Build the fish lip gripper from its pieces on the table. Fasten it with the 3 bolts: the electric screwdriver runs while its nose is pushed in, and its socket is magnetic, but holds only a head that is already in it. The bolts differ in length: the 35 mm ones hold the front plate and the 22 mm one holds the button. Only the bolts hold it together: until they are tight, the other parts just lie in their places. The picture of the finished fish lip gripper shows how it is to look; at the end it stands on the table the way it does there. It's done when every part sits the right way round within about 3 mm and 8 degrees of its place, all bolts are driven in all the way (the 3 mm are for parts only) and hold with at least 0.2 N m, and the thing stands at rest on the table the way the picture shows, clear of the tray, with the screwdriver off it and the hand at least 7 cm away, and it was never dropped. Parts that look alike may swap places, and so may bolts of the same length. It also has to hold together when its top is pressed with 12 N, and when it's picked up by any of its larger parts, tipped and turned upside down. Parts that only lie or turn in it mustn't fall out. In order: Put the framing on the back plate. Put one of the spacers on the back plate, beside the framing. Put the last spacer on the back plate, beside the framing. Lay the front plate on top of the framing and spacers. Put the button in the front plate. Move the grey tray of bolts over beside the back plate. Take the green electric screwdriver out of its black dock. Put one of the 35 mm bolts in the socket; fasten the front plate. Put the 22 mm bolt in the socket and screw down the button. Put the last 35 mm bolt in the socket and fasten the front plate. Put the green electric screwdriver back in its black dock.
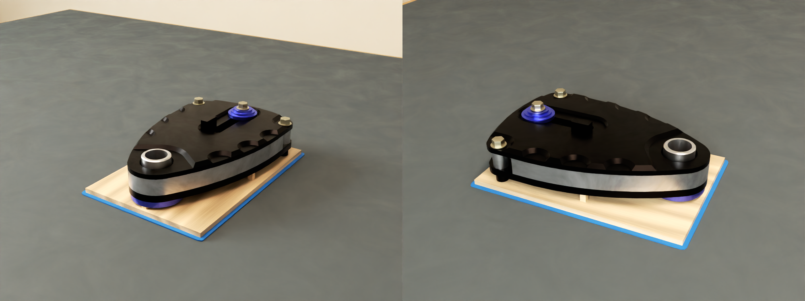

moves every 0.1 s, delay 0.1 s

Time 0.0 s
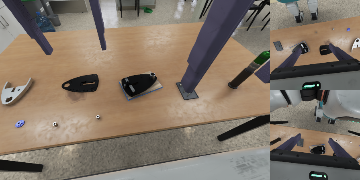C553 R538534278502600498401502488128e604502288 L463543313498600501401498484128e404501275

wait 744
R500497500 L500497500
R500492500e500492500 L500492500e500492500
R500485500e501484500 L500484500e500483500
R500478500e501477500 L500478500e499477500
R500474500e500473500 L500474500e499473500
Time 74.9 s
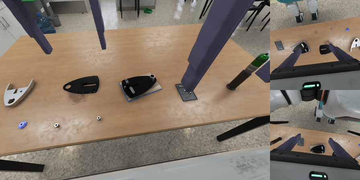C553 R538535282502600498401502486128e604504293 L463543316498600501402498483128e403503277

R500470500e500469500 L500471500e499470500
R500469500e501467501 L500468500e499468501
R500469500e501467503 L500469500e498467502
R500471500e502468504 L500471500e497469504
R500475500e502471505 L500475500e496472505
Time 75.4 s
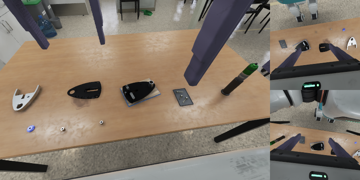C553 R539527283502600498401502489128e605498291 L465536319498600501401499485128e406496279

R500481500e503476506 L500481500e495477505
R500488500e503483506 L500488500e495484505
hold
hold
hold
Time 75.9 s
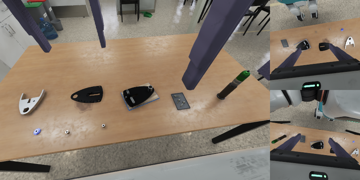C552 R541533283502600498401502487128e607501292 L466541317498600501401498483128e407499277

hold
hold
Re502497497
R501499499 L501499501 B500500495
R504499498500501500500 L505500502500501500500 B500500484
R508500496500503500500 L512500504500503500500 B500500471
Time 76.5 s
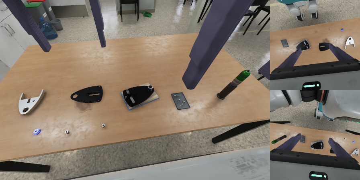C553 R541532282502600498401502488128e608500291 L466540317498600501401499484128e407499278

R512500494500505500500 L518500506500505500500 B500500459
R513500493500505500500e513500488 L519500506500505500500 B500500449
R512500493500505500500 L518500506500505500500 B500500439
R510500493500505500500 L517499505501505500500 B500500432
R508500494500504500500e509499491 L515499504501504500500 B500500428
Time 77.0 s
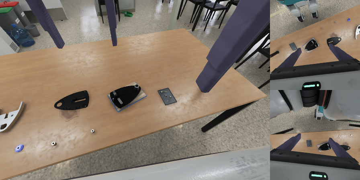C552 R543534277502600498400502498128e610503283 L473543320499600500400499495128e412501283

R506500496500503500500 L511500503500503500500 B500500425
R504499497 L506500501 B500500425
L503500501 B500500427
R499500500 L499499500 B500500432
R497500502500499500500 L495500499501499500500 B500500439
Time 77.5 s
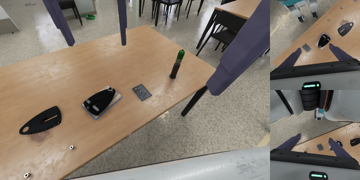C553 R545531275502600498400502502128e612500279 L476540320498600500400498498128e415498283

R495500504500498500500 L491500497501498500500 B500500448
R492500505500496500500 L487500496500497500500 B500500458
R490500506500496500500 L484500496500496500500 B500500470
R489500507500495500500 L481500495500495499500 B500500483
R487500507500495500500e486500513 L480500493500494499500 B503500494
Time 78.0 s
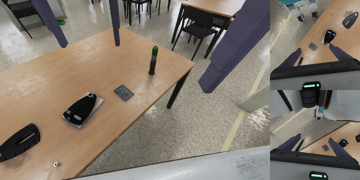C553 R542535278502600498400501496128e609503284 L470544319498600501400498492128e410502280

R487499507500495500500 L481500493500495500500 B514500500
R491500506500496500500 L486500496499496500500 B528500501
R495501506 L493501501499498500500 B538500500
B536500500
L499500500 B524500500
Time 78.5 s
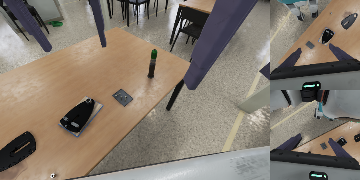C553 R535534285502600498401502488128e602502293 L461543319499600501401499484128e401502280

R500499497 B508500502
R499499497500499500500 L497498494500499500500 B499500510
R495499500500497500500 L492499494500497500500 B499500523
R489500505500496499500 L485500495500496500500 B502500536
R486501508500495499500 L480501494500495500500 B503500548
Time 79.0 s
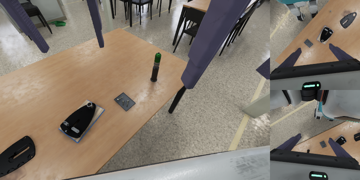C553 R535531283502600498401501484128e601499294 L459539316498600501402499480128e400499276

R487500507500495500500 L481500492500495500500e484499487 B504500558
R488499504501495501500 L484499490500495500500 B505500565
R490500504501496500500 L487500492500496500500 B505500570
R492501504500497500500 L489501495500497500500 B505501574
R494500502500498500500 L491500496500498500500 B506501576
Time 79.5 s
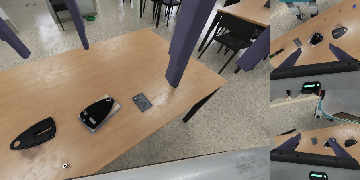C553 R528533286502600498403502474128e594500297 L449541310498600501404499470128e393501267

L495499497 B506500574
L500499500 B505500570
R504500499 L505500502 B504500564
R505500498500501500500 L507500503500502501500 B504500556
R507500497500503500500 L509500505500503501500 B503500546
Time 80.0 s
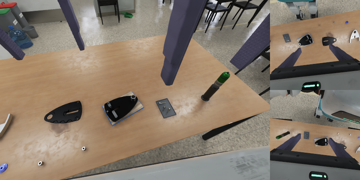C552 R530537287502600498404502473128e597504299 L451546311499600501405499469128e394506268

R510500496500504500500 L513500507500504500500 B502500535
R512500495500505500500 L516500508500504500500 B501500523
R513500494500505500500 L519500508500505500500
R513500494500505500500 L519500508500506500500 B503500501
R511500495500504500500 L516500506500505500500 B505500499
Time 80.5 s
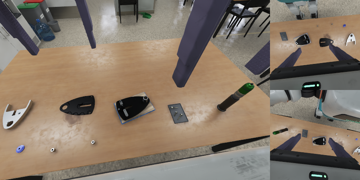C552 R533534281502600498402502483128e600502291 L457543313498600501402499479128e399502272

R506500498500503500500 L509500505 B504500500
L503500503
R500500498
L501500499
R501500500 L501501500500501500500
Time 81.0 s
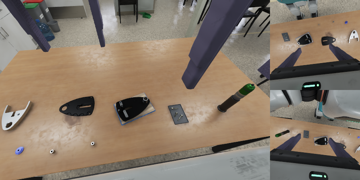C552 R538532282502600498401502487128e604500291 L463540317498600501401499483128e404499278

hold
hold
L500499500
hold
hold
hold
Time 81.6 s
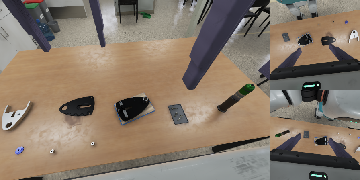C552 R538532283502600498401502487128e604500292 L463540318498600501401499484128e404500278

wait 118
L498502500500499500492
L494504500500498500500e494499496
L487509499500496500500e488496490
L480513499500493500500e483494484
L472519499500490500500e477499481
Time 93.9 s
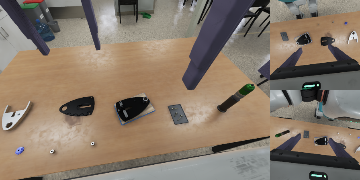C552 R538532282502600498401502487128e604501291 L459544317498600501402498480120e401499276

L465523499500487499500
L460527499500486499500
L458529499500485500500
L458530498500485500500e474517479
L458530497500485500500
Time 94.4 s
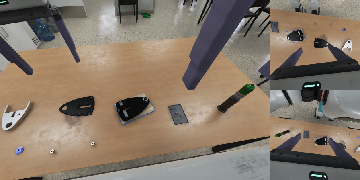C552 R538532283502600498401502487128e604501291 L439557317499600501411500455120e387505266

L458529497500484500500
L457529496500484500500
L457529496500485500500
L458528497500485500500
L458529498500485500500e487513479
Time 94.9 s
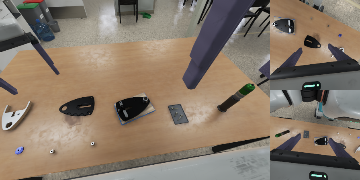C552 R538532282502600498401502487128e604500291 L415573316500600500427500431120e374515253

L458529498500485500500
L458529498500484500500
L458530498500484500500
L458530498500485500500
L457530498500485500500
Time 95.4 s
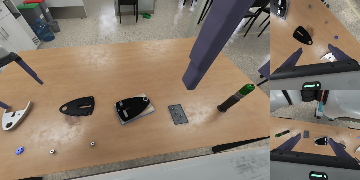C552 R538532283502600498401502487128e604501292 L392590315501600500451500413120e368523242

L457529499500485501500
L458528499500485501500
L459529498501484500500
L458530497501484500500
L457530497500485500500
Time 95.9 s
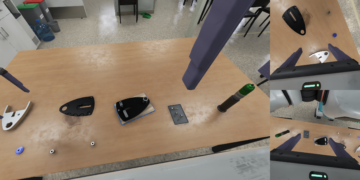C552 R538532282502600498401502487128e604501291 L369606314501600500478500402120e366529237

L458529498500485500500
L459528499500485500500
L459527499500485500500
L462527499501486501500
L466528499501487501500
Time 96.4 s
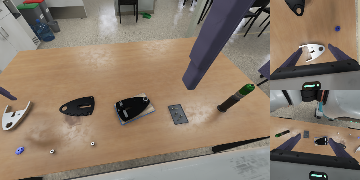C552 R538532283502600498401502487128e604501292 L345622313503600500507500400120e367534241

L472526499500490500500
L479522499500493500500
L487516499500495501500
L493511500
L497506501
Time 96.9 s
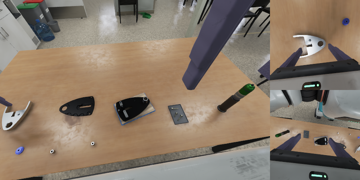C552 R538532282502600498401502487128e604501291 L333634312503600500522499402120e370541249

hold
hold
hold
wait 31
L500501500
L501503499500499499500
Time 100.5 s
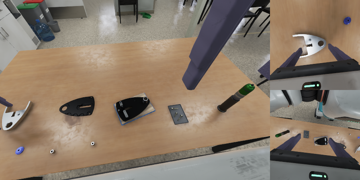C552 R538532283502600498401502487128e604501292 L333635312502600500522500402120e371542250

L503507499
L504511498
L505514498
L504515498500500499500
L503514499
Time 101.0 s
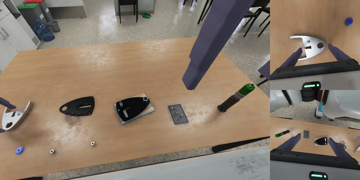C552 R538532282502600498401502487128e604501292 L335640311503600500523499403120e371544250

L501512499
L501509500
L500506499
L500503500
hold
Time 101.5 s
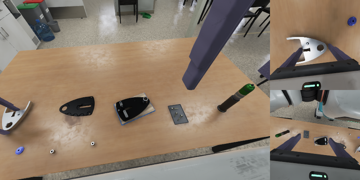C552 R538532283502600498401502487128e604501292 L335645311504600500523499403120e372547252

hold
L500500500500500500460
L500500500500500500460
L500500500500500500460
hold
L500500500500500500460
L500500500500500500490
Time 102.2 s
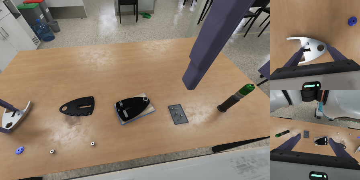C552 R538532283502600498401502487128e604501292 L335645311504600500523499403105e372548252

L500500500500500500490
L500500500500500500490
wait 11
L500498499
L500495499
L500489500
L501482501
L504476501500498500500e494483492
L510475502500496500500
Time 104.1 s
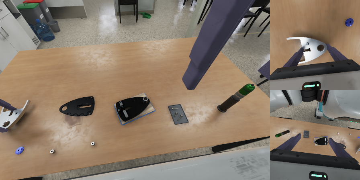C552 R538532282502600498401502487128e604501291 L336640311504600500523499403105e371545250

L518477504500495500500
L528481505500493500500
L537486506500490500500
L544492507500487499500
L549495508500486499500
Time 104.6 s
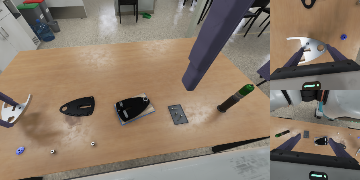C552 R538533282502600498401502487128e604501292 L350631313503600500537499407105e368537243

L551496508499485500500
L550496507499485500500e502494506
Re499502500 L550496506500485499500
L551497506500485499500e503495510
L551497505499485500500
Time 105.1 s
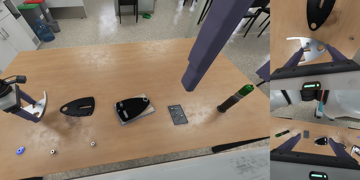C552 R538534282502600498401502487128e604501292 L377631317503600500561498421105e368536244

L551494508500485500500
L551498506499485499500
L550497507500485499500
L549497507500485500500e513496525
Re499502499 L549496508500485500500
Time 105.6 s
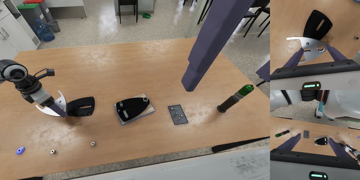C552 R538533283502600498401502487128e604501292 L404629320503600499581497442105e372535254

L550496508500485500500e518498528
Re499503500 L551498507499486500500
L552497508500486500500e524497531
L551498507500485500500
L551495510501485500500
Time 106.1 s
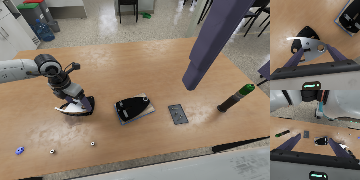C552 R538532283502600498401502487128e604501292 L432627324503600499594497466105e383534270

L550497507500485500500
L550497507500485500500e533500526
Re500502499 L549497507500485500500
L549497507500485500500e537500523
L549497506500485500500
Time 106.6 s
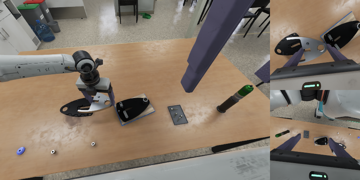C552 R534538280502600498401502487128e601505290 L456632325503600499600497495105e396539282

L550495509501486500500
L550498506500486500500
L551496507500485501500
L550497507500485501500
L547499508500486500500
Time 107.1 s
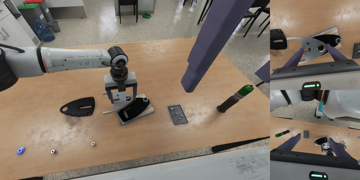C553 R534537280502600498401502487128e601505290 L483630329502600499597498523105e420541292

L542501507501488500500
L535505505501490500500
L526508504501493500500
L516509503500495500500
L509509502
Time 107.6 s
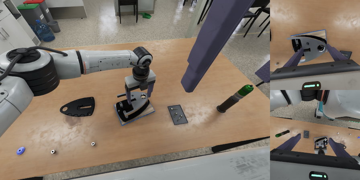C553 R538535281502600498401502487128e604503291 L506631333502600500591499541105e445543295

L503507502
L500505501
hold
hold
hold
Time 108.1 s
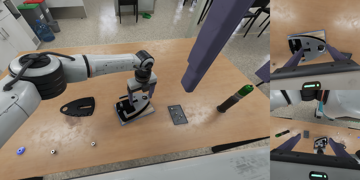C553 R534537280502600498401502487128e601505290 L504636332502600499590498543105e445547293

hold
hold
hold
L500499500500499500500
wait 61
L502500500
L504502501501501500500
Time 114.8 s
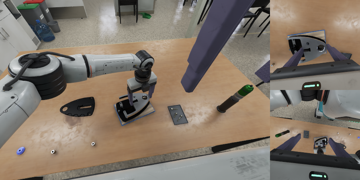C553 R534537280502600498401502487128e601505290 L504636332502600500590498544105e445547293

L504504501
L501504501
L500503501
L500501501
hold
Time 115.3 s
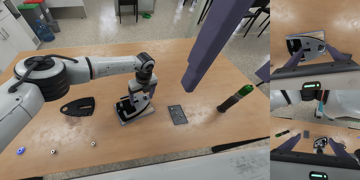C553 R534537280502600498401502487128e601505290 L505639333502600500590498543105e446549293

L500500500
L500500499
hold
L501499499
L501500500
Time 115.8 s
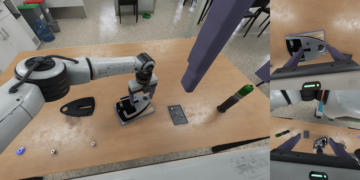C553 R534537280502600498401502487128e601505290 L505639333502600501590498543105e446549293

hold
L500500500
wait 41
L500500500
L500501500
L500502499
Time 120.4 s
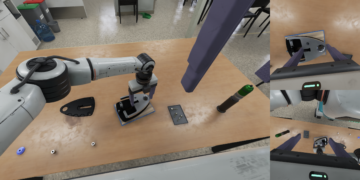C553 R534537280502600498401502487128e601505290 L505640333502600500590498543105e447550292

L500503499
L500504500
L500504500
L500504499
L500504499
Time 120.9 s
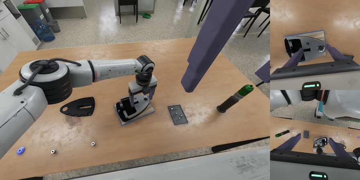C553 R534537280502600498401502487128e601505290 L505642333502600500590498543105e447551292

L500504499
L501504499
L501503499
L500502499
L500502499
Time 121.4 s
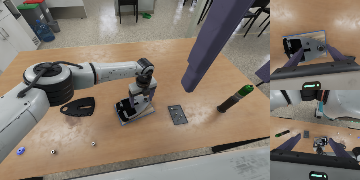C553 R534537280502600498401502487128e601505290 L505645333502600501590498543105e448553292

L500501500
hold
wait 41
L499498500
L498498499
L497498499500500500514
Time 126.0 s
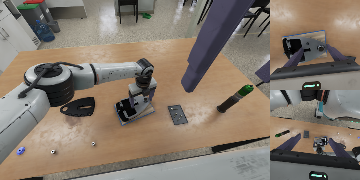C553 R534537281502600498401502487128e601505290 L505645333502600501590498543105e448553292

L497499499499500500513
hold
hold
hold
hold
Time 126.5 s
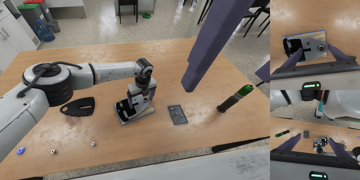C553 R538535281502600498401502487128e605503291 L508643334503600500590498543118e451551293

hold
hold
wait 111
L500498500
L500495500
L501490500
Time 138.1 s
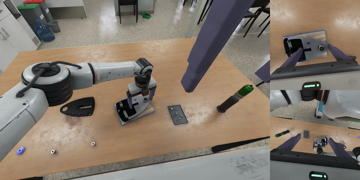C553 R534537280502600498401502487128e601505290 L504645333503600500590498543118e447553292

L501484500
L499479498500502500460
L493477495500504500460
L485479490500506500460
L476484486500508500460
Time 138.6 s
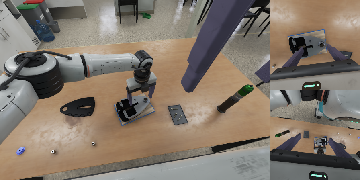C553 R534537280502600498401502487128e601505290 L502635332503600500592497539097e443547293

L469491482500511500460
L463497478499513501460
L459501475499515501460
L457503473499516500478
L456502473499515500500
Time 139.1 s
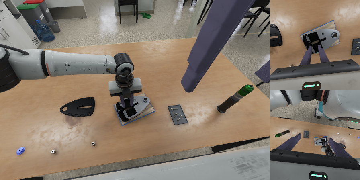C553 R534537280502600498401502487128e601505290 L484631320502600501599498516026e421541292

L456502473499515501500
L456502473499516501500
L456502474499516500500
L456502474499515500500e461492475
Re500500500 L456502473499515501500
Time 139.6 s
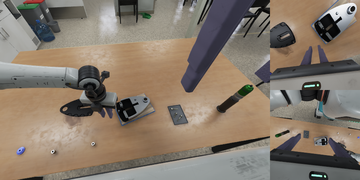C553 R534537280502600498401502487128e601505290 L459632306503600500599497487026e396538282

L456503473500516501500e464494469
L456504473499516501500
L456501474499515500500
L455503473499515500500
L455502474500515501500
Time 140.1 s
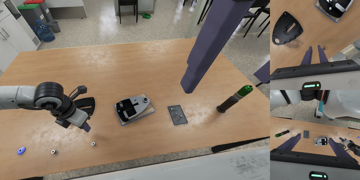C553 R534538280502600498401502487128e601505290 L435634292502600499591497459026e376536263

L457502474500516501500
L458502475499516500500
L456503475499515501500e482507442
L458504475500514501500
L463506477500513500500
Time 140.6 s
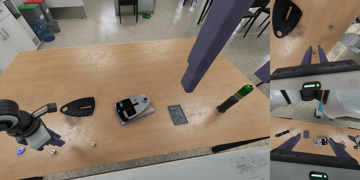C552 R534538281502600498401502487128e601505290 L412635278501600499575498434026e362537233

L470507483499511501500
L478509487499508501500
L485509491500505501500
L492507495500503501500
L497505499
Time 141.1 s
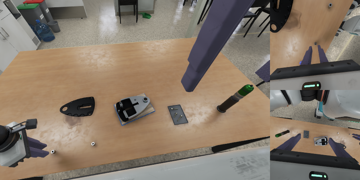C552 R538534282502600498401502487128e604501292 L402635273501600499564499423026e364535216

hold
hold
hold
hold
L500500500
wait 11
L501501500
L502504500
L503508499
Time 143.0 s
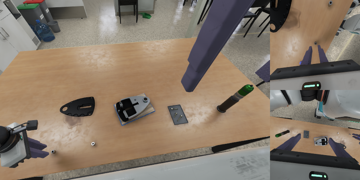C552 R538534283502600498401502487128e604501292 L402636273500600498563499423026e364535217

L503512499
L503515499
L503515500
L503513500
L501511500e501505504
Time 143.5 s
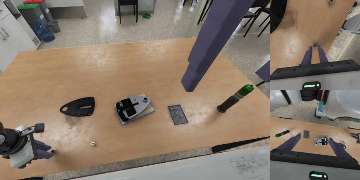C552 R538534283502600498401502487128e604501292 L404643273500600498563498423026e364536222

L500508500
L500504500
L500501501
L500501501
L500501500500500500474
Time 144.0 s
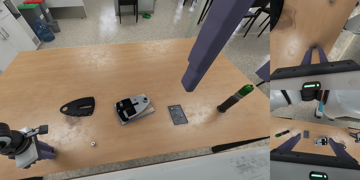C552 R538534283502600498401502487128e604501292 L404646273500600498563499423026e364538224

L500500500
hold
hold
hold
hold
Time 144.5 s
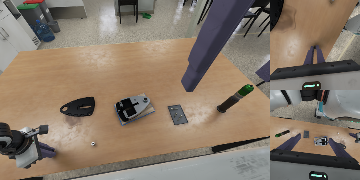C552 R538534283502600498401502487128e604501292 L404647273500600498563499423013e364538224

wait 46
L500499500
L500496500
L500492500
L500487500
L502481501
L505478505500501500500
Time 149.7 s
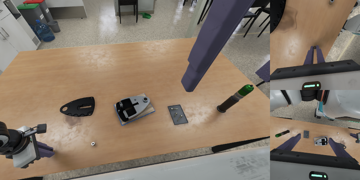C552 R538534283502600498401502487128e604501292 L404643273500600499563499423013e364537222

L511477510499503500500
L517481517499504500500
L524487522500505500500
L530492528500506500500
L534496531500507499500
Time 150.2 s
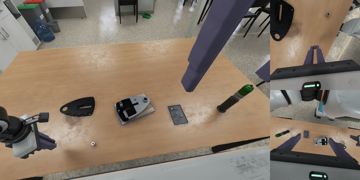C552 R538534283502600498401502487128e604501292 L412633280500600498559498419013e364536229

L535498533500508499500
L535498533501508500500
L535497533501508500500e523498548
L536496534500507499500
L537497535500507499500
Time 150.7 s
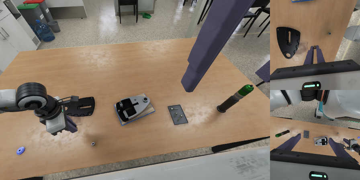C553 R534537280502600498401502487128e601504290 L427634295500600498547498412013e370540254

L537498534501508500500
L537498534501508500500
L537498534501508500500
L537499534501508499500
L536499534501508499500
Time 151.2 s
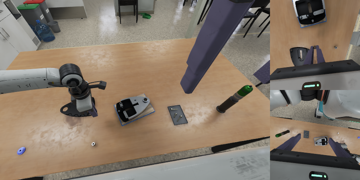C553 R534538280502600498401502487128e601505290 L448634314500600497534498406013e388542276

L534500533500507500500e538501524
L532502531501507500500
L527505525501506500500
L521508519501504499500
L514510513501503499500
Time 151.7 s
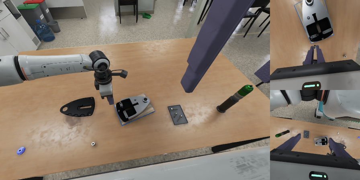C553 R538535281502600498401502487128e605503291 L470632332499600497520497402013e412542289

L508510508501502500500
L503508504
L501506501
L500504500
hold
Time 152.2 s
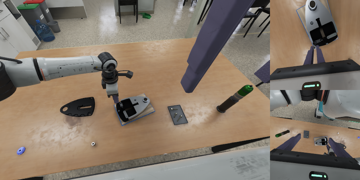C553 R534538280502600498401502487128e601505290 L470639335500600498518498402013e414548290

hold
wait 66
L500501500
L500503499
L500507499
L500510499
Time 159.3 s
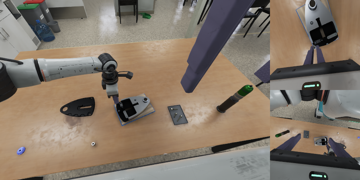C553 R534538280502600498401502487128e601505290 L470640334500600498518498402013e414548290

L500510500
L500508500
L501505500
L501503500
L500502500
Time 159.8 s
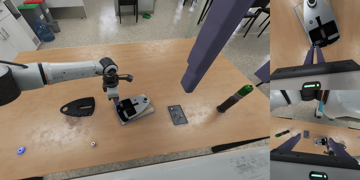C553 R534538280502600498401502487128e601505290 L470645334500600498518498402013e415551289

L500502500
hold
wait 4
L500500500500500500515
L500500500500500500506
hold
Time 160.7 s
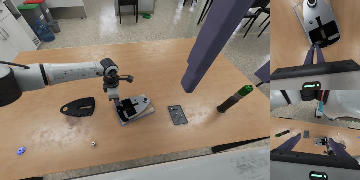C553 R534538280502600498401502487128e601505290 L471645334500600498518498402013e415551289

hold
hold
hold
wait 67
L500497500
L500494500
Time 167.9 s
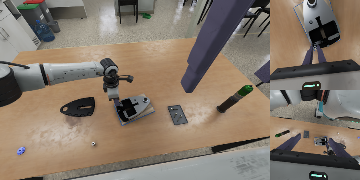C553 R534538280502600498401502487128e601505290 L471645334500600498518498402019e415551289

L499490499
L499486497500499500507
L497484492500498500500
L494485484500496500500
L488488475500493500500
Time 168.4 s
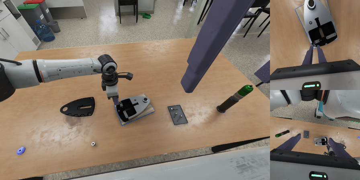C553 R534538280502600498401502487128e601505290 L470639332500600498519498402026e412548289

L484492467499491500500
L480496461499490500500
L477499455499488500500
L477501452499487500500
L479501452499488500500e470496479
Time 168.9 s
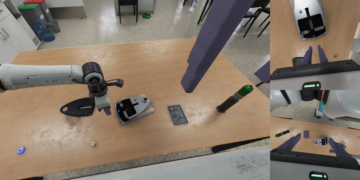C553 R534538280502600498401502487128e601505290 L460635314500600498536498407026e396544282

L479501452499488500500
L478501453500488501500
L480504458499489501500
L483507464499490500500
L486507472499492500500
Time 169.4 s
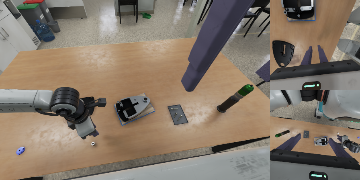C552 R538533282502600498401502487128e604501292 L452632291501600499556499417026e384539271

L490507479499495500500
L494507487499497500500
L497506494
hold
L500501500
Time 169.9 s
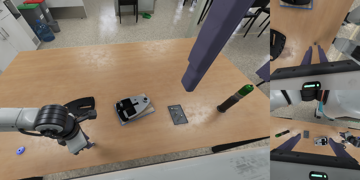C552 R538533283502600498401502487128e604501292 L447636281501600498563498423026e379542264

hold
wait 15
L500501500
L501503500
L502506500
L502509500e504502505
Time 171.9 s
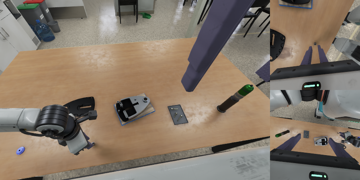C552 R538533283502600498401502487128e604501292 L448637281501600498563498423026e379542264

L502512500
L502515501
L502516500
L501513500
L499509500
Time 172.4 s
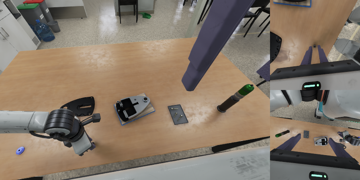C552 R538533283502600498401502487128e604501292 L449643281501600498563498422026e381545267

L499506499
L500503500
hold
hold
L500500500500500500474
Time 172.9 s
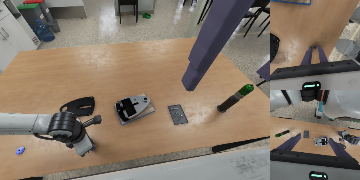C552 R538533283502600498401502487128e604501292 L449646281501600498563498422026e382547267

hold
hold
hold
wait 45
L500496500
L501492500
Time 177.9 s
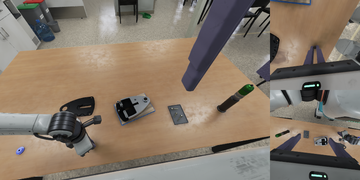C552 R538533283502600498401502487128e604501292 L449646281501600498563498422013e382547267

L501486501
L501481502
L504478504
L509478508
L516481512500499501500
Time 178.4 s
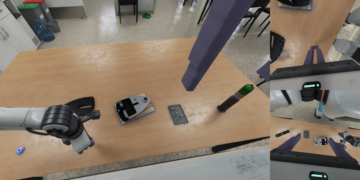C552 R538533283502600498401502487128e604501292 L450636282501600498563498422013e381543267

L523484517e520492523
L530489522
L535494526
L537497527
L537496529500499499500
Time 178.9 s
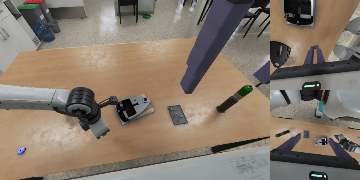C552 R534538281502600498401502487128e601505290 L462635291500600498564498423013e390546277

L535497528e534500521
L533500526
L528503523
L522506518
L514509511501499500500
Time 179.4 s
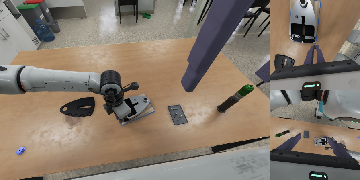C553 R534537280502600498401502487128e601505290 L479634305501600497565497424013e408546287

L508510506
L503508503
L501506501
L500504500
hold
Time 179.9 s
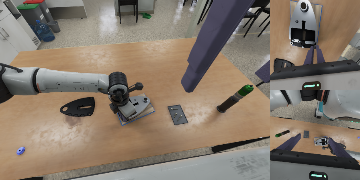C553 R534537280502600498401502487128e601505290 L482639307500600498565498424013e413549289

hold
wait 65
L500501500
L499503499
L499507499
L500510500
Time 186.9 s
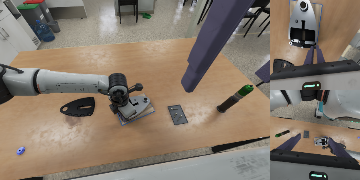C553 R534537280502600498401502487128e601505290 L482640307501600498565498424013e413550289

L501510501
L500507501
L500505500
L500504500
hold
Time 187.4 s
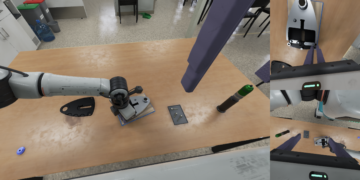C553 R534537280502600498401502487128e601505290 L482644307500600498565498424013e414552289

L500501501
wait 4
L500500500
hold
L500501500
hold
L500501500
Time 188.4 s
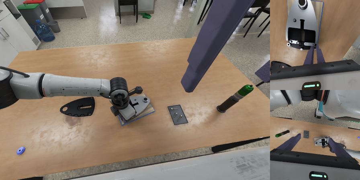C553 R534537280502600498401502487128e601505290 L482645308500600498566498424013e414553289

hold
hold
hold
L500500500500500500514
L500500500500500500506
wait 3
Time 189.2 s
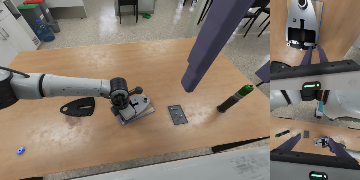C553 R534537280502600498401502487128e601505290 L482645308500600498565498424020e414553289

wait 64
L499497500
L499494500
L499490501
L499487501500499500503
L497485502500496500500
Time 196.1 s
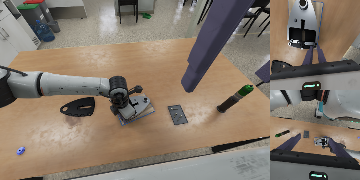C553 R534537280502600498401502487128e601505290 L482642308501600498566498424019e413551289

L494485503500494500500
L492488504500491500500
L489491504500487500500
L486495505500484500500
L484498506500483500500
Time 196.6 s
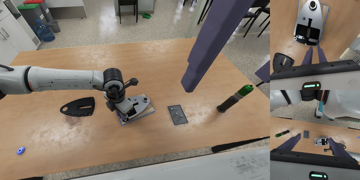C553 R534537280502600498401502487128e601505290 L478635309501600498576498435022e409548288

L484500506499482500500
L483500506499481500500
L483500506500481500500
L483500506501482501500
L483500505500482501500e490496495
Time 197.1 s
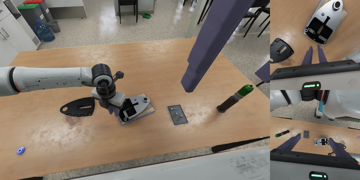C553 R534537280502600498401502487128e601505290 L469635312502600498594497465022e402548285

L483500505500482500500
L483500506500481500500
L483501506500481500500
L483500506500482501500
L483499506500482501500
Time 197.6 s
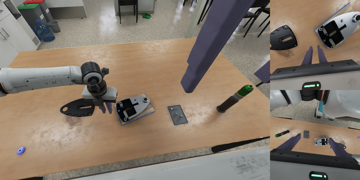C553 R534538280502600498401502487128e601505290 L459635315502600499600498499022e396547281

L483500505500482500500
L483501505500482500500
L483500506500481500500
L484499506500481500500
L484500505501482501500
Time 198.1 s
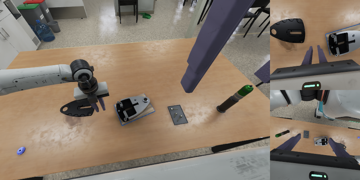C553 R534538281502600498401502487128e601505290 L450635318502600499594498534022e391548278

L484500506501482501500
L484500506500482500500
L484500507500482500500
L483500507500481500500
L483500507500481500500
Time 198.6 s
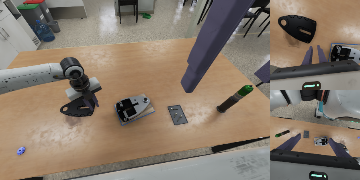C553 R534538280502600498401502487128e601505290 L441635321502600501577498564022e387548274

L483500506500482500500
L483500506500482500500e495496496
L484499506500482501500
L483499507500482501500
L483500506500482500500
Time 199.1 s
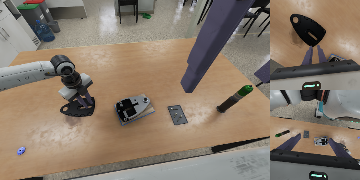C553 R534538280502600498401502487128e601505290 L433635324501600501550499587022e384547272

L483500506501481500500
L483499506501481500500
L483499506500482500500
L483500506500482500500
L484501505500482501500
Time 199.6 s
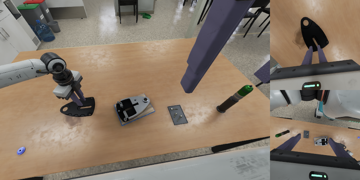C553 R534538280502600498401502487128e601505290 L423635327501600502516498599022e382547269

L485503504500484501500
L487506504500486500500
L490507504500489500500
L493507503500493500500
L497506502501496500500
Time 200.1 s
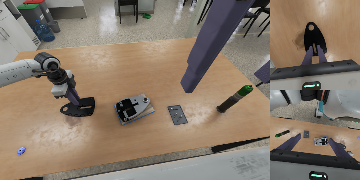C553 R534538280502600498401502487128e601505290 L416637330500600502488498599022e381549268

L498506501
L499504500
hold
hold
hold
hold
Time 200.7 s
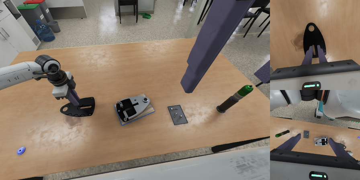C553 R534538280502600498401502487128e601505290 L415639330500600502484498599022e381550268

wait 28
L500503500
L501506500
L502510500
L502514500
L502516500
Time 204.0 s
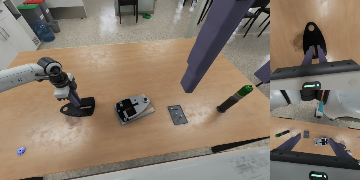C553 R534538280502600498401502487128e601505290 L416643330500600502484498599022e382551268

L501516500500499499500
L501513500
L500509501500500500500
L500506500
L500503500
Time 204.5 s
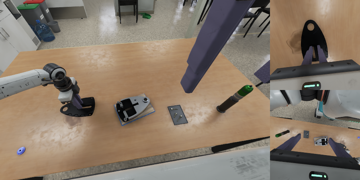C553 R534538280502600498401502487128e601505290 L416649330500600502484498599022e383555269

L500501500
hold
L500500500500500500478
hold
hold
hold
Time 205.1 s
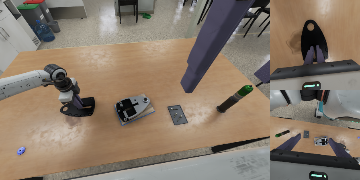C553 R534538280502600498401502487128e601505290 L416650330500600502484498599008e384555269

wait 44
L500497500
L500493500
L501486501
L501479501500501500500
L502475500500503500500
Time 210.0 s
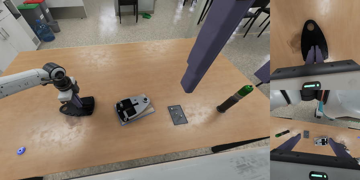C553 R534538280502600498401502487128e601505290 L416647330500600502484498599008e383554269

L504474500500505500500
L508478499500508500500
L512483499500512500500e500490503
L514490498500515500500
L516494499500517499500
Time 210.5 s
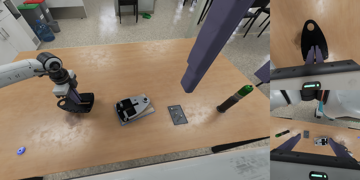C553 R534538280502600498401502487128e601505290 L419636330500600502497498600008e382548269

L517496499500518499500
L517497500500519500500
L517497500500519500500
L518497500500518500500
L518497499500518500500
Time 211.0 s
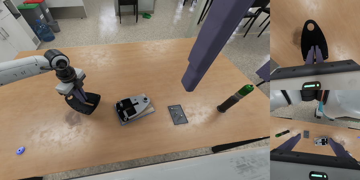C552 R538533283502600498401502487128e604501292 L432630332501600502531498595008e388543274

L518497498500519500500
L518498498500519500500
L518498498500519500500
L517497498500518500500
L517497498500518499500
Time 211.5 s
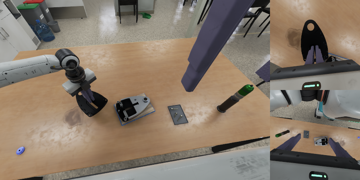C552 R538533283502600498401502487128e604501292 L441629331502600501563498578008e392543278

L518497498500519499500
L518497498500519500500e510496508
L518497498500519500500
L517497498500518500500
L517497498500518500500
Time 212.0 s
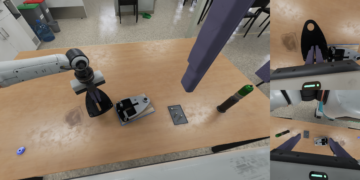C553 R534537280502600498401502487128e601505290 L447632329502600501586498551008e393546279

L517496499500519500500
L518497499500519500500
L517497499500518500500
L517497498500518500500
L517497499500519500500
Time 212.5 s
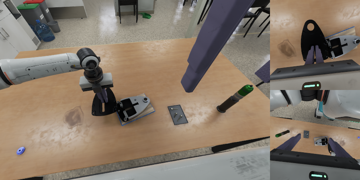C553 R534537280502600498401502487128e601505290 L456631328502600500598498518008e399546283

L517498499500519500500
L517498499500519499500
L517497498500518499500
L518496498500518500500
L517497499500519500500
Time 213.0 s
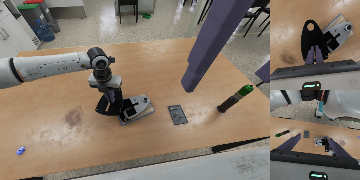C553 R534537280502600498401502487128e601505290 L466630328502600499598497482008e405546286

L517498499500519500500
L517498498500518500500
L518498498500518500500
L518497499500519500500
L518497499500519500500
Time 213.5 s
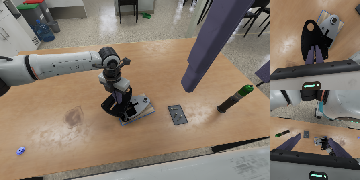C553 R534537280502600498401502487128e601505290 L475629327501600498586498449008e413546289

L517497499500518499500
L517497498500518499500
L517498499501518500500
L517499499501518500500
L514503499500515500500
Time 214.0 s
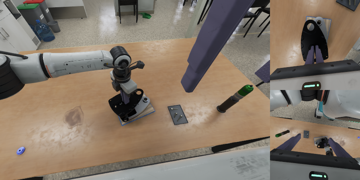C553 R534537280502600498401502487128e601505290 L485628327501600498562498422008e420546291

L510508499500512500500
L507510500500509500500
L505510499500505500500
L503508500500502500500
L501506500
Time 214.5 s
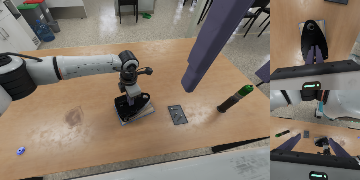C553 R534537280502600498401502487128e601505290 L491633326500600498545498411008e426548292

L500503500
hold
hold
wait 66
L500498500499501501500
L501497500498501504500
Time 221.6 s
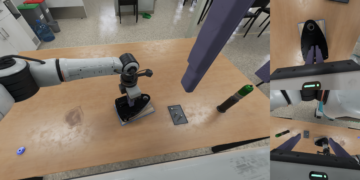C553 R534537280502600498401502487128e601505290 L491635327501600498544498410008e426549292

L503496501497500507500
L504496502496500510500
L503495502496500510500
L502495501497500508500
L501497501499500505500
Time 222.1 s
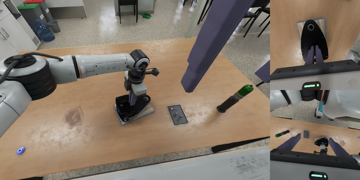C553 R534537280502600498401502487128e601505290 L492633327487599491544497410008e439548293

L501499500
L500500500
L498500499
L498500499
L498500499
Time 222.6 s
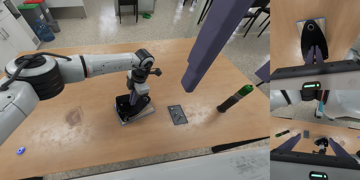C553 R534537280502600498401502487128e601505290 L492633327483598490544498410008e442548293

L498502499501500498500
L498503499502500496500
L498505499502500495500
L499506498502500495500
L499506498502500495500
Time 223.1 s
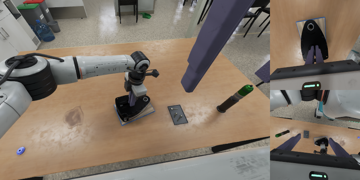C553 R534537280502600498401502487128e601505290 L491635327488599493544498410008e436549293

L498506499501501496500
L498506499501501497500
L499505499501501498500
L499504500500501498500
L500503500499500499500
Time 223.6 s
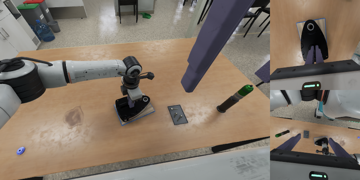C553 R534537280502600498401502487128e601505290 L491638327497600497543499410008e429551292

L500501499500499500500
L500500499
L500500499500499500500
hold
L500500499500499500500
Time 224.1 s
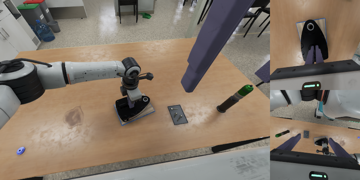C553 R534537280502600498401502487128e601505290 L491639327498600497543498410008e428551292

L500500499500498500500
hold
L500500499499499500500
L500500500499500500500
L500501500
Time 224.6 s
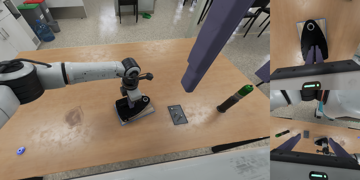C553 R534537280502600498401502487128e601505290 L491639327499600497544498410008e428552292

L499501501500501500500
L499501501500502500500
L499501500500501500500
L499501500500500500500
L500502500
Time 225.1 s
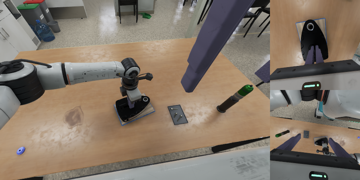C553 R534537280502600498401502487128e601505290 L491640327499600497543498410008e428552292

L500501500500499500500
L501502500
L501502500501500499500
hold
L500502500
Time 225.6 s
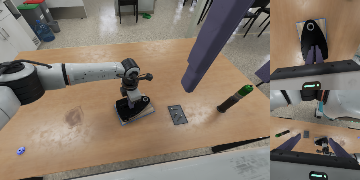C552 R534537281502600498401502487128e601505290 L491640327499600498544498410008e428552292

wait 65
L500502500500500499500
hold
hold
hold
hold
hold
hold
hold
hold
hold
hold
hold
hold
hold
hold
hold
hold
hold
hold
hold
hold
hold
hold
hold
hold
hold
hold
hold
hold
hold
hold
hold
hold
hold
hold
L500503500500500499514
L500503500500500499511
hold
hold
hold
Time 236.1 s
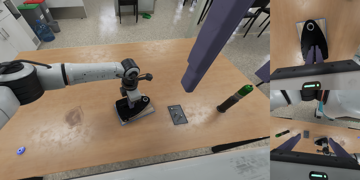C552 R534537281502600498401502487128e601505290 L491640327499600498544498410017e428552292

L500502499
hold
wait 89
L500500499
L501497499
L500491499
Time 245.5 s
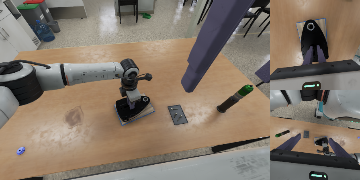C552 R534537281502600498401502487128e601505290 L491640327500600498544498410019e427552292

L498486499500499500524
L492485497500497500500
L485485494500496500500
L475487490500494500500
L467492487500491500500e464489492
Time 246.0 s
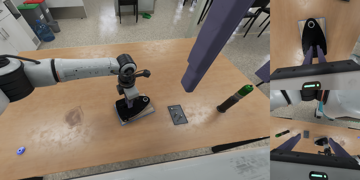C553 R534537281502600498401502487128e601505290 L487634325500600498547498412027e422548292

L460496484500489500500
L455499480499487500500
L452501479499486500500
L451504479499486500500
L451504480499487500500
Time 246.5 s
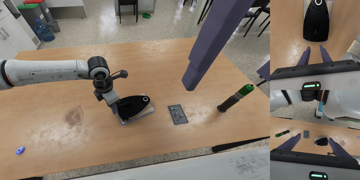C552 R538533282502600498401502487128e604501292 L469627318501600499564498424043e403540286

L452503480499487501500
L452503480499486501500
L451503481499486500500
L451503481500486500500e468494461
Re501498500 L451503481500487501500
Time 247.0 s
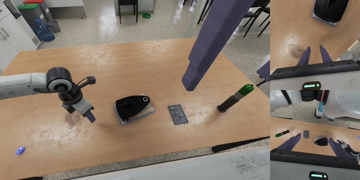C552 R538533283502600498401502487128e604501292 L442629307502600499582498443043e381540267

L451502481499487501500e476496457
Re501498500 L451502482499486500500
L450504480500486500500e481498454
L451501480500487501500
L452500481500487501500
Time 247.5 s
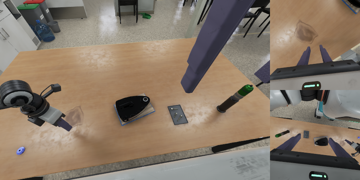C552 R534538281502600498401502487128e601505290 L411635294502600499594497466043e364542240

L452502481499486500500
L451502481499486500500
L451502481500486501500
L452503479500487501500
L452503479500487500500
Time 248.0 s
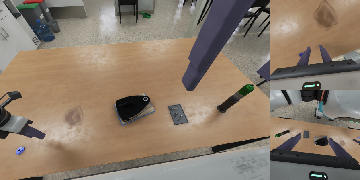C552 R538533283502600498401502487128e604501291 L388631286502600500600498491043e364536219

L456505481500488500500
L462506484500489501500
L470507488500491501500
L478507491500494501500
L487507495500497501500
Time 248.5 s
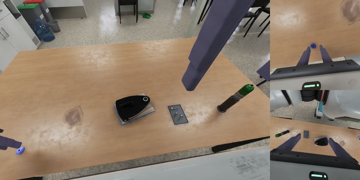C552 R538533283502600498401502487128e604501292 L366634276502600500599498513043e364534207

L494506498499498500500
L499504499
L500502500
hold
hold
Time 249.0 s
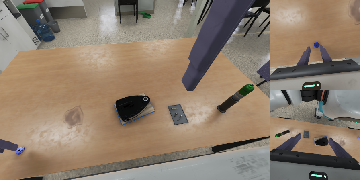C552 R538533282502600498401502487128e604501291 L362636274502600499599498517043e364534207

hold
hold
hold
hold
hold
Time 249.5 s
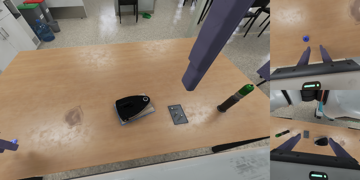C552 R538533283502600498401502487128e604501292 L362636275502600499599498516043e364534207

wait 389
L498499502
L494498504
L489497507
L485496510
L482497512
L481499513
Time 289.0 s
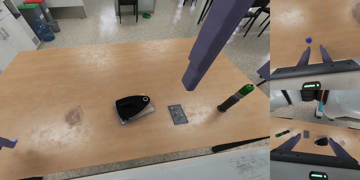C552 R538533283502600498401502487128e604501292 L358635278502600500599498516043e364535210

L484501512e499498514
L489503510
L493505506
L497505502
L499503501
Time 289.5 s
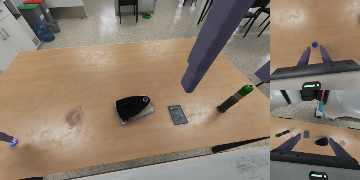C552 R534538281502600498401502487128e601505290 L347640281503600499599498517043e360539214

hold
hold
hold
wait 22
L500502500
L501504500
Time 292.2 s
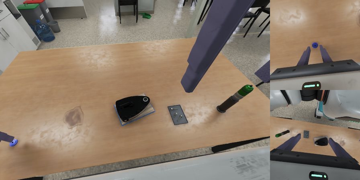C553 R534537280502600498401502487128e601505290 L347641281502600500599498517043e360540215

L501508500
L500512499
L500515500
L500516501
L500514501
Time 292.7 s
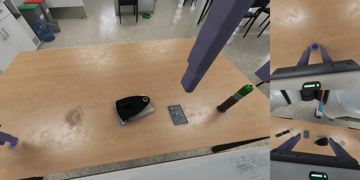C553 R534537280502600498401502487128e601505290 L347647281502600499599498517043e360541217

L500510500
L500507500
L500505499
hold
hold
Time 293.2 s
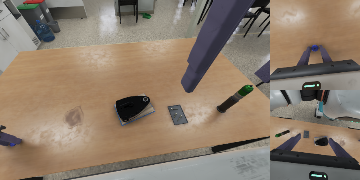C553 R534537280502600498401502487128e601505290 L347652281502600499599498517043e360542220

L500500501500500500497
hold
hold
hold
L500500500500500500497
hold
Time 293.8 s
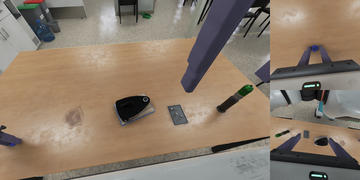C553 R534537280502600498401502487128e601505290 L347652281502600499599498517040e360542220

L500500500500500500497
hold
L500500500500500500497
hold
L500500500500500500497
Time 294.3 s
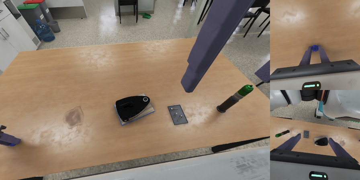C553 R534537280502600498401502487128e601505290 L347652281502600499599498517032e360542220

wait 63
L500497500
L500494499
L501488500
L502483501
L506479502
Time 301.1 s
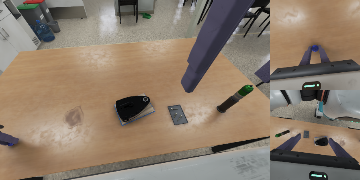C553 R534537280502600498401502487128e601505290 L347648281502600500599498517032e360541218

L513478504500499500500
L522479507
L530482510500498500500
L537488512500497500500
L544494514499497500500
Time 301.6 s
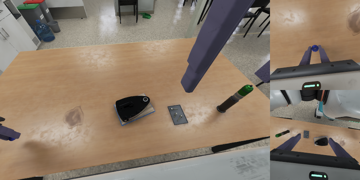C552 R534537280502600498401502487128e601505290 L358637285502600500598498519032e360539215

L548497515499497500500e500499520
L550497515500497499500
L550497515500497499500
L551498515500497499500e504501530
L551498517500497499500
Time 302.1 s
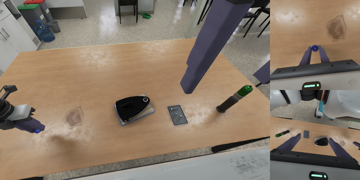C552 R534538280502600498401502487128e601505290 L385636293502600499597498525032e361541226

L551498517500497500500
L551498516500497500500
L552497515501497499500e514501539
L551497515500497499500
L551497516500497500500
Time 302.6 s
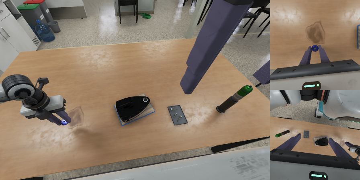C552 R534538280502600498401502487128e601505290 L413635301502600500595498531032e366542246

L551498515500497500500
L550497515500497500500
L550496515500497499500e530502538
L551497516501497499500
L551497517501497500500
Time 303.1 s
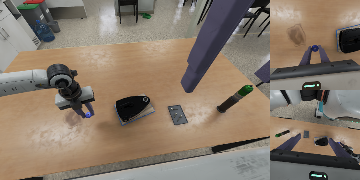C552 R534538281502600498401502487128e601505290 L441633310502600499593498536032e380543268

L551497516500497500500
L549498516500497500500
L547499516501497499500
L542501514501497499500
L535505511
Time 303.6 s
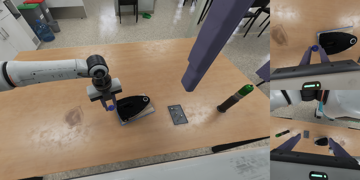C552 R538533283502600498401502487128e604501292 L471627321502600499591498541032e405542287

L525509508501499500500
L516510506501499500500
L508510504500499499500
L502509502
L499506501
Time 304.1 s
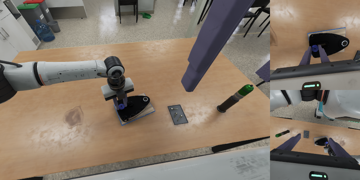C552 R538533283502600498401502487128e604501292 L481632324502600499590498543032e417546292

hold
hold
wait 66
L500502500
L499504501
L499505501
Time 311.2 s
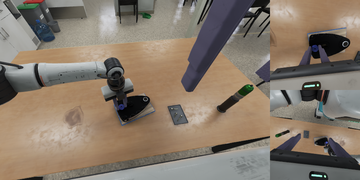C552 R538533283502600498401502487128e604501292 L481634324503600500590498543032e417547291

L499506501
L499506500
L499504500
hold
L500501500
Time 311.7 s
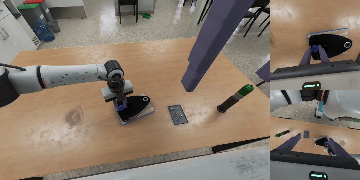C552 R538533283502600498401502487128e604501292 L481636325503600500590498543032e417548291

hold
hold
hold
L500500500500500500514
L500500500500500500505
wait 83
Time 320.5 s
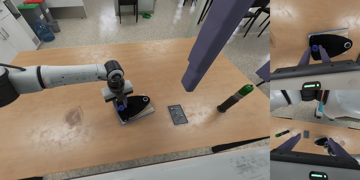C552 R538533283502600498401502487128e604501292 L481636325502600500590498543037e417548291

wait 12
R501503501500500500464 L500499500
R502507503e505502498 L500496500
R503514506e510502493 L499491499
R505521508e515503489 L498487499
R508529511e518509489 L493484497
R510536515 L487482494
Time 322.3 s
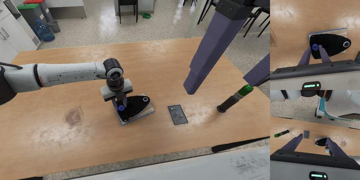C553 R536543283503600498401502487100e605506287 L476637322502600500590498544037e413550289

R510541517 L477483491
R510543517 L468486489
R510545517e515525493 L460490486e464488482
R510545518 L455493482
R510545518 L452495481
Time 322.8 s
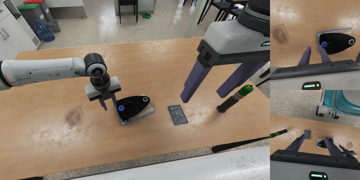C553 R541566292502600497401502487092e614519284 L462629317503600500590498544037e398544283

R510545518 L451496481
R510544517 L451496481
R510545517 L451497480
R510545518501499500500 L451497479
R510544518 L452496479e472492458
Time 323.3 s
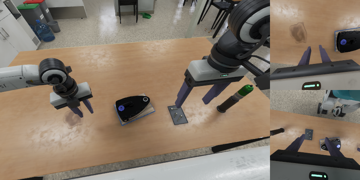C553 R547591301502600497401502487092e619532281 L436626306503600500590497544037e376541264

R511544518 L452495480
R511545518 L452494481
R510545518e500511499 L451495481
R510545518 L450495481
R509543517 L450495480
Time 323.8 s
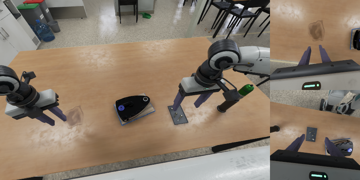C552 R556612313502600497401502486092e624536281 L413619298503600500590497543037e367534241

R508541515 L452495480
R506536512 L457496481
R504529509 L464497485
R502521505 L473498489
R502512502 L482499493
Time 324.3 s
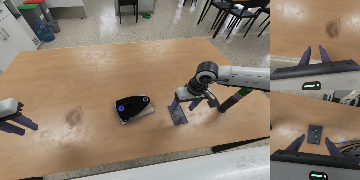C553 R557637318502600498401502486092e618547281 L385621285503600500590497544037e360538216

R501506501 L490499496
L496499499
L499500500
hold
hold
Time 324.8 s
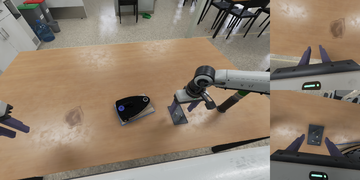C553 R557641318502600498401502486092e618549281 L379621283502600500590498544037e360538213

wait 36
R500501500
R500503499
R500506499
R499510500
R499513500
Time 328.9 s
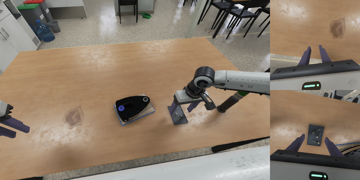C553 R557642318502600498401502486092e618549281 L379621283502600500590498544037e360538213

R499515500
R500515501
R501512501
R500508500
R500504500
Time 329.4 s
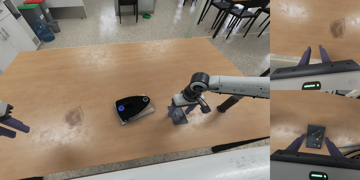C553 R557649319502600498401502486092e616552282 L379621283502600500590498544037e360538213

R500502500
R501501500
hold
hold
R500500500500500500460
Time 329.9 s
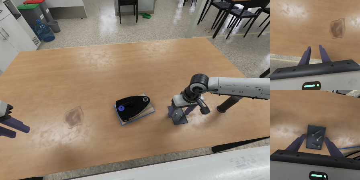C553 R557650318502600498401502486092e616553282 L379621283502600500590498544037e360538213

R500500500500500500460
R500500500500500500460
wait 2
R500500500500500500490
R500500500500500500490
R500500500500500500490
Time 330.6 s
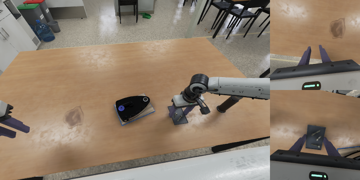C553 R557650318502600498401502486078e616553282 L379621283502600500590498544037e360538213

hold
hold
hold
hold
hold
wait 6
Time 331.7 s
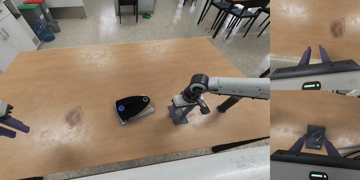C553 R557650318502600498401502486078e616553282 L379621283502600500590498544037e360538213

hold
hold
hold
hold
hold
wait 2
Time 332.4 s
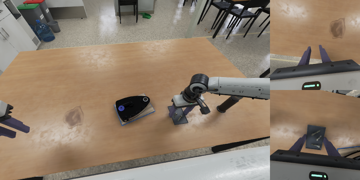C553 R557650318502600498401502486078e616553282 L379621283502600500590498544037e360538213

hold
hold
hold
hold
hold
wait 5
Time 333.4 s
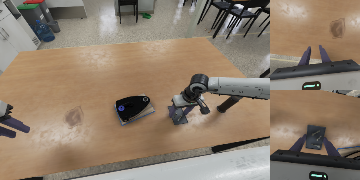C553 R557650318502600498401502486078e616553282 L379621283502600500590498544037e360538213

hold
hold
hold
hold
hold
hold
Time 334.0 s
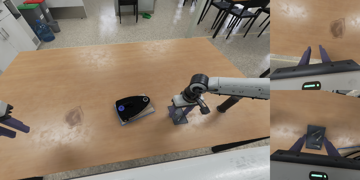C553 R557650318502600498401502486078e616553282 L379621283502600500590498544037e360538213

hold
hold
hold
hold
hold
hold
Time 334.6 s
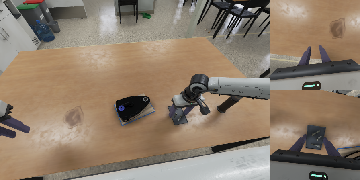C553 R557650318502600498401502486078e616553282 L379621283502600500590498544037e360538213

hold
hold
hold
hold
hold
hold
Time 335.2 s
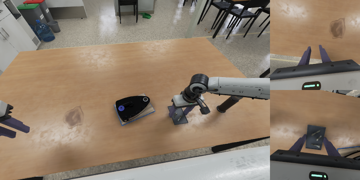C553 R557650318502600498401502486078e616553282 L379621283502600500590498544037e360538213

hold
hold
hold
hold
hold
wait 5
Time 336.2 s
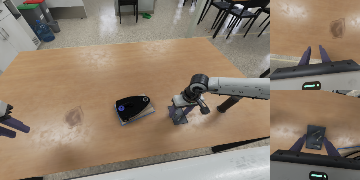C553 R557650318502600498401502486078e616553282 L379621283502600500590498544037e360538213

hold
hold
hold
hold
hold
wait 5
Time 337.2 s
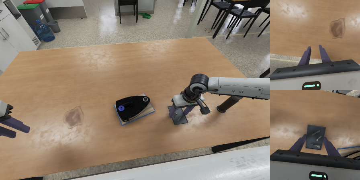C553 R557650318502600498401502486078e616553282 L379621283502600500590498544037e360538213

hold
hold
hold
hold
hold
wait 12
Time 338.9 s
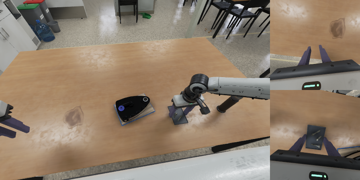C553 R557650319502600498401502486078e616553282 L379621283502600500590498544037e360538213

hold
hold
hold
hold
hold
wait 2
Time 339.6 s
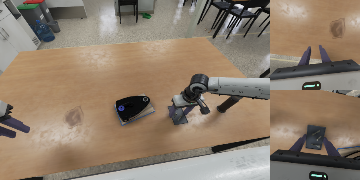C553 R557650319502600498401502486078e616553282 L379621283502600500590498544037e360538213

hold
hold
hold
hold
hold
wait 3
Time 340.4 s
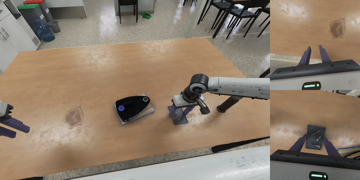C553 R557650319502600498401502486078e616553282 L379621283502600500590498544037e360538213

hold
hold
hold
hold
hold
hold
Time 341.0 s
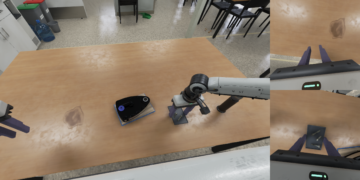C553 R557650319502600498401502486078e616553282 L379621283502600500590498544037e360538213

hold
hold
hold
hold
hold
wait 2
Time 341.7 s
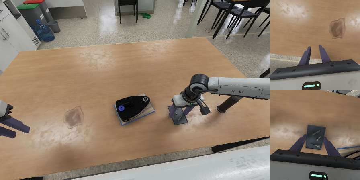C553 R557650319502600498401502486078e616553282 L379621283502600500590498544037e360538213

hold
hold
hold
hold
hold
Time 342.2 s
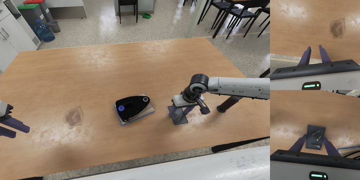C553 R557650319502600498401502486078e616553282 L379621283502600500590498544037e360538213

hold
hold
hold
hold
hold
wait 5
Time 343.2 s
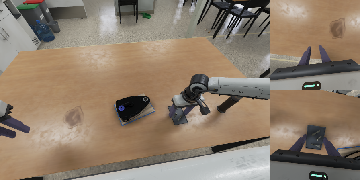C553 R557650319502600498401502486078e616553282 L379621283502600500590498544037e360538213

hold
hold
hold
hold
hold
hold
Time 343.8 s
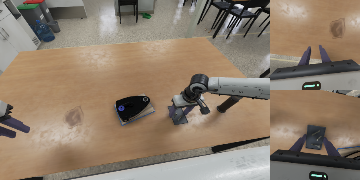C553 R557650319502600498401502486078e616553282 L379621283502600500590498544037e360538213

hold
hold
hold
hold
hold
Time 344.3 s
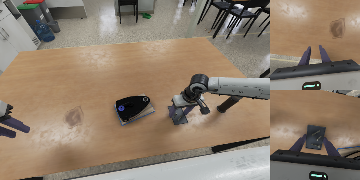C553 R557650319502600498401502486078e616553282 L379621283502600500590498544037e360538213

hold
hold
hold
hold
hold
hold
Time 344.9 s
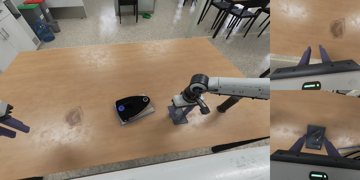C553 R557650319502600498401502486078e616553282 L379621283502600500590498544037e360538213

hold
hold
hold
hold
hold
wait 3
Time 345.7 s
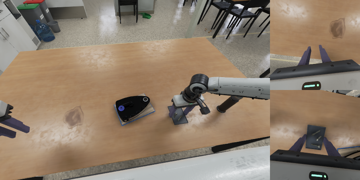C553 R557650319502600498401502486078e616553282 L379621283502600500590498544037e360538213

hold
hold
hold
hold
hold
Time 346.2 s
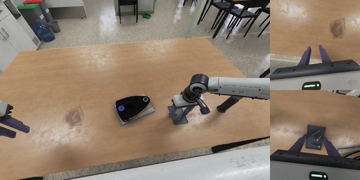C553 R557650318502600498401502486078e616553282 L379621283502600500590498544037e360538213

hold
hold
hold
hold
hold
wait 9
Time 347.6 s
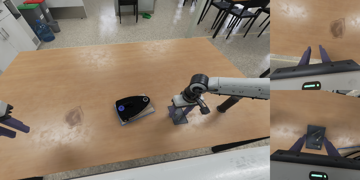C553 R557650319502600498401502486078e616553282 L379621283502600500590498544037e360538213

hold
hold
hold
hold
hold
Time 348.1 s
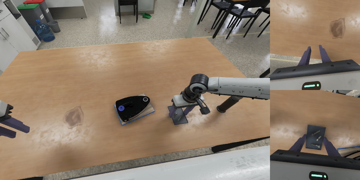C553 R557650319502600498401502486078e616553282 L379621283502600500590498544037e360538213

hold
hold
hold
hold
hold
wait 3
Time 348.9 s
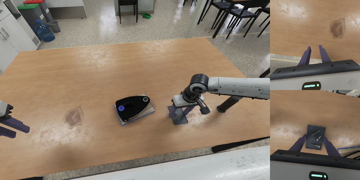C553 R557650319502600498401502486078e616553282 L379621283502600500590498544037e360538213

hold
hold
hold
hold
hold
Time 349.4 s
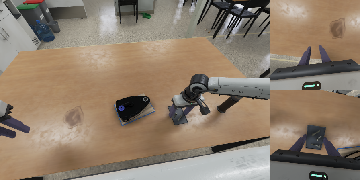C553 R557650318502600498401502486078e616553282 L379621283502600500590498544037e360538213

hold
hold
hold
hold
hold
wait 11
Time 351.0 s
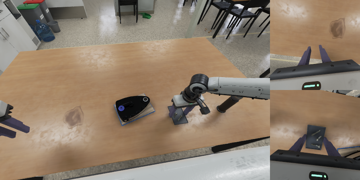C553 R557650319502600498401502486078e616553282 L379621283502600500590498544037e360538213

hold
hold
hold
hold
hold
hold
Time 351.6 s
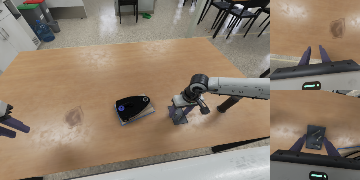C553 R557650319502600498401502486078e616553282 L379621283502600500590498544037e360538213

hold
hold
hold
hold
hold
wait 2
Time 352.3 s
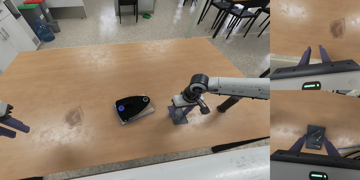C553 R557650319502600498401502486078e616553282 L379621283502600500590498544037e360538213

hold
hold
hold
hold
hold
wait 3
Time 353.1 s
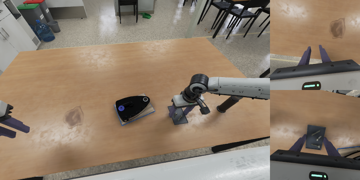C553 R557650319502600498401502486078e616553282 L379621283502600500590498544037e360538213

hold
hold
hold
hold
hold
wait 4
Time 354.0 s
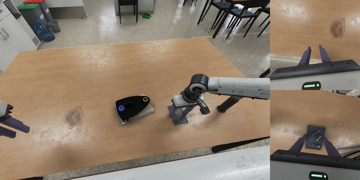C553 R557650319502600498401502486078e616553282 L379621283502600500590498544037e360538213

hold
hold
hold
hold
hold
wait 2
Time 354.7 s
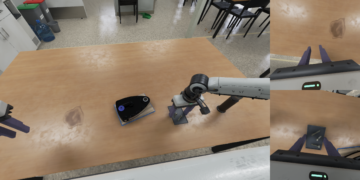C553 R557650319502600498401502486078e616553282 L379621283502600500590498544037e360538213

hold
hold
hold
hold
hold
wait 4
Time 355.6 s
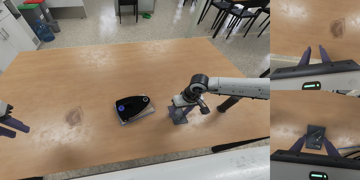C553 R557650319502600498401502486078e616553282 L379621283502600500590498544037e360538213

hold
hold
hold
hold
hold
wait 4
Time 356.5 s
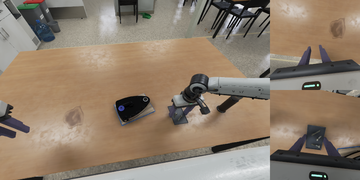C553 R557650319502600498401502486078e616553282 L379621283502600500590498544037e360538213

hold
hold
hold
hold
hold
hold
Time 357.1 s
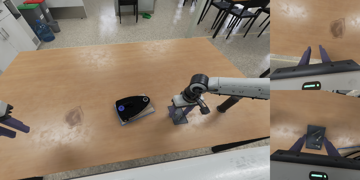C553 R557650319502600498401502486078e616553282 L379621283502600500590498544037e360538213

hold
hold
hold
hold
hold
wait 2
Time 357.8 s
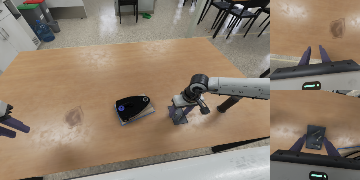C553 R557650319502600498401502486078e616553282 L379621283502600500590498544037e360538213

hold
hold
hold
hold
hold
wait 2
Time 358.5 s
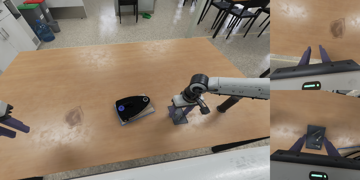C553 R557650318502600498401502486078e616553282 L379621283502600500590498544037e360538213

hold
hold
hold
hold
hold
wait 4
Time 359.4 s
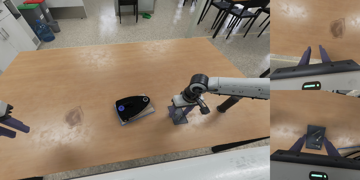C553 R557650319502600498401502486078e616553282 L379621283502600500590498544037e360538213

hold
hold
hold
hold
hold
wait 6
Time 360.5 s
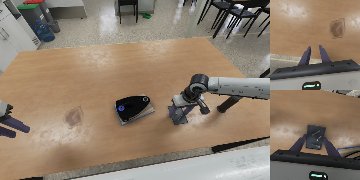C553 R557650319502600498401502486078e616553282 L379621283502600500590498544037e360538213

hold
hold
hold
hold
hold
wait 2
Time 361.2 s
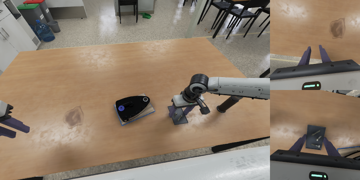C553 R557650319502600498401502486078e616553282 L379621283502600500590498544037e360538213

hold
hold
hold
hold
hold
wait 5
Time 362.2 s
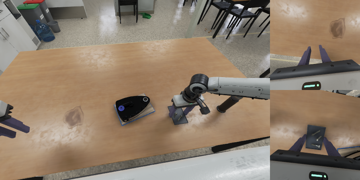C553 R557650319502600498401502486078e616553282 L379621283502600500590498544037e360538213

hold
hold
hold
hold
hold
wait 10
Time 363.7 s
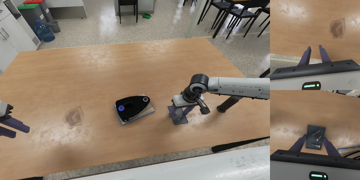C553 R557650319502600498401502486078e616553282 L379621283502600500590498544037e360538213

hold
hold
hold
hold
hold
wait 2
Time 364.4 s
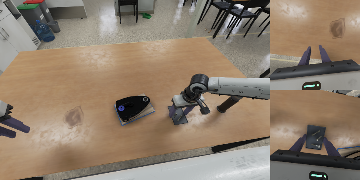C553 R557650319502600498401502486078e616553282 L379621283502600500590498544037e360538213

hold
hold
hold
hold
hold
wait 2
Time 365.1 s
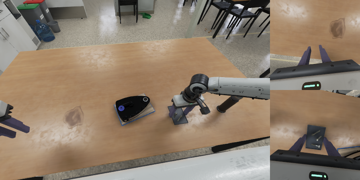C553 R557650319502600498401502486078e616553282 L379621283502600500590498544037e360538213

hold
hold
hold
hold
hold
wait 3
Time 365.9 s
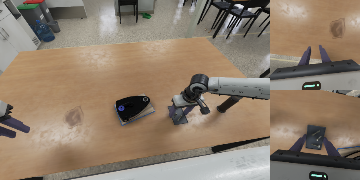C553 R557650318502600498401502486078e616553282 L379621283502600500590498544037e360538213

hold
hold
hold
hold
hold
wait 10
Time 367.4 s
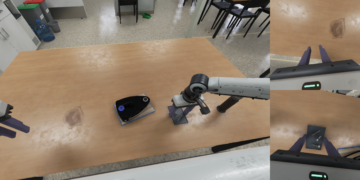C553 R557650319502600498401502486078e616553282 L379621283502600500590498544037e360538213

hold
hold
hold
hold
hold
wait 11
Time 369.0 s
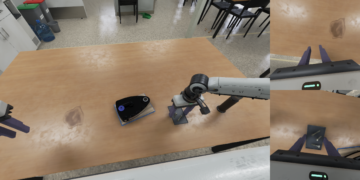C553 R557650318502600498401502486078e616553282 L379621283502600500590498544037e360538213

hold
hold
hold
hold
hold
hold
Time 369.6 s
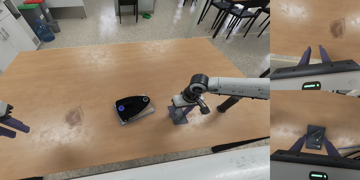C553 R557650319502600498401502486078e616553282 L379621283502600500590498544037e360538213

hold
hold
hold
hold
hold
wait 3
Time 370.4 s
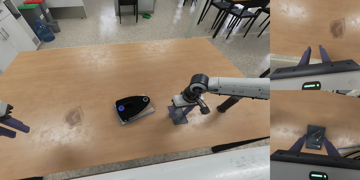C553 R557650318502600498401502486078e616553282 L379621283502600500590498544037e360538213

hold
hold
hold
hold
hold
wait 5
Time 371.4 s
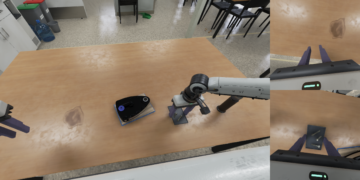C553 R557650319502600498401502486078e616553282 L379621283502600500590498544037e360538213

hold
hold
hold
hold
hold
hold
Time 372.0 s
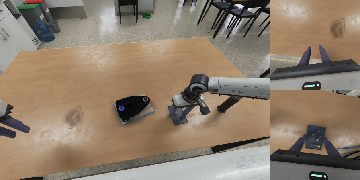C553 R557650318502600498401502486078e616553282 L379621283502600500590498544037e360538213

hold
hold
hold
hold
hold
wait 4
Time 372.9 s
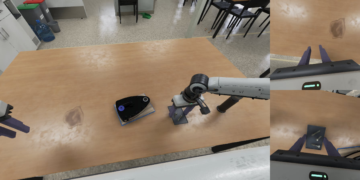C553 R557650318502600498401502486078e616553282 L379621283502600500590498544037e360538213

hold
hold
hold
hold
hold
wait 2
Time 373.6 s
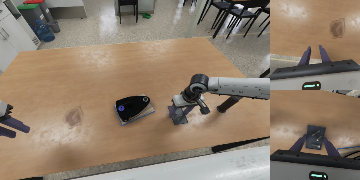C553 R557650318502600498401502486078e616553282 L379621283502600500590498544037e360538213

hold
hold
hold
hold
hold
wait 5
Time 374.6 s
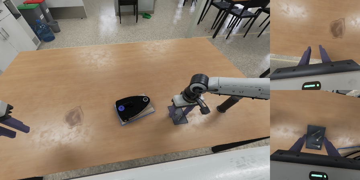C553 R557650318502600498401502486078e616553282 L379621283502600500590498544037e360538213

hold
hold
hold
hold
hold
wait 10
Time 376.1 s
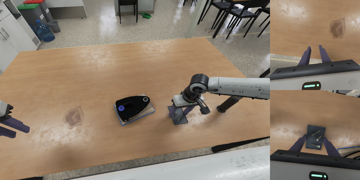C553 R557650318502600498401502486078e616553282 L379621283502600500590498544037e360538213

hold
hold
hold
hold
hold
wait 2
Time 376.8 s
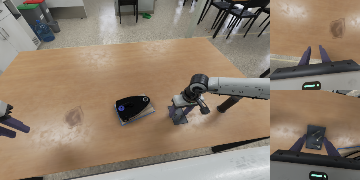C553 R557650319502600498401502486078e616553282 L379621283502600500590498544037e360538213

hold
hold
hold
hold
hold
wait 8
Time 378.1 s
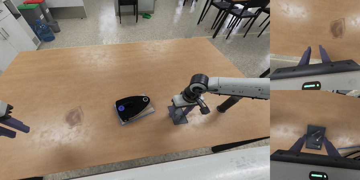C553 R557650319502600498401502486078e616553282 L379621283502600500590498544037e360538213

hold
hold
hold
hold
hold
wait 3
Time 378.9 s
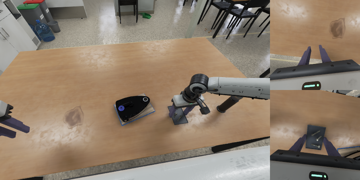C553 R557650318502600498401502486078e616553282 L379621283502600500590498544037e360538213

hold
hold
R500497500e500496501
R500494500
R499486500
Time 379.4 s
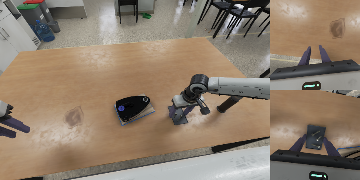C553 R557651318502600498401502486078e616552282 L379621283502600500590498544037e360538213

R499478501
R499469501
R500467501
R495468501
R489472499
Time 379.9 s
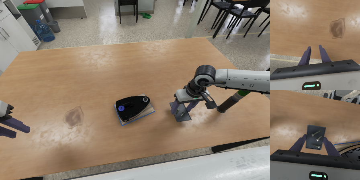C553 R561636319502600498401502486078e622546281 L383619285502600500590498543037e364535214

R480476498
R472482496
R461488494e479500524
R453493492
R447496490
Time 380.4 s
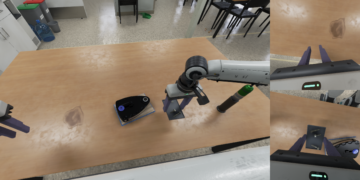C553 R545627317502600498401502486078e616544288 L383618285502600500590498543037e364535214

R445498490
R446498490
R448497490
R449496490
R449496490
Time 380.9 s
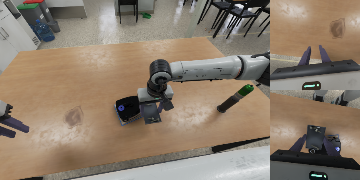C552 R516625313503600498401503486078e593547305 L383617286502600500590498543037e364534215

R448496491
R448497491
R447498491
R447497491
R447497491
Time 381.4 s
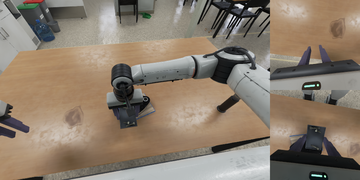C552 R488626308503600498401503486078e566550311 L383617286502600500590498543037e364534215

R448497491
R450499491
R453500492
R462505494
R472511495
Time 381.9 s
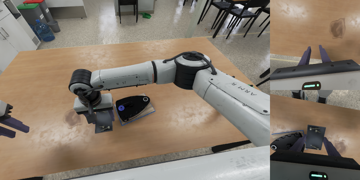C552 R461626303503600498401503486078e538552308 L383617286502600500590498543037e364534215

R483518497
R491522499
R497524500
R500522500
R501519500
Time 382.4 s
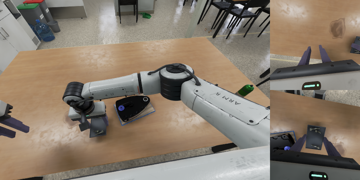C552 R454639302502600498401502486078e528557302 L383617286502600500590498543037e364534215

R501515500
R501510499
R501505500
R501502500
R501500500
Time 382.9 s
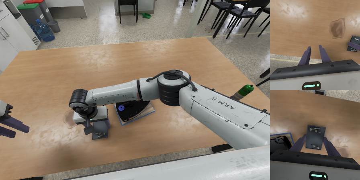C552 R454646302502600498401502486078e528561300 L383617286502600500590498543037e364534215

hold
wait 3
R500501500500500500514
hold
hold
hold
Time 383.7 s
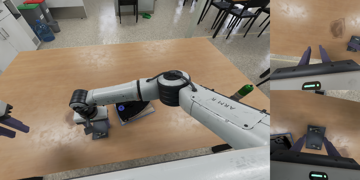C552 R454647302502600498401502486078e528561301 L383617286502600500590498543037e364534215

hold
hold
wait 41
R500497500
R500494499
R501488499
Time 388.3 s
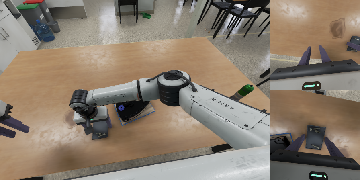C552 R454646302502600498401502486092e528561301 L383617286502600500590498543037e364534215

R502482500500501500462
R506477502500502500500
R512473502500504500500
R521472503500507500500
R529473505500510500500
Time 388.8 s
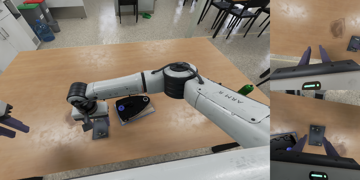C552 R457636302502600498401502490060e532556305 L383617286502600500590498543037e364534215

R536474507500513499500
R542473507499515499500
R545475507499516499500
R546476507499516500500
R545477506499516500500
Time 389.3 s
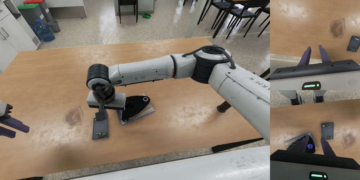C552 R477621306501600498401501514054e553549312 L383617286502600500590498543037e364534215

R545477506500516499500
R546478506499516499500
R546480507499516499500
R547481507499517499500
R547482508499517499500
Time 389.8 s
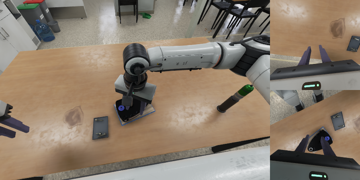C552 R502609309500600498410501543054e578543311 L383617286502600500590498543037e364534215

R548482507500517499500
R548482506500517499500
R547482507499517499500
R547483508499517499500
R548485508499517499500
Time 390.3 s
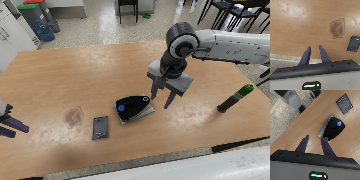C552 R528599313499600498428501570054e603538301 L383617286502600500590498543037e364534215

R549485507500517500500
R549486507500517500500
R549487506500517499500
R549490507500517499500
R548491508500518499500
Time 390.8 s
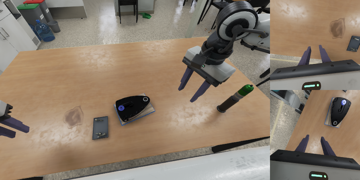C552 R555591317498600498454501589054e622534283 L383617286502600500590498543037e364534215

R549492507499518499500
R550492507500518499500
R550494507500517500500
R550495507500517500500
R549496507500518499500
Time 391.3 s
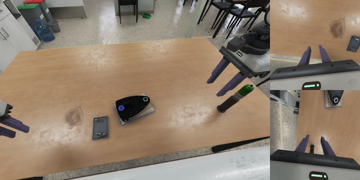C552 R583586321497600498486502599054e632533265 L383617286502600500590498543037e364534215

R549497507500518499500
R550498508500518499500
R550499509500518499500
R545501509500516499500
R540504508500514499500
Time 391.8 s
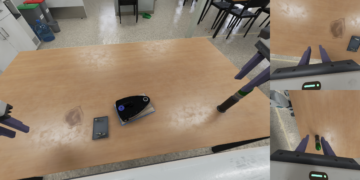C552 R610585325497600498521502598054e636532255 L383617286502600500590498543037e364534215

R532506506501511499500
R523507504501508499500
R514507502500504499500
R507506501500502500500
hold
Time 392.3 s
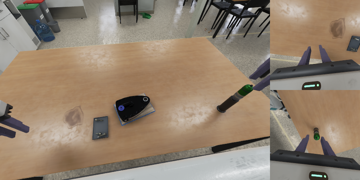C552 R626588327497600499538502592054e636532254 L383617286502600500590498543037e364534215

R500501500
hold
hold
hold
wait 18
R502502500
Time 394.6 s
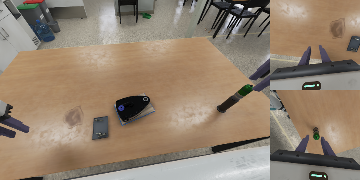C552 R626589327497600499539502592054e636532253 L383617286502600500590498543037e364534215

R503506501
R504511502
R504516503
R503522502
R502527502
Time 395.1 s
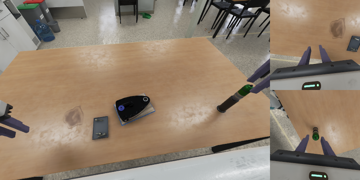C552 R628594328497600499539502592054e636533254 L383617286502600500590498543037e364534215

R502530501
R502530500
R501528500
R499525500
R499519500
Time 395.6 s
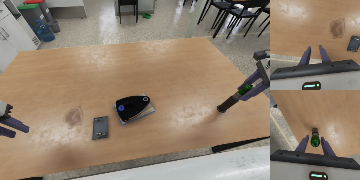C552 R629610328497600499539502592054e636534254 L383617286502600500590498543037e364534215

R500514500
R500509501
R500505501
hold
hold
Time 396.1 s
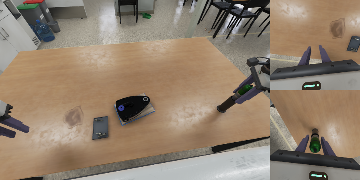C552 R628616329497600499539502592054e636535255 L383617286502600500590498543037e364534215

R500500500500500500460
R500500500500500500460
R500500500500500500460
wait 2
R500500499500500500463
R500500499
hold
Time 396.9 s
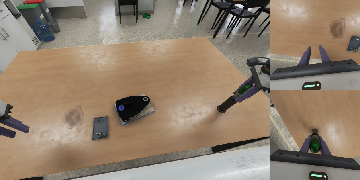C552 R628616329497600499539502592035e636535255 L383617286502600500590498543037e364534215

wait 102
L500500500500500500497
R500497499 L503500501500498500500
R500493500 L508501503500496500500
R499485500 L515503506500494500497
R499477501 L521505508500491500500
R500470501 L527507510500487500497
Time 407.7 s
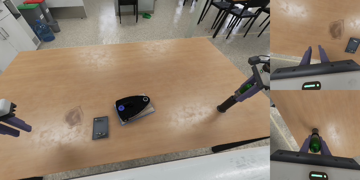C552 R625617330497600499537502593035e634539256 L384621283502600500586498550031e362538213

R501466500 L532508511500485500500e502499526
R501464500 L537509512501483500497
R501463500 L540510514501482500500e505501536
R500466500 L540509514500482500497
R498470501 L540506514500482500500
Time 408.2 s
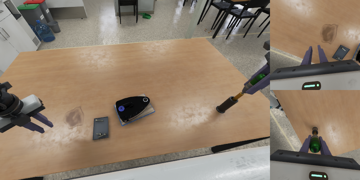C552 R625600327497600499539502592035e633537252 L401627291502600501570498572025e362540231

R492477501 L540507513500482500497
R484483502 L539508514500482500500
R475489502 L538508515501482499497e517504537
R466494501e498499508 L538509515501482499500
R458497501 L538507515500482500497e522508534
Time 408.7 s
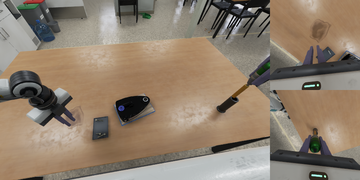C552 R619588328497600499539502592035e632537255 L423630298501600501542498591016e369541252

R452497502 L538508515500483500500
R448500502 L534513512500484499500
R446499503 L529513512501486499500
R446499503e488500527 L523513509501490500500
R448498504 L517511506501493500500
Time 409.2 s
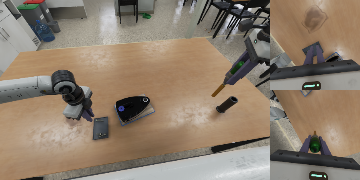C553 R596586329497600499539502592035e632535265 L447635307501600501513499599013e385546270

R450498504e484498529 L510509503501496500500
R450498502 L504507502500498499500
R449496502 L502503501500499499500
R449497502e476498531
R448497503
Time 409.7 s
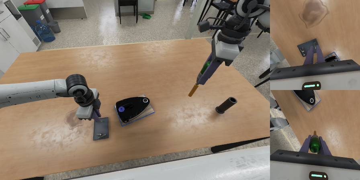C552 R565582332497600499538502592035e619532283 L448636308501600502504498600013e387545273

R447497503
R448498502
R449499502e465496526
R450499501
R450498501
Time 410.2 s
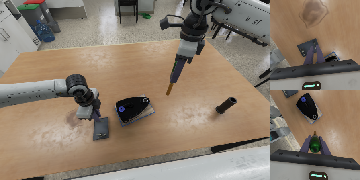C552 R536582333498600498538503592035e601531300 L449636308501600502504498600013e387545272

R449498501
R448498502
R448498503
R449498504
R450499503
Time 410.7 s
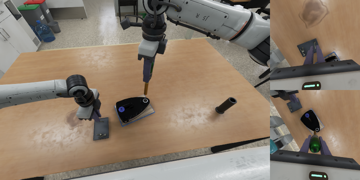C552 R508582334498600498538503592035e577530310 L449636308501600502504498600013e387545273

R451499503
R457499502
R465498501
R476498501
R485498501
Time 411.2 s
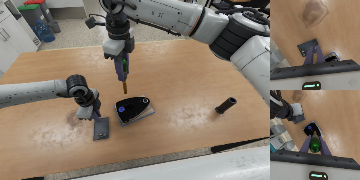C552 R484582335498600498538502592035e554528313 L449636308501600502504498600013e387545273

R493499501
R498499500
hold
hold
R500499500
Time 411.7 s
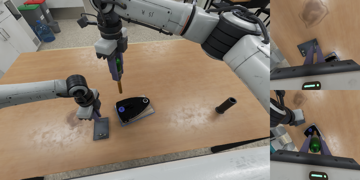C552 R480581335497600499538502592035e550528312 L449636308501600502504498600013e387545273

hold
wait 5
R500496500 L500497500
hold
hold
hold
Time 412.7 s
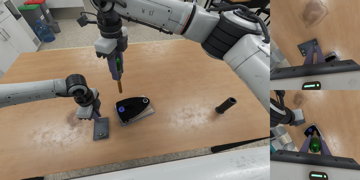C552 R480581335497600499538502592035e550527312 L449635308501600502504498600013e387545272

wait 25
L500501500500500500497
L500504500
L500509500500500500507
L499514500500499500500
L499516500
L500516501
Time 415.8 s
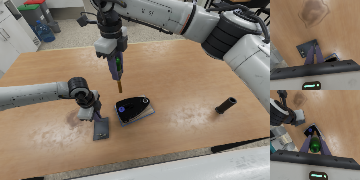C552 R480581335497600499538502592035e550527312 L448640308501600502503498600010e387547273

L500514501500499500500
L500511500
L500507500501500500500
L500505499
hold
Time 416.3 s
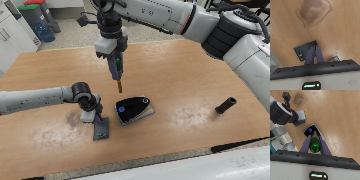C552 R480581335497600499538502592035e550527312 L448646309501600502502498600010e389550273

L500501500
L500501500500500500490
hold
hold
hold
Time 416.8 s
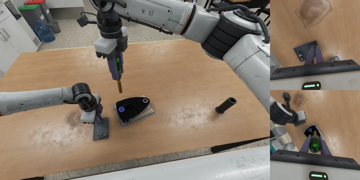C552 R480581335497600499538502592035e550527313 L448646309501600502502498600005e389551273

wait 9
L500500499
L500496499
L500491499
L500484500
L500480500500501499500
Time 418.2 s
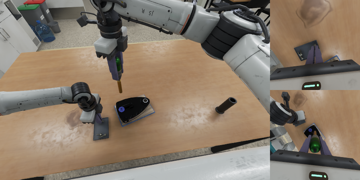C552 R480581335497600499538502592035e550527312 L448645308501600502502498600005e388550272

L501478501500504498500
L501478502501507497500
L502482503502510496500
L503488503502512495500e492491495
L504493504502514493500
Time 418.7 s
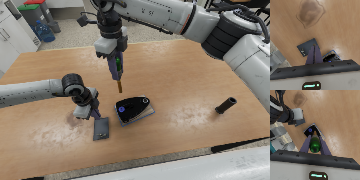C552 R480581335497600499538502592035e550527312 L449634309506600504512495599005e384545270

L503497505503516492500
L503499505503517492500
L503499504504517492500
L503498505505516492500
L504497505506516492500
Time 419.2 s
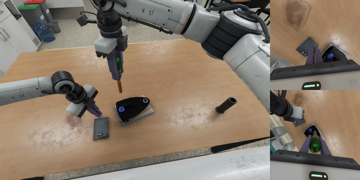C552 R480580335497600499538502592035e550527312 L450632312521598505540487591005e380544266

L504497505506517493500
L503497504506517493500
L503497505507516492500
L504498505507516492500
L504498505508516493500
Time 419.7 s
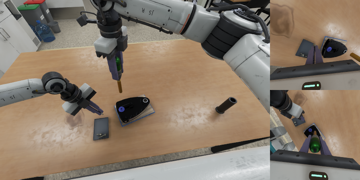C552 R480580335497600499538502592035e550527312 L452630315537593508562470572005e377545261

L503497506509515493500
L503497505509515493500
L503496505509515493500
L503496505510515493500
L503497504510515493500
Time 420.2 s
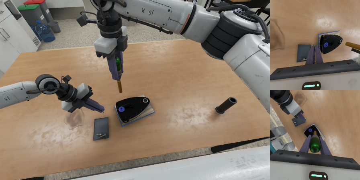C552 R480580335497600499538502592035e550527312 L454629318551586509575451545005e375548257

L503498505511514493500
L503498505511514493500
L503498504512513494500
L503497504512513494500
L503497505513513493500
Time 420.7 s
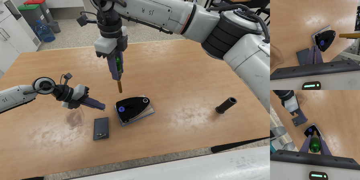C552 R480580335497600499538502592035e550527312 L456627321564576510575436513005e374552254

L503497505513513493500
L503497504513512494500
L503497504514512494500
L504497505514512494500
L503497505514511494500
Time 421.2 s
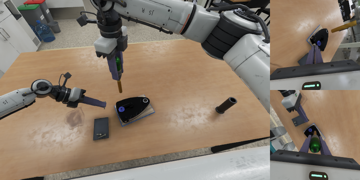C552 R480580335497600499538502592035e550527312 L457626324575565512566428479005e375557251

L503497505515510494500
L503497504515510493500
L503497504515510494500
L503497505516509494500
L503497505516508494500
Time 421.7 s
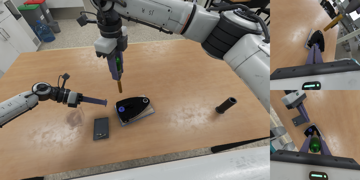C552 R480580335497600499538502592035e550527312 L459624327584553512551432447005e377564250

L503497504516508494500
L503497505517508494500
L503497505517507494500
L503497505517506494500
L503496504517506494500
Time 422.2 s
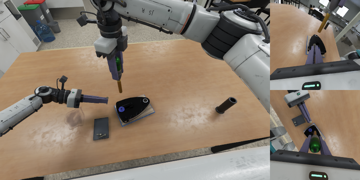C552 R480580335497600499538502592035e550527312 L461622330591539513534448422005e382571249

L503496504517506495500
R499499500 L503497504517505495500
R496499499 L504496505518505494500
R492499499 L504497504517504494500e512508506
R490499499 L506497505516503495500
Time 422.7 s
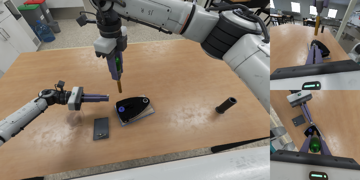C552 R479580335497600499538502592035e549527312 L463620332596524514520474406005e388578250

R490499499 L508498505514503496500
R491499499 L512500504511503497500
R492499499 L514500504508502497500
R495499499 L516500504505501499500
L516501503502500500500
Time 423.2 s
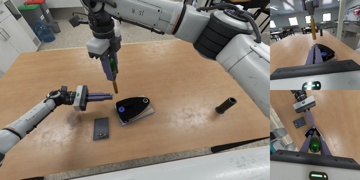C552 R474581334497600499538502592035e544527312 L468619335598514513514496401005e395582254

L512501502501500500500
L508502501
hold
L501500500
hold
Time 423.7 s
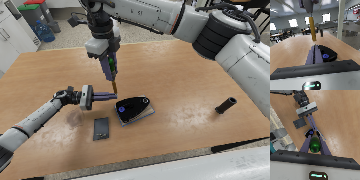C552 R473581334497600499538502592035e543527311 L474620336598513513514498401005e398583256

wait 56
R500500500
R500501501
R501503502
R501505502
R501506502
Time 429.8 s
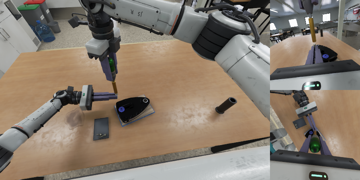C552 R473582335497600499538502592035e544527312 L474619336598513513514498401005e398583255

R501505501
R501505500
R500505500
R500504500
R500504500
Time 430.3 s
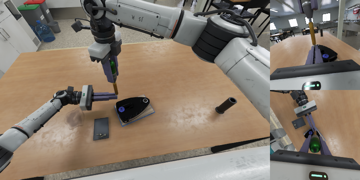C552 R474585335497600499538502592035e544529312 L474620336598513513514498401005e398583255

R500504500
hold
hold
hold
hold
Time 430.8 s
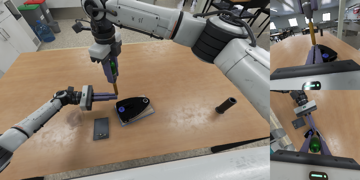C552 R474586335497600498538503592035e544529312 L474620336598514513514498401005e398583255

hold
L500497500
hold
hold
hold
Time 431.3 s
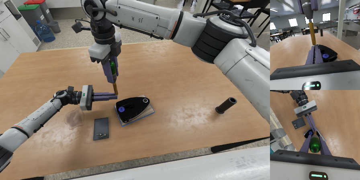C552 R474585335497600498538503593035e544529312 L474620336598514513514498401005e398583256

hold
hold
hold
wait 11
L500499499500500499517
hold
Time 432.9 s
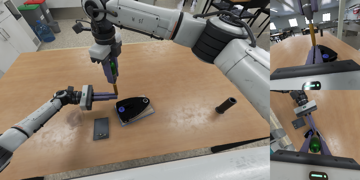C552 R474586335497600498538503592035e544529312 L474620336598514513514498401005e398583255

hold
L500499500
hold
hold
hold
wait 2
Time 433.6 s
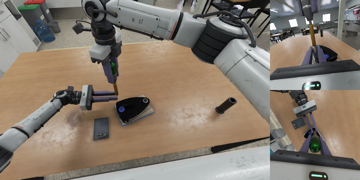C552 R474586335497600499538502592035e544530312 L474619336598513513514498401022e398583256

hold
hold
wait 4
L498500500
L495499499
L491498498
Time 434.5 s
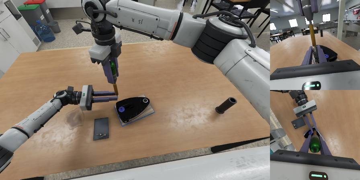C552 R474586335497600499538502592035e544530312 L473619336598513513514497401022e398583255

L486498496500500501500
L481498494500500503500
L477498491499500505500
R500500499 L476498488499500508500
R499502499 L476498485498500512500
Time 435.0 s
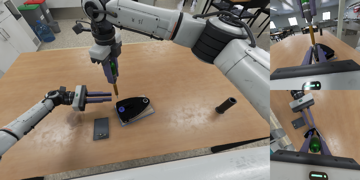C552 R474586335497600499538502592035e544530312 L465618333598517513514498401022e392580252

R499505499 L477499483498500515500
R498508499 L477499482498500517500
R498511498 L478499481497501518500
R499512499 L479499481497501518500
R500510499 L479499481497500518500
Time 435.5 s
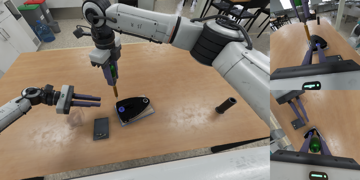C552 R473590335497600499538502592035e544532312 L452618324589545512515498401022e377568242

R500506500 L479499481497500518500
R500503500 L479499481497501519500
L479499480497501519500
L478498479497500518500
L478498479497500518500
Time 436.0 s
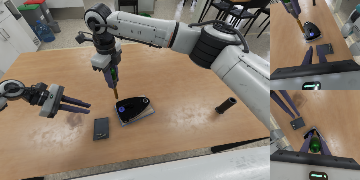C552 R473594335497600499538502592035e544533312 L441618313568573509516498401022e368555236

L478499479497501519500
L478499481497501519500
L478499481497500519500
L478498480497500518500
L479498479497500518500
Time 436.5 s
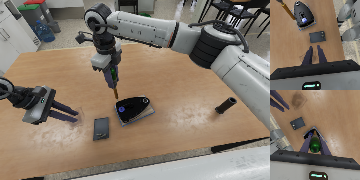C552 R473594335497600499538502592035e544533312 L429617302538592505517498401022e365547232

L479499480496500518500
L481499483497500517500
L484498486498501514500
L488499489498501511500
L492500493498500507500
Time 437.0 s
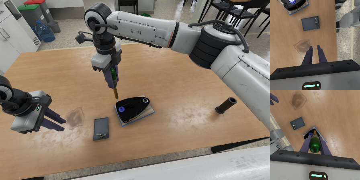C552 R473594335497600499538502592035e544533311 L418616292507600500517499401022e364544232

L496500496499500504500
L498500498499500502500
hold
hold
hold
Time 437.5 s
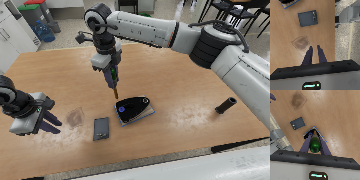C552 R473594335497600499538502592035e544533312 L415616290500600498517498402022e364545234

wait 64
R500500500
R500501500
R500502500
R500502500
R500503500
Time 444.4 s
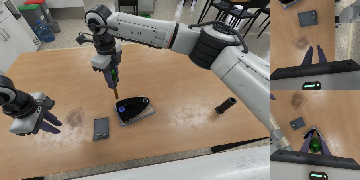C552 R473595335497600499538502592035e544534312 L415616290500600498517498402022e364545234

R501503500
R501502500
R500501499
R500502499
R500503500
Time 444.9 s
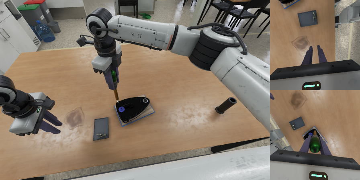C552 R473597334497600499538502592035e544535311 L415616290500600498517498402022e364545234

hold
R499500501
R498499501
R498499500
R499499499
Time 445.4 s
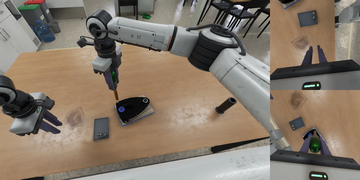C552 R473598335497600499538502592035e544535311 L415616290500600498517498402022e364545234

R501499498
R502499498
R503500500
R502500501
R501499502
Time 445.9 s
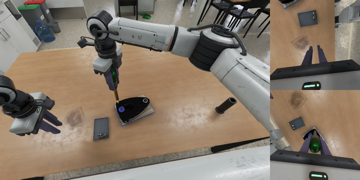C552 R473598334497600499538502592035e544535312 L415616290500600498517498402022e364545234

R500499502
R498499501
R499500500
R500501499
R500501499
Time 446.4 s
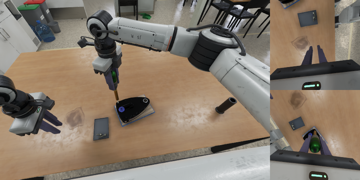C552 R473598335497600498538503592035e544535311 L415616290500600498517498402022e365545234

R500501499
R500502499
R500503500
R500504500
R500504499
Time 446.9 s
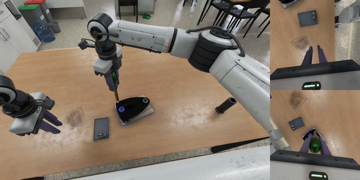C552 R473600335497600499538502592035e544536311 L415616290500600498517498402022e364545234

R500504499
R500504500
R500504500
R500504500
R500503500
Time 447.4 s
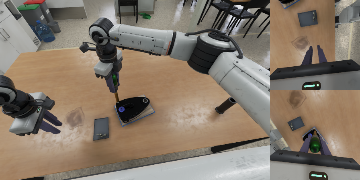C552 R473603335497600499538502592035e544538311 L415616290500600498517498402022e364545234

R500502500
R500501500
hold
hold
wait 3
R500502500
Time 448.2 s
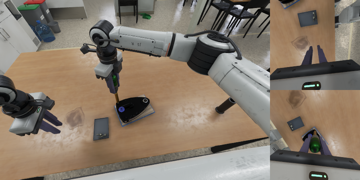C552 R473604335497600499538502592035e544538311 L415616290500600498517498402022e364545234

R500505500
R500506499
R500506499
R500507500
hold
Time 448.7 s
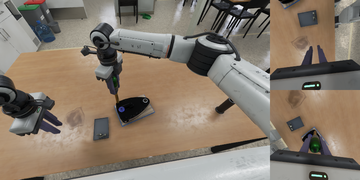C552 R473606335497600499538502592035e544539311 L415616290500600498517498402022e364545234

hold
R500505500
hold
R500505500
R500505500
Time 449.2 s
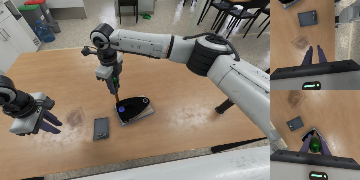C552 R473606335497600499538502592035e544540311 L415616290500600498517498402022e364545234

R500506500
hold
hold
R500505500
hold
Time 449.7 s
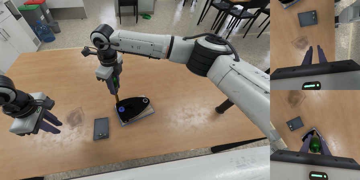C552 R473607335497600499538502592035e544540311 L415616290500600498517498402022e364545234

R500505499
R500506500
hold
R500505500
hold
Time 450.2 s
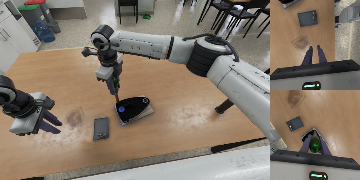C552 R473607335497600499538502592035e544540311 L415616290500600498517498402022e364545234

R500506500
hold
hold
R500506499
hold
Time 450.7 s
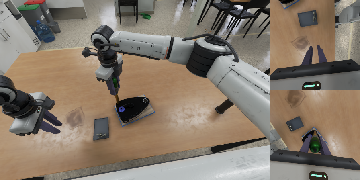C552 R473607335497600499538502592035e544540311 L415616290500600498517498402022e364545234

hold
R500506500
hold
hold
hold
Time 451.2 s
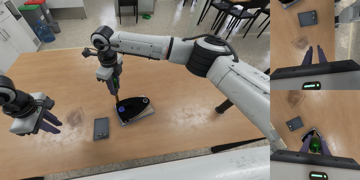C552 R473608335497600499538502592035e544540311 L415616290500600498517498402022e364545234

hold
hold
hold
Re501494501
hold
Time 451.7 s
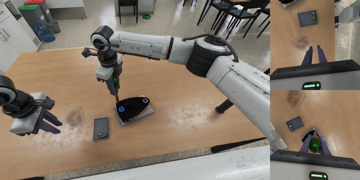C552 R473608335497600499538502592035e544540311 L415616290500600498517498402022e364545234

hold
hold
hold
hold
hold
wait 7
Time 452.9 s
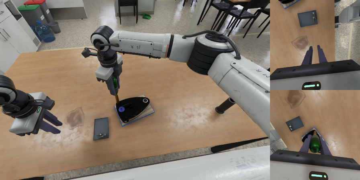C552 R473608335497600499538502592035e544538311 L415616290500600498517498402022e364545234

hold
hold
hold
hold
hold
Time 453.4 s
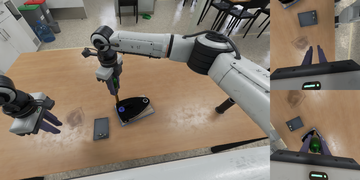C552 R473608335497600499538502592035e544538311 L415616290500600498517498402022e364545234

hold
hold
hold
hold
hold
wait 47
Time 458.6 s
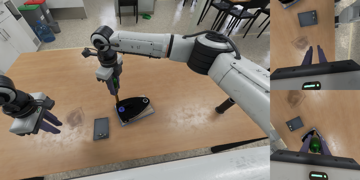C552 R473608335497600499538502592035e544538311 L415616290500600498517498402022e364545234

hold
hold
hold
hold
hold
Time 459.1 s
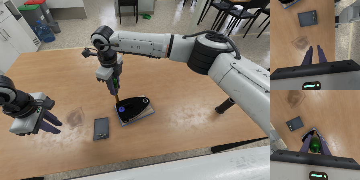C552 R473608335497600499538502592035e544538311 L415616290500600498517498402022e364545234

hold
hold
hold
hold
hold
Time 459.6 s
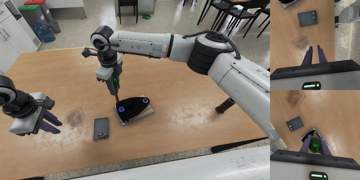C552 R473608335497600499538502592035e544538311 L415616290500600498517498402022e364545234

hold
hold
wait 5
L500501500500500500491
R500505500 L503502501
R500504500 L507504501500501500500
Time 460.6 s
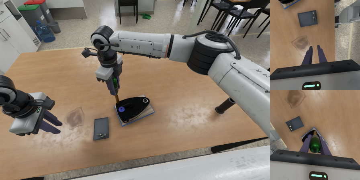C552 R473608335497600499538502592035e544538311 L415616290500600498517498401022e364545234

R500501500 L514507502500503500500
R500497500 L521509502500505500500
R500491499 L529513503500506500500e511512523
R501484498 L535517504500507500500
R503473495 L539519503500507500500
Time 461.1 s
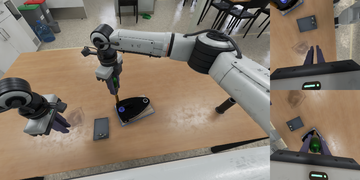C552 R473606335497600499538502592035e544537311 L425621291500600498511498401013e368549241

R506470491 L539519500500507500500
R508468487 L535519500501507500500
R509467483 L530519501501506500500
R510469483 L523517501500505500500
R510475484 L516514501500504499500
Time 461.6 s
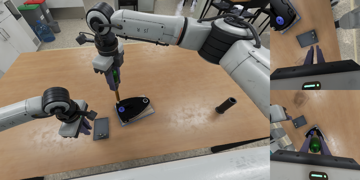C552 R476590329497600499538502592035e549530312 L444631292499600498498498400013e378560255

R508482487 L509511501
R505489491 L505508501
R502495496
hold
hold
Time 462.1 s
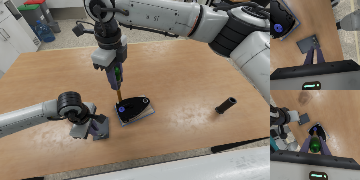C552 R480582323497600499538502592035e553526313 L449636293499600498494498400013e382564258

hold
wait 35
L500501500500500500497
L500502499498500501507
L500503499495501501500
L500505500492502501500
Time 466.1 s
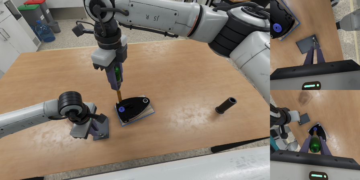C552 R480582323497600499538502592035e553526313 L449637292499600496494496400009e382564258

L500508500488502501500
L500511499487502501500
L501514499489502500500
L500514499493501500500
L500512500
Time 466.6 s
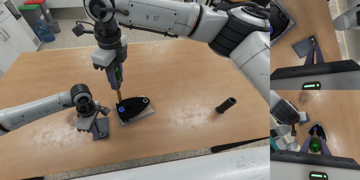C552 R480582323497600499538502592035e553526313 L449643292497597476490476403010e388566263

L500509500
L500506500500500500503
L501503501500500500503
L501501503500500500496
L500500504
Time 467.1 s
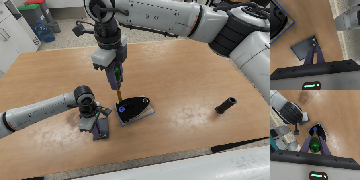C552 R480582323497600499538502592035e553526313 L449647292497597474490474404013e390568264

L500500505
L500500503502500500500
L501500502504500500500
R500498499 L500501501506499500500
L500502500509498499500
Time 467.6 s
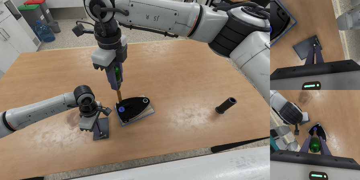C552 R480582323497600499538502592035e553526313 L450647294497598478491478403007e390567264

L500502500511498499500
L500501500512498499500
L501501500509498499500
L501500500506499499500
L500500500503499500500
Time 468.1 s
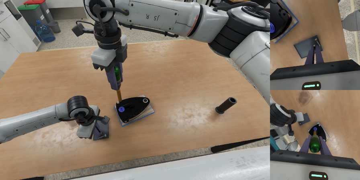C552 R480582323497600499538502592035e553526313 L450647294499600496494496400007e385568258

hold
hold
L501500500500500500493
hold
hold
hold
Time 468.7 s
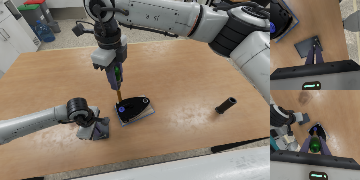C552 R480582323497600499538502592035e553526313 L450647294499600498495498400007e385568257

hold
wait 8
L499498500
L499494500
L500489500
L501484500500500499500
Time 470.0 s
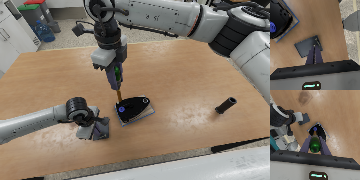C552 R480582323497600499538502592035e553526313 L450646294499600498495498400005e384567257

L501480502500501498500
L503476504499501495500
L505477506498501492500
L507481509497501489500
L508487511497501486500
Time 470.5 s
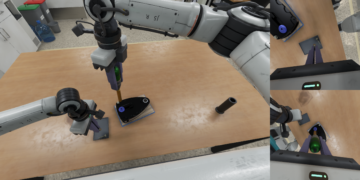C552 R480582323497600499538502592035e553526313 L451635296507600497494497400005e381563257

L509491514497501483500
L510493514497501481500
L510494515497501481500
L510493516498502481500
L510493516498502481500
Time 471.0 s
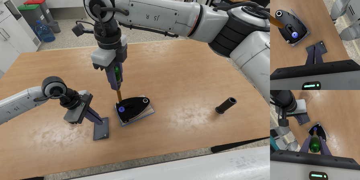C552 R480582323497600499538502592035e553526313 L456630303537592490490494401005e378562253

L511494515497501481500
L511494514497501482500
L510493514498501482500
L509492515498501481500
L509492515498501481500
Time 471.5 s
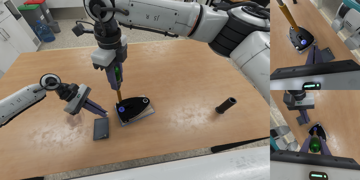C552 R480582323497600499538502592035e553526313 L462626312566573485485494401005e381567254

L510493515497501481500
L510493515497501482500
L510493515498500482500
L510493514498500482500
L511494513498501484500
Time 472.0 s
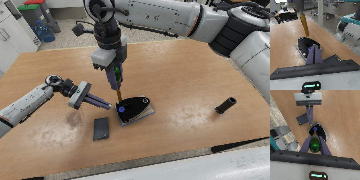C552 R480582323497600499538502592035e553526313 L467621320588544481481495402005e392574259

L514495511499500486500
L516498506499500490500
L517501502499500493500
L517501500500500496500
L515502498
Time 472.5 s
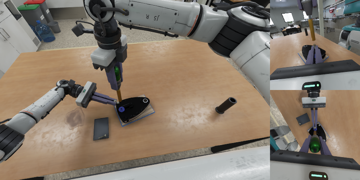C552 R480582323497600499538502592035e553526313 L475619325595522479479498402005e405579266

L511502498
L506502499
hold
L500500500
hold
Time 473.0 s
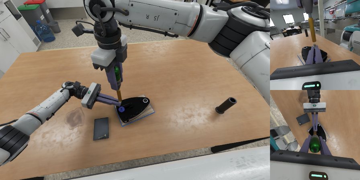C552 R480582323497600499538502592035e553526313 L480620324596520479479498402005e406580266

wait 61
R499501500
R499503501
R498504501
R498505501
R498506501
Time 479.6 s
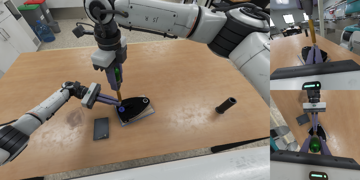C552 R479583323497600499538502592035e553526313 L480620324596520479479498402005e406580266

R499506501
R500505500
R501505500 L501498500500500499500
R501506500
R501506500
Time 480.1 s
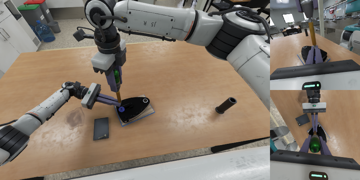C552 R479586324497600499538502592035e552528313 L480621324596521480480498402005e406580266

hold
hold
hold
hold
R500503499
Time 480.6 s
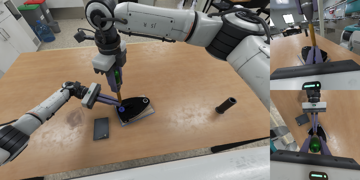C552 R479587324497600499538502593035e552528313 L480620324596521479479498402005e406580266

hold
hold
hold
hold
hold
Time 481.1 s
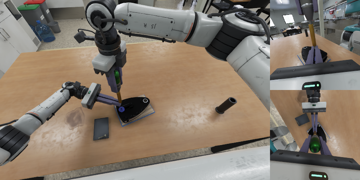C552 R479587324497600499538502592035e552528313 L480620324596520479479498402004e406580266

hold
hold
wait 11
L500498500500500500517
L500499500
hold
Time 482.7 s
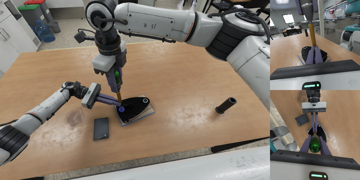C552 R479587324497600499538502592035e552528313 L480620324596521479479498402005e406580266

hold
L499502499499500500500
hold
hold
hold
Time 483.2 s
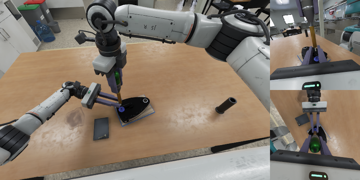C552 R479588324497600499538502592035e553529313 L480620324596520479479498402022e407580266

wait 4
L498500500
L495499500
L490498501
L485497502500500501500
L480496501501500503500
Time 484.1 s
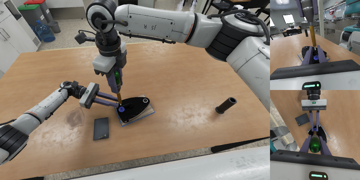C552 R479588324497600499538502592035e553529313 L477619324596520479479497402022e406580266

L476497498501500505500
R500500500 L475498495502500508500
R500503500 L474498491503500512500
R501507499 L474499487503500515500
R501510498 L476499485503500516500
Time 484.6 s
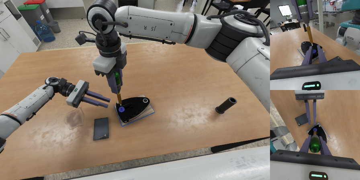C552 R479589324497600499538503592035e553529313 L463618322591536481480498402022e395575262

R501512499 L477499484503500517500
R501512500 L477500484503501517500
R500509500 L476501484503501517500
R499506500 L476500484504500517500
L476499483504500518500
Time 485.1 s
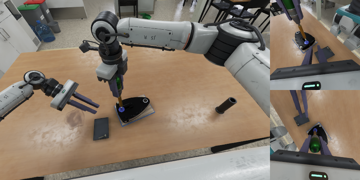C552 R479595323497600499538503592035e553532313 L450618313575564484481497402022e380566251

L476500483503500518500
L475500483503500517500
L474499484503501517500
L475498483503501517500e488480489
L476498483503500518500
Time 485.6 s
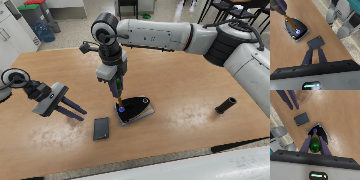C552 R479596323497600499538502592035e553533313 L437618304549586489481498402022e370556242

L475498483503500518500
L475498484503501518500
L476498485503501517500
L477499485503500517500
L479498487503500515500
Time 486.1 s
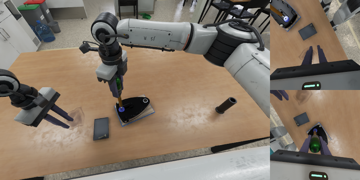C552 R479595323497600499538502592035e553533313 L423617295518598495482498402022e366548236

L483497490502500512500
L487498492501500509500
L491500495501500506500
L495500497
L498500498500500501500
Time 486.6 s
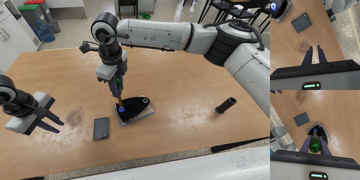C552 R479595323497600499538502592035e553533313 L416616291500600499483499402022e365546234

hold
hold
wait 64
R500500500
hold
R500501500
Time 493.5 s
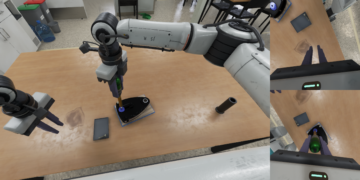C552 R479596323497600499538502592035e553533313 L415616290499600499483499402022e365546233

R499502501
R499504501
R499504500
R499503500
R500502500
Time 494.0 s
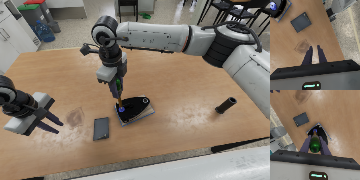C552 R479598324497600499538502592035e553534313 L415616290499600499483498402022e365546233

R500502500
R500502500
R500502500
R500501501
R500500501
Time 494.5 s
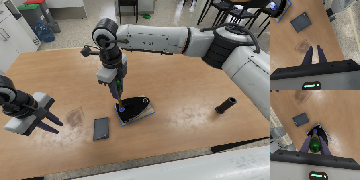C552 R479599324497600499538502592035e553534313 L415616290499600499483499402022e365546233

R499500500
R498500498
R499499498
R501499498
R503499499
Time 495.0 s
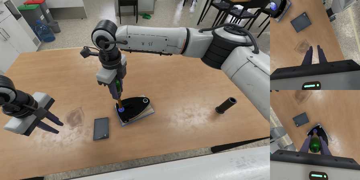C552 R478600323497600499538502592035e552535313 L415616290499600499483498402022e365546233

R503499500
R502499502
R500499502
R499500502
R498500501
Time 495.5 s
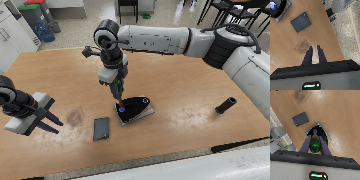C552 R479600324497600499538502592035e553535313 L415616290499600499483499402022e365546233

R499500499
R500500498
hold
R500501499
R500502500
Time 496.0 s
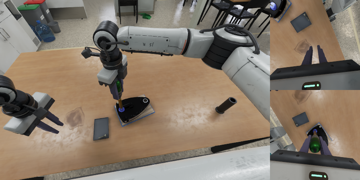C552 R479600324497600499538502592035e553535313 L415616290499600499483499402022e365546233

R501503500
R500502500
R500502500
R499502500
hold
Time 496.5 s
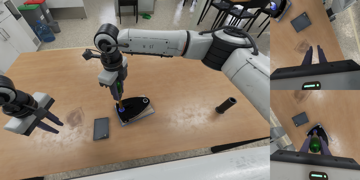C552 R479602324497600499538502592035e553536312 L415616290499600499483499402022e365546233

R500500500
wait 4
R500500499
R500502500
R500505500
R500507500
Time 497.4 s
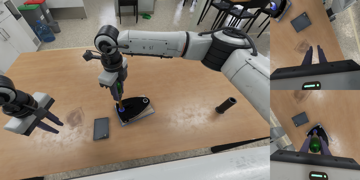C552 R479603324497600499538502592035e553536313 L415616290499600499483499402022e365546233

hold
R500505500
R500505500
hold
R500506500
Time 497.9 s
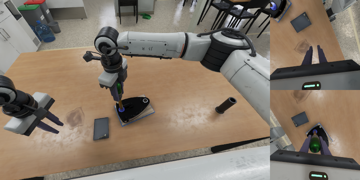C552 R479604324497600499538502592035e552537313 L415617291499600499483499402022e365546234

hold
hold
R500505500
hold
R500506500
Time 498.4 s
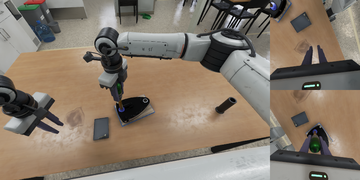C552 R479604324497600499538502592035e552537313 L415616291499600499483499402022e365546234

hold
hold
R500505500
R500506500
hold
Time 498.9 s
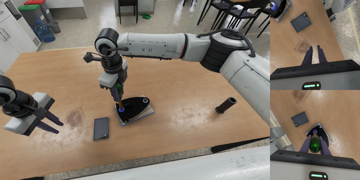C552 R479605324497600499538502592035e552537313 L415616291499600499483499402022e364546234

hold
R500506500
hold
hold
R500506500
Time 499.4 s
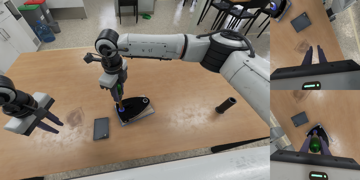C552 R479605324497600499538502592035e552538313 L415616291499600499483499402022e364546234

hold
hold
R500506500
hold
hold
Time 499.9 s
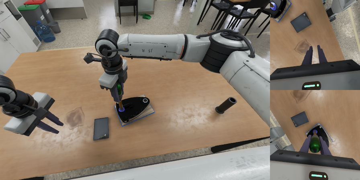C552 R479605324497600499538502592035e552538313 L415616291499600499483499402022e364546234

hold
R500507500
hold
hold
hold
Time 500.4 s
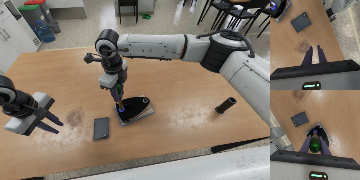C552 R479605324497600499538502592035e552538313 L415616291499600499483499402022e364546234

hold
hold
hold
hold
hold
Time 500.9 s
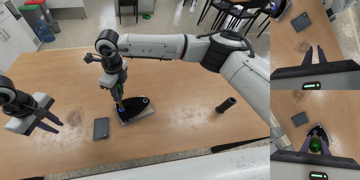C552 R479605324497600499538502592035e552538313 L415616291499600499483499402022e364546234

hold
hold
hold
hold
hold
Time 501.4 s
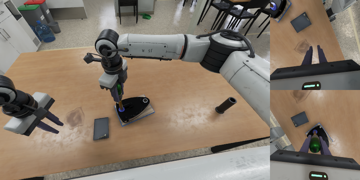C552 R479605324497600499538502592035e552538313 L415616291499600499483499402022e364546234

hold
hold
hold
hold
hold
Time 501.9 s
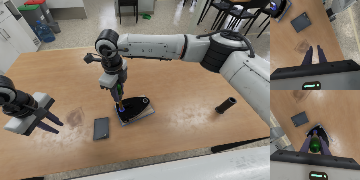C552 R479605324497600499538502592035e552538313 L415616291499600499483499402022e364546234

hold
hold
hold
hold
hold
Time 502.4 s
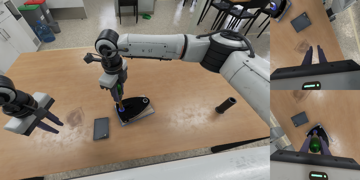C552 R479605324497600499538502592035e552538313 L415616291499600499483499402022e364546234

hold
hold
hold
hold
hold
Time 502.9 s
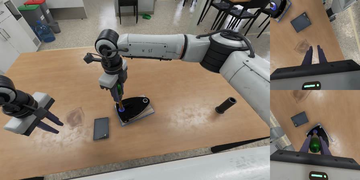C552 R479605324497600499538502592035e552538313 L415616291499600499483499402022e364546234

hold
hold
hold
hold
hold
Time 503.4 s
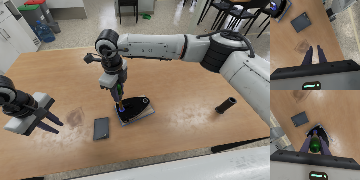C552 R479605324497600499538502592035e552538313 L415616291499600499483499402022e364546234

hold
hold
hold
hold
hold
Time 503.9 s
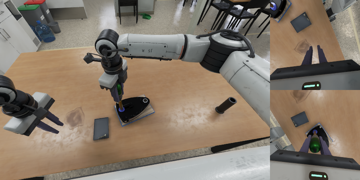C552 R479605324497600499538502592035e552538313 L415616291499600499483499402022e364546234

hold
hold
hold
hold
hold
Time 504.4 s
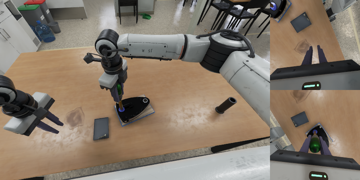C552 R479605324497600499538502592035e552538313 L415616291499600499483499402022e364546234

hold
hold
hold
hold
hold
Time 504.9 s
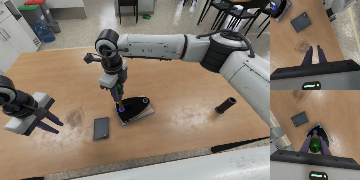C552 R479605324497600499538502592035e552538313 L415616291499600499483499402022e364546234

hold
hold
hold
hold
hold
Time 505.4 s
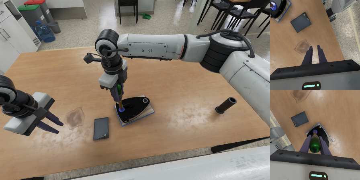C552 R479605324497600499538502592035e552538313 L415616291499600499483499402022e364546234

hold
hold
hold
hold
hold
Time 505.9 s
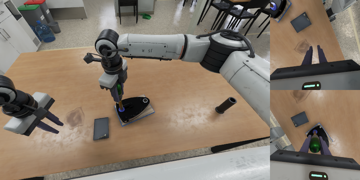C552 R479605324497600499538502592035e552538313 L415616291499600499483499402022e364546234

hold
hold
hold
hold
hold
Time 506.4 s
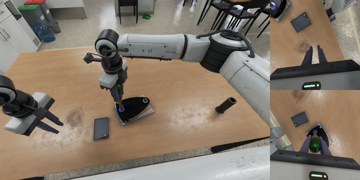C552 R479605324497600499538502592035e552538313 L415616291499600499483499402022e364546234

L500500501500500500491
R500506500 L503501501500499500500
R500504500 L507503500500497500500
R500501500 L514506500499494500500
R501496500 L523509500500491500500
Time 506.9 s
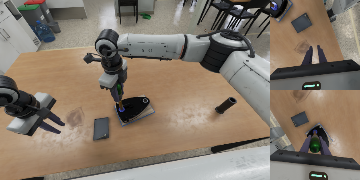C552 R479605324497600499538502592035e552538313 L417617291499600499486499401013e365546235

R502490498 L532512500500488500500
R505482497 L539515499500485500500
R510473493 L543516498500482500500
R515471490 L545518498500481500500
R521472486 L542519499500482500500
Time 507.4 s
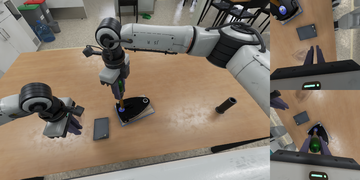C552 R482596322497600499538502592035e555534313 L437625290500600498513498401013e372557247

R527472482 L538520500500484500500
R528475480 L530519500501487500500
R526480481 L522517500501491500500
R520486485 L513513500500494500500
R513490490 L507509500
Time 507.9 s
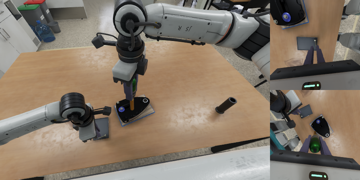C552 R495584312497600499538502592035e569528312 L453635290500600498537498407013e385569257

R507494495 L503505501
hold
hold
hold
hold
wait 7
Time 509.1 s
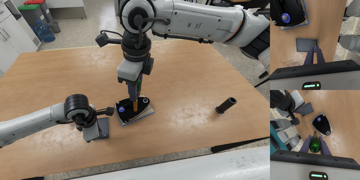C552 R498582310497600499538502592035e572527312 L455636290500600498538498408013e387571257

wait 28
L500500500500499500497
L500502499498500499500
L500504499495501497507
L501507499491502496500
L501509498487502495500
L502511499488502495500
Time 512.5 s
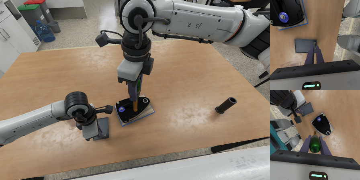C552 R498582310497600499538502592035e572527312 L455638290503599490537490408009e387571257

L502513499491502496500
L501513499495501498500
L499512499498500500500
L500509500
L500505501500500500503
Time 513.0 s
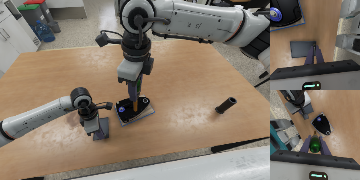C552 R498582310497600499538502592035e572527312 L455645289508597475534474410010e390573259

L500502502500500500503
L500501503501500500503
L500500504501500500503
L499500506500500500496
L499500506500500500500
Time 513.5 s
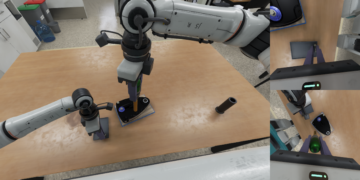C552 R498582310497600499538502592035e572527312 L455646290508597476534474409013e391573259

L500500505
L500500503502500500500
L500500502503499501500
L500501500506499502500
L501501499509499503500
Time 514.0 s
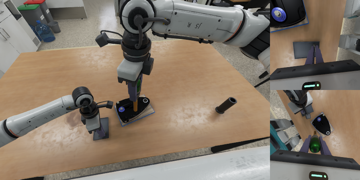C552 R498582310497600499538502592035e572527312 L455646293508597478534476409007e391573260

L500502499511499504500
L500502500511499505500
L500501500509499504500
L500500500506499502500
L500500500
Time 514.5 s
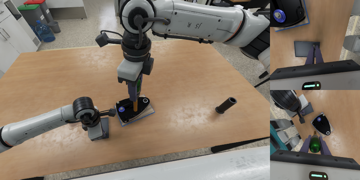C552 R498582310497600499538502592035e572527312 L455647293501600496537496407007e389574257

hold
hold
L500500500500500500493
hold
L500500500
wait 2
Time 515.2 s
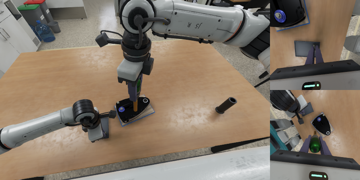C552 R498582310497600499538502592035e572527312 L455647293500600498538498407007e389574256

hold
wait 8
L500498500
L500495500
L500490500
L500484500
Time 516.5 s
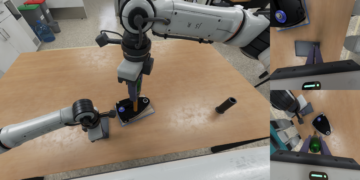C552 R498582310497600499538502592035e572527312 L455646293500600498538498407005e389574257

L501479500500500498500
L503476502501501496500
L504478503501501493500
L505482504501501489500
L508487505502502486500
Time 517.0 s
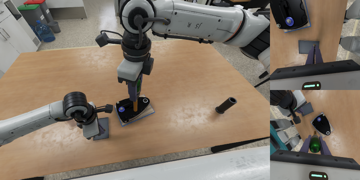C552 R498582310497600499538502592035e572527312 L456635294506600499537497407005e386570257

L509492506503503484500
L509495506503503482500
L509495507504502482500
L510494507504502482500
L510494506504502482500
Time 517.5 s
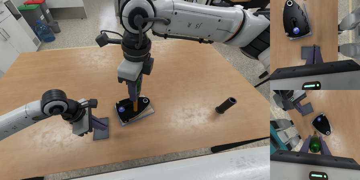C552 R498582310497600499538502592035e572527312 L461630297536593504531492405005e377567246

L510494506504502482500
L509493507504502482500
L508493507504502482500
L509494507505502482500
L509494507505502482500
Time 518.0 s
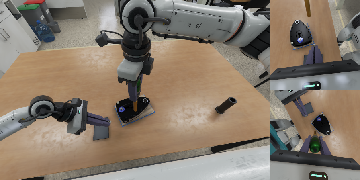C552 R498582310497600499538502592035e572527312 L466627301565576508524490403005e373567237

L509493507505502482500
R498499499 L509493507505502482500
R494499499 L508493507506501482500
R489499499 L508493506506501482500
R484499498 L509493506505501482500
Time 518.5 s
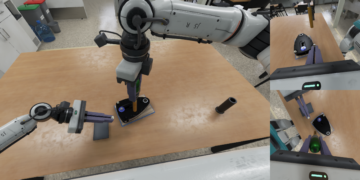C552 R497582310497600499538502592035e571527312 L471623305587549512517492402005e376573231

R481499497 L510493507505501483500
R480499497 L511494507505501485500
R482499498 L513495506504500487500
R487499498 L516497505503500490500
R492499499 L518499504502500494500
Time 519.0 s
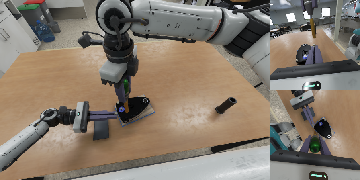C552 R487582309497600499538502592035e561526313 L477619308597519513514497401005e386585229

L518501503501500497500
L516501502
L511501502
R500499499 L506501501
L502501500
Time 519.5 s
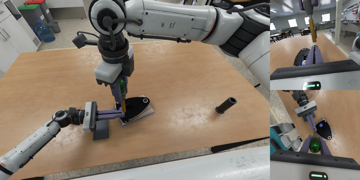C552 R485582309497600499538502592035e559526313 L485619310598513514514498401005e392589232

hold
hold
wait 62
R500501501
R499503501
R499504502
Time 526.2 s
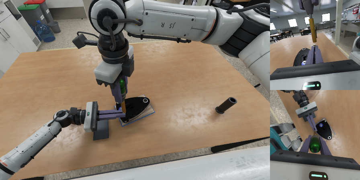C552 R485582309497600499538502592035e559526313 L486619310598513514514498401005e392590232

R498505502 L500499500
R498506501
R499506501
R500505501
R500506500
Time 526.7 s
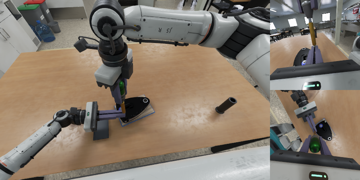C552 R484585309497600498538503592035e559528313 L486620310598514514514498401005e392589232

R500506500
R501506500
hold
hold
hold
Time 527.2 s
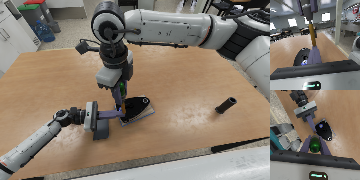C552 R485587309497600499538502593035e559528313 L486620310598514513514498401000e392589232

hold
hold
R500503500
hold
hold
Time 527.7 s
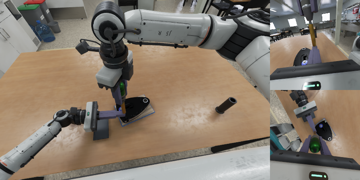C552 R485587310497600498538503592035e559529313 L486620310598514514514498401000e392589232

hold
hold
hold
hold
hold
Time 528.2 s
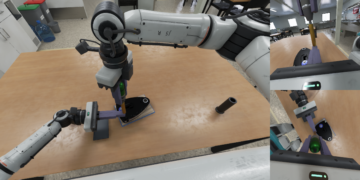C552 R485587310497600498538503593035e559529313 L486620310598514514514498401000e392589232

hold
hold
hold
hold
hold
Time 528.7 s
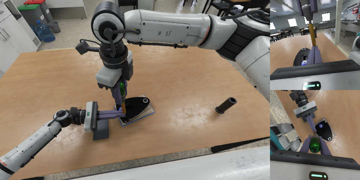C552 R484587310497600499538502593035e559528313 L486620310598514513514498401000e392589232

hold
hold
hold
hold
hold
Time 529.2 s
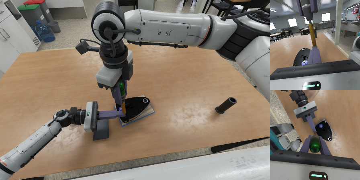C552 R484587310497600498538503593035e559529313 L486619310598514513514498401000e392589232

hold
hold
hold
hold
hold
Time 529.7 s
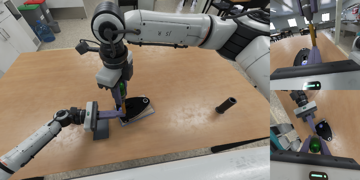C552 R484587310497600499538502593035e559528313 L486619310598514513514498401001e392589232

hold
hold
hold
hold
hold
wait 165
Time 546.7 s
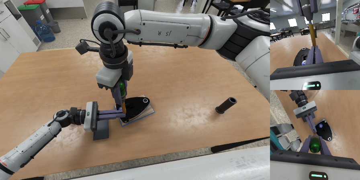C552 R484587310497600499538502592035e559528313 L486620310598514514514498401005e392589232

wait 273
L500499500500500499517
hold
hold
hold
hold
hold
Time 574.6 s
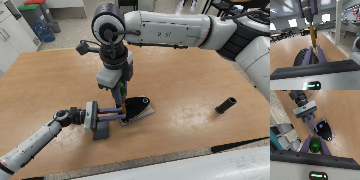C552 R485587310497600499538502592035e559529313 L486619310598513514514498401022e392590232

hold
hold
hold
hold
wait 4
L497499499
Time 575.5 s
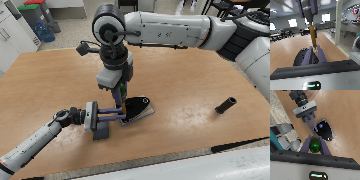C552 R485588310497600499538502592035e559529313 L486619310598513514514498401022e392590232

L493499499
L487499498
L483498497500500502500
L478497495500500504500
L473497494499500507500
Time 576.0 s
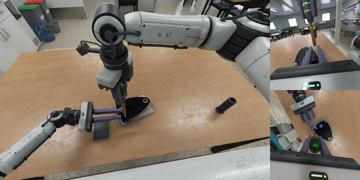C552 R485587310497600499538502592035e559529313 L479618309598515514514498401022e389588230

R500501499 L472498493498501510500
R500504499 L473499493498501513500
R500507499 L474500493498500516500
R500509499 L474500492498500518500
R500510499 L474500492497500519500
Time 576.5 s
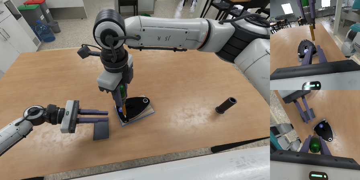C552 R485590309497600499538502592035e559530313 L465618305591538513515498401022e377576227

R500509499 L474500492497500519500
R500507500 L474500492497500518500
R500504500 L473500492497501518500
R500502500 L473499492497501519500
R500500500 L473499492497500519500
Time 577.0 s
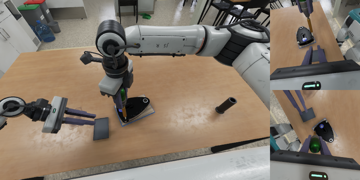C552 R485594309497600499538502592035e559532313 L450618301572568510515498401022e368560226

L473499492497500519500
L473499492497500518500
L473499492497500518500
L473499492497501519500
L473499492497501519500
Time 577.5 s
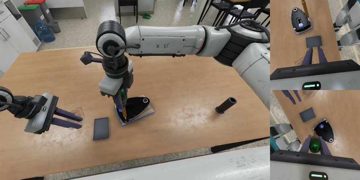C552 R485595309497600499538502592035e559533313 L435618296544590505517498401022e365552226

L473499492497500519500
L473498491497500518500
L474497492497500517500
L478497494497500515500
L483498496498500513500
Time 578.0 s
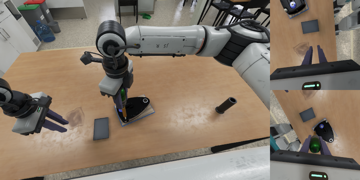C552 R485594309497600499538502592035e559533313 L420617292512599500517498402022e365550230

L488499497499500509500
L491500497499500506500
L495500498
hold
hold
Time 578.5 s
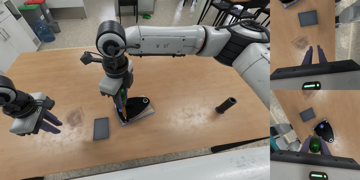C552 R485595309497600499538502592035e559533313 L415616290500600498518498402022e366551232

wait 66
R499500500
R499501501
R498502501
R498503500
R499503500
R500503500
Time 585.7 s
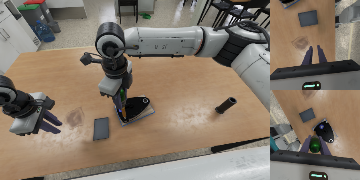C552 R484596309497600499538502592035e558533313 L415616290500600498518498402022e366551232

R500502500
R500502500
R500502500
R500502500
R500501501
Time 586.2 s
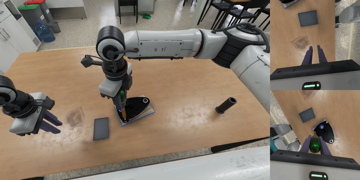C552 R484598309497600499538502592035e558534313 L415616290500600498518498402022e366551232

hold
R499499500
R498499499
R499499498
R501499498
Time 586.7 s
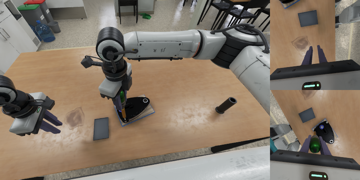C552 R483598309497600499538502592035e558534313 L415616290500600498518498402022e366551232

R503499499
hold
R501499501
R500499502
R499500502
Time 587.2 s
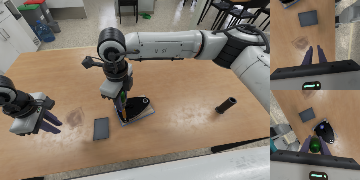C552 R484598309497600499538502592035e559534313 L415616290500600498518498402022e366551232

hold
R499500499
R500500499
R500501499
R500502500
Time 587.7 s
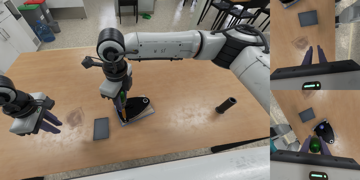C552 R484599310497600499538502592035e558535313 L415616290500600498518498402022e366551232

R500504500
R500504500
R500504500
R500504500
R500505500
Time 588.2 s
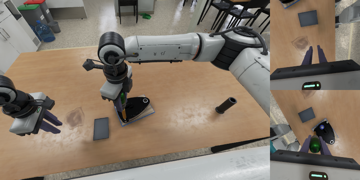C552 R484601309497600499538502592035e558536313 L415616290500600498518498402022e366551232

R500505500
R500505500
R500504500
R500502500
R500501500
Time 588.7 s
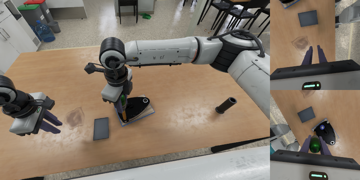C552 R484604310497600499538502592035e558537312 L415616290500600498518498402022e366551232

hold
R500499500
hold
hold
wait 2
R500501500
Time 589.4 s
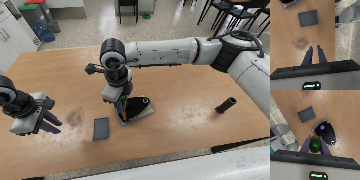C552 R484605309497600499538502592035e559538312 L415616290500600498518498402022e366551232

R500503500
R500504500
R500504500
R500505500
R500505500
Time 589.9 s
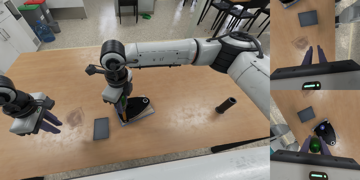C552 R484606310497600499538502592035e558538313 L415616290500600498518498402022e366551233

hold
R500505500
hold
hold
R500505500
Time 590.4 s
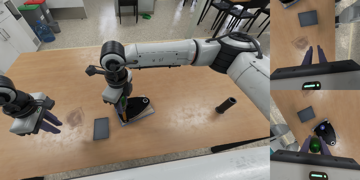C552 R484606310497600499538502592035e558539313 L415616290500600498518498402022e366551233

hold
R500505500
R500505500
R500505500
R500505500
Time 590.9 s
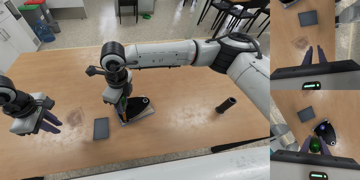C552 R484607310497600499538502593035e558539313 L415616290500600498518498402022e366551233

R500505500
R500505500
R500505500
R500506500
hold
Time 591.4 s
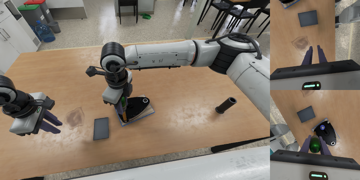C552 R484607310497600499538502592035e558539313 L415616290500600498518498402022e366551233

hold
hold
R500505500
hold
R500506500
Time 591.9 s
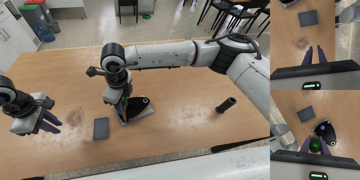C552 R484607310497600499537502593035e558539312 L415616290500600498518498402022e366551233

hold
hold
hold
hold
hold
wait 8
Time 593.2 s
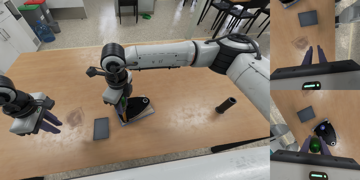C552 R484608310497600499538502592035e558539313 L415616290500600498518498402022e366551233

hold
hold
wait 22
R500505500
R500504500
R500501500
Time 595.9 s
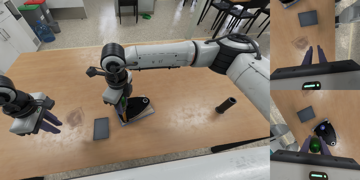C552 R484608310497600499538502592035e558539313 L415616290500600498518498402022e366551233

R500497500
R501493500
R504487500
R509479500
R517478501
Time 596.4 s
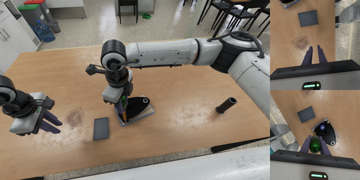C552 R485604309497600499538503592035e559538312 L415616290500600498518498402022e366551232

R525480502
R534483505
R542486506
R549487507
R552488507
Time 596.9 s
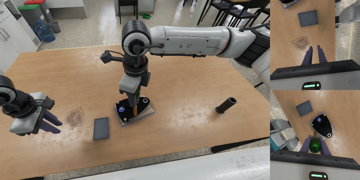C552 R500594312496600499538502592035e575533311 L415616290500600498518498402022e366551232

R551489507
R551489506
R551490506
R551491506
R551492506
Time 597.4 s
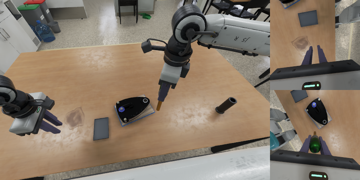C552 R528589315496600499538502592035e601531300 L415616290500600498518498402022e366551232

R552492506
R551493506
R550493507
R550494507
R551495507
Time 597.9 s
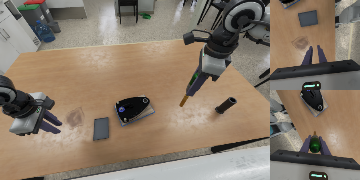C552 R556585319496600499538503593035e620530282 L415616290500600498518498402022e366551232

R552495506
R552496506
R552498506
R552499507
R553499508
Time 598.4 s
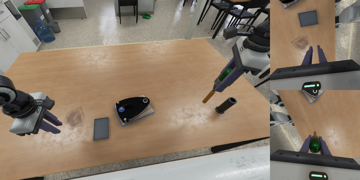C552 R584583323496600499538503592035e630529264 L415616290500600498518498402022e366551232

R553499508
R551500507
R548501506
R542502505
R534504504
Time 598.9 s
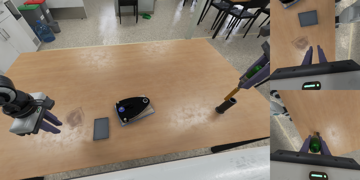C552 R612583327496600498538503592035e633529256 L415616290500600498518498402022e366551232

R525507504
R517511503
R509516502
R503521501501500500500
R500525500
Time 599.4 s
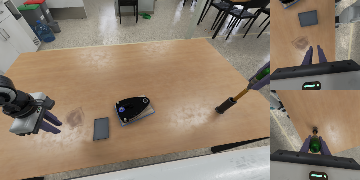C552 R625589329497600499538502592035e633529254 L415616290500600498518498402022e366551232

R499528500
R500529500
R500528500
R500527500
R500524501
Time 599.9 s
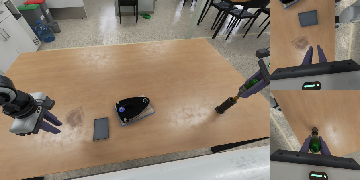C552 R625605329496600499538502592035e633530254 L415616290500600498518498402022e366551232

R500520501
R500516500
R499511500
R500506500
R501503500
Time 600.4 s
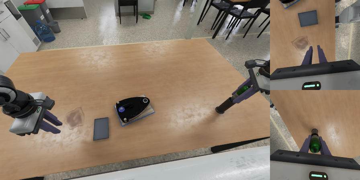C552 R625615329496600499538502592035e633532256 L415616290500600498518498402022e366551232

R502502500
hold
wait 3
R502502500500500499515
hold
hold
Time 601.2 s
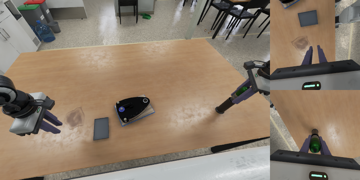C552 R625616329496600499538502593035e633532256 L415616290500600498518498402022e366551233

hold
hold
hold
hold
hold
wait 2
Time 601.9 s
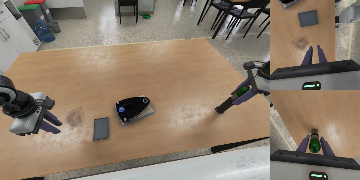C552 R625617329497600499538502593050e633532256 L415616290500600498518498402022e366551233

R500498500
R500494500
R500488500
R500481499
R499474500
R499468500
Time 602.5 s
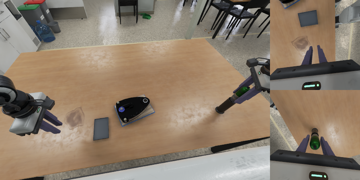C552 R625612329497600499538502593050e633531255 L415616290500600498518498402022e366551233

R500466500
R501465500
R500469500
R500474499
R500481499
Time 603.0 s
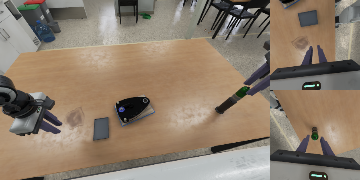C552 R625594329497600500538501593050e633530253 L415616290500600498518498402022e366551233

R500488500
R499494501
hold
R500500500
hold
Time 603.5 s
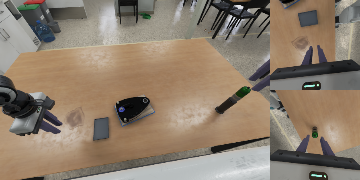C552 R625587329497600500538502593050e633529254 L415616290500600498518498402022e366551233

hold
hold
hold
hold
hold
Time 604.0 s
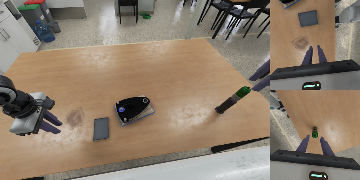C552 R625587329497600499538502593050e633529254 L415616290500600498518498402022e366551233

hold
hold
hold
hold
hold
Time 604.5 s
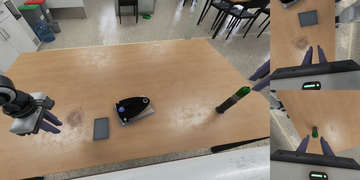C552 R625587329497600499538502593050e633529254 L415616290500600498518498402022e366551233

done
